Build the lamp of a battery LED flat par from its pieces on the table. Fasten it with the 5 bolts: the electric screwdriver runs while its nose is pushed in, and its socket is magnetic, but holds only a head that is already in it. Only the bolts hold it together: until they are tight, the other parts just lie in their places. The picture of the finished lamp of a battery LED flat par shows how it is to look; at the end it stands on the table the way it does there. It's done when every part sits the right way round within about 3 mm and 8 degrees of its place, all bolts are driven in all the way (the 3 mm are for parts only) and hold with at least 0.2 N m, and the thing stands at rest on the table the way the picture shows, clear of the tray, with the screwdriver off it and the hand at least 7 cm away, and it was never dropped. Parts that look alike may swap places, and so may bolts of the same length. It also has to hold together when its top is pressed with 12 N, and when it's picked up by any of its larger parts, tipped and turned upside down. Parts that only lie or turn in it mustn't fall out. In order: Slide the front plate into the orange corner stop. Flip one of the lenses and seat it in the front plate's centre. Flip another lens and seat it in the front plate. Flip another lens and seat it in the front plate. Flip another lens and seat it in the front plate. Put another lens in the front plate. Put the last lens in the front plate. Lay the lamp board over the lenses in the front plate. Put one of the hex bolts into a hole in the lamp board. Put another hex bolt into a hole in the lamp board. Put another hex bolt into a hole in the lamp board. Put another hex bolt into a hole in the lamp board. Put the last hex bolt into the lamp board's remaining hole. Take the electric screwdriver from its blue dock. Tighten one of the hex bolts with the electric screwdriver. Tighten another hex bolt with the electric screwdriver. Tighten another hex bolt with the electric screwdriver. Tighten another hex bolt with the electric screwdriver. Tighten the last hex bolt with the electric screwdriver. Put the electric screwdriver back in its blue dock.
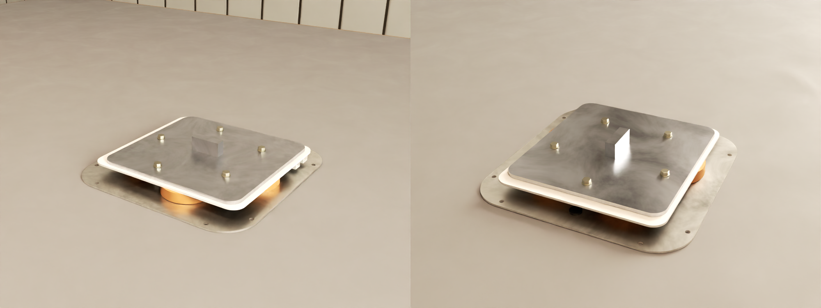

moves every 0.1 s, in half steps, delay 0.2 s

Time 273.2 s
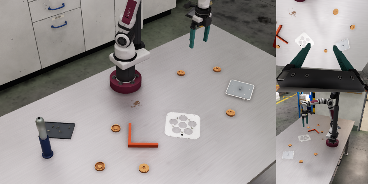C540 R573714591501600499578500563080

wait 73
R500498500
R500494500
R499490498
R499486496500502500500
R497492490500506500500
R493512480500512500500
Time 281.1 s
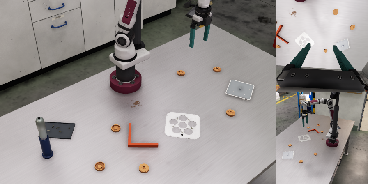C540 R572713591501600499578500563080

R489536468500518500500
R488558457500524500500
R486574451500528500500
R485582449498530501500
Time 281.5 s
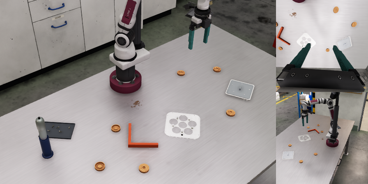C540 R571715587501600500583500556080

R485584449498530501500
R485586449497530500500
R485588449499528498497
R483588450499528498500
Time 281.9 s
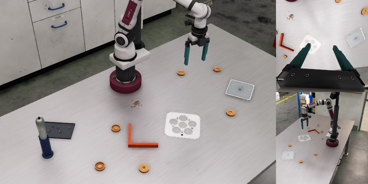C540 R568732576500600500593500538080

R482590451497528500500
R483590453497528500500
R483588453497526500500
R482584451497526500500
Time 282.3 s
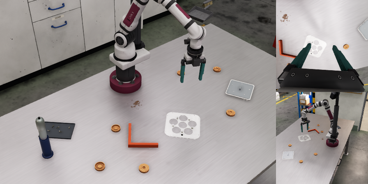C540 R565751566500600500598500518077

R480582453497526500500
R482582459499524498503
R485578466499520498500
R488564474497516500500
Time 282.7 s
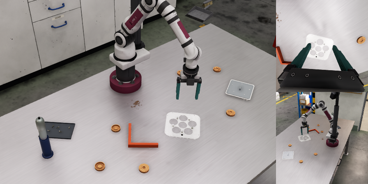C540 R561769556500600500600500499077

R493548483498510501495
R497528490
R500514497497502500500
R502504499
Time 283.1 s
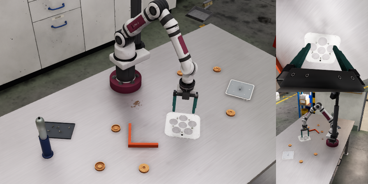C540 R558783550500600500599500487080

hold
hold
hold
hold
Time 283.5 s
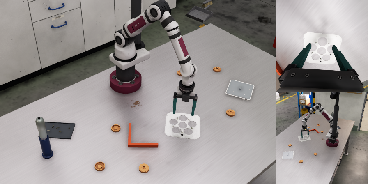C540 R558785550500600499599500486075

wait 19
R500502500
R500508500
R500516497
R502524496502502499500
R503528498
R502526499
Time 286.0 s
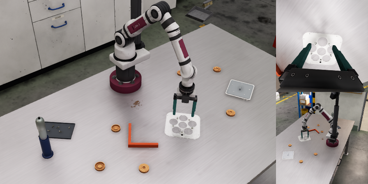C540 R558787549500600499599500486075

R500520500
R500514500
R500508500500500500460
R500504500500500500460
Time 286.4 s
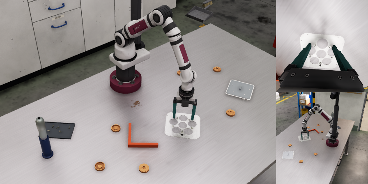C540 R558792549500600500599500485075

R500500500500500500460
R500500500500500500490
R500500500500500500490
R500500500500500500490
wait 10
R499500498498498501500
R494500499498494501500
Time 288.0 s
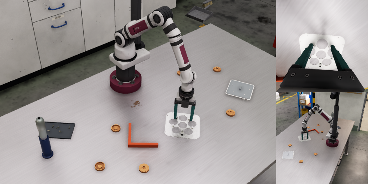C540 R558793549500600500599500485064

R487498499500488500500
R477498499500480500500
R468498497500470500500
R458498494500462500500
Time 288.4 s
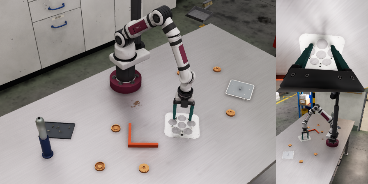C540 R556793549501600500600499491064

R455498493501458502500
R454500492500456503500
R454500492500456503500
R453500490498456501500
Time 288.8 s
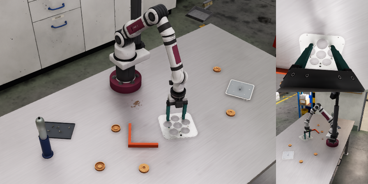C540 R548792548501600500598499519064

R454500489498456501500
R455500486498456501500
R457500485500458503500
R457500485501458502500
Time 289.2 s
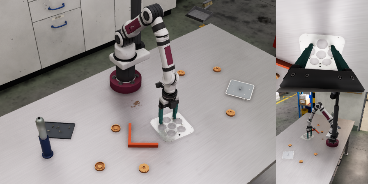C540 R538793546501600499587500550064

R459500485500456500500
R459500485498456501500
R461500484498456501500
R461500481498456501500
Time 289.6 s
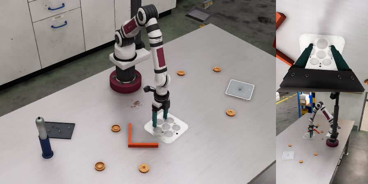C540 R529793543501600500566500575064

R461500481498458501500
R463498483498458501500
R464498482501456502500
R464498482501456502500
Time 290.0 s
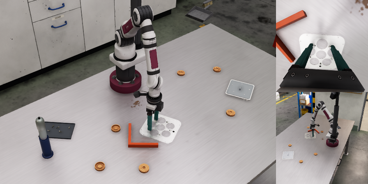C540 R521793539501600499539500592064

R467500482498460501500
R474500485498466501500
R482500489498476501500
R490500493500486500500
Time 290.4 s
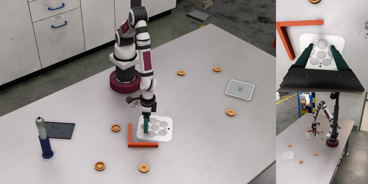C540 R514793536500600500510500600064

R496500498500492500500
hold
R500500500
hold
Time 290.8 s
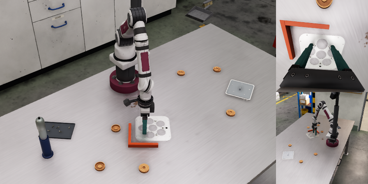C540 R512793534500600500500500600064

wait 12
R499500498
R496500495
R494500492
R492500489500502500500
R491500487
R489500486
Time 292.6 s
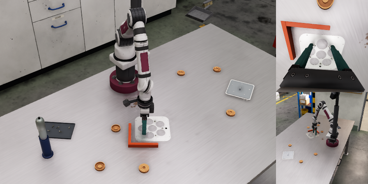C540 R511793534500600500500500600064

R489500486
R491502487
R492502493
R496502495498502501514
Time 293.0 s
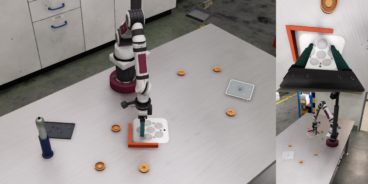C540 R509793531500600500501500600064

R498502497498500501512
hold
hold
hold
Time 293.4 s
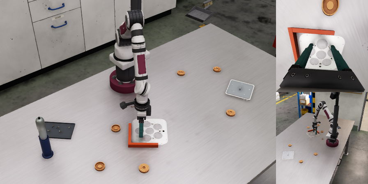C540 R508793530500600500501500600068

hold
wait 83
R500496500
R500490500
R500482497498500501500
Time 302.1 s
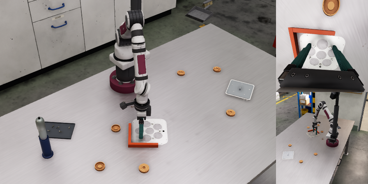C540 R508793530500600499501501600076

R500472490498498504497
R501468474496494511507
R500466453491488519505
R502468429487484527500
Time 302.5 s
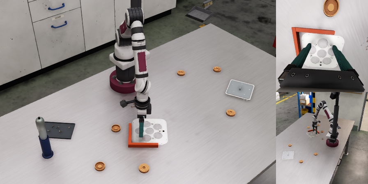C540 R508789529498600499500501600075

R505474412486480535490
R505480402485478541493
R506484396486476542500
R506488396488476544500
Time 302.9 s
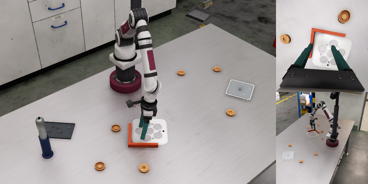C540 R508783515481598491488507599063

R503494396489478546493
R502500402490480544500
R505504412492482540492
R503508430494486532500
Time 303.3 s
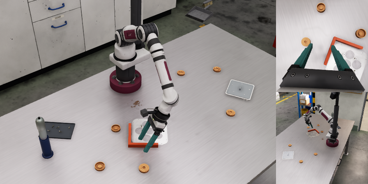C540 R509780494454586479470507595066

R502514452495488524500
R499516471498492514500
R498514487
R499510496
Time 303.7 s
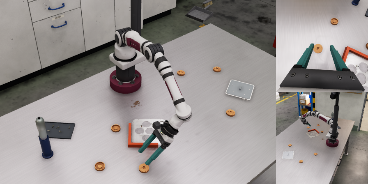C540 R509781479438573472460501592058

hold
R500502500
hold
hold
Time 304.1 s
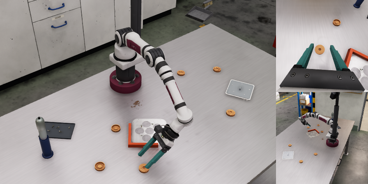C540 R509783478436571471459500591058

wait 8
R499502498
R500508497
R501516494
R501524492
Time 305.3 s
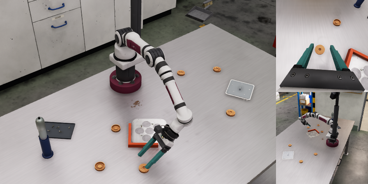C540 R509784477436571471458500591058

R501528492498500501500
R501528494
R500522497
R500514497
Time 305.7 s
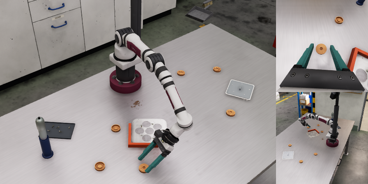C540 R509789476436571471459500591058

R500508500500500500460
R500502500500500500460
R500500500500500500460
R500500500500500500460
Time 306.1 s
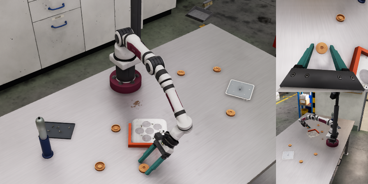C540 R509791476436571471459500591049

R500500500500500500490
R500500500500500500490
R500500500500500500490
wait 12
R500496500
R501490502
R504480505500498497500
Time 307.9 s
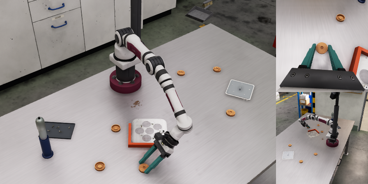C540 R509791476436571471459500591043

R510472510501498492500
R520464520503498480500
R531460532505496469500
R542458546506494458500
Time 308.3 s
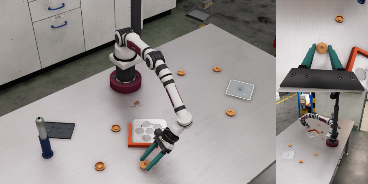C540 R510787477439573470457502590043

R553458558509494448500
R559460563513494443500
R559464563516494444500
R558472562518494447500
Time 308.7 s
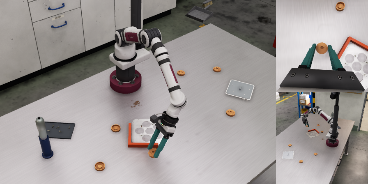C540 R520778487467589470455513589043

R556480558522494449500
R554492560523494451500
R552502561526494451500
R553514565529494451500
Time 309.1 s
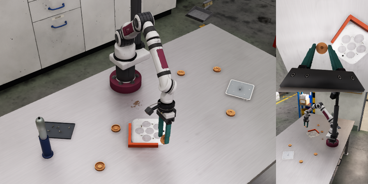C540 R532773500503598481458518589043

R556522566532494449500
R557532567536494448500
R557536570538492450500
R550540565537492455500
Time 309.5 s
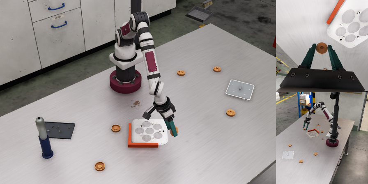C540 R543776514536593502460514590043

R542540556533494463500
R531536542525494474500
R520528527517496483500
R509518513
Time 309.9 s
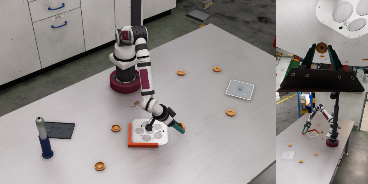C540 R553785526560576525458503591043

R502510503502500496500
R500506500
hold
hold
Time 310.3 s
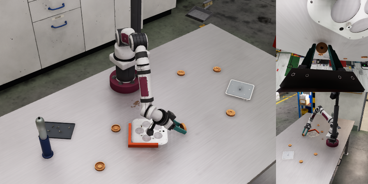C540 R555788529564571530457501590043

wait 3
R500502500
R498504501
R498506501
R500508500500500500514
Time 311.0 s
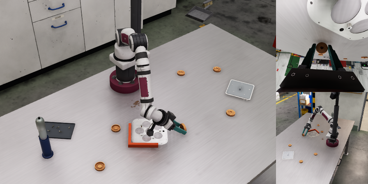C540 R555789529564571530456501590043

R500506500500500500512
hold
hold
hold
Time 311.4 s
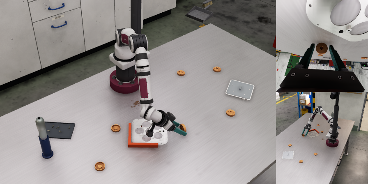C540 R554790529564571530456501590055

R500498500498500504500
R500500500496500508500
R503500500493500515500
R503500500489500523500
R501500502487500529500
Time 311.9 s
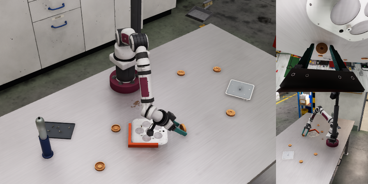C540 R554790529562573529456501590055

R501500502485500533500
R503500500483500535500
R503500500483500535500
R501500502483500535500
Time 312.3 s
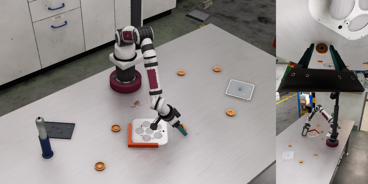C540 R555790529546586522457500590055

R503500500483500535500
R503500500483500535500
R503500500483500535500
R501500502483500535500
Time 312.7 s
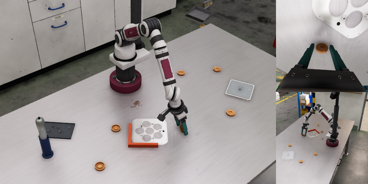C540 R555790529523597511456500590055

R501500502483500535500
R500500500483500535500
R500502500483500535500
R500502500483500535500
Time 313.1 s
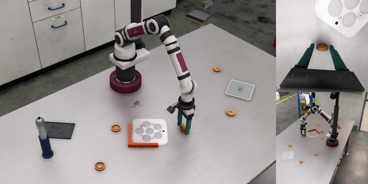C540 R556790529499600499456500590055

R500500500482500533500
R500500500481500534500
R500500500482500536500
R500500500483500535500
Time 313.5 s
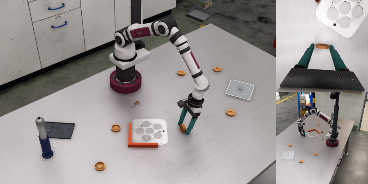C540 R556790530474596487456500590055

R500500500483500535500
R500502500483500535500
R500502500483500535500
R500500500483500535500
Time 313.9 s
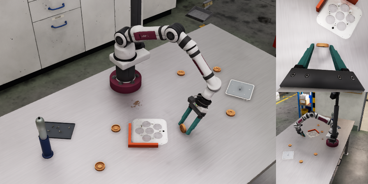C540 R556790530451584476456500590055

R500500500483498535500
R500500500483498535500
R499500498482500533500
R497500500484500532500
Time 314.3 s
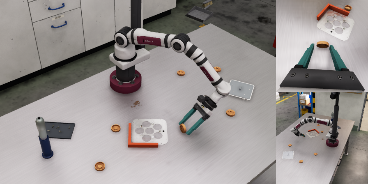C540 R556790529432565467456500590055

R497500500486500528500
R500502500491498522500
R500502500493498515500
hold
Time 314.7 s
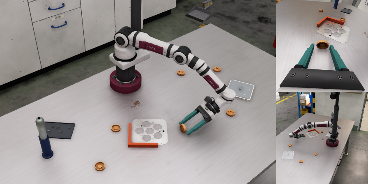C540 R556790529419544461457500590055

hold
hold
hold
hold
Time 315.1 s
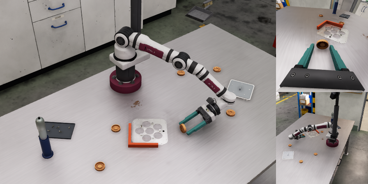C540 R556790529417538459456500590055

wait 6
R498500501
R500500503500500500460
R500500503500500500460
R500500500500500500460
R500500500500500500460
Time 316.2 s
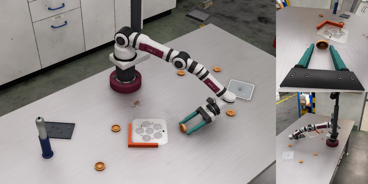C540 R556790530417538459456500590055

R500500500500502500490
R500500500500500500490
R500500500500500500490
hold
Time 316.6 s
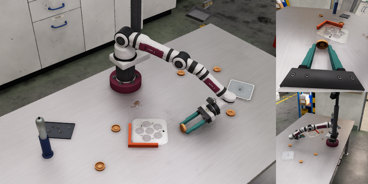C540 R556790530417538459456500590042

hold
hold
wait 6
R500496500
R500490500
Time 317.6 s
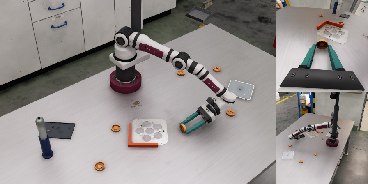C540 R556790530417538459456500590042

R497484500502500499500
R494478499504502495500
R487474499509504486500
R479476498515504477500
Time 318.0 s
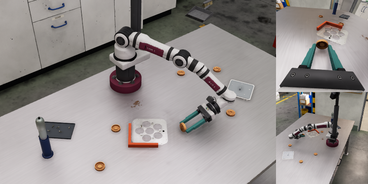C540 R556787530417539459456500590042

R467482499522506466500
R460488500528510457500
R454490502532510449500
R452490503531510445500
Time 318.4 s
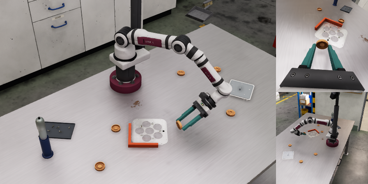C540 R550783529426559468458497591042

R452492503530510440500
R450494500530510440500
R452496498528508440500
R453498500523506441500
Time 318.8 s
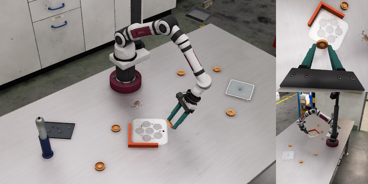C540 R540782530455589488462493592042

R456502500518506444500
R458504501516506448500
R463504500514506455500
R464506502511506457500
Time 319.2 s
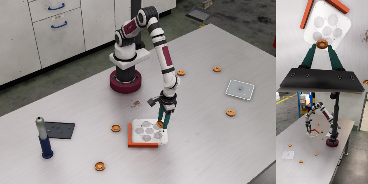C540 R530782530496600504464494593042

R467508502510504460500
R471510501507504462500
R477512502506502471500
R483514500503502478500
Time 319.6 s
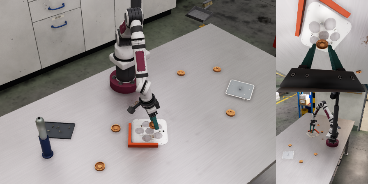C540 R523783530526596512466498594042

R490514500
R496512501499500496500
R498508501
hold
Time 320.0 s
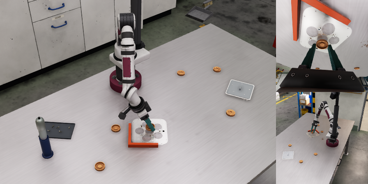C540 R519786530539591513467500594042

hold
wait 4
R500500500502500499500
hold
hold
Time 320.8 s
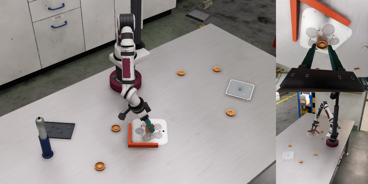C540 R519787531540591513467501594042

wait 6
R500502500
R502508499500500497500
R502514499501500494500
R502518499502500496500
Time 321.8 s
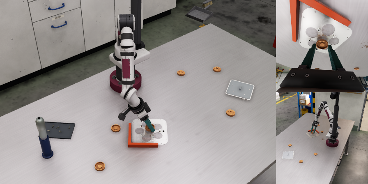C540 R519787531540591514467500594042

R500518500502500496500
R500512500
R500506500
R498502501
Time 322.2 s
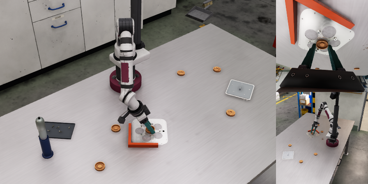C540 R520791530543589515467500594042

R497502500500500503500
hold
R497502500498500504500
R496502498498500507500
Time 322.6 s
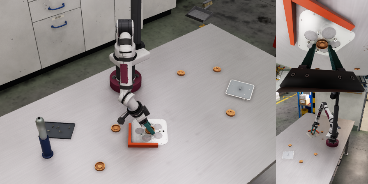C540 R519791530543589515467500594042

R496504498
R497504500498500504500
R497502500498500504514
R497502500498500504507
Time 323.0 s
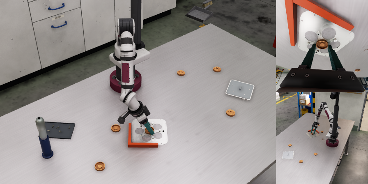C540 R519791530540590514467500594042

hold
hold
hold
hold
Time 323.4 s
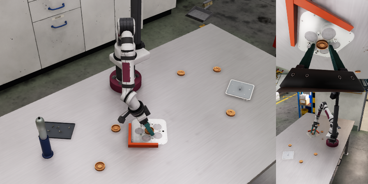C540 R518792530539591513467500594049

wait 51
R500494500
R503488500
R506478501503504500500
R516472501507510500500
R532470503513522501500
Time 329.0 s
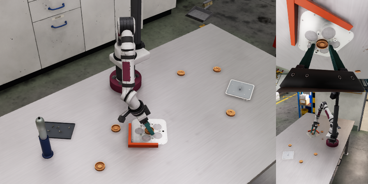C540 R519791530538591513467500595049

R550472508520534503504
R568476515528546504500
R580482518532554503500
R586484519535556504500
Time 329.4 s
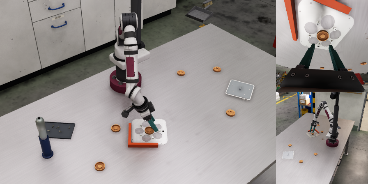C540 R525785531539591515482492598051

R587484520536556505500
R587486520538556507500
R587488520539556509500
R587490520539554509500
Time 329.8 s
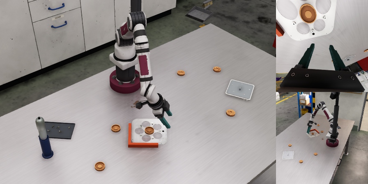C540 R543781535543588520522468592053

R588492522540554510500
R587494523541554512500
R586494526542552514504
R586494529541550515500
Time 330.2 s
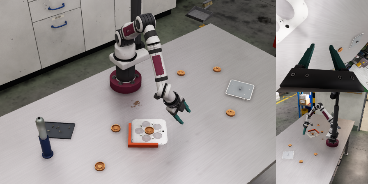C540 R561779539545585527557449564053

R587496530542550516500
R587502530543550518500
R587504533543548521500
R586504536542546524500
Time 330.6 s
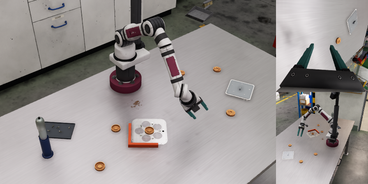C540 R579778545547581535580445522057

R586506536543546525500
R585508537542546526500
R580510538540544528500
R576512536537540527500
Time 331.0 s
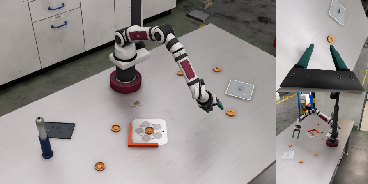C540 R597779552546577544589460477057

R568514532535536524500
R551516525527528520500
R535514517517518513500
R520512507509510506500
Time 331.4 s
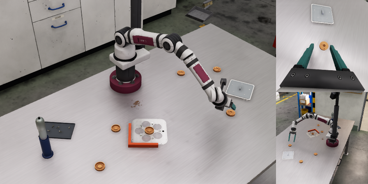C540 R613781559544573552583489445057

R508510501
hold
hold
hold
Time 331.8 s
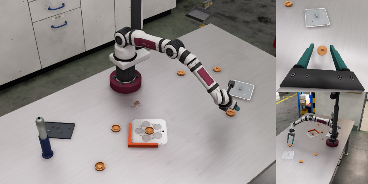C540 R618784562544571555578500438057

hold
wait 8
R502502499
R502508499
R502516499
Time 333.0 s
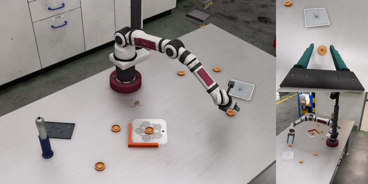C540 R618784562544571555578499438057

R503522498
R503526498
R502526499
R502522499
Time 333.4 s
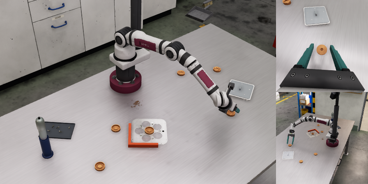C540 R618787561544571555578500438057

R500516500
R500508500500500500460
R500504500500500500460
R500500500500500500460
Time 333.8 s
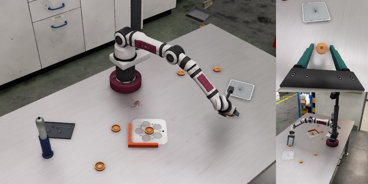C540 R619791561544571555578499438057

R500500500
R500500500500500500460
R500500500500500500490
R500500500500500500490
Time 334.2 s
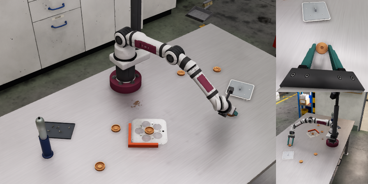C540 R619792561544571555578499438043

R500500500500500500490
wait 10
R500496500
R500492500
R496484498496500501500
R490478497490500503500
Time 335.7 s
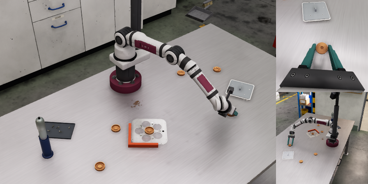C540 R619792561544571555578499438043

R478478494476500508500
R464480489462500513500
R451484484450498520500
R441488481442498526500
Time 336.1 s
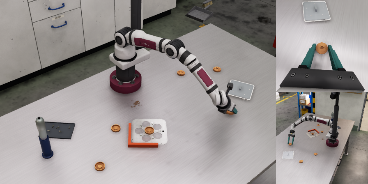C540 R616788560543577548578496437043

R439492481440498530500
R441492481443498530500
R445494483448496531500
R448496486453496530500
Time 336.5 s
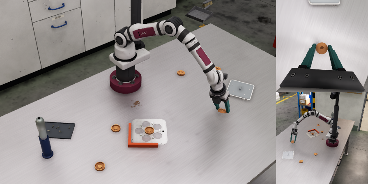C540 R605785557529594514580484442043

R451498487455498530500
R452500486457498532500
R451502484455498536500
R447504485452498540500
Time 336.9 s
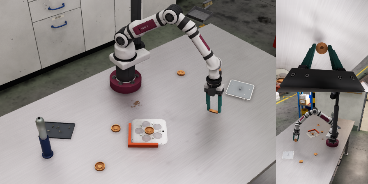C540 R594784554510598482585482450043

R444508484452500543500
R445510483454500542500
R457512485463500535500
R470512490473500525500
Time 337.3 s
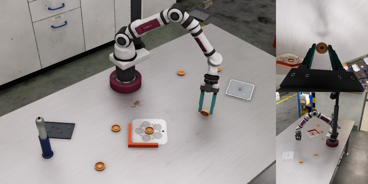C540 R583785551485586452589491456043

R484510495485502513500
R493508498
hold
hold
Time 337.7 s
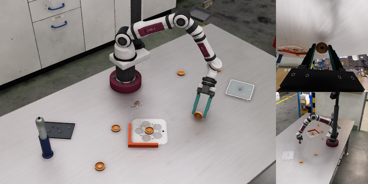C540 R576788549470571437590499456043

hold
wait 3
R500502500
R500506500
R500508500
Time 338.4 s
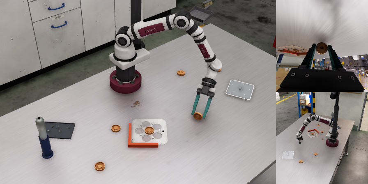C540 R575788549469571436590499456043

R500508500
R500506500500500500514
R500502500500500500512
hold
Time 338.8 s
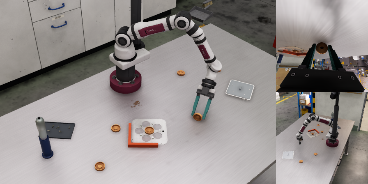C540 R575790549469571436590500456043

hold
hold
hold
R500500500503500500500
R500500500506500498500
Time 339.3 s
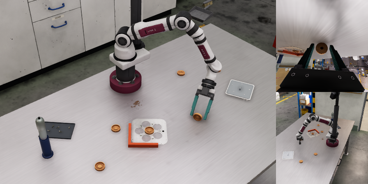C540 R575790549469571436590500456055

R500500500511500494500
R499500498520500490500
R499500498528500487500
R499500498531500485500
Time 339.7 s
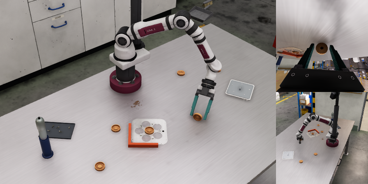C540 R575790549471575441590500456055

R499500498533500483500
R500500497535500484500
R500500497535500484500
R500500497534500482500
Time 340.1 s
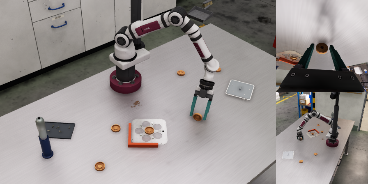C540 R575790548480589459590500456055

R499500498534500482500
R499500498535500484500
R499500498535500484500
R499502498535500484500
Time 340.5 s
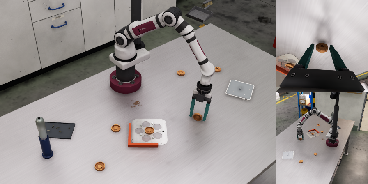C540 R575790548492598483590500456055

R499502498534500482500
R500500500534500482500
R500500500534500482500
R500502500535498484500
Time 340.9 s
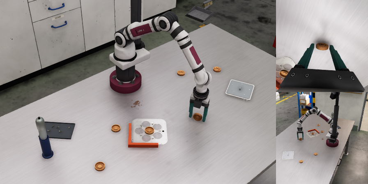C540 R575790547504600508590500456055

R500502500535498484500
R500500500534500482500
R500500500534500482500
R500500500534500482500
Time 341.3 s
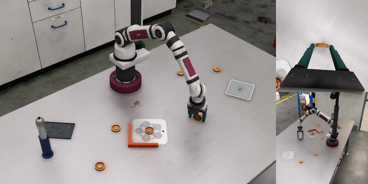C540 R575790547516593533590500456055

R500500500534500482500
R500502500534500482500
R500502500535500484500
R500500500535500484500
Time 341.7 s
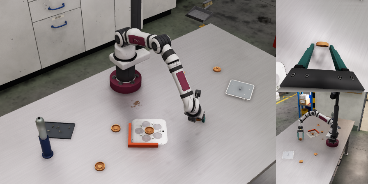C540 R574790547527580554590500457055

R501500502534502482500
R501500502534502482500
R500500500533500483500
R500500500529500486500
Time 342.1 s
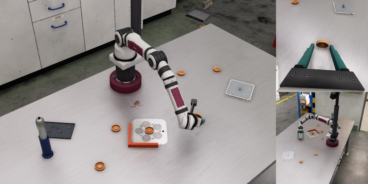C540 R575790548535560572590500456055

R500500503523500488500
R500500503517500493500
R500502500509502496500
hold
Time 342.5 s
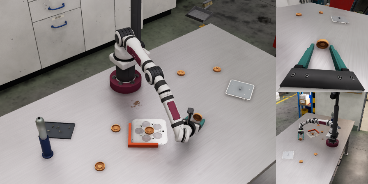C540 R574790548540541582590499457055

hold
hold
hold
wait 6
R501498502
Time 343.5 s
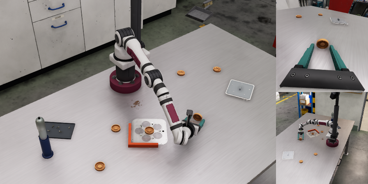C540 R575790548541539583590499456055

R502498503500500500460
R505500504500500500460
R501500502500498500460
R500500500500498500460
R500500500500500500490
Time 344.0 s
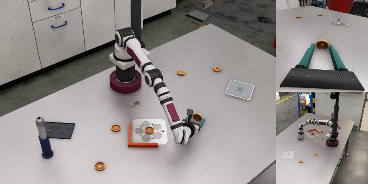C540 R575790548541539583590499456044

R500500500500500500490
R500500500500500500490
hold
hold
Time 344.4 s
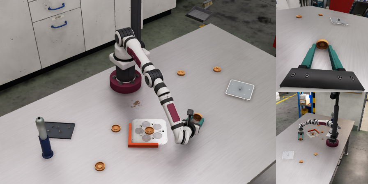C540 R575790548540539583590499456043

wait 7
R500498500
R500494500
R499488498
R494480495497502500500
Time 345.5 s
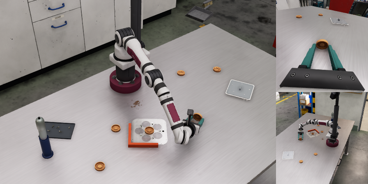C540 R575790548540539583590499456043

R487474489489504498500
R474474482477506499500
R462478476466506501500
R446484468454508502500
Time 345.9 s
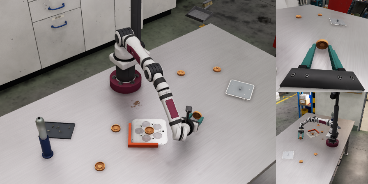C540 R573786547543543580589496454043

R437488462445508503500
R428490456440508507500
R423492453437508512500
R417494452436506517500
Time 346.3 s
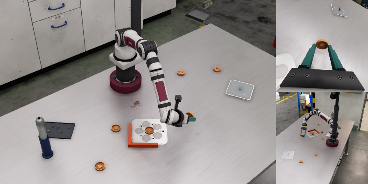C540 R562783540548567557585480452043

R414496451436504525500
R414498451438504531500
R414502454441504534500
R420504459446502535500
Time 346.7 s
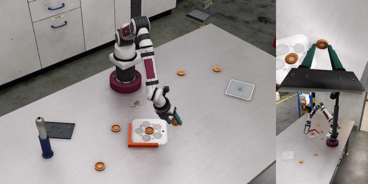C540 R544781530539590518586470459043

R427502465455502536500
R441502471465502531500
R456504478473500525500
R467504485480500520500
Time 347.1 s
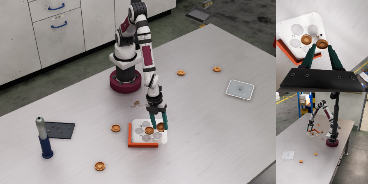C540 R528782522517597484592478467043

R474504489485502516500
R478504491488502514500
R481502491491500514500
R480502493491500514500
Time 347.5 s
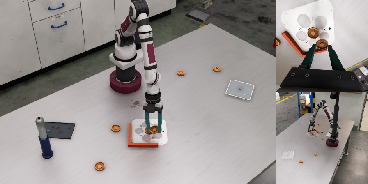C540 R522783519505596471594486469043

R478502491491502514500
R476504491491502514500
R476508491489502516500
R478510491489502513500
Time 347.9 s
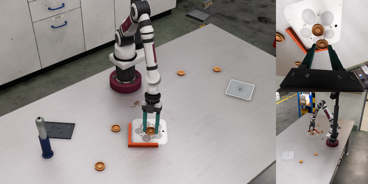C540 R517783518495594465595493469043

R485512493493500510500
R492512496
R499510498497500502500
R500506500
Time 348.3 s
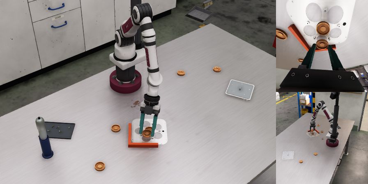C540 R513786516487591460595500469043

R500502500
hold
hold
hold
hold
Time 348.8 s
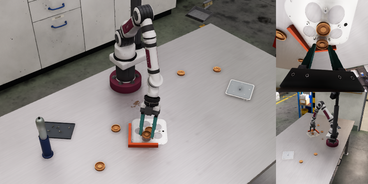C540 R513787516487590459595500469043

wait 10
R499504498
R499510498
R498516497498500501500
R499520498
R499518498
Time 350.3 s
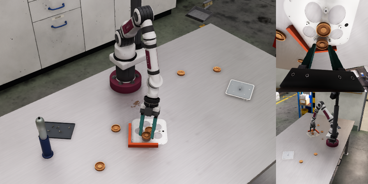C540 R513788516487590459595500469043

R500512500
hold
R501502502
R502502503503500500500
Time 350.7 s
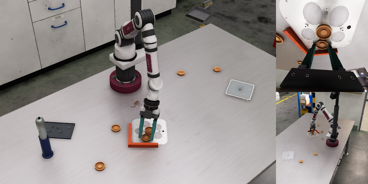C540 R513792516486590459595500468043

R501502504504500499500
hold
R500502503504500499500
R502502503504500499500
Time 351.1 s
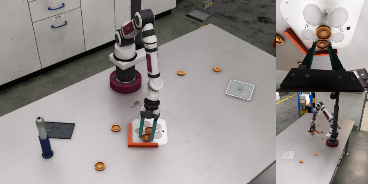C540 R513792516486591460595500468043

R502502503506500498514
R501502502503500498507
R500502500502500499500
hold
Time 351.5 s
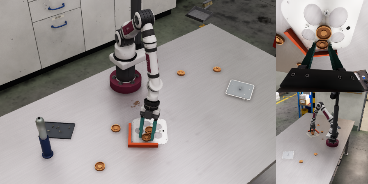C540 R513792517487592463595501468051

hold
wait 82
R500494500
R501488502
R504480502
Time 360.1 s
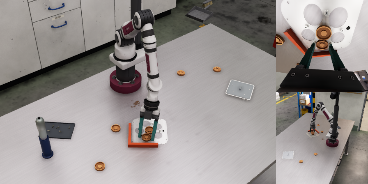C540 R513792517487592463595500468050

R508474504503500500500
R522474509506500501500
R539478519509500498503
R557482530512500499500
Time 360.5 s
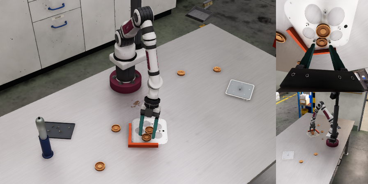C540 R514788517487592464595501468050

R574486543516500501505
R584488553520500503500
R588490559520500503500
R585490564521500505500
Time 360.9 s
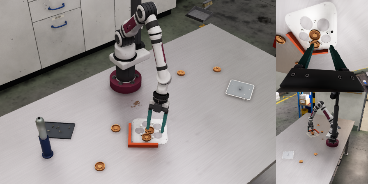C540 R525784523487595471595503468055

R580488568521500505503
R576490573521500502500
R575492579523500501500
R571494582525500497500
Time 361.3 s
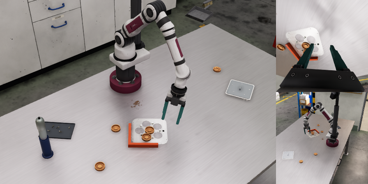C540 R543781536483597484594512469058

R566494586526498495500
R560494588528498497500
R554494590527500500500
R548494592527500500500
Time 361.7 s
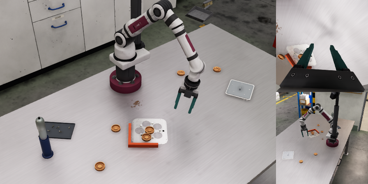C540 R558780553484599500595516472058

R540496595528500497500
R534498597527500493500
R526498600526500491500
R521500599527500490500
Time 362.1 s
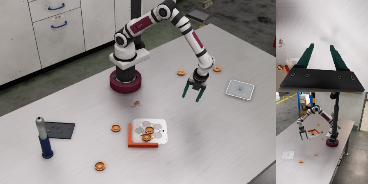C540 R568778572484597518595520476058

R516502600527500490500
R509502600527502490500
R502502603528502491500
R496504605526502488500
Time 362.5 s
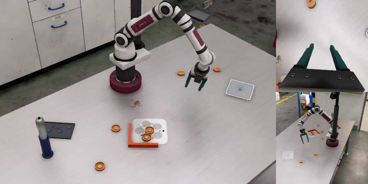C540 R574778593490593535596517480058

R490506607524504485500
R482508603521504482500
R475508598522506479500
R469508593523506481500
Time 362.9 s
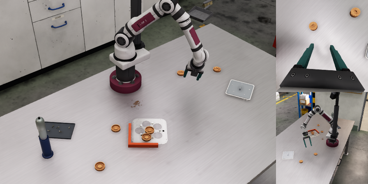C540 R573779616499586551597512481058

R465510588524504485500
R469514570519502489500
R477516547516502491500
R486514525
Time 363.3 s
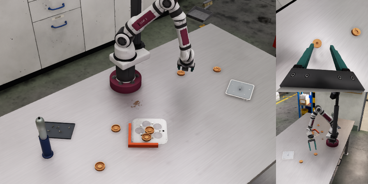C540 R568781636512577563598502479058

R493510510507500500500
hold
hold
hold
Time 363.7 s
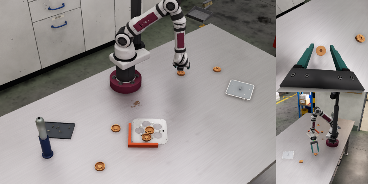C540 R565784642516571568598499478058

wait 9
R500504500
R500508500
R499516498
R499524498498500501500
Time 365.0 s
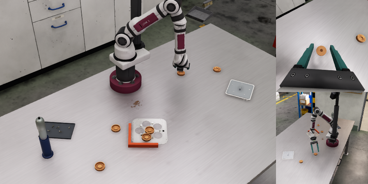C540 R565784642515571569598500479058

R499526498
R499526498
R500520497
R502514499
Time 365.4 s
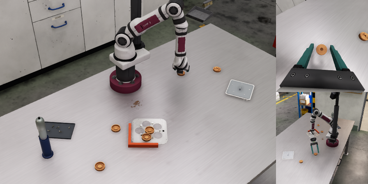C540 R565789642515571569598500479058

R500508500499502498460
R498502501499502498460
R500500500500500500460
R500500500500500500460
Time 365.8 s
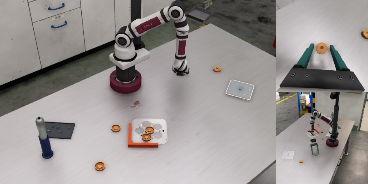C540 R565792642515571568598500478058

R500500500500500500460
R500500500500500500490
R500500500500500500490
R500500500500500500490
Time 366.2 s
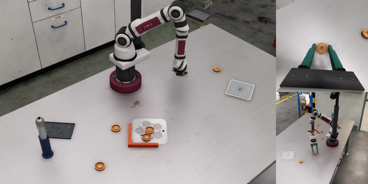C540 R565792642516571568598499478043

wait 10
R500498500
R500494500
R500488500
R502480496498498504500
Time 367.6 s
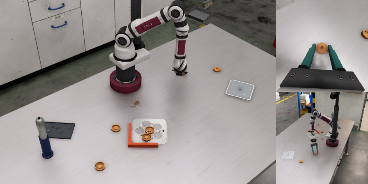C540 R565792642516571568598500478043

R506476488497498510500
R511478477496496515500
R514482465497494522500
R516486454496492528500
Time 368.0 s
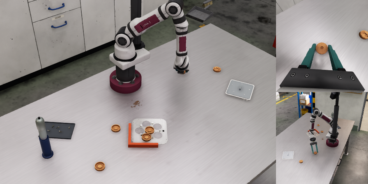C540 R566787640512573567598504479043

R516490444493490535500
R514492435490490540500
R511492424484490542500
R508494417475490543500
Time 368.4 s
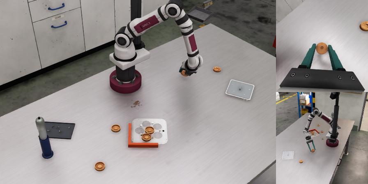C540 R569784630491576565596524485043

R504496410466490545500
R500498408455490543500
R494500410447492536500
R487504412443494530500
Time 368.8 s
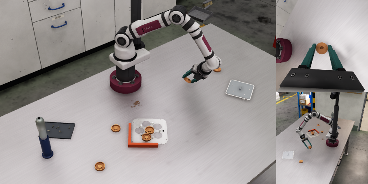C540 R570783611463579548585550483043

R484506415439494522500
R479506418436494515500
R475504422436496507500
R473506426438498501500
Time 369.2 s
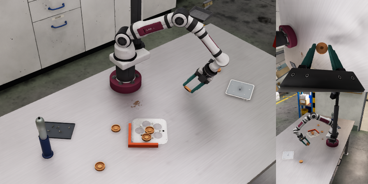C540 R567784593445583513575555463043

R473508430441498494500
R471508434442496486500
R473508440445496483500
R474510447451496484500
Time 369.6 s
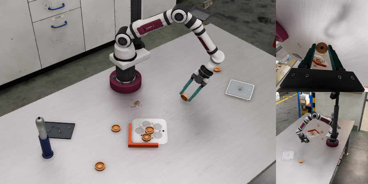C540 R562785577446581476575533443043

R476512458457498489500
R479514471468498494500
R485514483480498497500
R492510493492498499500
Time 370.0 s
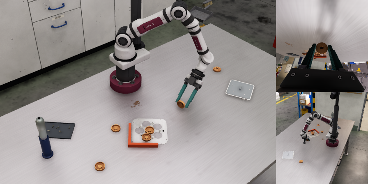C540 R557787566455573449578505438043

R497506500497500500500
hold
hold
hold
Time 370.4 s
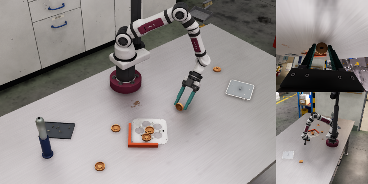C540 R555789565456570444579500438043

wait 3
R500502500
R500506500
R499508498
R499506498500500500514
R500504500500500500512
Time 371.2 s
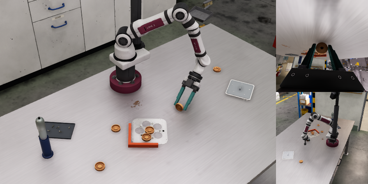C540 R555789565456570444579500438043

hold
hold
hold
R500500500503500498500
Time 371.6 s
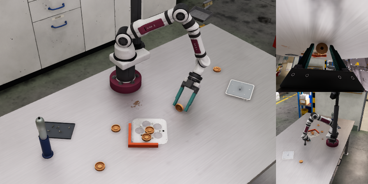C540 R555790565456570444579500438055

R500500500506500495500
R499500498513500491500
R496500498518500484500
R499500498525500479500
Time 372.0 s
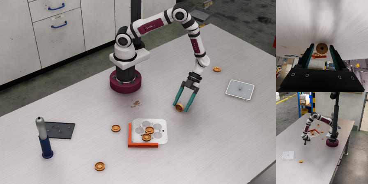C540 R555790565458573447579500438055

R499500498529500479500
R499500498531500477500
R499500498531500477500
R499500498529500479500
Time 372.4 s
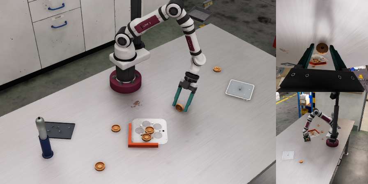C540 R555790564470587461579500438055

R499500498529500479500
R497500500528502477500
R499500498528500477500
R499500498527500480500
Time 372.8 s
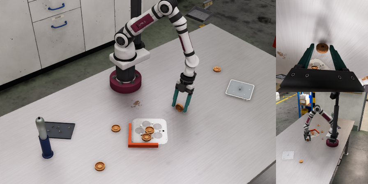C540 R554790564485597481579500439055

R499500498526500481500
R500500500524500482500
R500500500524500482500
R500500500524500482500
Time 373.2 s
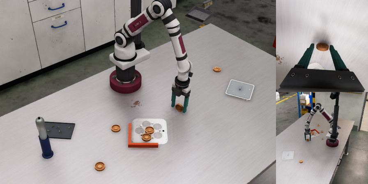C540 R554790564500600500579500438055

R500502500525500479500
R500502500526500478500
R500500500528500477500
R500500500529498476500
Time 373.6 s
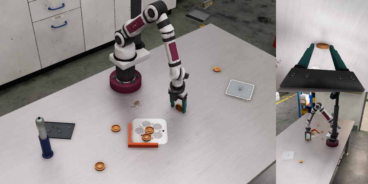C540 R554791564514598517578500438055

R502500499529498476500
R500500500529500479500
R500500500529500479500
R500500500529500476500
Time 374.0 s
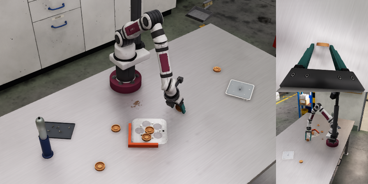C540 R554791564529588537579500438055

R500500500529500476500
R500500500529500476500
R501500502529500479500
R501500502529500479500
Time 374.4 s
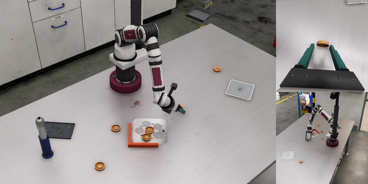C540 R554791564543572555579500438055

R498500501528500477500
R500500500526502478500
R500500500523502481500
R501500502518500487500
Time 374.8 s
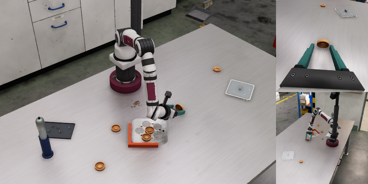C540 R554791564553551568579500439055

R500500500511500492500
hold
hold
hold
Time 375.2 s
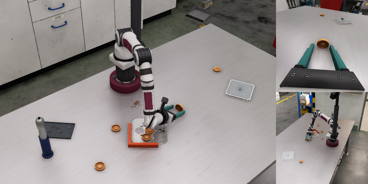C540 R554791564557538573579500438055

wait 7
R503500500
R506500501
R508500501500500500460
R506498501500500500460
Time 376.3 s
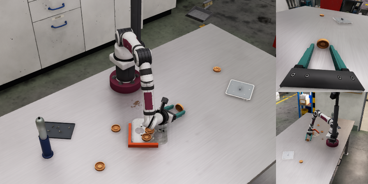C540 R554791564557539573579500438055

R503498500500500500460
R500500500500500500460
R500500500500500500490
R500500500500500500490
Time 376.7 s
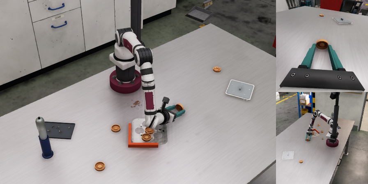C540 R555790564557539573579500438043

R500500500500500500490
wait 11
R500496500
R498490501
R494482495497502502500
R486476488492506509500
R473474477485512521500
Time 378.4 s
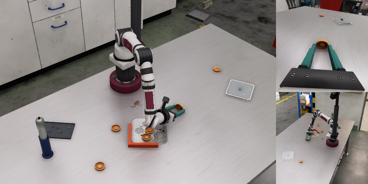C540 R555789564557539573579500438043

R461478467478518531500
R448484456470522540500
R440488452466526548500
R434490451465530553500
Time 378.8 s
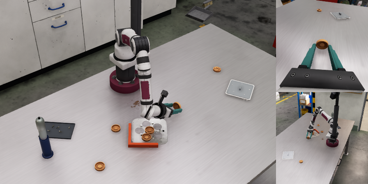C540 R550785560557553562573503431043

R433494453468530554500
R437496455472528553500
R439498458474526552500
R444500462477524549500
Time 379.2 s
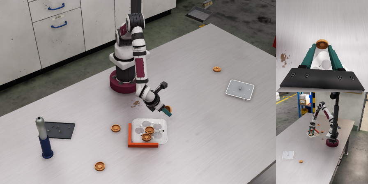C540 R536782550543583535554507416043

R448500464480524544500
R451500467482522543500
R453502470484522542500
R453504470484522542500
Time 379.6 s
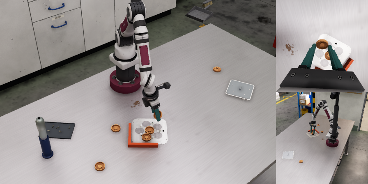C540 R524782542516598515535508407043

R452508468485522543500
R450510470486524545500
R447512469486524548500
R454514474488520541500
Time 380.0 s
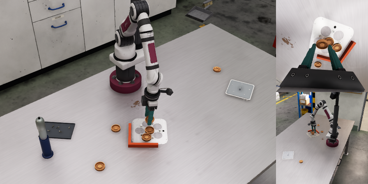C540 R514783536488599504517506402043

R465516479489516533500
R478516487493510520500
R491514494497504510500
R497508500
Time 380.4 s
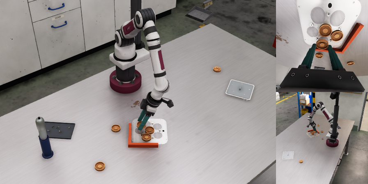C540 R505786530462592501501501400043

hold
hold
hold
hold
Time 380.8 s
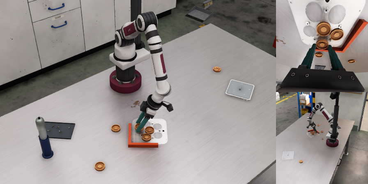C540 R503787530458591500499500400043

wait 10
R500502500501500502500
R500506500500500503500
R498512501501500504500
R498518501
R497520500
R498516501
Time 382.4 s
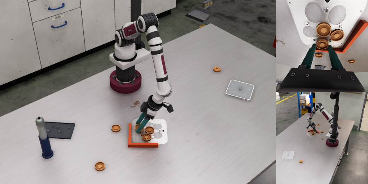C540 R503789530456590501499500400043

R500510500498500501500
hold
R503502500500500500500
R504504499500500497500
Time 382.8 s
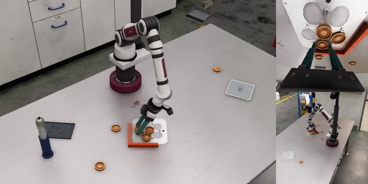C540 R503792530455589501499500400043

R504504499499500496500
R504502499500500493500
hold
R503502500499500496500
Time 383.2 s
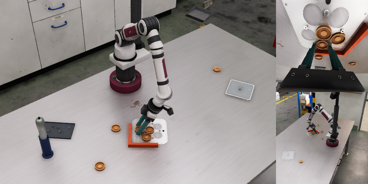C540 R504792530456590501499501400043

R503504500499500496514
R503504500499500496507
hold
hold
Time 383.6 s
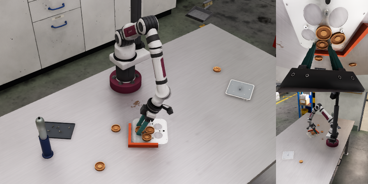C540 R504792530459591501499500400043

hold
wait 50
R502500499
R502494499
R503486500
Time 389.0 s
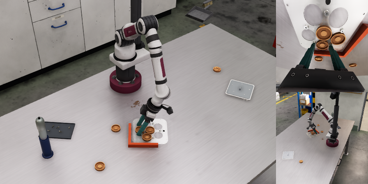C540 R504792530460592501499500400050

R508478504499498498500
R518472511499494496500
R538472524496490491500
R556474536494486485500
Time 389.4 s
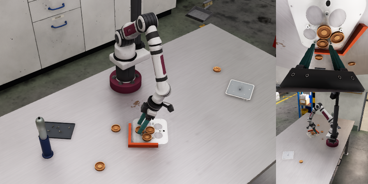C540 R506789530461592499500499400050

R576480549493482480500
R586484556493478478504
R587488557495476476500
R587490560497478475500
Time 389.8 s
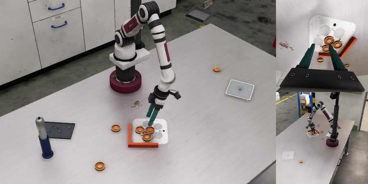C540 R519784539472596490512493401050

R588490562500478473500
R586490566503478473500
R587490570504478475500
R586492573504478475500
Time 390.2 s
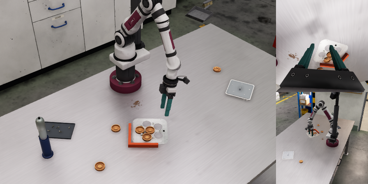C540 R537781551491598484526487404054

R583492575507480475500
R580494575509480476500
R578496572509478476500
R575498571511480477500
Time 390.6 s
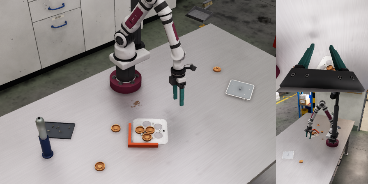C540 R555779566509599486538483409054

R568496569510482480500
R564494567511482482500
R563494568513482483500
R564496570514482482504
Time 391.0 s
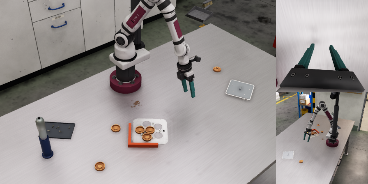C540 R569779580524597494548482414054

R566496573515480484500
R567496577515480484500
R569496583518480484500
R567496587520478483500
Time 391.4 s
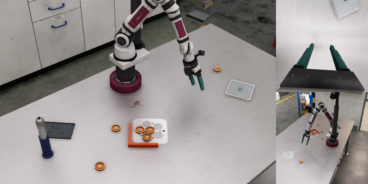C540 R582779595534594506557484420058

R565498589521478485500
R565500591522478486500
R563502593523478488500
R562502594523478488500
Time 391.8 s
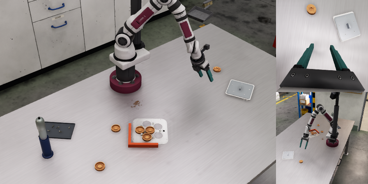C540 R596779613541588523567488427058

R558502596524476489500
R557502597526476491500
R552506594524478492500
R542510584521480495500
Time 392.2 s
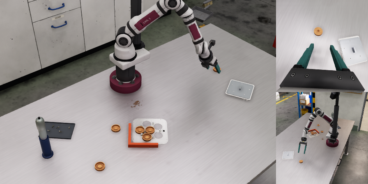C540 R608780633541580543578493438058

R530512565518484497500
R522514543513490498500
R512512523508494497500
R506510511
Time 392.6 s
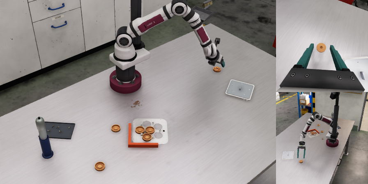C540 R616782649536573558585499448058

hold
hold
hold
hold
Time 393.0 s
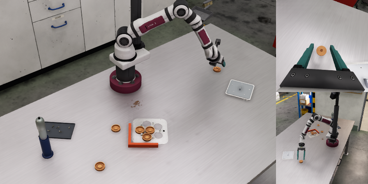C540 R617784651536571560586499449058

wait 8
R500502500
R500506500
R499514498
R499522498
R500526497
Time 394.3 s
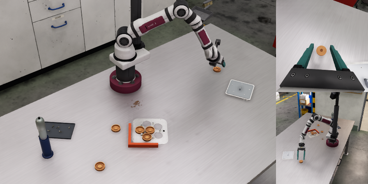C540 R617784651536571560586499449058

R500526500501500502500
R500522500
R500516500
R500508500499502498460
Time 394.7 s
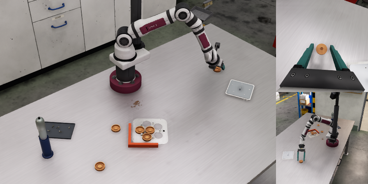C540 R617790651536571560586500449058

R500504500500502500460
R500500500500500500460
R500500500500500500460
R500500500500500500490
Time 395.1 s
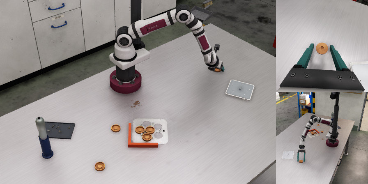C540 R617792651536571560586500449056

R500500500500500500490
R500500500500500500490
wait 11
R500498500
R500494500
R499490498
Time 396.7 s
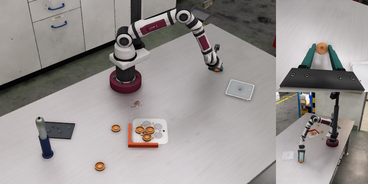C540 R617792651536571560586500449043

R499482496498498501500
R497478490496496505500
R490480480492492513500
R487484469490488517500
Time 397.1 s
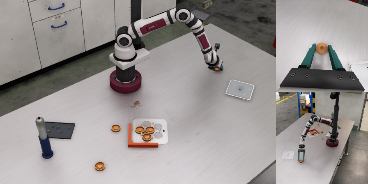C540 R617790650536571560586500449043

R483488460487486522500
R480492453486484528500
R472492446484480532500
R466494441481478534500
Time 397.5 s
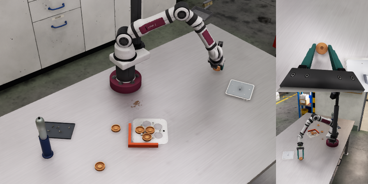C540 R615786644523578558589507455043

R461494434473478537500
R458496429466476538500
R451496424457476536500
R446496420449476535500
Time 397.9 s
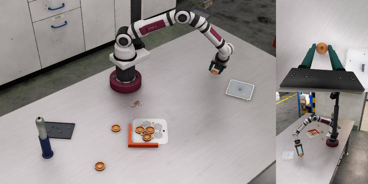C540 R608784632495588547591523466043

R441498424444476529500
R439500428441474521500
R437500435440474512500
R436502440439474505500
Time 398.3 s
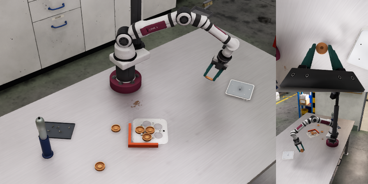C540 R597783616469594513590534471043

R438504446443476497500
R439506451448476491500
R442508458454476484500
R446508468461476481500
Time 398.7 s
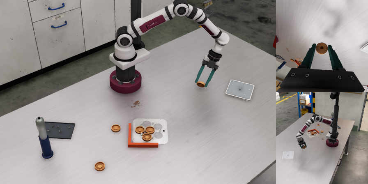C540 R584784603467589468593525474043

R452510476467480482500
R459512481471484487500
R469514485478488491500
R480514490485492493500
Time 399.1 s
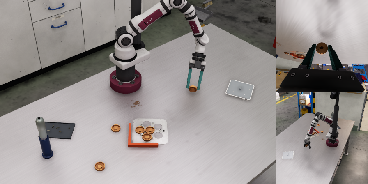C540 R573786595486578440599507485043

R491512494
R497508500497498500500
R500504500
hold
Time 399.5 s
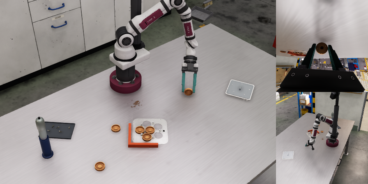C540 R569788593493571430600500491043

hold
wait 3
R500502500
R500506500
R500506500
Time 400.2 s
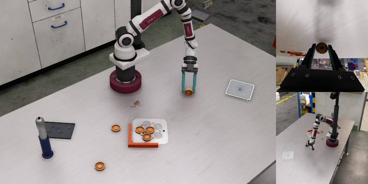C540 R569789593494571430600500491043

R500506500500500500514
R500504500500500500512
hold
hold
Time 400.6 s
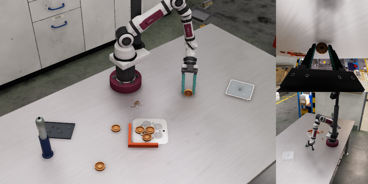C540 R569790593494571430600500491043

hold
R500500500504500499500
R500500500509500498500
R499500498516500498500
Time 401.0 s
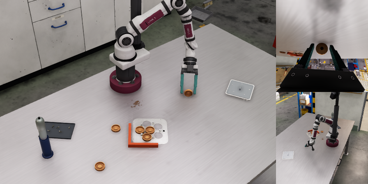C540 R569790593494571430600500491055

R500500497523500498500
R500500497530500497500
R500500497534500499500
R499500498536500498500
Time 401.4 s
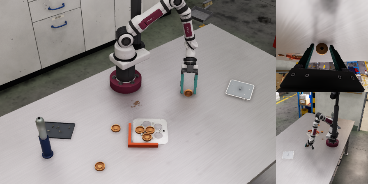C540 R569790593495578438600500491055

R499500498538500497500
R500500497538500497500
R500500497536502495500
R500500497533502498500
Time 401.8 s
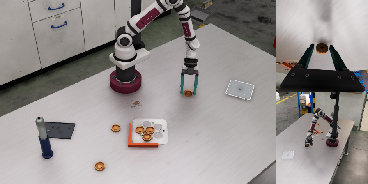C540 R569790592496592460600500492055

R499500498530500497500
R500500500530500497500
R500500500529500499500
R502500499529500499500
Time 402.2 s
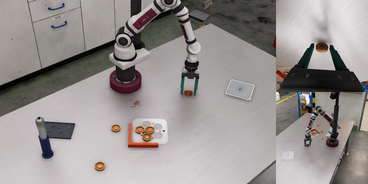C540 R569790592499599484600500491055

R499502498530500497500
R500502500532498496500
R500500500534498495500
R500500500535500497500
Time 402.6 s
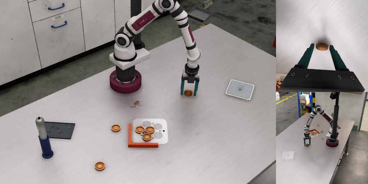C540 R569790591500600505600500491055

R500500500538500497500
R500500500538500497500
R500500500536500495500
R500500500536500495500
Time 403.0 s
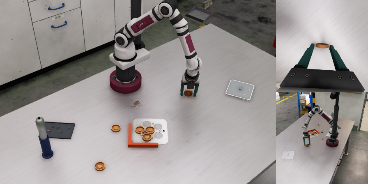C540 R569791591503595530600500491055

R500500500538500497500
R500502500538500497500
R500502500538500497500
R498500501538500497500
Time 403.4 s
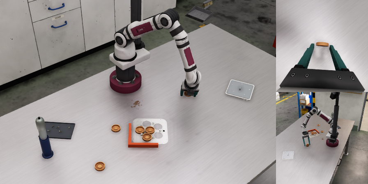C540 R569791591505584555600500491055

R500500503536500495500
R501500502536500495500
R500500500538500497500
R500500500535500497500
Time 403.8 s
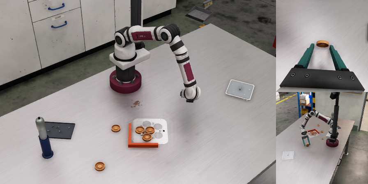C540 R568791591506566575600500491055

R500500503530500497500
R498500501523502498500
R500498500514502499500
R500500500507500500500
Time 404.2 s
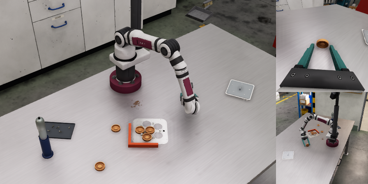C540 R569791591507545589600500492055

hold
R500500500
hold
hold
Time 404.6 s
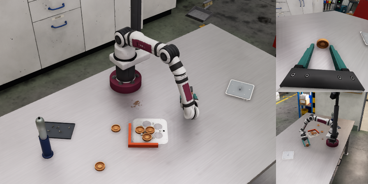C540 R568791591508538592600500491055

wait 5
R501500502
R502500503
R504500505500500500460
R502500503500500500460
R501500502500500500460
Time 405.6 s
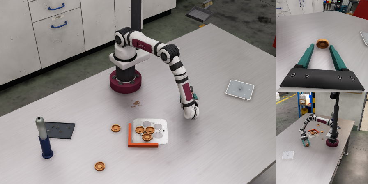C540 R569790592508538592600500491055

R500500500500500500460
R500500500500500500490
R500500500500500500490
R500500500500500500490
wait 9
R500496500
R498490501
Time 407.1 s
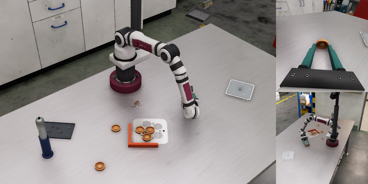C540 R569791592508538592600500491043

R498484497498502497500
R496476488496502491500
R491474474489502481500
R485474459479502471500
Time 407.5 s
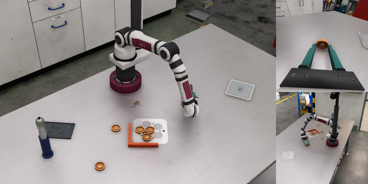C540 R569788592510539592600498490043

R478480444470502463500
R473484433461502457500
R470486425455500456500
R467486422451498457500
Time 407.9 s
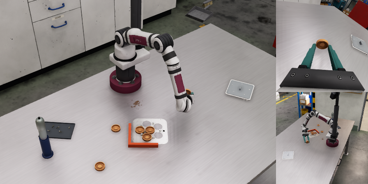C540 R565783582522551583596474491043

R465488422447496462500
R463490423443494467500
R462494421441492471500
R460496422439488475500
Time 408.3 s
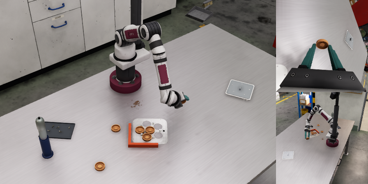C540 R558780566540568561584445507043

R456498420437486482500
R452502418436486490500
R449506418436486497500
R449510421435484503500
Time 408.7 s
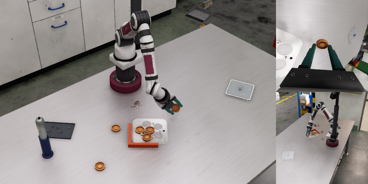C540 R549779549548582532572442539043

R449512424437482509500
R451514427441482514500
R454514434447482516500
R458514446456486518500
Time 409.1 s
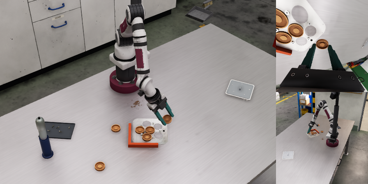C540 R538781533545589499566468568043

R468516459467490517500
R477518472479494513500
R488516487489496508500
R496512495
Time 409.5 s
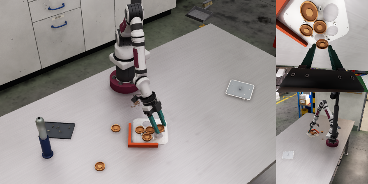C540 R530785523536591477560496580043

R499508498
hold
hold
hold
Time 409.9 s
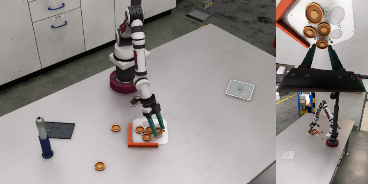C540 R529787522533591475560500580043

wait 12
R502502499497500500500
R502504499
R504508499498500497500
R506514498496500495500
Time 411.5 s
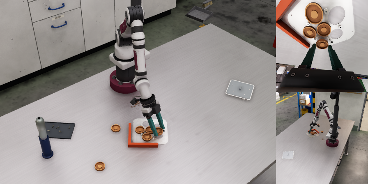C540 R529787522534591474560501580043

R503516498
R502516499
R502514499
R500510500
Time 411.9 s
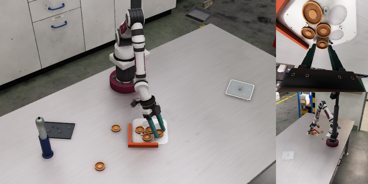C540 R530790522536589473559501580043

hold
hold
R497502502
R497502502501500502500
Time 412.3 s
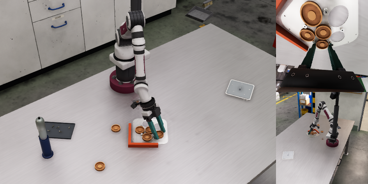C540 R530792522536589473560501580043

R497502502504500505500
R497504502
R497504502502500506500
R497504502504500505515
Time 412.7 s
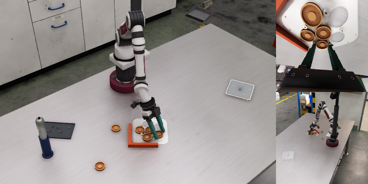C540 R529792522535590473560501580043

R498502501502500503506
hold
hold
hold
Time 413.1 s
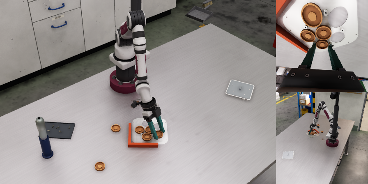C540 R529792522532591475560501580046

hold
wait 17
R501498502
R501494504500500500460
R501494504500500500460
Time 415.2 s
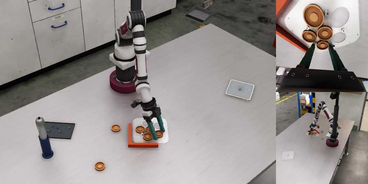C540 R529792522532591475560501580049

R501498502500500500460
R502500499500500500460
R500500500500500500490
R500500500500500500490
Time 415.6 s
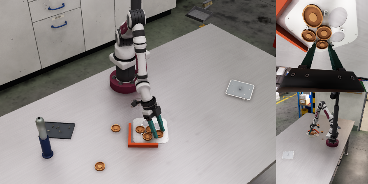C540 R529791523532591475560501580043

R500500500500500500490
hold
hold
hold
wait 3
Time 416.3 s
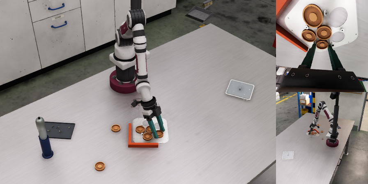C540 R529791523532591475560501580043

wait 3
R500498500
R500492500
R500492500
R500496500
hold
hold
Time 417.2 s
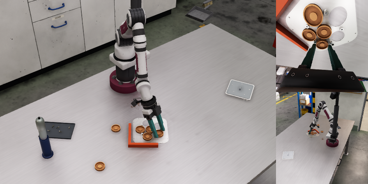C540 R529790523532591475560501580043

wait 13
R500500500502500499500
R501502502502500496500
R501504502502500493500
R501504502504500492500
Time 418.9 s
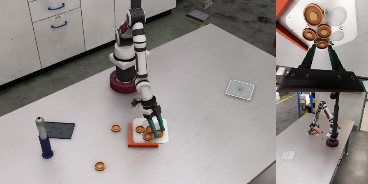C540 R529790523533591475560500580043

R501504502504500495500
R503504500502500496500
R501504502
R498502501
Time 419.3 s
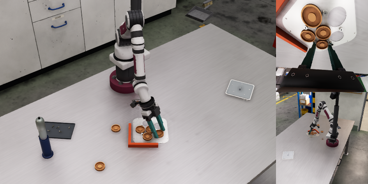C540 R530791523537590477560496580043

R497500502501500502500
R497502502502500503500
R498502501502500503500
R497502502504500505500
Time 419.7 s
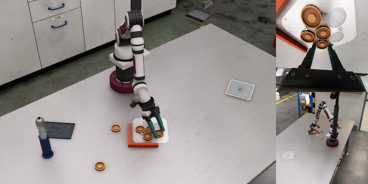C540 R529791523537590478560495580043

R497502502504500505500
R498502501502500503514
R498504501502500503507
hold
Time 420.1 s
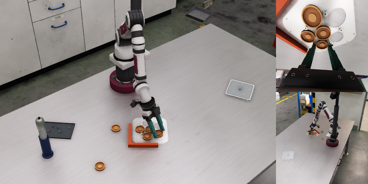C540 R529792524534592480560496580043

hold
hold
hold
hold
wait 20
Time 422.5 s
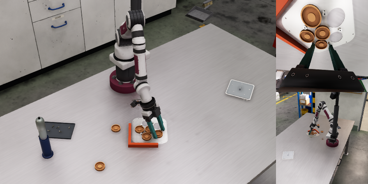C540 R529792524533592480560496580049

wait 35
R500500500
R500496500
R498492501
R496484501500502500500
R491476502501504502500
R481472504502508503500
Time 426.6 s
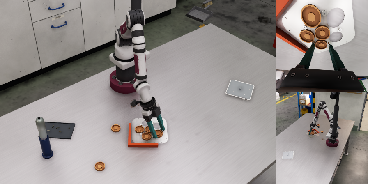C540 R529791524533592480560496580050

R468472507505512504505
R453476507508520507500
R439482508510524510500
R430486509511528512500
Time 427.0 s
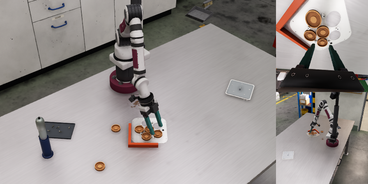C540 R525785525530593480564495577050

R425490513514530512500
R420492517515534514500
R415492520515538514500
R411496524518540514504
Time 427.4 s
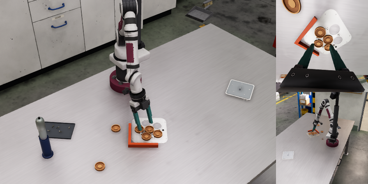C540 R511782527521596482578495562055

R409500525518540514503
R413506524518538514500
R421510521517536513500
R439514518513528511500
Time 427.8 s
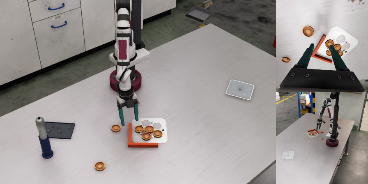C540 R493780531509599490592496538059

R456516515509520508500
R476514508506512505500
R488510504
hold
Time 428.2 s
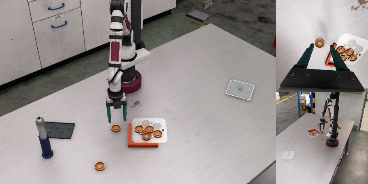C540 R480783535501600498598499518058

R500502500
hold
hold
hold
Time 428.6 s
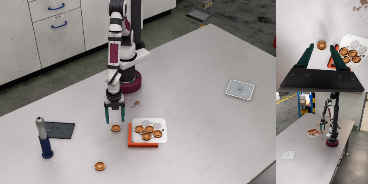C540 R478784535500600499599500516058

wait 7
R500502500
R499506498
R500514497
R499522496
R499528496
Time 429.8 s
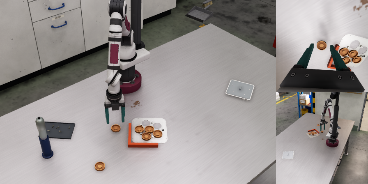C540 R478785535500600499599500516058

R500526497
R502522499
R500516500
R500510500498500501460
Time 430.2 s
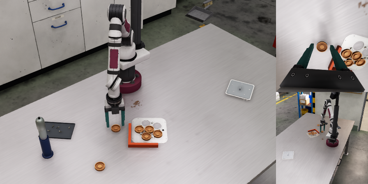C540 R478790534500600500599500516058

R500504500500500503460
R500500500500500500460
R500498500500500500500
R500500500500500500460
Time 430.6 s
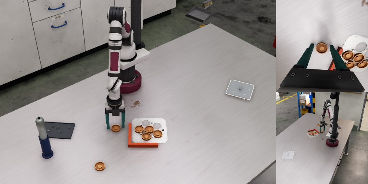C540 R478793534499600499599501516058

R500500500500500500490
R499500498500500500490
R500500500500500500490
R500500500
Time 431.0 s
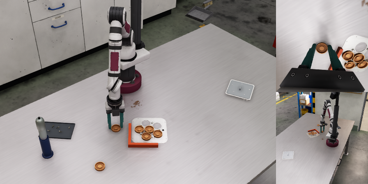C540 R478793534500600499599501516042

hold
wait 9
R500496500
R500490500
R504478502
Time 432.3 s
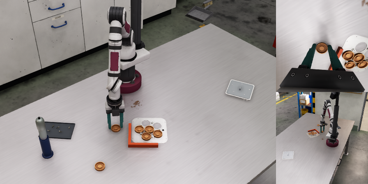C540 R478793534500600499599501516042

R510466503500498500500
R524452505503496500500
R540442508504496499500
R558440512504494499500
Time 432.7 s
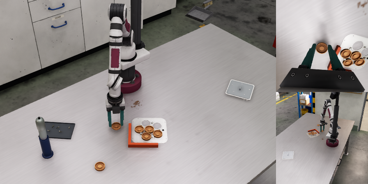C540 R479788535499600499599501516042

R572448517503492498500
R581468522504490499500
R586492526504490499500
R585520527504490499500
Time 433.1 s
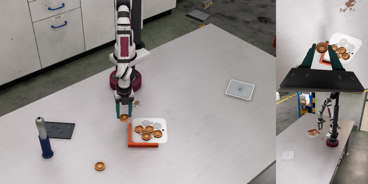C540 R490776537499600500598501521042

R578542525505490496500
R561552519503492498500
R544548512
R528536507500498497500
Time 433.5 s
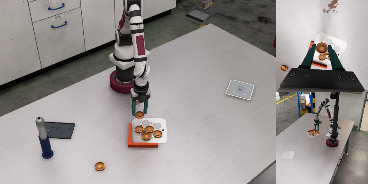C540 R508779542497600503596502528042

R514524505
R504512502
hold
hold
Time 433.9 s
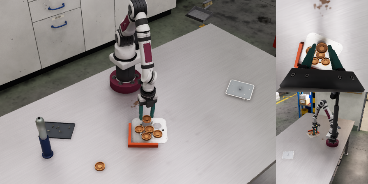C540 R514787544498600504595500530042

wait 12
R500502500
R498506501501500502500
R497510502500500503500
R495516504
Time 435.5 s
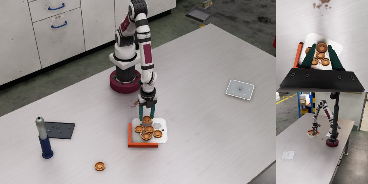C540 R514787544498600504595500530042

R497518502
R498516501
R500512500
R500508500
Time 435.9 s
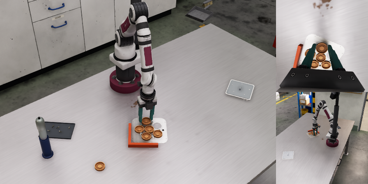C540 R513791544497600504595501530042

hold
R500502497
R500502497498500501500
R500502497497500500500
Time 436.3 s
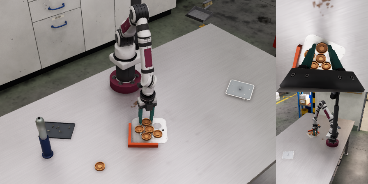C540 R513792544497600504595501530042

R500502497494500499500
R500502497
R502502496494498499500
hold
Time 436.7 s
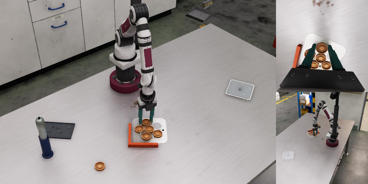C540 R513792544498600501595502530042

R500502497496500498514
R500502497499500498507
hold
R500500500
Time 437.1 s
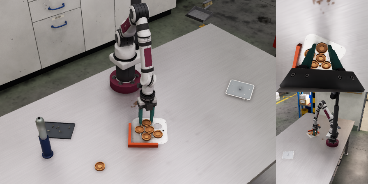C540 R514793543499600499595502530042

hold
hold
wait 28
R500494500
R499486498
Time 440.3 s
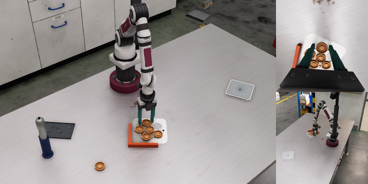C540 R514793543499600499595502530049

R494476492500502500500
R489470481500504500504
R477468462500508500500
R466470443500512500500
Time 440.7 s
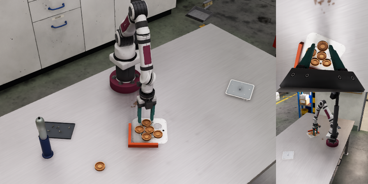C540 R513789542499600499596502529049

R457474428500516500500
R449478418500518500500
R444480414498518501500
R440482415498518501500
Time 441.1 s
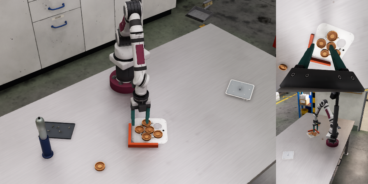C540 R505783529499600499598501520053

R437488415498518501500
R434492414498518501505
R434498414498518501500
R434502414498518501503
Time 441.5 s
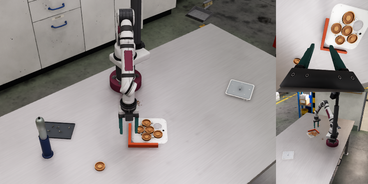C540 R492779512500600500600500508053

R433506415498518501500
R431510419497518502500
R433514425497516502500
R440516435498514501500
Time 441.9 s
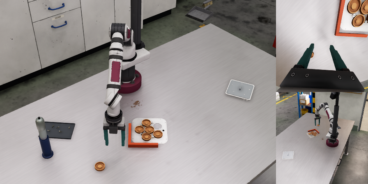C540 R478780494500600501600500495056

R450518450497512500500
R467518465496508501500
R483516480497504502505
R493512490
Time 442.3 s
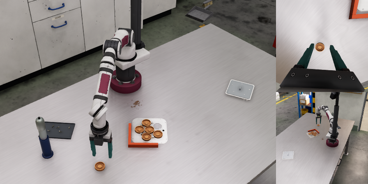C540 R466783483500600500599500485056

hold
R499502498
R500502500500500500505
R500500500500500500504
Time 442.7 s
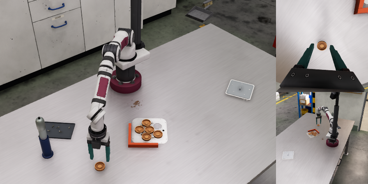C540 R465785481499600500599501484056

R500500500500500500497
hold
hold
hold
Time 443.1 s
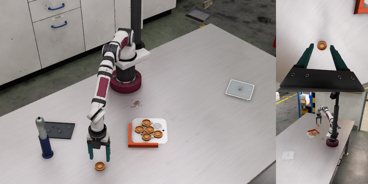C540 R465785481499600500599501484058

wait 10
R500506497
R499512496
R501520494
R501526494
R501526494499500498500
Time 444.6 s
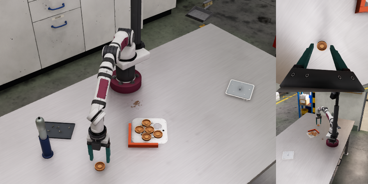C540 R465786480499600500599501484058

R499522496
R499516498
R500512500500500500460
R500506500500500500460
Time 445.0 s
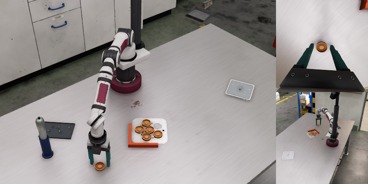C540 R465791479500600499599500484058

R500502500500500500460
R500500500500500500460
R500500500500500500490
R500500500500500500490
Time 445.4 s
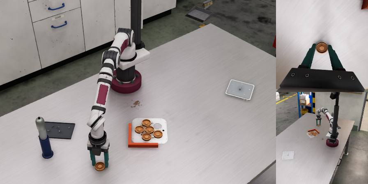C540 R465793479500600499599500484043

R500500500500500500490
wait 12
R500494500
R501486502
R509478506500502500500
R523474511500506500500
R541472519500510500500
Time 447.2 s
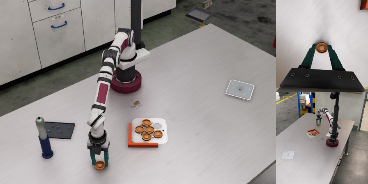C540 R465791480500600499599500484042

R560474528502514499500
R575478537502520499500
R583482545503522498500
R589486554503524498500
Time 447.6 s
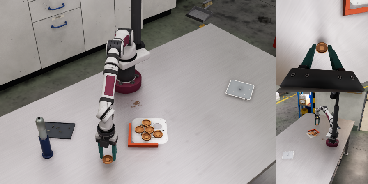C540 R475785484500600499597500475042

R588488559502524496500
R586490563502526496500
R583492565503526498500
R580494568505526496500
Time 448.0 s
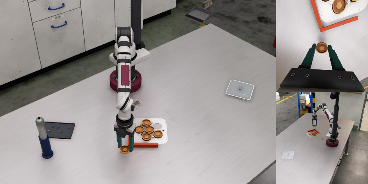C540 R493782495501600499591499459042

R574496570505526496500
R570500575505528496500
R569502581503528498500
R565506584503528498500
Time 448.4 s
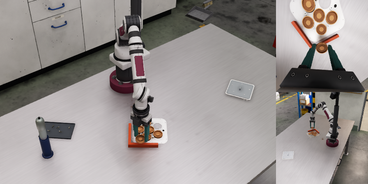C540 R510781509502600500582498442042

R556508586506528498500
R549512583506528498500
R543516575504524499500
R531520559503518498500
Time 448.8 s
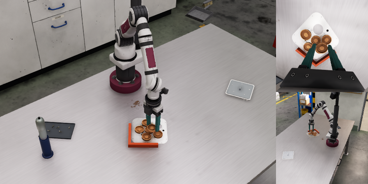C540 R522782526503600501568499427042

R521520542503514498500
R512516523
R506512508
hold
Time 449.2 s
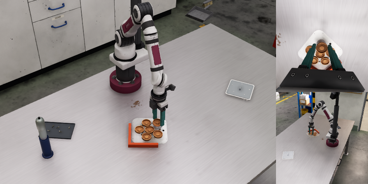C540 R528786538504600502558500419042

hold
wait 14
R500504500
R500508503
R500514503
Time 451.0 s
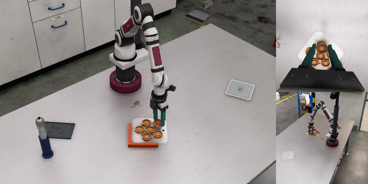C540 R529788538504600502558500419042

R501520502
R500518500
R500512500
R500506500
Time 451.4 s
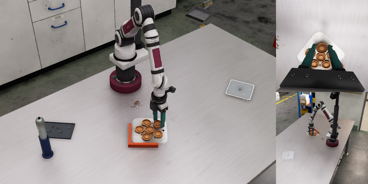C540 R529790538504600503558500419042

R499502498
hold
R499502498500502503500
R497502500498502504500
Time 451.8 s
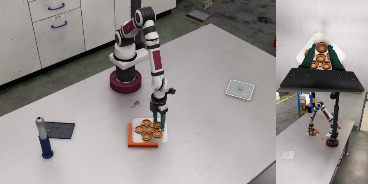C540 R529792538504600502558500419042

R496502498496500505500
hold
R499502498498500504500
R499502498497500502514
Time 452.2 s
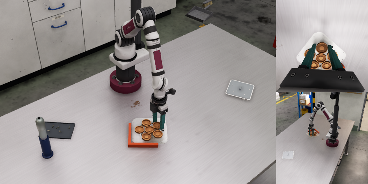C540 R528792538502600501558500418042

R499500498498500501507
hold
hold
hold
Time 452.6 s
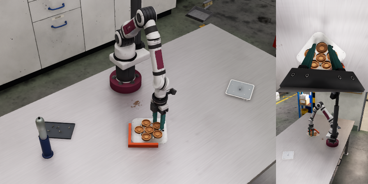C540 R528792538500600500558500418046

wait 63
R500494500
R503486500
R508478504500498500500
R519472509500496497503
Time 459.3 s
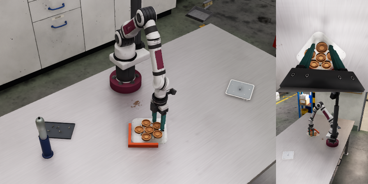C540 R528792538500600500558500418049

R539468516501494494500
R562468524502492493495
R581474532504490489500
R591480540505488486492
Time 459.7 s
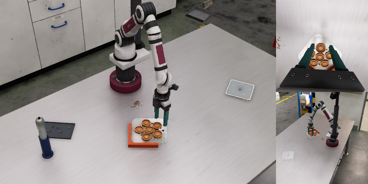C540 R532786539502600500560499420052

R595482542505486486500
R596482543508486487500
R597484548508486487500
R598488549508486487496
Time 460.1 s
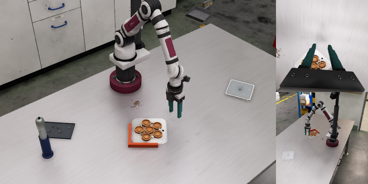C540 R550782547509600502566496425042

R596488549509486488500
R594488550511486487500
R595492552511486487500
R596496556512488489496
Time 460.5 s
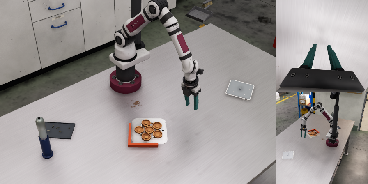C540 R570779557515598509573495432038

R596496556512488489500
R593494556510488490500
R593496558511486492500
R590498561513486491496
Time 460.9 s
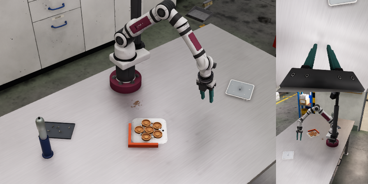C540 R590777568520596517579494439034

R586500563514488492500
R586502563512488493500
R586504563512488493500
R586504566512486493496
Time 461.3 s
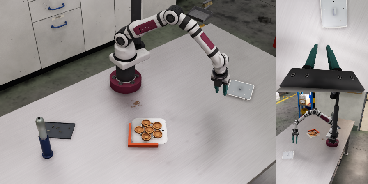C540 R609776580522594527584496446030

R583502568514486495500
R579504566514488495500
R570508561512490496500
R558512552509492496500
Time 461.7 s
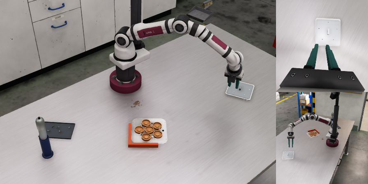C540 R627777594521590537589498455026

R539516536508496497500
R525516521505498496503
R513514508
R506512501
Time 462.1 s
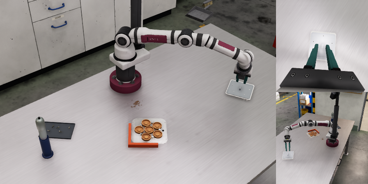C540 R638779605519588544592500460026

R503508498500500500495
hold
hold
hold
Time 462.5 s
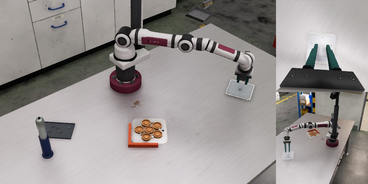C540 R640781606520587545592500460029

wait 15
R500502500
R500508503
R500514503
R498524501500502497500
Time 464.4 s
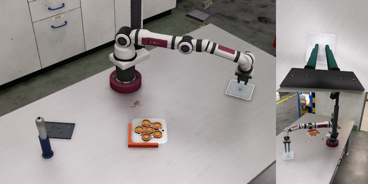C540 R640781606520587545592500460024

R498530501
R500528500
R500524500500502500500
R500516500
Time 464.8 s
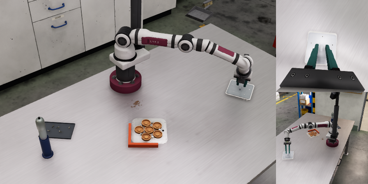C540 R640786606521587545591499460024

R500508500500500500476
R500504500
hold
hold
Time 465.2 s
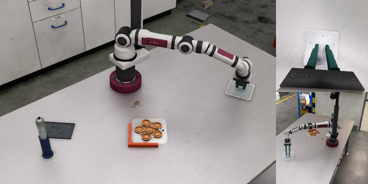C540 R640790606521587545591499459024

hold
hold
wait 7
R500496500
R500490500
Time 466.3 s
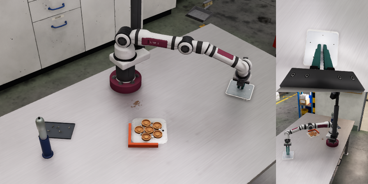C540 R640790606521587545591499459008

R499480498500502500500
R496470495
R488466487500504500500
R474468475500506500500
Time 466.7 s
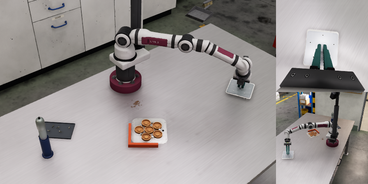C540 R640787606522587545591499458008

R458474459500512500500
R441480444500518503500
R430486435500520503500
R425490431501520502500
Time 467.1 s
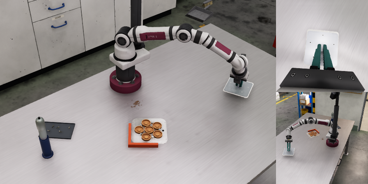C540 R633781599526586543588498452008

R419490428501522502500
R415490426500524503500
R415490429500524503500
R416488430501522502500
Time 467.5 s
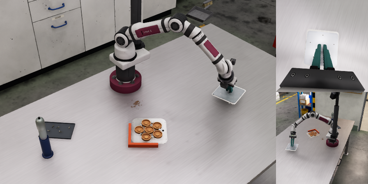C540 R617779585533586539579498438008

R416490433501522502500
R416492437501524502500
R413496440500524503500
R409498440500524503500
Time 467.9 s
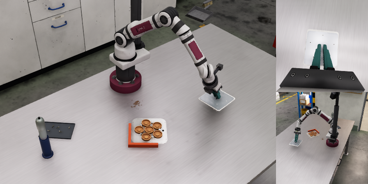C540 R599777570539586533567498426008

R406498443501524502500
R407498444501524502500
R407500444501524502500
R407500444501524502500
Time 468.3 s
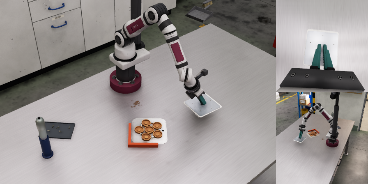C540 R580776559545586526553499415008

R404502447500524503500
R402506448500524503500
R402508451501524502500
R402506455501526502500
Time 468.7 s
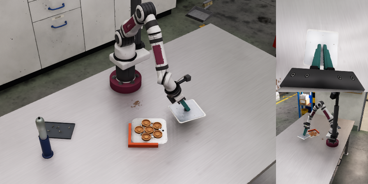C540 R559776548548586518537499407008

R404508457501526502500
R404514457500526500500
R406514460498526501500
R409514465500526503500
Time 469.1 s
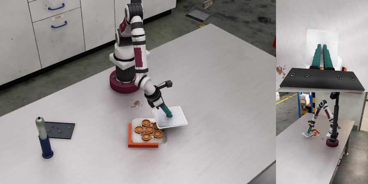C540 R539778538552585510519500402008

R423514470501520502500
R442518476501516502500
R464520485
R482522493498504501500
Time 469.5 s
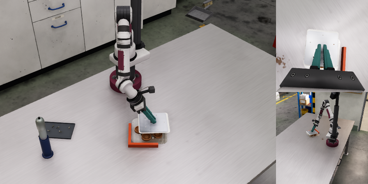C540 R521781532553585501503500400008

R495518496
R497512500
R499506498
hold
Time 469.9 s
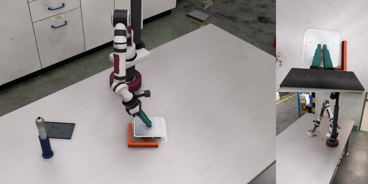C540 R518785530552585499500499400008

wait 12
R500500500
R500504500
R500508500
R500510500
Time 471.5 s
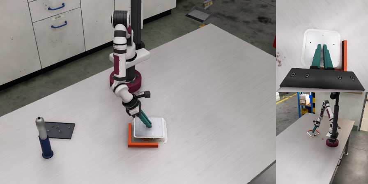C540 R518786530552585499499499400008

R500510500
hold
R500502500
hold
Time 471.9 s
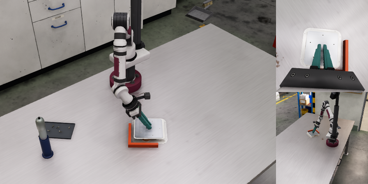C540 R518788530552585499500499400008

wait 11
R500500500
R500504500500500500514
R500504500500500500512
hold
hold
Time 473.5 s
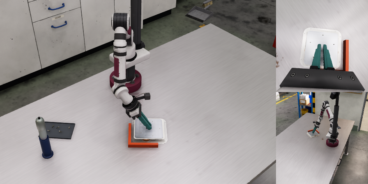C540 R518788530552585499499499400008

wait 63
R502498499
R502494499
R497486500
R492478499498498501500
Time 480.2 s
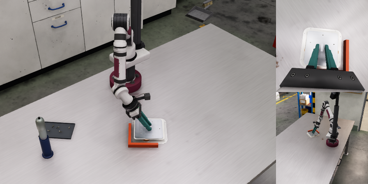C540 R518788530552585499499499400020

R481472494494494505500
R460472490488488507500
R439472485481480511503
R419476481475474516500
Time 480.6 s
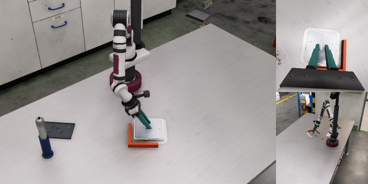C540 R516784530551586498501497400020

R405480478474470519500
R397484479475468521495
R395486483478466524500
R394488484479466525500
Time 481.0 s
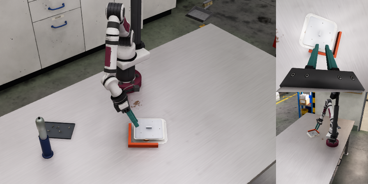C540 R500779526543590492519482404023

R394490484482466526496
R396494487486464525500
R397498492489464526500
R396498494491464524500
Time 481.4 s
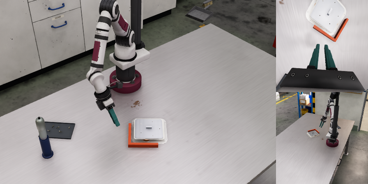C540 R478776523531594487545473415017

R393500497495464524500
R390504499498464524500
R390508499499464523503
R391508501503464520500
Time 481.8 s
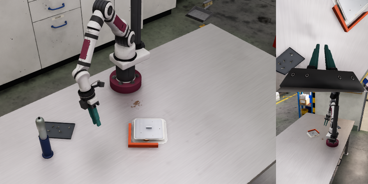C540 R456775522519597487570477432017

R390506502504462519497
R391508504506462518500
R396510504507464517500
R408510506508468514507
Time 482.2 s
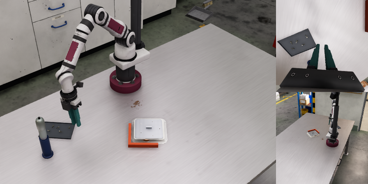C540 R434776522509599492588488453017

R422510505506472511500
R444508504504480509500
R465504503504488505500
R486502501502494503500
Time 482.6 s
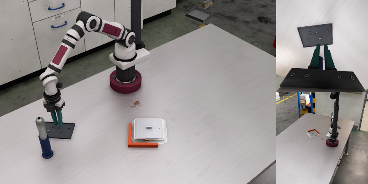C540 R414778523502600498597498475014

hold
R499500498
hold
hold
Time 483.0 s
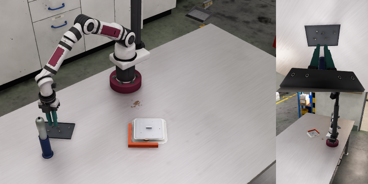C540 R410779524499600500598501480014

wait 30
R500496500
R500492500
R500488503498502501500
R499484508497504500500
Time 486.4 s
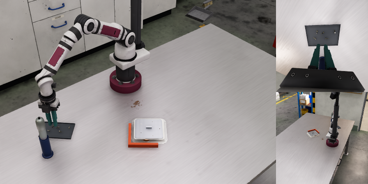C540 R410778524499600500598501480014

R494496522496508501500
R491514534492514503500
R489534543490516503500
R490548547490518503500
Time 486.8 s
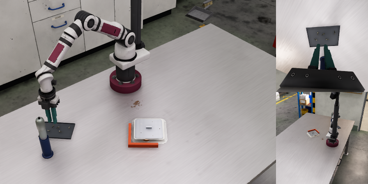C540 R409777527498600497597501476014

R491548539492514503500
R493538525496510501500
R495526514
R499516506500502500500
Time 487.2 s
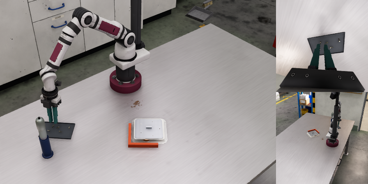C540 R407786535496599490594501465014

hold
hold
hold
hold
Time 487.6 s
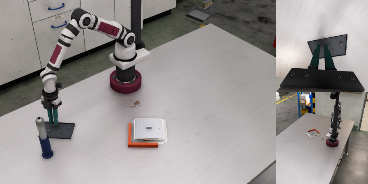C540 R407789536496599490593500464014

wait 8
R500502500500500500503
R498506501
R500508503
R500512503498500501495
R498514501
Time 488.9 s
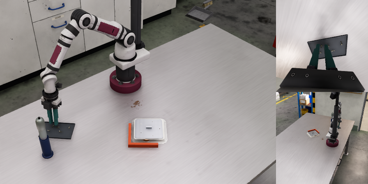C540 R406790537496599490593500464017

R498514501
R500512500
R500508500
R500504500
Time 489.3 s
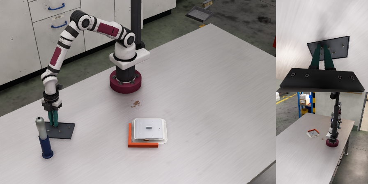C540 R406792537495599490593501464012

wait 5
R500504500500500500489
hold
hold
hold
hold
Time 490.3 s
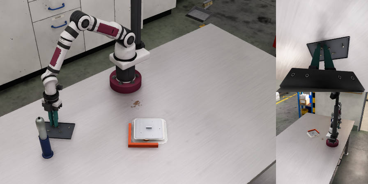C540 R407793537496599489593500464007

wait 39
R498498501
R502492499
R512482496496504498500
R527476493494510495500
R546474491487518489500
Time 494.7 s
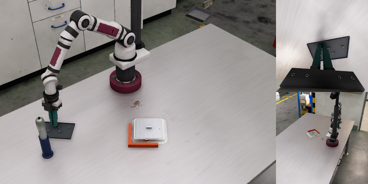C540 R407792537495599489593501464006

R563476488483524483500
R578478487478530477500
R588482485477534472500
R593484484478536467500
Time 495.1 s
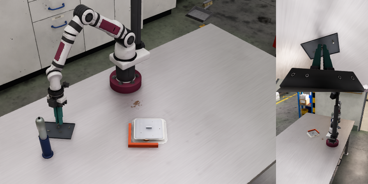C540 R415787535500598481588491453006

R597484483482534461500
R603486484484534455500
R608486488486534451500
R609488489491534447500
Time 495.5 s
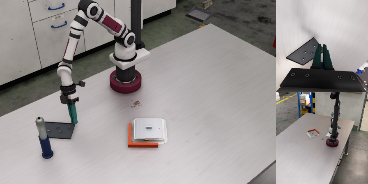C540 R434783532513593465569466436006

R607488490497532442500
R604490493502528439500
R602490494506526438500
R600492498513522436500
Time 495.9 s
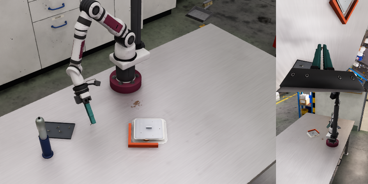C540 R457781529535582454534443425006

R599494499517520435500
R594496503523516436500
R588498505528512437500
R584500505532508439500
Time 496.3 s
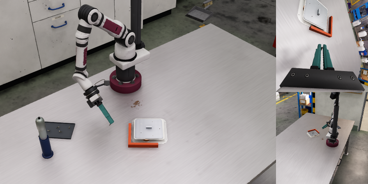C540 R478780529559565452495444418006

R580502503534506442500
R571506502534504448500
R561508502532500456500
R544510502525500467500
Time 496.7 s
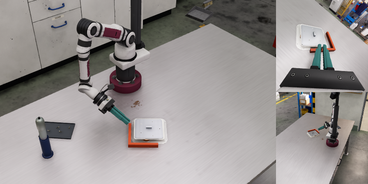C540 R496780529579545459470471409006

R528512501517500480500
R513512501507500490500
R504510502
R500504500
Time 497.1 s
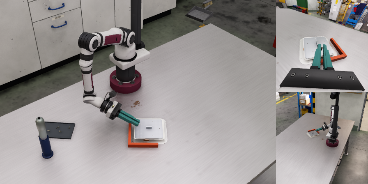C540 R506782530589531466465497406006

hold
hold
R500500500
hold
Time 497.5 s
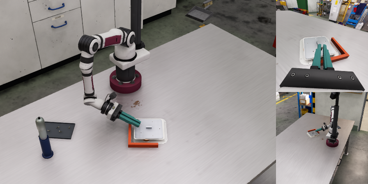C540 R506783530589530466465498406006

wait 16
R501500502
R503502508
R505502514
R507502522
R509504528
R509506526
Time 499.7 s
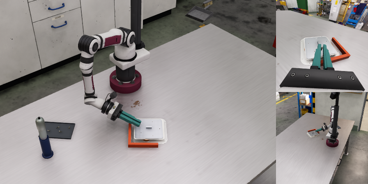C540 R507783531589530466465498406006

R507506520
R504508512
R502508506
R501508502
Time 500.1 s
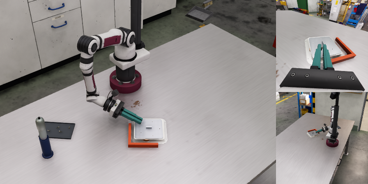C540 R508784536589530466465498406006

R500506500
R500504500
R500502500
hold
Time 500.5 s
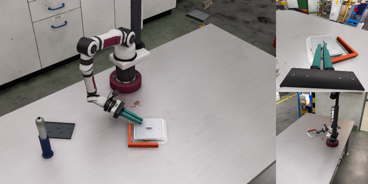C540 R509786537589530466465498406006

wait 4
R500502500
R500506500
R500508500
R500508500
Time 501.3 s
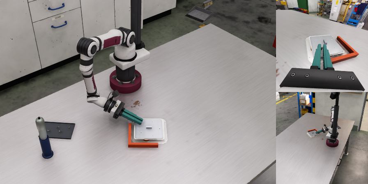C540 R509786537589530466465498406006

R498506501
R498506501501500502500
hold
R499504498
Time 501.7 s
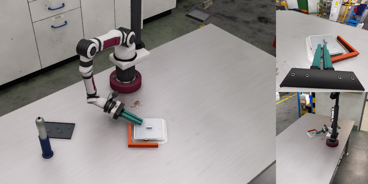C540 R508787537590529466465498406006

R502504499
R504504499
hold
R504504502
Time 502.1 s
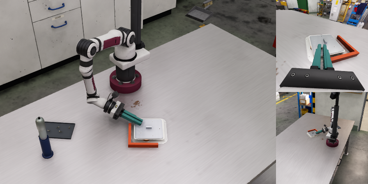C540 R508787537589530466465498406006

hold
R503502500
R502502499
hold
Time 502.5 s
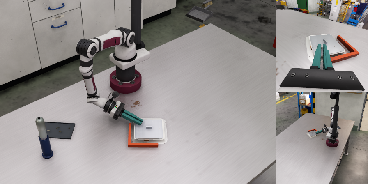C540 R509788537589530466465498406006

hold
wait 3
R502502499500500500515
R502502499500500500507
hold
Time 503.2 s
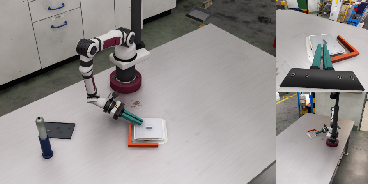C540 R509788537589530467465498406006

hold
hold
hold
hold
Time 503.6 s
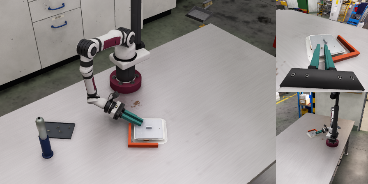C540 R509788537589530467465498406013

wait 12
R500498500
R500494500
R497488500500500503500
R492480499496500505500
R480472497493502510500
R461472491487504522500
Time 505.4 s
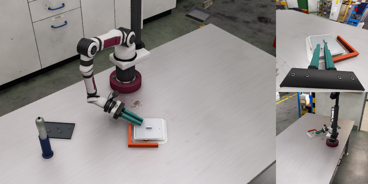C540 R509786537589531466465498406013

R442476488480506537500
R422482485476506548500
R407490484476504555500
R401494484480502560500
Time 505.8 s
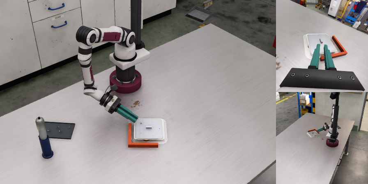C540 R501781535582541461464483408013

R398494486484500562500
R394496488489496563500
R391500491495492561500
R392502495501490559500
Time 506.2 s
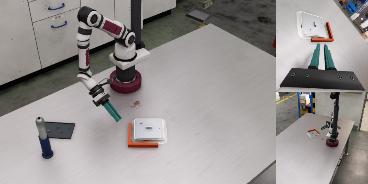C540 R480779532559564451476457413013

R393504497506488555500
R396506497512486553500
R400510499516486548500
R407512502518486544500
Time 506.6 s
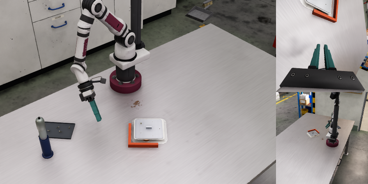C540 R458779532532583454502451413013

R415514503520486537500
R422512503521486532500
R427512502522486526500
R428514503522486523500
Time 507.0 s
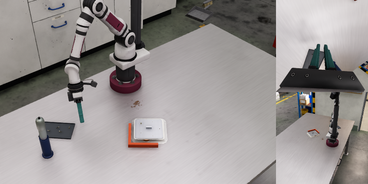C540 R438781532510594467524466409013

R428514506524486522500
R430518509524486519500
R440522512523488515500
R456522510517492510500
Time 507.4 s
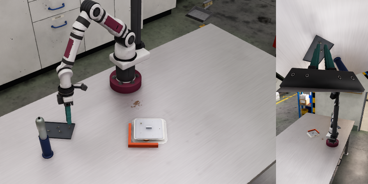C540 R423784533497598482538485409013

R474520505510494507500
R488516501
R496510501
R498504501501500502500
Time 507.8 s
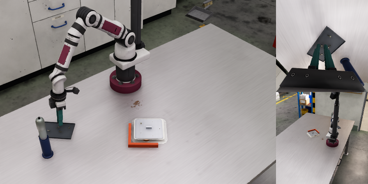C540 R414788535491599494545499411013

hold
hold
hold
hold
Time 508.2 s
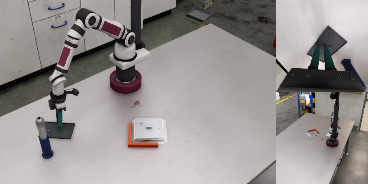C540 R413789535490599495545500411013

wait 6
R500500500500500500503
R500502497
R500506497
R500508497500500500496
R500512497
R502514499
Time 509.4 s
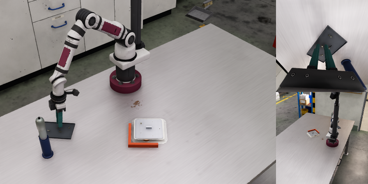C540 R413790535490599495545500411016

R500512500
R500510500
R500506500500500500489
R500504500
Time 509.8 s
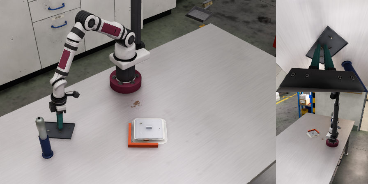C540 R413792534490599495545500411011

hold
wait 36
R500498500
R500492500
R508482497496502498500
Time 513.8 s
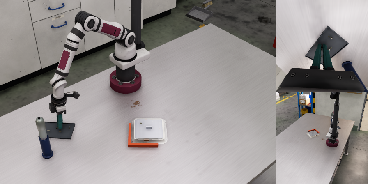C540 R413793534490599495545500411006

R520474493492506496500
R538472487486510491500
R555476480479512485500
R569480476476514481500
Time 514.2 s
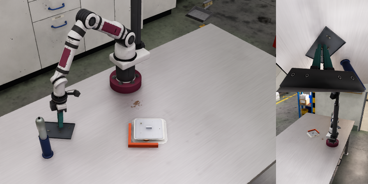C540 R415789533490599492544497410006

R577482476475516476500
R579482476474518472500
R579484476476518468500
R587486476478518464500
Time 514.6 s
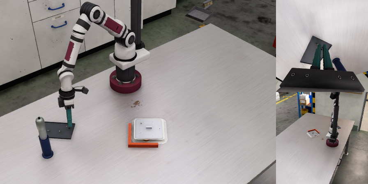C540 R429785529500597477533478408006

R595488474479518458500
R600488474483516453500
R601488475486516448500
R603488478490514443500
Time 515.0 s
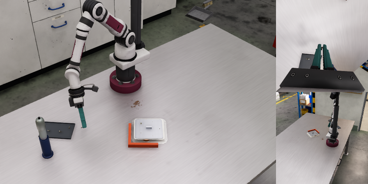C540 R447782524519590461512459410006

R603490481496512441500
R601492485502510439500
R600498488506508438500
R599502489513504436500
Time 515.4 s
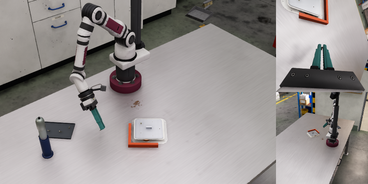C540 R468780520546575453486454412006

R600504491518502437500
R596508492522498439500
R590510494523496443500
R569512496521496455500
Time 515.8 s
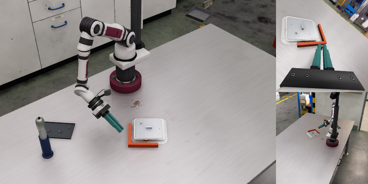C540 R489780517573553456465473410006

R550514498516496468500
R529512499510498483500
R512508499
R502506499500500497500
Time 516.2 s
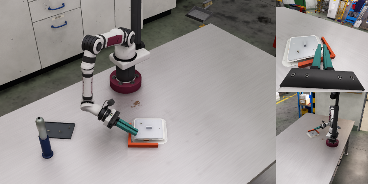C540 R504783516588533465464499407006

hold
R500500500500500500500
hold
hold
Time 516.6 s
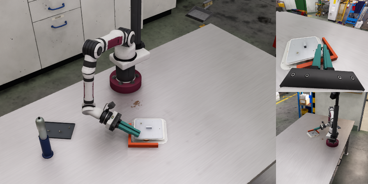C540 R506784516589530466464501407006

hold
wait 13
R502500503
R504500509
R506500518
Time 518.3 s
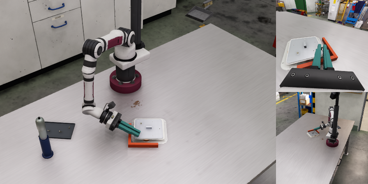C540 R506784516589530466464501407006

R509500526
R510502527
R509504526
R506506518
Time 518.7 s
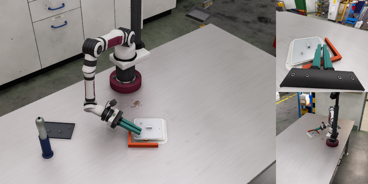C540 R507784520589530465463501407006

R504506509
R502506503
R500506500
R500506500
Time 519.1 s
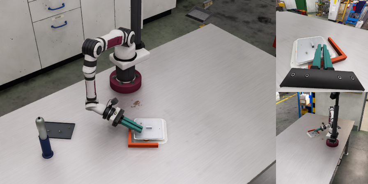C540 R508785523589530466464501407006

R500504500
hold
hold
hold
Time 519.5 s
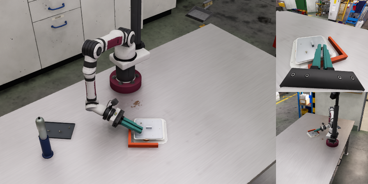C540 R508786523589530466464501407006

hold
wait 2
R500502500
R500506500
R500508500
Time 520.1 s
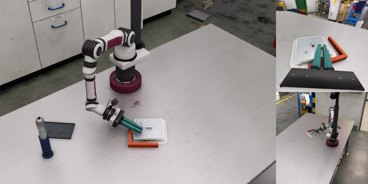C540 R508786523589530466464501407006

R500508500
R500506500
hold
hold
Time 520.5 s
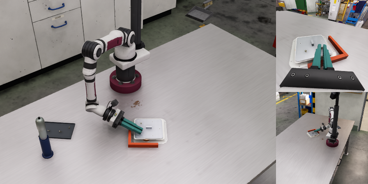C540 R508788523589530466464501407006

R500504500
R502504499
R503504500
R502504503
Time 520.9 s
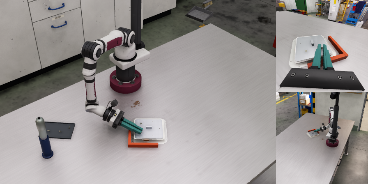C540 R508788523589530466464501407006

hold
R501504504
R500502503
hold
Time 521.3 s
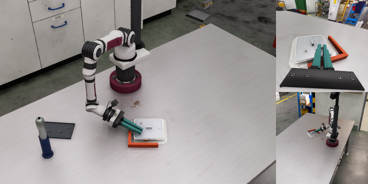C540 R508788523589530465464501407006

hold
hold
hold
hold
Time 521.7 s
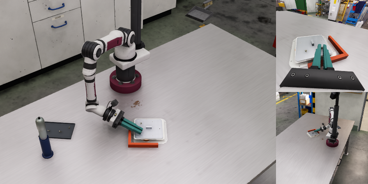C540 R508788523589530466464501407006

R500502500501500502515
R500502500501500502507
hold
hold
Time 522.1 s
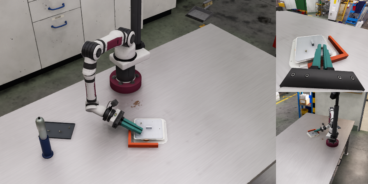C540 R508788523589530466464501407006

hold
hold
hold
hold
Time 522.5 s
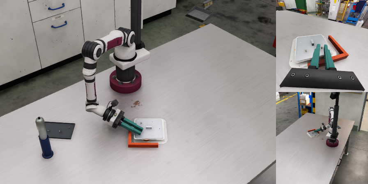C540 R508788523589531466464501407013

hold
hold
hold
hold
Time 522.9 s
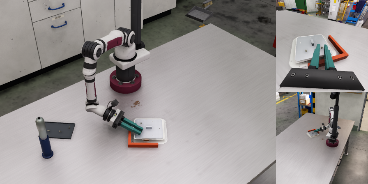C540 R508788523589531466464501407013

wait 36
R500496500
R498490501
R493480500500500503500
R485474496499502506500
R466474495498508514500
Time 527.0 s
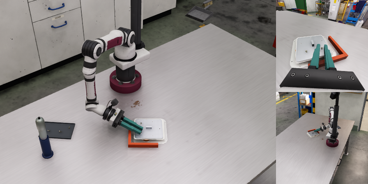C540 R508786523589531466464501407013

R445478493496512525500
R421480491496512535500
R404484488496514542500
R397490492499516546500
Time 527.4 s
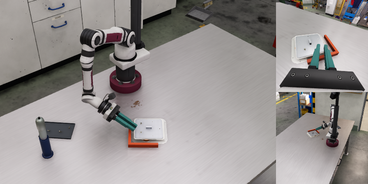C540 R499781522581542460458494409013

R394494494504516546500
R395496496507514547500
R396498497509512546500
R397500499512510543500
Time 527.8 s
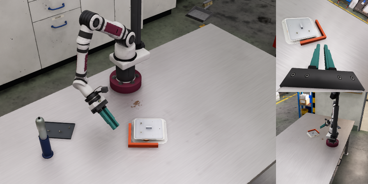C540 R477779521559565452453480414013

R398500500516510543500
R397502502520510540500
R395504503523508538500
R395506506523506535500
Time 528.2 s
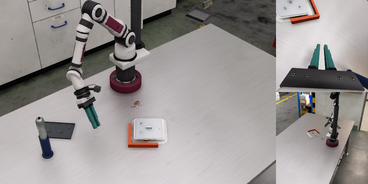C540 R456779521534583456454474415013

R397508509524506532500
R401512511526506528500
R404514508527504527500
R403518510531504525500
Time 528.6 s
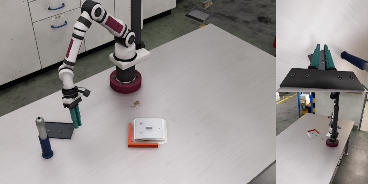C540 R435780523512595470456478413013

R402520512532504523500
R409522515531504519500
R422522515527504517500
R442522513521504512500
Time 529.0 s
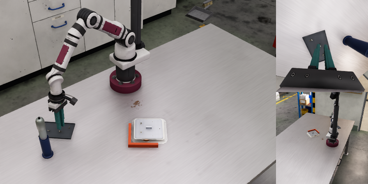C540 R415783525497600491456490411013

R462522508514502509500
R479518505
R491514502502500503500
hold
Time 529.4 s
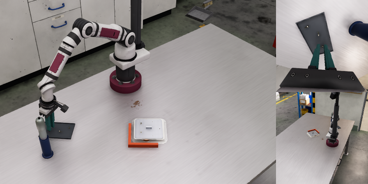C540 R404788527491599504455500411013

hold
hold
hold
hold
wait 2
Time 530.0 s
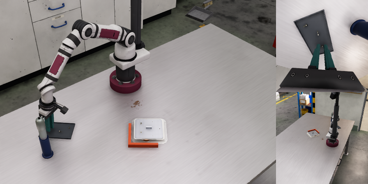C540 R404789528490599505454500411013

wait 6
R500502500500500500503
R500504500
R500508497
R500512497500500500496
R499514498
R500512500
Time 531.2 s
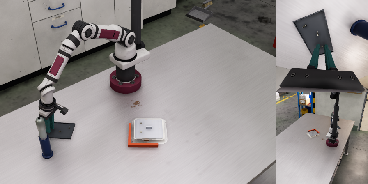C540 R404790527490599505454500411016

R500510500
R500508500
R500504500500500500489
hold
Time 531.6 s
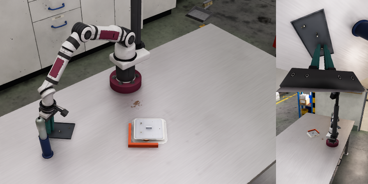C540 R404793527490599505454500411011

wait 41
R500500500
R500494500
R506484498497500500500
R518474497494498499500
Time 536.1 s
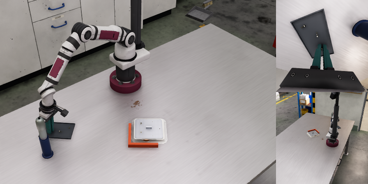C540 R404793527490599505454500411006

R538470494488498497500
R563472491481498494500
R583478488476496491500
R595482487473494487500
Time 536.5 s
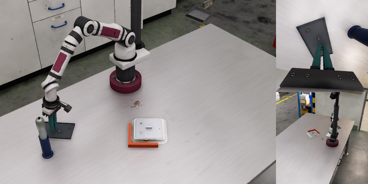C540 R409787526491600498455494411006

R597482490471494484500
R592482494473494483500
R585484497475496483500
R580486498479496481500
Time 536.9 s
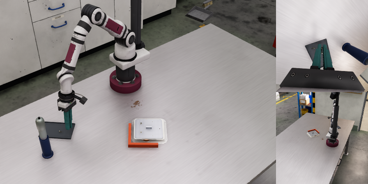C540 R429783524498598478458479412006

R580490501480494480500
R583492501479492478500
R588490502479492475500
R596490502479492471500
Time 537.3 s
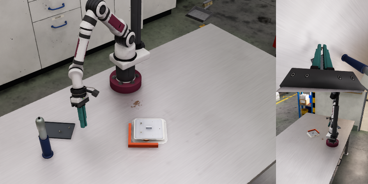C540 R446781524511593464458471414006

R601490502479490468500
R605492504481490464500
R606494506483488460500
R606496512485488459500
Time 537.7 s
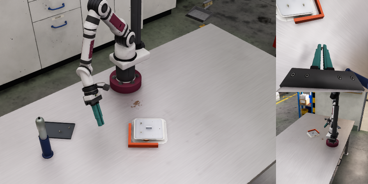C540 R466779525530583452457468416006

R605496514488486457500
R606498516492484456500
R605502517494482455500
R603506518498482454500
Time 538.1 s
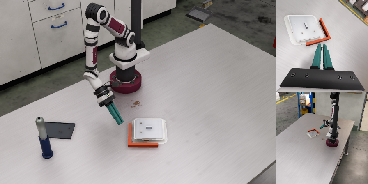C540 R488778527556566449455473415006

R597508520501482454500
R590508521505480456500
R575510517504482462500
R555512514504488472500
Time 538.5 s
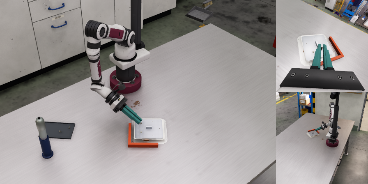C540 R509780531579544458460486410006

R534514509503492483500
R515512504501496492500
hold
R500502500
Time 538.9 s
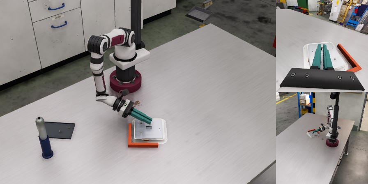C540 R520782533589531466466495406006

hold
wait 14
R502502506
R504502512
R507504522
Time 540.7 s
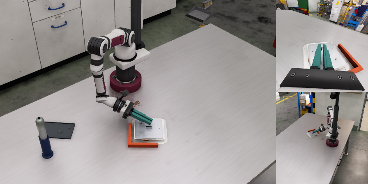C540 R520783533589530466466495406006

R509504528
R507506530
R506506525
R505508516
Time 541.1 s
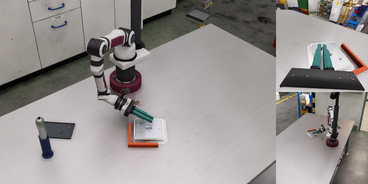C540 R521784538589530466466495406006

R503508508
R501508502
R500506500
R500504500
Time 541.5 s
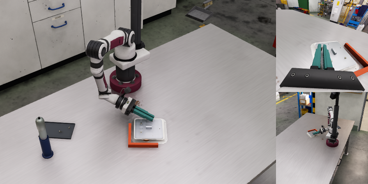C540 R522785541589530466466495406006

R500504500
hold
R500500500
hold
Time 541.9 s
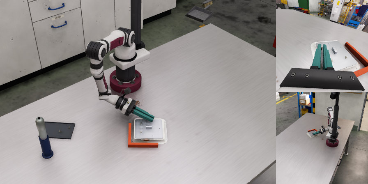C540 R522786541589530466466495406006

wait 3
R500502500
R500506500
R500508500
R500506500
R498504501
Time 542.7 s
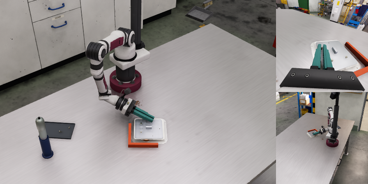C540 R522787541589530466466495406006

R497502500
R499502498
R500502497
R502502499
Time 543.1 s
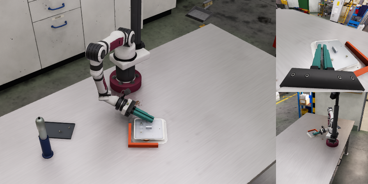C540 R522787541589529466466495406006

hold
R503502500
R501502502
hold
R500500500
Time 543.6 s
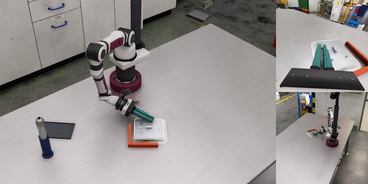C540 R522787541589530466466495406006

hold
hold
hold
hold
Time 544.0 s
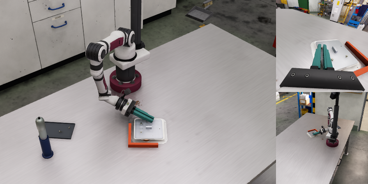C540 R522787541589530466466495406006

hold
R500500500500500500514
R500500500500500500507
hold
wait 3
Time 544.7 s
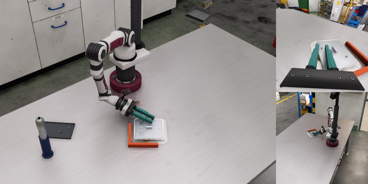C540 R522787541589530466466495406018

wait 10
R500496500
R500490500
R499482498497500502500
R496476498494500505500
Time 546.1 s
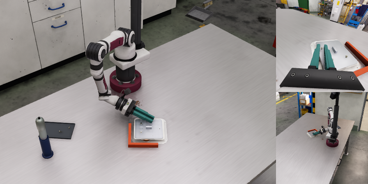C540 R522787541589530466466495406013

R486476495484498512500
R474478492474496522500
R461482487464492532500
R451486484455490540500
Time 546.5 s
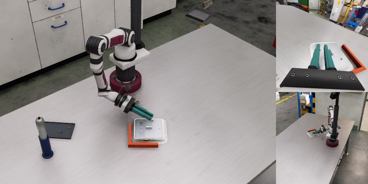C540 R520782540587533464468485407013

R445490483453488544500
R441494481453486547500
R441494481454482549500
R440494482457480549500
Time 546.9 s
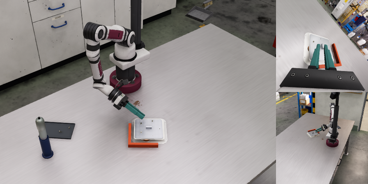C540 R509779537578546458485449415013

R438496484461476551500
R437498485462474553500
R437500485465472553500
R434500484468470554500
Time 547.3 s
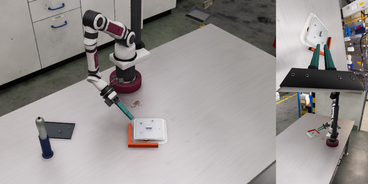C540 R496778534566559454520426436013

R433498483470466554500
R433498483473464555500
R431500484478462554500
R429504485481458551500
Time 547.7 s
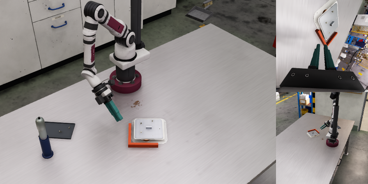C540 R482778531553570452561430463013

R429506488484456552500
R429504488487454549500
R427504489488450548500
R424506489493448548500
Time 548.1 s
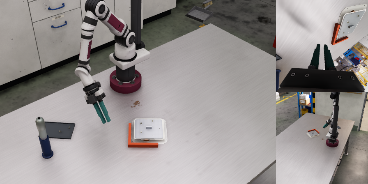C540 R467778528539581456589455495013

R424508491496446545500
R422508493499446543500
R424510494501444539500
R422512495503440535500
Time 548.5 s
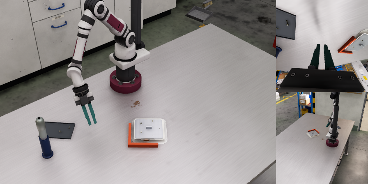C540 R452779527526590465593485533013

R420512499507438532500
R418512501509436528500
R418514501511436524500
R420514502513436521500
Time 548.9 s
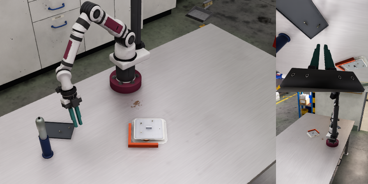C540 R435781526517596477572504570013

R427516502512440516500
R434522501511446512500
R451524501510458507500
R467522502506472505500
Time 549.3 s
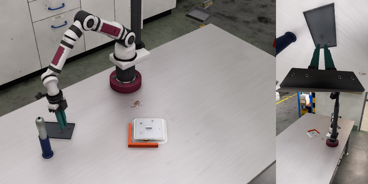C540 R419784526512599491533504594013

R484518502504486505500
R494512502
R500506500
R500502500500500500500
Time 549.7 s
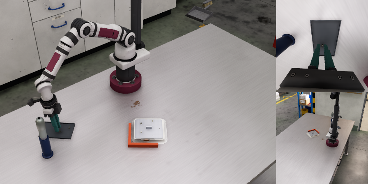C540 R413788527510599498516500599013

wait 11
R500502500500500500503
R500504500
R500506500
R500510500500500500495
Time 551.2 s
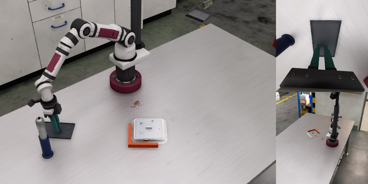C540 R413789527510599498516500599013

R500514500
R500514500
R500512500
R500508500
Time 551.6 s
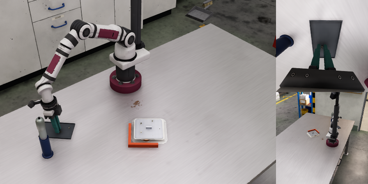C540 R413791527510599498516500599011

R500506500500500500489
hold
hold
hold
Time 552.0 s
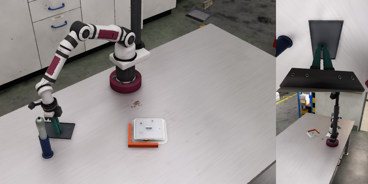C540 R413793527510599498516500599007

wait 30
R500500500
R500494500
R506484501498504501500
R514476499497512500500
R532476499495526496500
R549478499492540493500
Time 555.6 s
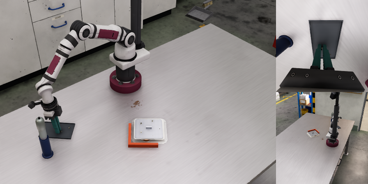C540 R414791527510599497517501599006

R563482498492552489500
R575486497491560484500
R584490495490566480500
R586492496489566476500
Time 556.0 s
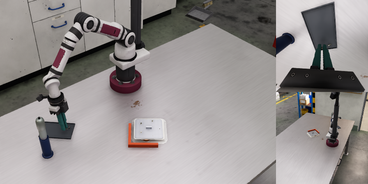C540 R423787527511599489543505590006

R588494495493564470500
R585494494496564468500
R588494495499562466500
R588494495500560463500
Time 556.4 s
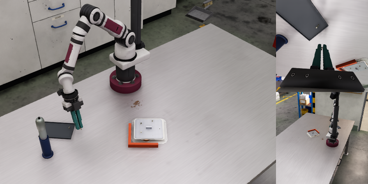C540 R441785525518595475580501560006

R588494495502558459500
R586494496505556456500
R586492496508554454500
R585492494510552453500
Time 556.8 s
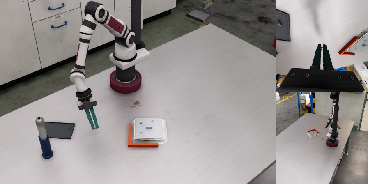C540 R459784524528589465595478520006

R584492495513550451500
R583494498516546448500
R580494498521544447500
R579494496524542448500
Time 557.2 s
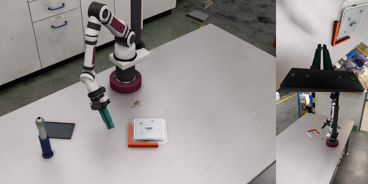C540 R477782523541581458584448481006

R579492496528540447500
R578492497530536446500
R573494498532534446500
R572494499535532447500
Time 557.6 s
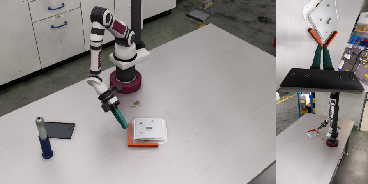C540 R493781523555571456549430449006

R569496499538530447500
R565496497541526448500
R562498496545524450500
R559500499548522450500
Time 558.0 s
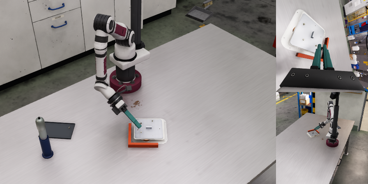C540 R508780523569559457508435424006

R556504498547518453500
R552506499545514457500
R542506499537512465500
R530510500527508475500
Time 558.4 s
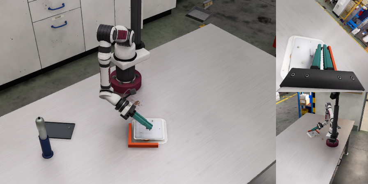C540 R521781522581546463477467408006

R518512501517504485500
R508510501508502494500
hold
R500502500
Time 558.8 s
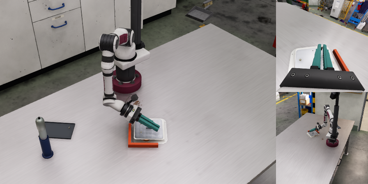C540 R527783522587537467467492406006

hold
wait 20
R500500503
R502500509
R505502514
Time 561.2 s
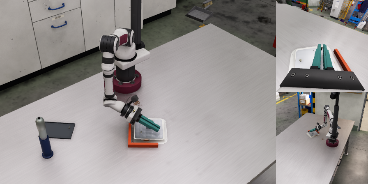C540 R528783522587537467467493406006

R508504521
R510504527
R509504526
R508506521
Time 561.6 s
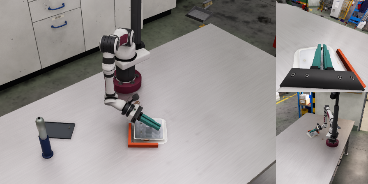C540 R529784526587537467467493406006

R504508512
R502508506
R500506500
R500506500
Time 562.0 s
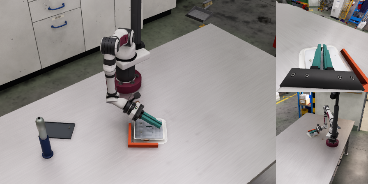C540 R530785530587537467467493406006

hold
R500502500
hold
hold
hold
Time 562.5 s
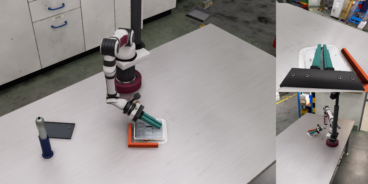C540 R530786530587537467467493406006

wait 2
R500502500
R500504500
R500506500
R500506500
R500506500
R498504501
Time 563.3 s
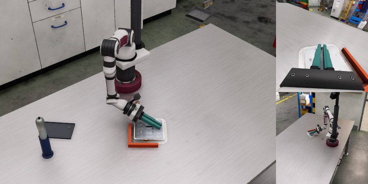C540 R530787530587537467467493406006

hold
R499502498
hold
R500502497
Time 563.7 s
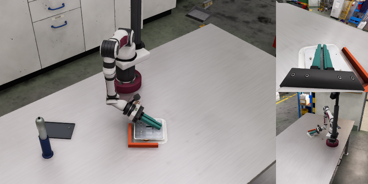C540 R530788530587537467467493406006

R502502499
hold
R501502502500500500500
R500502500
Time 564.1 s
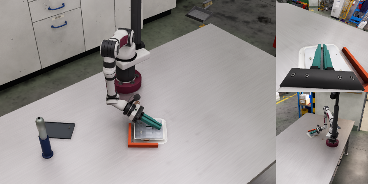C540 R530788530587537467467493406006

hold
hold
hold
hold
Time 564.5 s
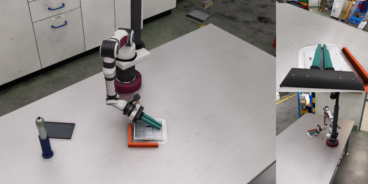C540 R530788530587537467467493406006

hold
hold
R500502500500500500514
R500502500500500500507
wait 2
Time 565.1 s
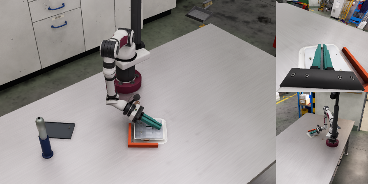C540 R530788530587536467467493406006

hold
hold
hold
hold
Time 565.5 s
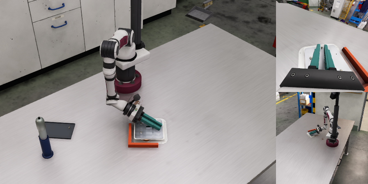C540 R530788530587537467467493406013

hold
hold
hold
hold
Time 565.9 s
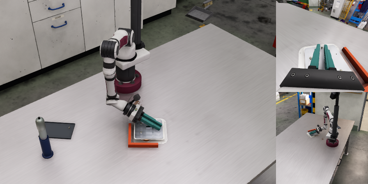C540 R530788530587537467467493406013

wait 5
R500496500
R499490498
R493482498501502502500
R486476498504504505500
R469472495507510510500
R450472490512518516500
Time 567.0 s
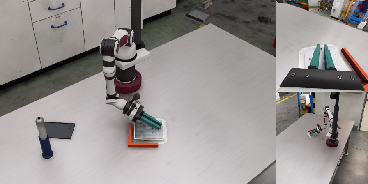C540 R530786530587537467467494406013

R428478486517524523500
R411484486519528526500
R402490488523532528500
R400496489526534528500
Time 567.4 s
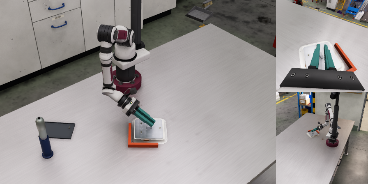C540 R519780528577549460456497410013

R400498492527534527500
R400498492527534527500
R404498494528534524500
R409500495527532523500
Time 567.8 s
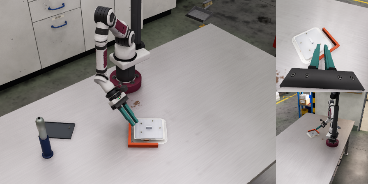C540 R498779526556569455437501423013

R415502496525530521500
R420504497523528518500
R427504499522526516500
R434504501522522513500
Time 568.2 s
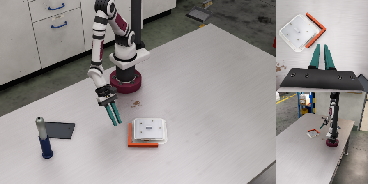C540 R479779525535585460420504440013

R437506502521522512500
R440508502518522511500
R441508504518522511500
R436508505521522512500
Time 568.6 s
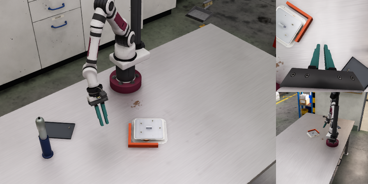C540 R465779526521592468411505455013

R429510505524524509500
R423514507527528510500
R413516510531530512500
R403518514533532511500
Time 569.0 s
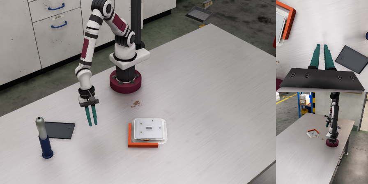C540 R452781527511597480405504470013

R406520514530532510500
R420524512527528510500
R442524508520520507500
R465522506514512505500
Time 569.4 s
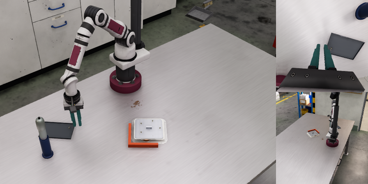C540 R433784529503600499400503493013

R484516505508506504500
R494512502
hold
hold
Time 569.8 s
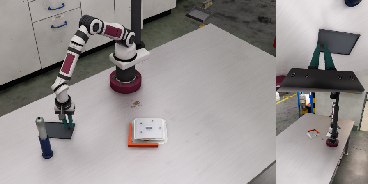C540 R425788531501599510400500504013

hold
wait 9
R500500500500500500503
R500502500
R501504502
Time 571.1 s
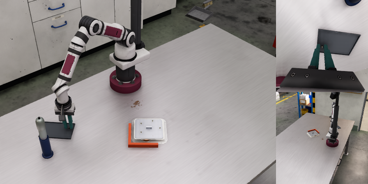C540 R425789531500599511400500504013

R500508503500500500497
R500512503
R498514501
R498512501
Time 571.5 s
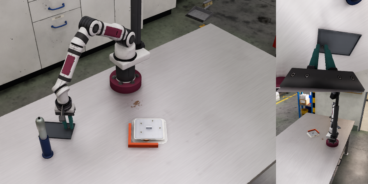C540 R425790531500599511400500504014

R500510500
R500506500
R500504500
hold
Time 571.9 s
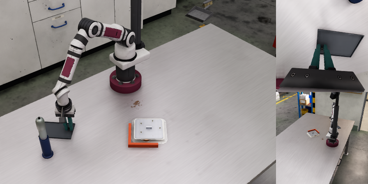C540 R424793531500599511400500504011

hold
hold
hold
R500504500500500500489
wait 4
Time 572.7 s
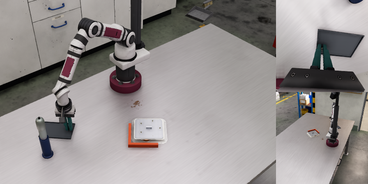C540 R425793531500599511400500504006

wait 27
R500500500
R500494500
R507484500497498500500
R519474496493494498500
R540470490485488496500
R564468485478480494500
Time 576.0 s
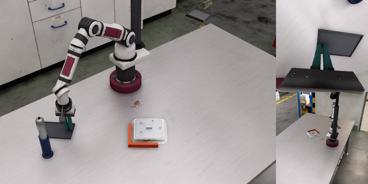C540 R425791531500600510400500503006

R583470484471474491500
R596472482468470487500
R597478483468470487500
R591482485469472485500
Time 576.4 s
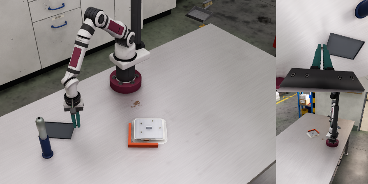C540 R437785528502600495401502490006

R583486488474476485500
R576488491477478485500
R572492494477478485500
R571492495477478485500
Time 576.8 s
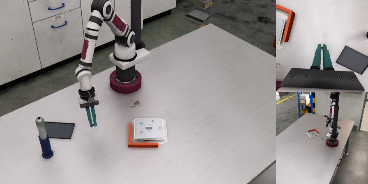C540 R456781525514596475405506470006

R574492495477476482500
R578492495476476481500
R585492494475474479500
R594494496472472476500
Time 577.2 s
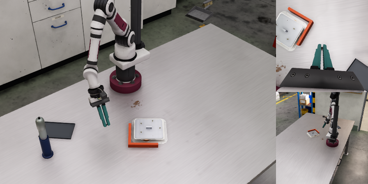C540 R471779524528589464412509454006

R600498498473468473500
R603498501472468469500
R604500506472466466500
R605502507474466465500
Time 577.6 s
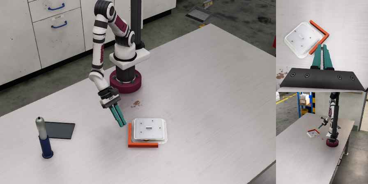C540 R490778523548576457425511435006

R603506508477468465500
R594508510478470467500
R576512509483474470500
R556514506489482478500
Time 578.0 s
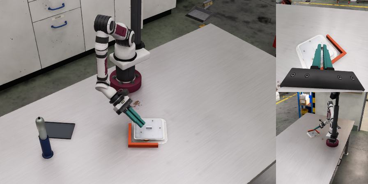C540 R513779525574554460445513417006

R534512502492490486500
R514510502
R503506500499498498500
R500504500
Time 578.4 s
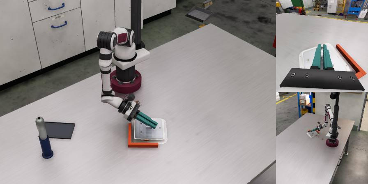C540 R525782526586538466459512410006

hold
hold
hold
hold
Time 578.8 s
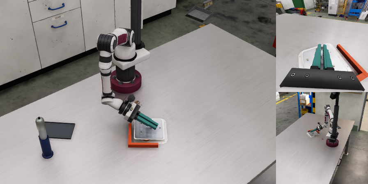C540 R525783526587537467460512409006

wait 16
R500500497
R497502492
R494502485
R488504477
R487506472
R488506474
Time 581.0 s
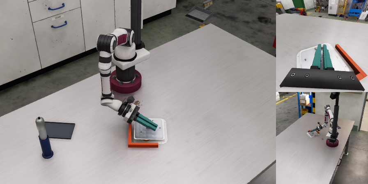C540 R525783524587537467460512409006

R490508480
R493508488
R497508492
R499508498
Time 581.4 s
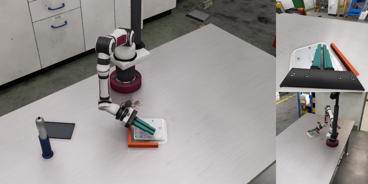C540 R522785519587537467460512409006

R500506500
R500504500
hold
hold
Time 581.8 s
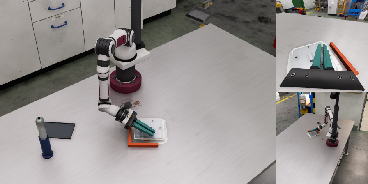C540 R522786518587537467460512409006

hold
hold
hold
hold
R500502500
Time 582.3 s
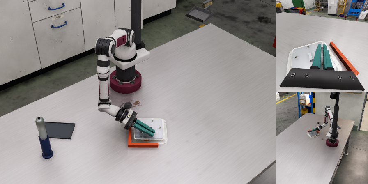C540 R522786518587537467460512409006

R500504500
R500508500
R500508500
R500506500
R498504501
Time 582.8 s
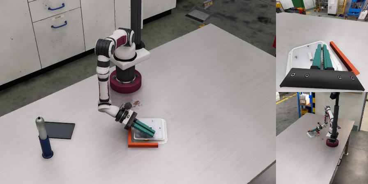C540 R522787518587537467460512409006

hold
R499504498
R500504497
R503502498
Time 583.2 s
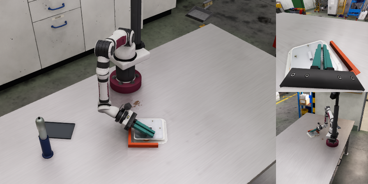C540 R522788518587536467460512409006

R504502502
hold
R502502503
hold
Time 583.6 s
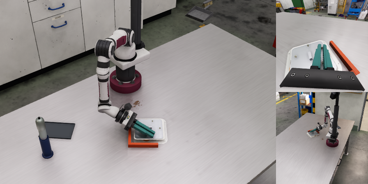C540 R522788518587537467460512409006

hold
R501502502
hold
hold
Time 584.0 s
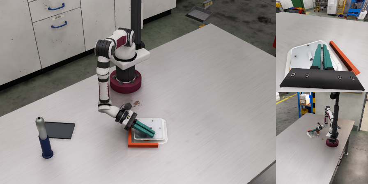C540 R522788518587537466460512409006

hold
hold
R501502502500500500515
R501502502500500500507
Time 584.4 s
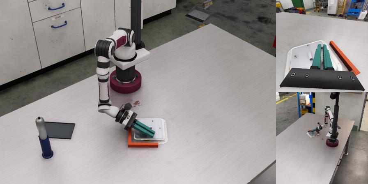C540 R522788518587537467460512409006

hold
hold
hold
hold
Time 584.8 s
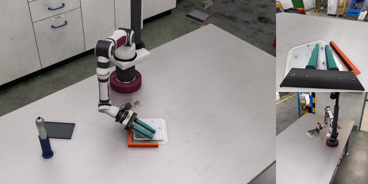C540 R522788518587537466460512409015

hold
hold
hold
hold
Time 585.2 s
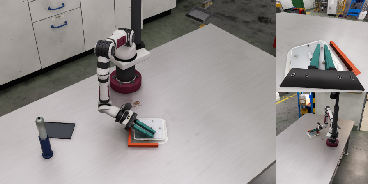C540 R522788518587537466460512409013

hold
hold
hold
hold
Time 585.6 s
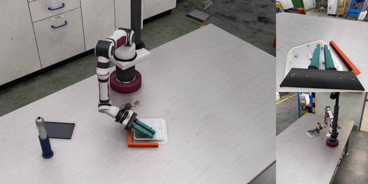C540 R522788518587537466460512409013

hold
hold
hold
hold
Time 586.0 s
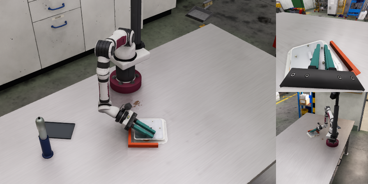C540 R522788518587537467460512409013

hold
hold
hold
hold
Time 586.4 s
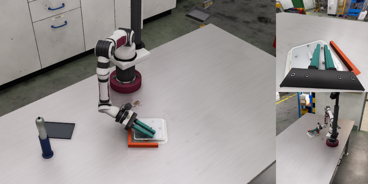C540 R522788518587537467460512409013

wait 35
R500498500
R500494500
R499486498
R493476498498500504500
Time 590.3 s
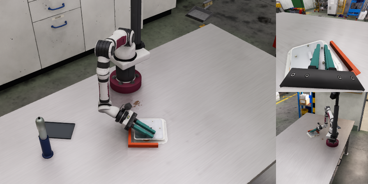C540 R522788518587537467460512409013

R481466494490500510503
R464460489480500520500
R445458483473500530507
R428458476467498539500
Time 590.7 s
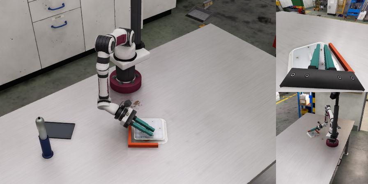C540 R520783518585539465459508409013

R415458473464496546505
R407460474464494552500
R403462477468492554504
R406464480472490556500
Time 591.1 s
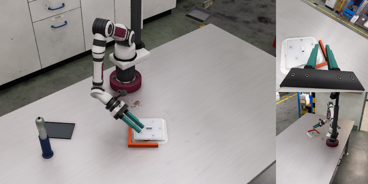C540 R506774513573552456463476410025

R406464480476490555505
R403464480479488555500
R401466481484484556504
R404470484489482556500
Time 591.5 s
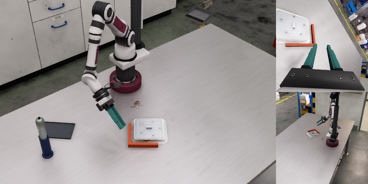C540 R486766509554566448484447417034

R403472487492480556504
R404472488496480555500
R403474490500478554505
R400478492505476551500
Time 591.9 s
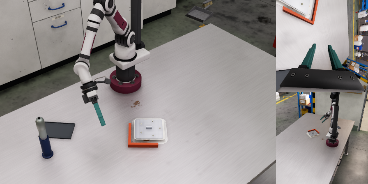C540 R465759506532578446518439422042

R395478493510476550504
R392482495513474548500
R392484498516472548504
R393488500520472545500
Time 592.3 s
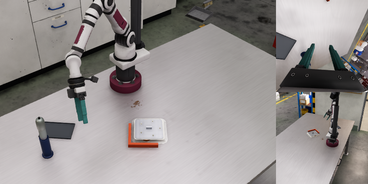C540 R445754505511587453551454427051

R400488499522474541504
R413488500522476533500
R430492499519480526500
R450496500514486519500
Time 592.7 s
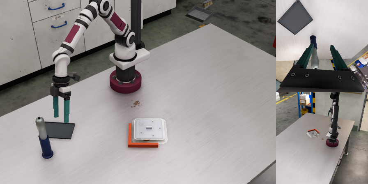C540 R423751504492593465575483436059

R472498499508492511500
R487500499
hold
R500500500501500502500
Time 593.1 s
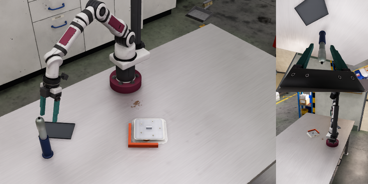C540 R412749504483595473583499444059

hold
hold
hold
hold
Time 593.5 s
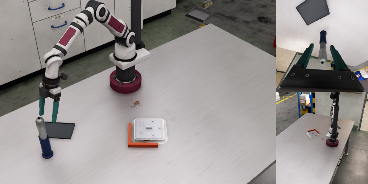C540 R412749504482595474583501444059

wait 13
R498502497
R496506491
R491512482
R487518475500498500500
R483522470498498501500
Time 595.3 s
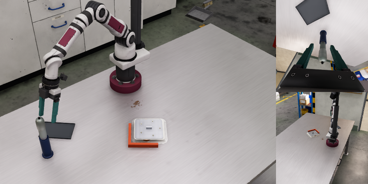C540 R411750504482595474583501444059

R482524466
R483522467
R486520471
R488516477
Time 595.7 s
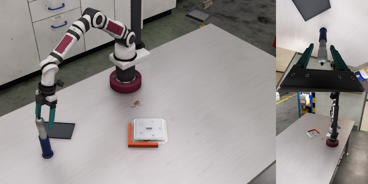C540 R408754498482595474583501445059

R490512483
R493508488
R496506491500498500460
R496502495500498500460
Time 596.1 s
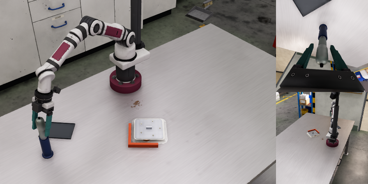C540 R406758493482595474583501445059

R499500498498500501460
R500500500498500501460
R500500500500500500460
hold
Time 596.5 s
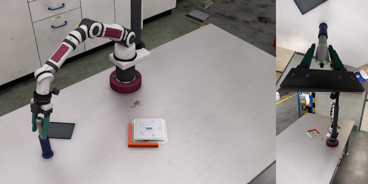C540 R405758491482595474584501446040

hold
hold
hold
hold
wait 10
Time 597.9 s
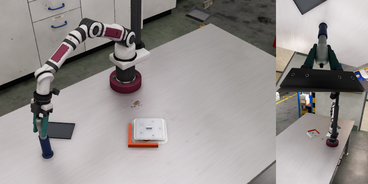C540 R405758491482595474584500445035

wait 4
R500496500
R500492500
R498480501
R498468501
R500454500
R500444500
R498436501
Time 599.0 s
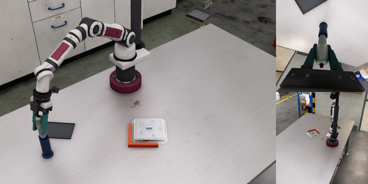C540 R405755491482595474584501446035

R497432502
R501430502
R510430500499502498500
R524442502500506497500
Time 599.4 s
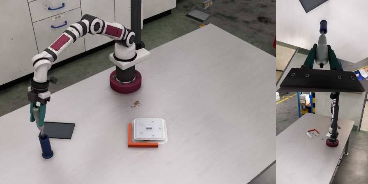C540 R404742492482595474584501446035

R541458505502508496500
R562478509504512495500
R579492513505516494500
R589502516507518492500
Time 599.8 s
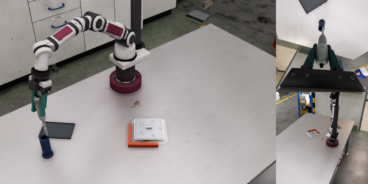C540 R409730492483595475582500443035

R594506520507520492500
R597508523507520492500
R598508525505520494500
R600508528506520495500
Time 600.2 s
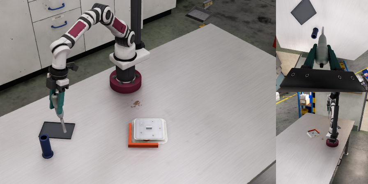C540 R427730495484597480574498433035

R601508530506520495500
R601510532505520496500
R598512535504520499500
R597516538504520499500
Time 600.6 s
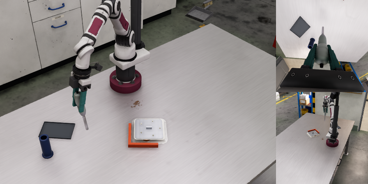C540 R448731501484598486563499422035

R598518542504520499500
R599520546504520502500
R598522549504520502500
R597522550501520502500
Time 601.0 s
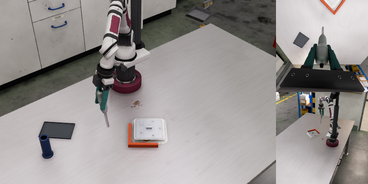C540 R468735508481598490551501414035

R598520552500520503500
R598520555501520504500
R596522559501520504500
R593526558498520504500
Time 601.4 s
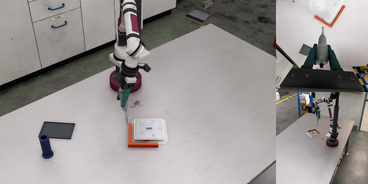C540 R488739518477597493538502408035

R593528558496520505500
R584530553496518505500
R570532545498514504500
R551532532498510501500
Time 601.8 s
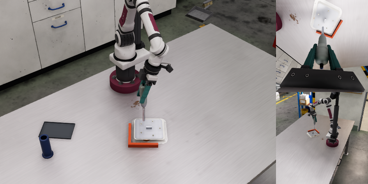C540 R508744530471596494524502403035

R533530521500506500500
R517522510499504498500
R505514504
R501508502
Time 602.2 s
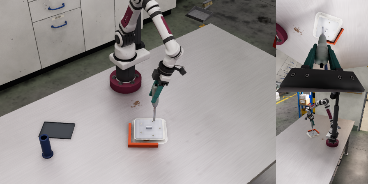C540 R519751537468595495517501401035

hold
hold
hold
hold
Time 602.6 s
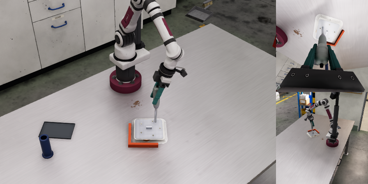C540 R520753537469595495516500401035

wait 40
R498498501501500502500
R496500505502500503500
R496500508504500505500
R496500511506500505500
R496500508506500505500
R496502505
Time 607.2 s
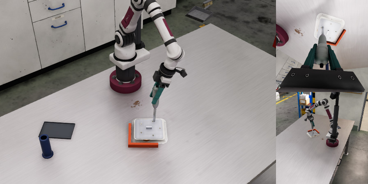C540 R519753538466594497516502401035

hold
hold
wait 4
R500502500
R500506500
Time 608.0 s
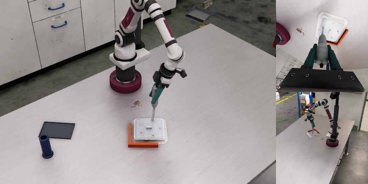C540 R519754539464593499516505401035

R500510500
R501512502
hold
R500508503
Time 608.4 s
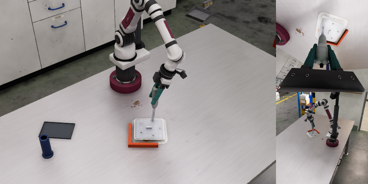C540 R519755539464593498516504401035

hold
R500508500
R500508500
R500508500
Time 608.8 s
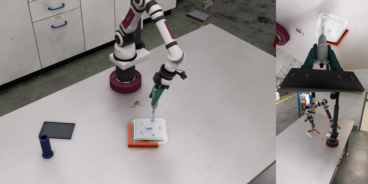C540 R519755539464593498516505401035

R498508501499500498500
R498508504498500497500
R498510504496500495500
R497510502
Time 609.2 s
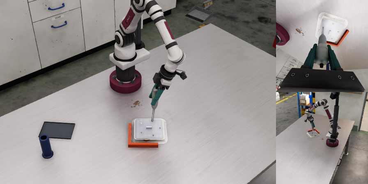C540 R519756540464593498516505401035

R497510502496500495500
R495510504
R498510504496500495500
R497510502
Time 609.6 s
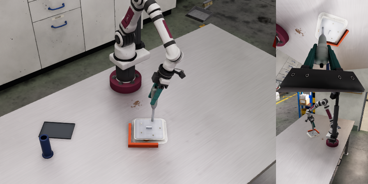C540 R518756540466594496517502401035

R498510501498500497500
hold
hold
hold
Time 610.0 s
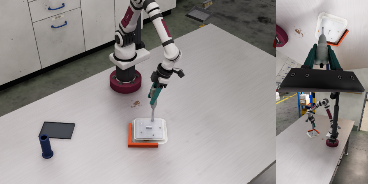C540 R518756541467594495517500401035

hold
hold
R500510500
hold
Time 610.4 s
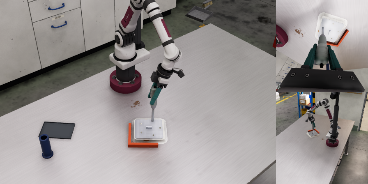C540 R518756541467594495517500401035

hold
R500510500
hold
hold
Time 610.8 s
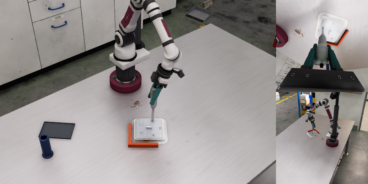C540 R518756541467594495517500401035

R500510500
hold
R500510500
hold
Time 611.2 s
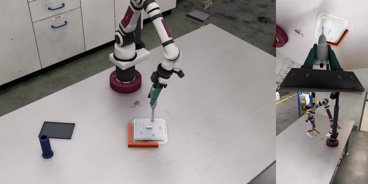C540 R518757541467594495517500401035

R500510500
hold
R500510500
hold
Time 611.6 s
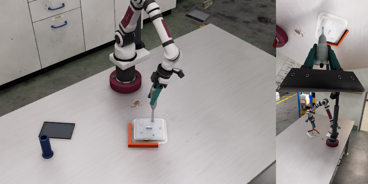C540 R518757541467594495517500401035

R500510500
hold
R500510500
hold
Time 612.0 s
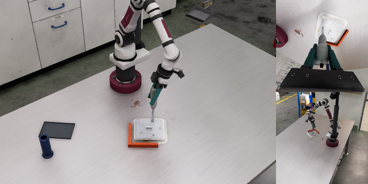C540 R518757541467594495517500401035

R500510500
hold
hold
hold
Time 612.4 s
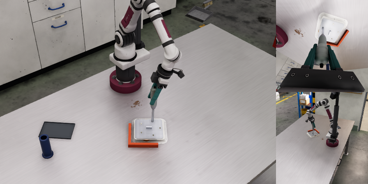C540 R518757541467594495517500401035

hold
R500512500
hold
R498510501
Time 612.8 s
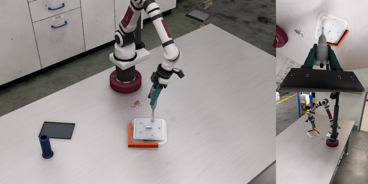C540 R518757541467594495517500401035

hold
hold
R500510500
hold
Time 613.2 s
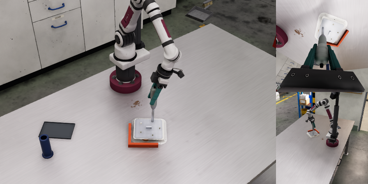C540 R518757541468594495517500401035

hold
hold
hold
hold
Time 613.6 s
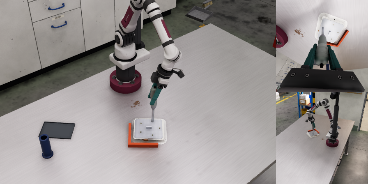C540 R518757541467594495517500401035

hold
hold
hold
hold
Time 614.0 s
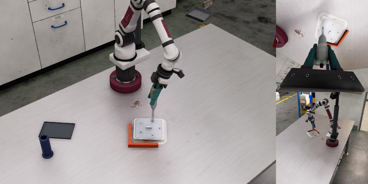C540 R518757541467594495517500401035

hold
hold
R499510498
R501510494503500498500
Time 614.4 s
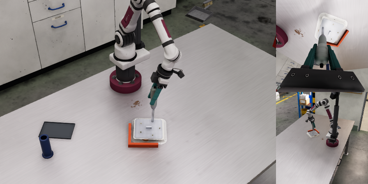C540 R518757541467594495517500401035

R502510489507500500500
R504508482514502502500
R504508475521502502500
R503510468527500503500
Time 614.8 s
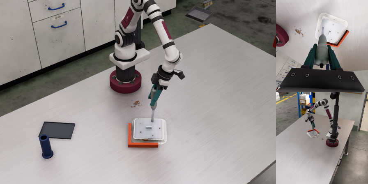C540 R518757539467594499517505402035

R505512466528498504500
R505512469528500504500
R504508472524500505500
R503500478517498503500
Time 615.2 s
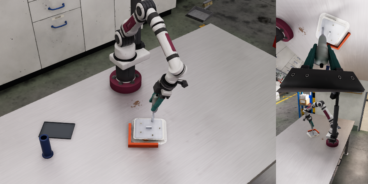C540 R519758532464591519516526405035

R500492483510498500500
R495480486502500499500
R487472485492500499500
R476470481479500495500
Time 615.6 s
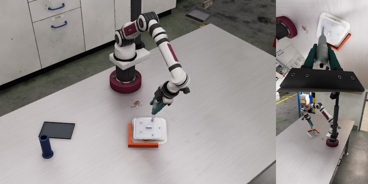C540 R519757528463588530515538409035

R468474477472502493500
R461482471465502493500
R460490472464500495500
R466498478469500495500
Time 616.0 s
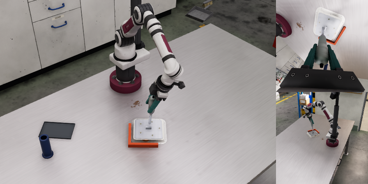C540 R514752524466593516516522404035

R477504485478500497500
R486506491486500498500
R492508496493500500500
R499502498
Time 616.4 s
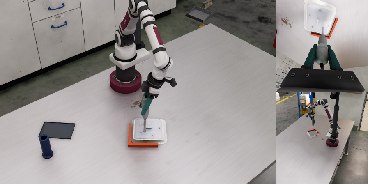C540 R507752520469595496516501401035

hold
hold
hold
hold
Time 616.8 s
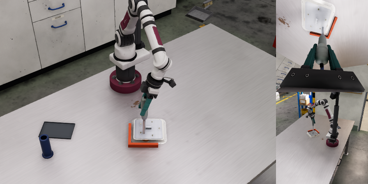C540 R507753519469595494516499401035

hold
hold
hold
hold
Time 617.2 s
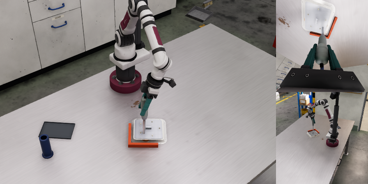C540 R507753519469595495516499401035

hold
hold
hold
hold
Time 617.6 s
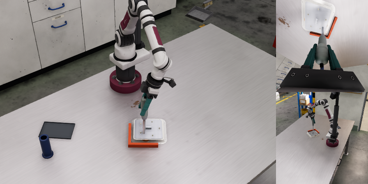C540 R507753519469595495516499401035

hold
hold
hold
hold
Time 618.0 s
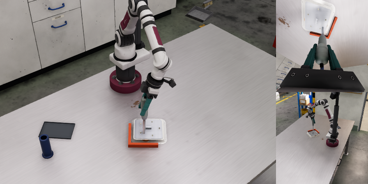C540 R507753519469595495516499401035

hold
hold
hold
hold
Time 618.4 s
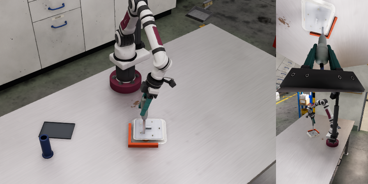C540 R507753519469595495516499401035

hold
hold
hold
hold
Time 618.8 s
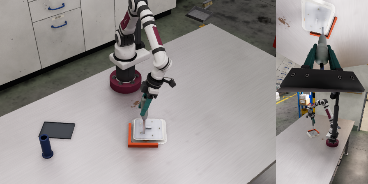C540 R507753519469595495516499401035

hold
hold
hold
hold
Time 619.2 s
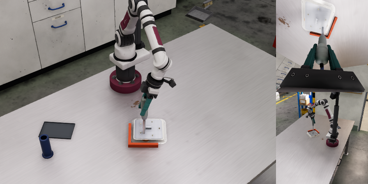C540 R507753519469595495516499401035

hold
hold
hold
hold
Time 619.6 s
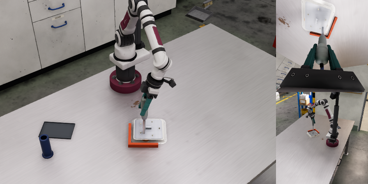C540 R507753519469595495516499401035

R498498501
R496498505501500502500
R496500508502500503500
R494502512502500506500
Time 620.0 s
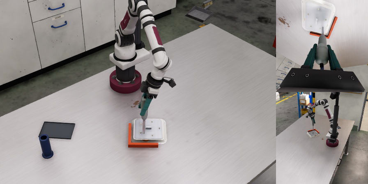C540 R507753519469595495516500401035

R494502512502500506500
R496502508
R498502504501500502500
hold
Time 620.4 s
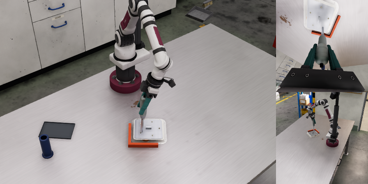C540 R506753522465594496516501401035

hold
hold
R500498500
hold
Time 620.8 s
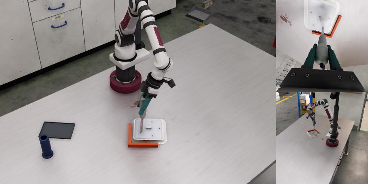C540 R505754522465594496516502401035

R500500500
R500506500
R500510500
R500512500
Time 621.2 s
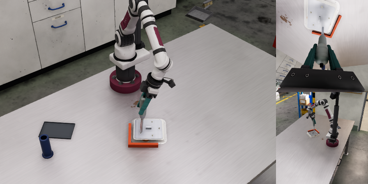C540 R505754522465594496516502401035

R500514500
hold
hold
hold
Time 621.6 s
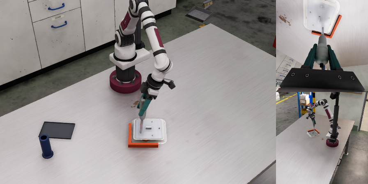C540 R505755522464593496516502401035

R501510502
hold
R500512500
R498512504500500497500
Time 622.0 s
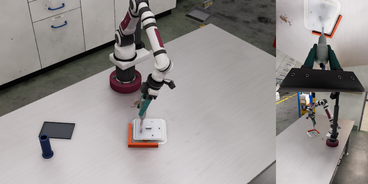C540 R505755522465593496516502401035

R498512504501500494500
R496510501498500494500
R496508501498500494500
R496510501498500494500
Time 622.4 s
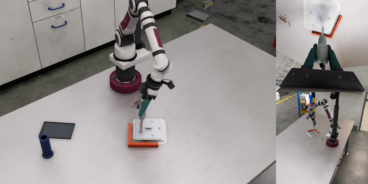C540 R505756522465594496516502401034

R497510502
R497510502498500494500
hold
R500512500
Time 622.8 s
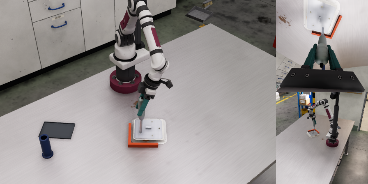C540 R504756522468595495516500401034

R500512500
hold
hold
hold
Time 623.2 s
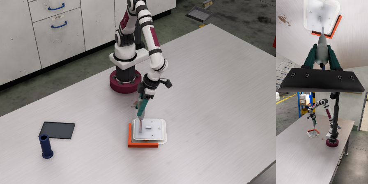C540 R503756522469595495516500401034

hold
R500512500
hold
hold
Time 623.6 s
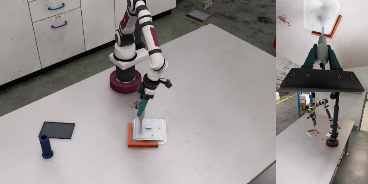C540 R503756522469595495516500401034

hold
hold
R501512502
hold
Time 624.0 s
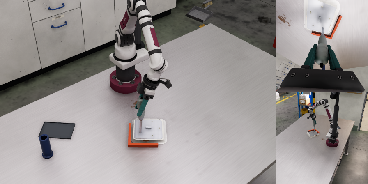C540 R503756522469595495516500401034

R500512500
hold
R500512500
hold
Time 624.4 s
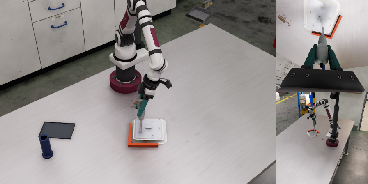C540 R503756522469595495516500401034

hold
R500512500
hold
hold
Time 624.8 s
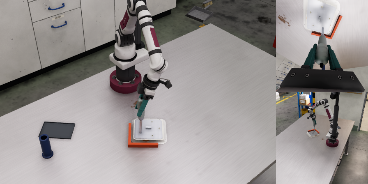C540 R503757522469595495516500401034

R501512502
hold
R500512500
hold
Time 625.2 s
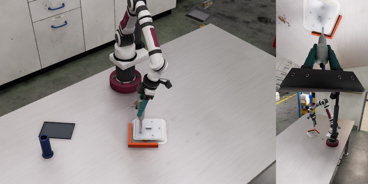C540 R504757522469595495516500401034

hold
hold
hold
hold
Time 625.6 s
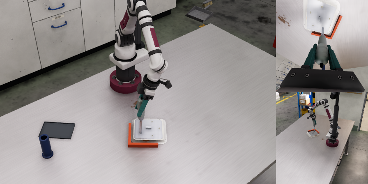C540 R503757522469595495516500401034

hold
hold
R501512502
hold
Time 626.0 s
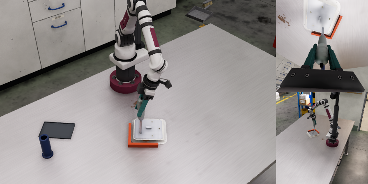C540 R503757522469595495517500401034

hold
R500512500
hold
hold
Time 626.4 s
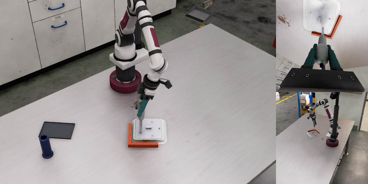C540 R504757522469595495516500401034

hold
hold
hold
hold
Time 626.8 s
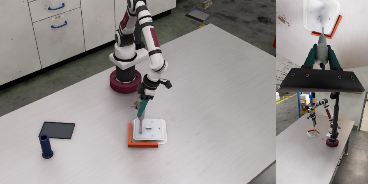C540 R503757522469595495516500401034

hold
hold
hold
hold
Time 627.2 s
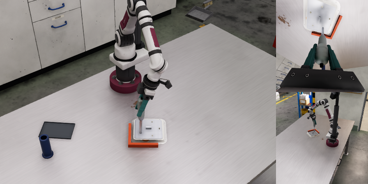C540 R503757522469595495516500401034

hold
R500510503496500498500
R499510508493500498500
R499508516486500495500
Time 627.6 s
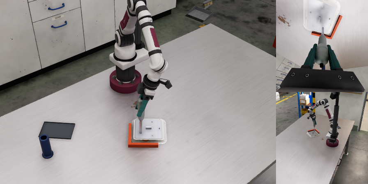C540 R503757522469595495516500401034

R498508521479500495500
R497508530474500495500
R496510535471500494500
R495512534471500494500
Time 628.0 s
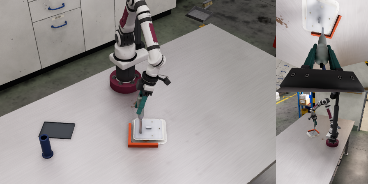C540 R503757526471594483516488402034

R495508531475500493500
R496504525481500494500
R500500520485500496500
R502492513492500496500
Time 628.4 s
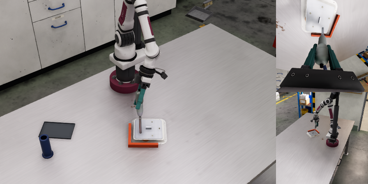C540 R502758533474590464516467407034

R506482508
R513476498504500499500
R524474489510500500500
R541474482520500500500
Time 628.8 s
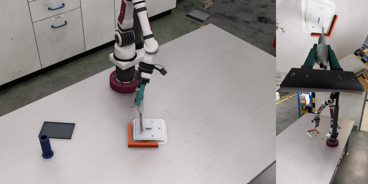C540 R503756535476588460515462409034

R561478478527500503500
R574488473532500503500
R580498471532500503500
R573506474528498504500
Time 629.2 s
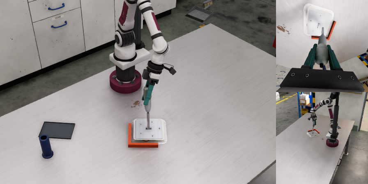C540 R513751531474593475515478404034

R557510480521498505500
R536510488512500503500
R518506494506500501500
R506502498
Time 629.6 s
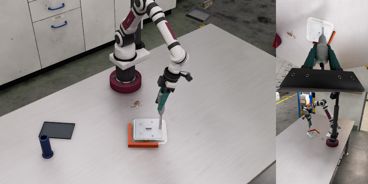C540 R526752527471595494516498401034

hold
hold
hold
hold
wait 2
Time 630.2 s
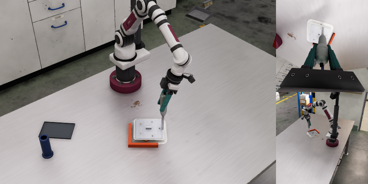C540 R528753526471595495516499401034

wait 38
R498498504
R493498508
R489498513
R487500517
R491500512
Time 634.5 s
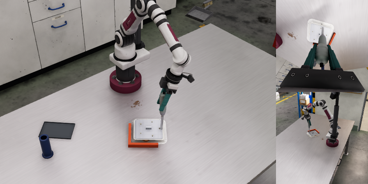C540 R527753527471595494516499401034

R495500506
hold
hold
hold
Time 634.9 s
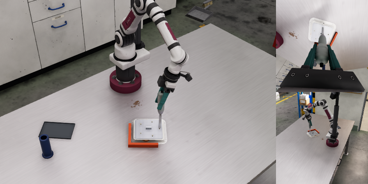C540 R525753529471595495516499401034

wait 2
R500500500
R500504500
R500510500
R500512500
R500514500
hold
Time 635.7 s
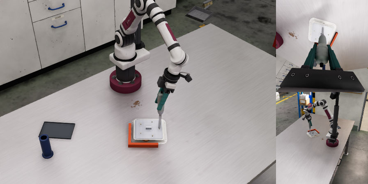C540 R525754529471595495516499401034

R500508500
hold
R501508502
hold
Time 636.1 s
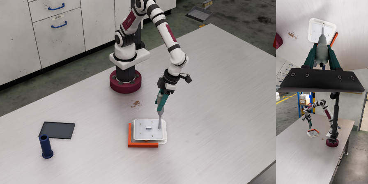C540 R525755529470595495516499401034

R500510500
hold
hold
R501510502
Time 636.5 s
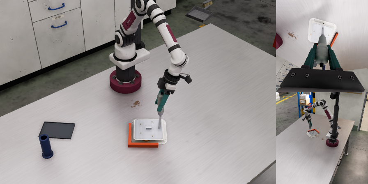C540 R525756529470595495516499401034

hold
R500510500
R498512501
hold
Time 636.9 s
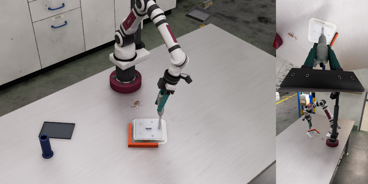C540 R525756529470595494516499401034

hold
R500510500
hold
hold
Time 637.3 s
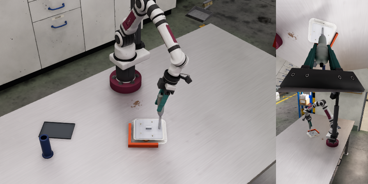C540 R525756529470595494516499401034

hold
R498512501
hold
hold
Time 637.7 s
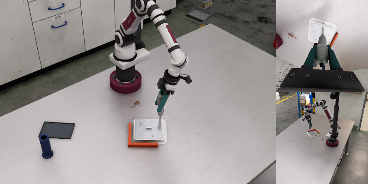C540 R525756529470595495516499401034

R500510500
hold
hold
hold
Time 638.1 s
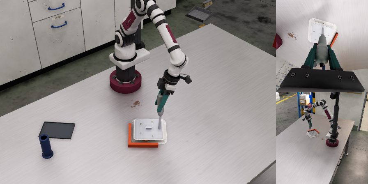C540 R525756529470595494516499401034

R501510502
hold
R500510500
hold
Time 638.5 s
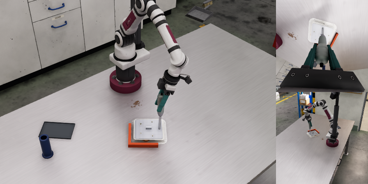C540 R525756529470595495516499401034

R498510501
hold
R500510500
R500512500
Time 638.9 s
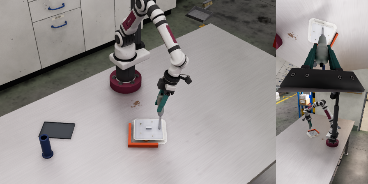C540 R525757529470595494516499401034

hold
hold
R498510501
hold
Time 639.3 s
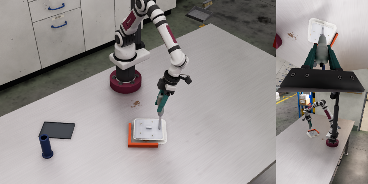C540 R525757529470595494517499401034

hold
R501512502
hold
hold
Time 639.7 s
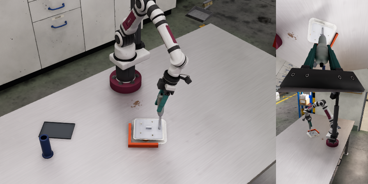C540 R525757529471595494516499401034

hold
hold
hold
hold
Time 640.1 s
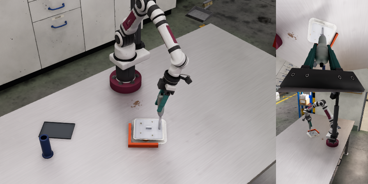C540 R525757529470595494516499401034

R498510501
hold
hold
R500510500
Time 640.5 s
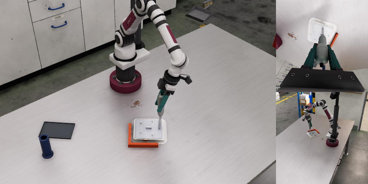C540 R525757529470595494516499401034

hold
hold
hold
hold
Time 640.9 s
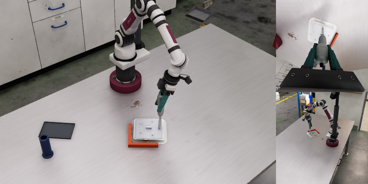C540 R525757529470595495516499401034

hold
hold
hold
hold
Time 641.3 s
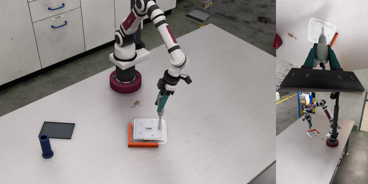C540 R525757529470595495516499401034

hold
R500510503499500498500
R499510506496500498500
R499508513490500497500
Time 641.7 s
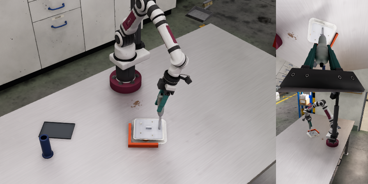C540 R525757529470595495516499401034

R498508521483500497500
R496508528478500497500
R495510534474500495500
R495510536472500496500
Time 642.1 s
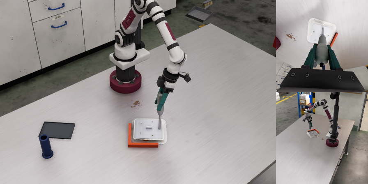C540 R525757532471595487516491402034

R495508534475500496500
R496504528479500495500
R497500522485500496500
R496494515490500497500
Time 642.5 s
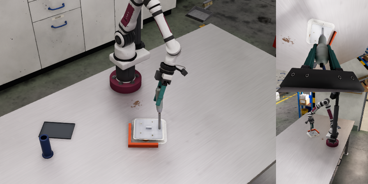C540 R524758539474591467516470406034

R494484509
R492474503501502502500
R486472495508502504500
R477474485516500505500
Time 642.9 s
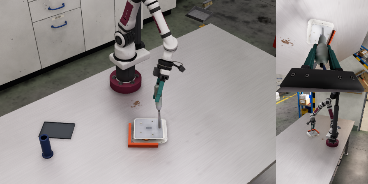C540 R523756542477588459515462409034

R466480478522500506500
R460484472528500507500
R456490470532500506500
R455498473529500506500
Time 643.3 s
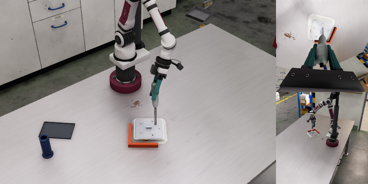C540 R518751540474592470515473405034

R459504478524498505500
R470506483517498503500
R483506490511500502500
R492506496
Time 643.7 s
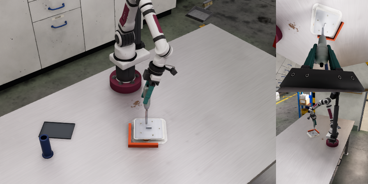C540 R509751534470595491516495401034

hold
hold
hold
hold
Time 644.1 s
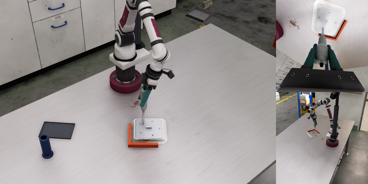C540 R507752533470595495516500401034

hold
hold
hold
hold
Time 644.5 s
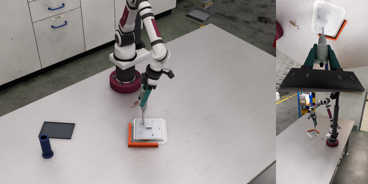C540 R507752533470595495516500401034

hold
hold
hold
hold
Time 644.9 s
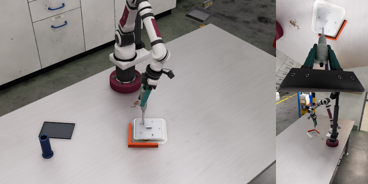C540 R507752533470595495516500401034

hold
hold
hold
hold
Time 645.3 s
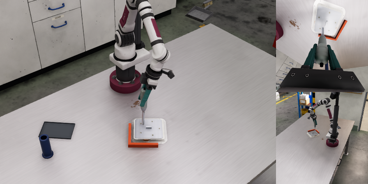C540 R507752533470595495516500401034

hold
hold
hold
hold
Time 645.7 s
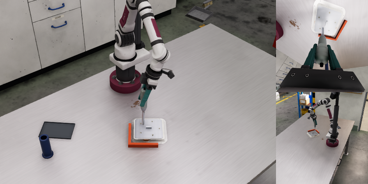C540 R507752533470595495516500401034

hold
hold
hold
hold
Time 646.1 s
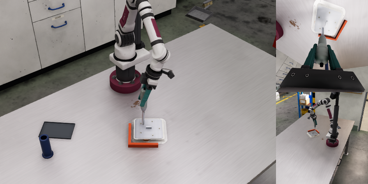C540 R507752533470595495516500401034

hold
hold
hold
hold
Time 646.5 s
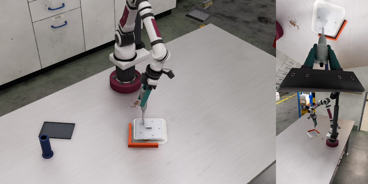C540 R507752533470595495516500401034

hold
hold
hold
hold
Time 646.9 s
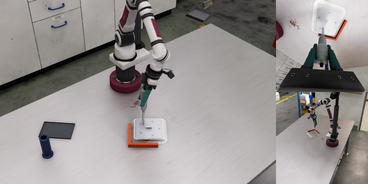C540 R507752533470595495516500401034

hold
hold
R500498500
R498498504
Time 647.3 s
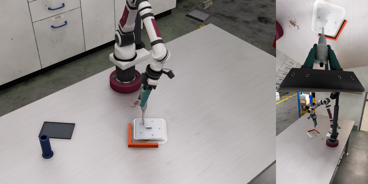C540 R507752533470595495516500401034

R494500509
R491502514
R490502517
R492502513
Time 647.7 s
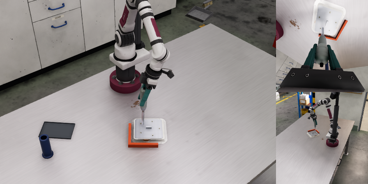C540 R506752534470595495516500401034

R496502508
R498500504
hold
hold
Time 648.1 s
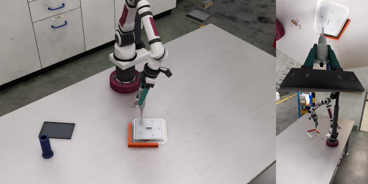C540 R505753537470595495516500401034

hold
hold
R500500500
R500504500
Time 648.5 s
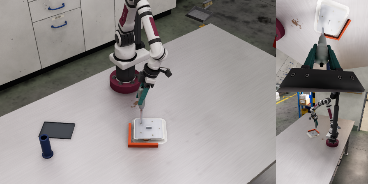C540 R504753537470595495516500401034

R500510500
R500512500
R500514500
R500514500
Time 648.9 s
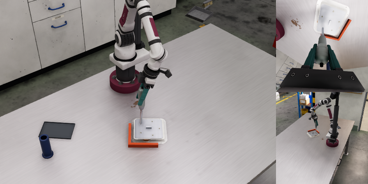C540 R504754537470595495516500401034

hold
hold
hold
R500510500
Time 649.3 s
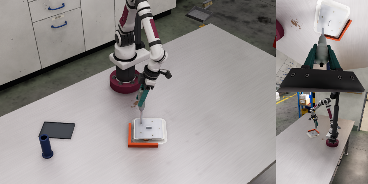C540 R504755537470595495516500401034

hold
hold
hold
R498510501
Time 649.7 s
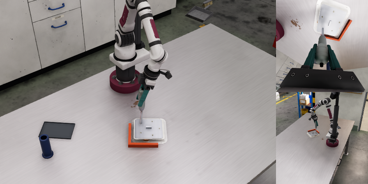C540 R505756537469595495516500401034

R498512501
hold
R500510500
hold
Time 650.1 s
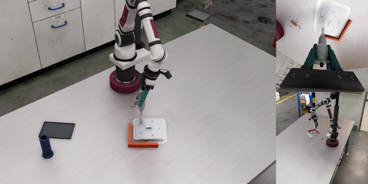C540 R504756537470595495516500401034

hold
R500512500
hold
hold
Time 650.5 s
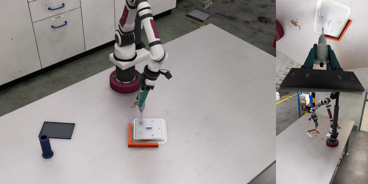C540 R505756537469595495516500401034

R498510501
hold
hold
R500510500
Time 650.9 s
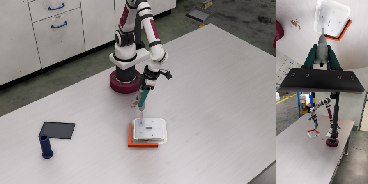C540 R505756537469595495516500401034

hold
R500510500
hold
hold
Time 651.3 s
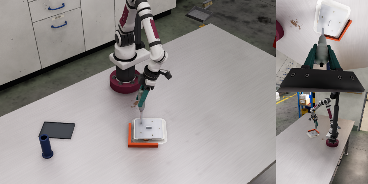C540 R505756537469595495516500401034

R500510500
hold
hold
R500510500
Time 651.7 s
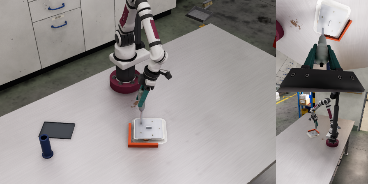C540 R505756537469595495516500401034

hold
hold
R498510501
hold
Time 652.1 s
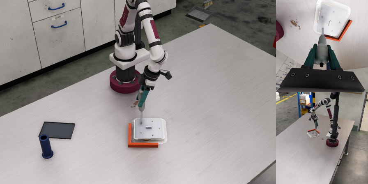C540 R505756537469595495516500401034

R500510500
R500510500
hold
hold
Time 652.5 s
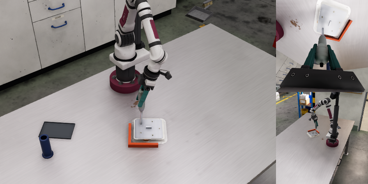C540 R505757537470595495516500401034

hold
R500510500
hold
hold
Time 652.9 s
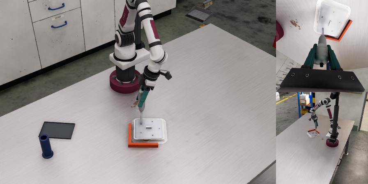C540 R505757537470595495516500401034

hold
hold
R500512500
hold
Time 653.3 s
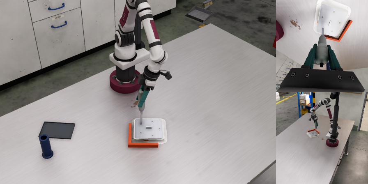C540 R505757537469595495516500401034

R500510500
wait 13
R499510496503500500500
R501510492507500500500
R503508483516500501500
R505508476521500502500
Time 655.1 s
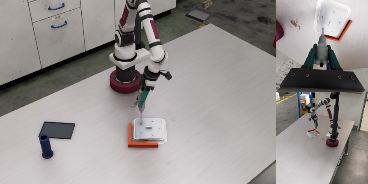C540 R505757536469595496516501401034

R506508468526500505500
R507510462531500505500
R507512465530500503500
R506510471524498502500
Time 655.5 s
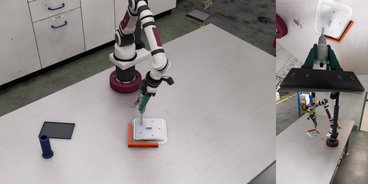C540 R506757531467594511516517403034

R503502478517498503500
R501492484510500500500
R506480488500500500500
R515472487492500499500
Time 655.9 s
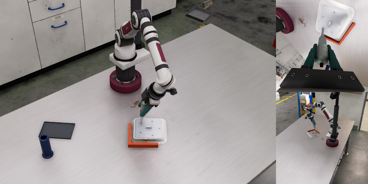C540 R507758525464589529515536408034

R527470483482500496500
R535474479474500495500
R541482475465500493500
R541492472464500492500
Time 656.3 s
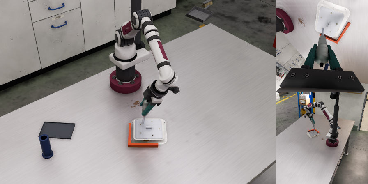C540 R509753522465590524515531406034

R535502477468500491500
R527508483477500492500
R517508490485500496500
R506506495493500498500
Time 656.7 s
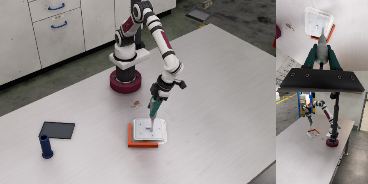C540 R517751517469595502516507402034

R502502499
R500500500
hold
hold
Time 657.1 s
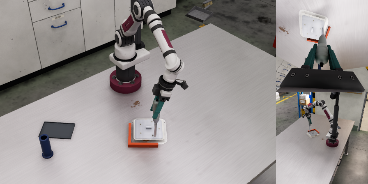C540 R520753515472596495517500401034

hold
hold
hold
hold
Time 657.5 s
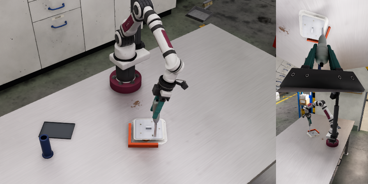C540 R520753515472596495517500401034

hold
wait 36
R498498504
R493498508
R489498513
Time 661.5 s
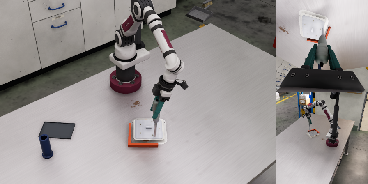C540 R520753515472596495517500401034

R488500514
R491502512
hold
R498500501
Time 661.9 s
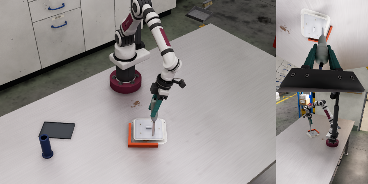C540 R517753518472596495517500401034

hold
R500498500
hold
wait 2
R500504500
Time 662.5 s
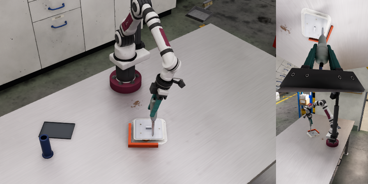C540 R517753518472596495517500401034

R500510500
R500512500
R501514502
R501512502
hold
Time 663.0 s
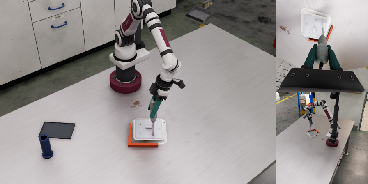C540 R517754518471596495517500401034

R498510501
hold
R498512501
hold
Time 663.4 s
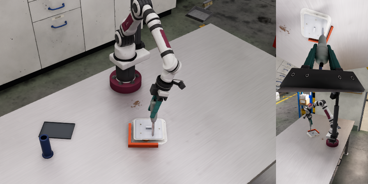C540 R517755518471596495517500401034

hold
hold
hold
R500508500
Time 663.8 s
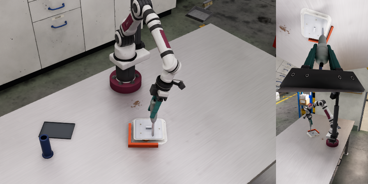C540 R517755518471596495517500401034

R500510500
hold
hold
R498510501
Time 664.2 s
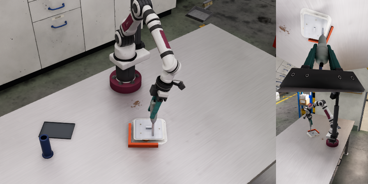C540 R517756518471596495517500401034

R498512501
hold
hold
hold
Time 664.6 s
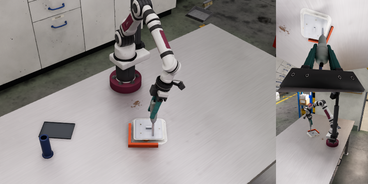C540 R517756518472596495517500401034

hold
hold
hold
hold
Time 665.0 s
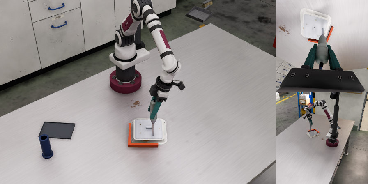C540 R517756518472596495517500401034

hold
R500512500
hold
hold
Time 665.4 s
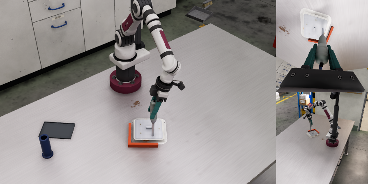C540 R517756518472596495517500401034

R498510501
hold
hold
R500510500
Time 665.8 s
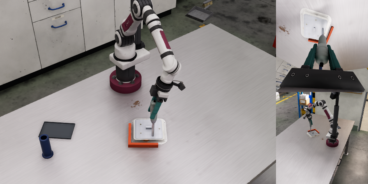C540 R517756518471596495517500401034

hold
hold
R498512501
hold
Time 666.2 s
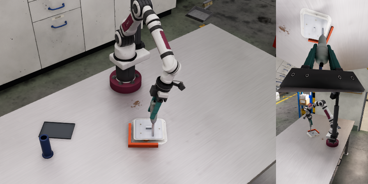C540 R517756518471596495517500401034

hold
R500510500
hold
hold
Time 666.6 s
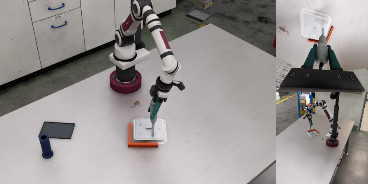C540 R517757518471596495517500401034

hold
R500510503
R498510501
R500512500497502500500
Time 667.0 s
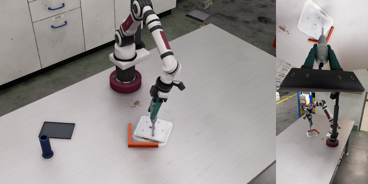C540 R517757518471596495518501402034

hold
R499512498
hold
R499510498
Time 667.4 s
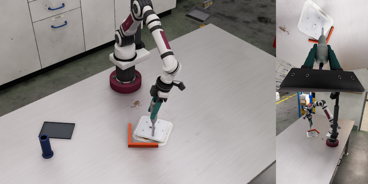C540 R517757518471596495517500401034

hold
hold
hold
hold
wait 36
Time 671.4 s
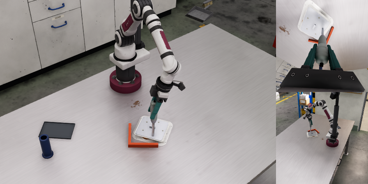C540 R517757518471596496517500401034

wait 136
R497510502496500501500
R498508507492500499500
R496508515486500498500
R495508524479502498500
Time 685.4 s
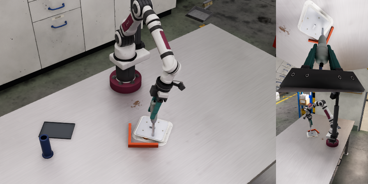C540 R517757519472596495517500401034

R494508532472502496500
R492510536468500497500
R495510536469500495500
R495508534474502495500
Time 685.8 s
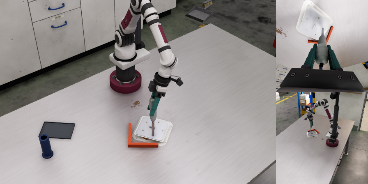C540 R517757523474595481516485403034

R497504527479502495500
R499496518486500498500
R500484510493500498500
R500472507496500498500
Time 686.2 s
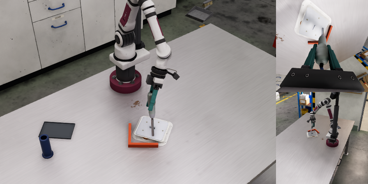C540 R516758530477589462515464408034

R498462501
R495456496
R483454487501496502500
R467454479504492505500
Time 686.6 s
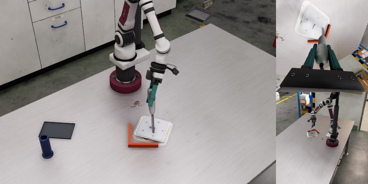C540 R516753532478588458515461409034

R448458466508488507500
R428462453510486507500
R415466446512484509500
R408466446510482510500
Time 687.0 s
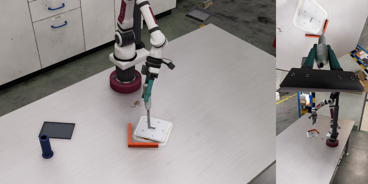C540 R509743527478589460521465409034

R406468450510480510500
R406470453510480510500
R404476457510480510500
R401478456509480508500
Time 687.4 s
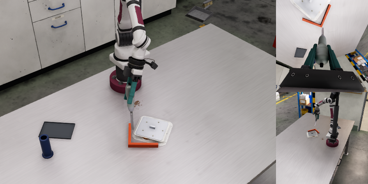C540 R490737517479592466535474410034

R398478456508478507500
R396478457508478507500
R394480461509480508500
R395484466508480507500
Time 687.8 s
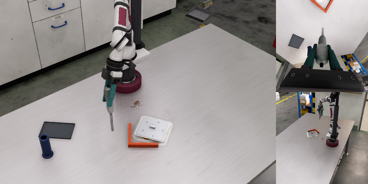C540 R470732508480593469549483415034

R396488467506480505500
R399492468506478505500
R399494470506478505500
R398496476505478506500
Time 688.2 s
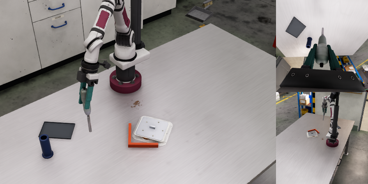C540 R448729500481594472562490422034

R400498479505480506500
R400500479504480505500
R404500481504480505500
R412500485504482505500
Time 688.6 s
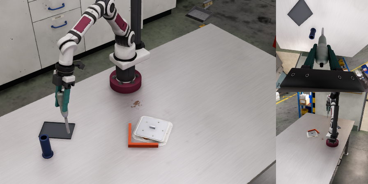C540 R427728495483595474574495433034

R430500489501486504500
R450500492500490503500
R472500496
R489500498501498502500
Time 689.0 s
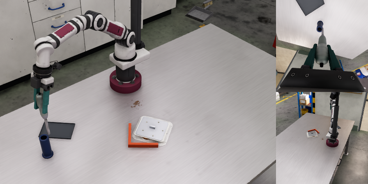C540 R409728493484595475582498443034

hold
hold
hold
hold
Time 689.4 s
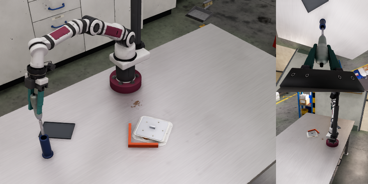C540 R406728492484595475584499445034

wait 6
R500500500
R498502501
R498508501
R498516501
R500524500
R500532500
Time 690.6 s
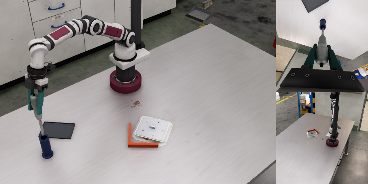C540 R406729492484595475584500445034

R500540500
R500546500
R500552500
R501556502
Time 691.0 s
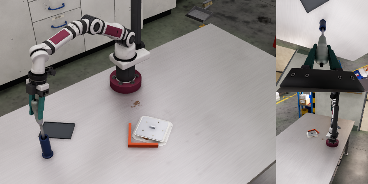C540 R405736492484595475584499445034

R501556502
R501552502
R500544500
R500534500
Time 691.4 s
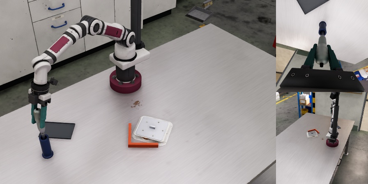C540 R405748492484595475584499445034

R501526502
R501518502
R500510500
R500506500
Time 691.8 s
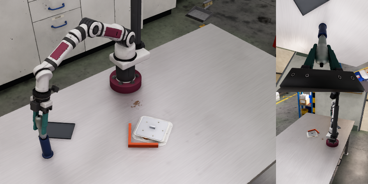C540 R405756492484595475584499445034

R500506500501500502526
hold
R500500500500500500500
R500500500
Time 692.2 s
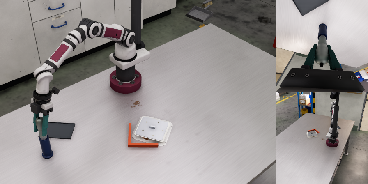C540 R405758492484595475584500445034

hold
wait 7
R501500502
R504496505
R508490511
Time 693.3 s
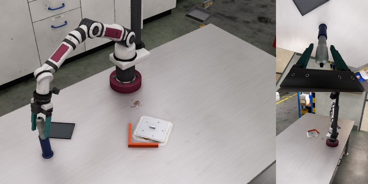C540 R405758492484595475584500445060

R514482522
R521474532
R528466541
R532464546
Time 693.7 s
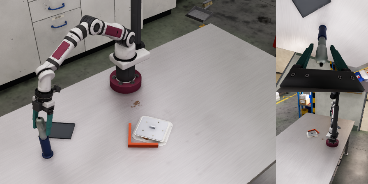C540 R407756494483595474584500445060

R526466543
R522472533
R515480524
R509486516
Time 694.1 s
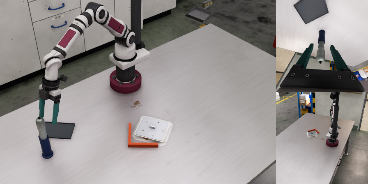C540 R413749503483595474584500446060

hold
hold
hold
hold
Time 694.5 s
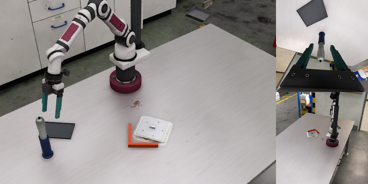C540 R415746507483595474584500445060

hold
hold
hold
hold
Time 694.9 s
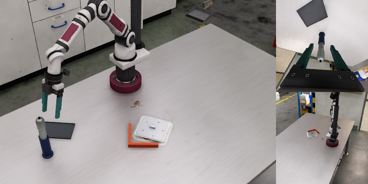C540 R415746507484595475584500445060

hold
hold
hold
hold
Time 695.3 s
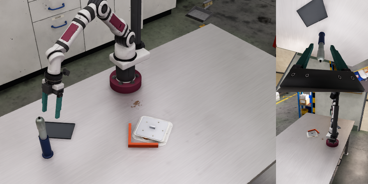C540 R415746507484595475584500445060

done
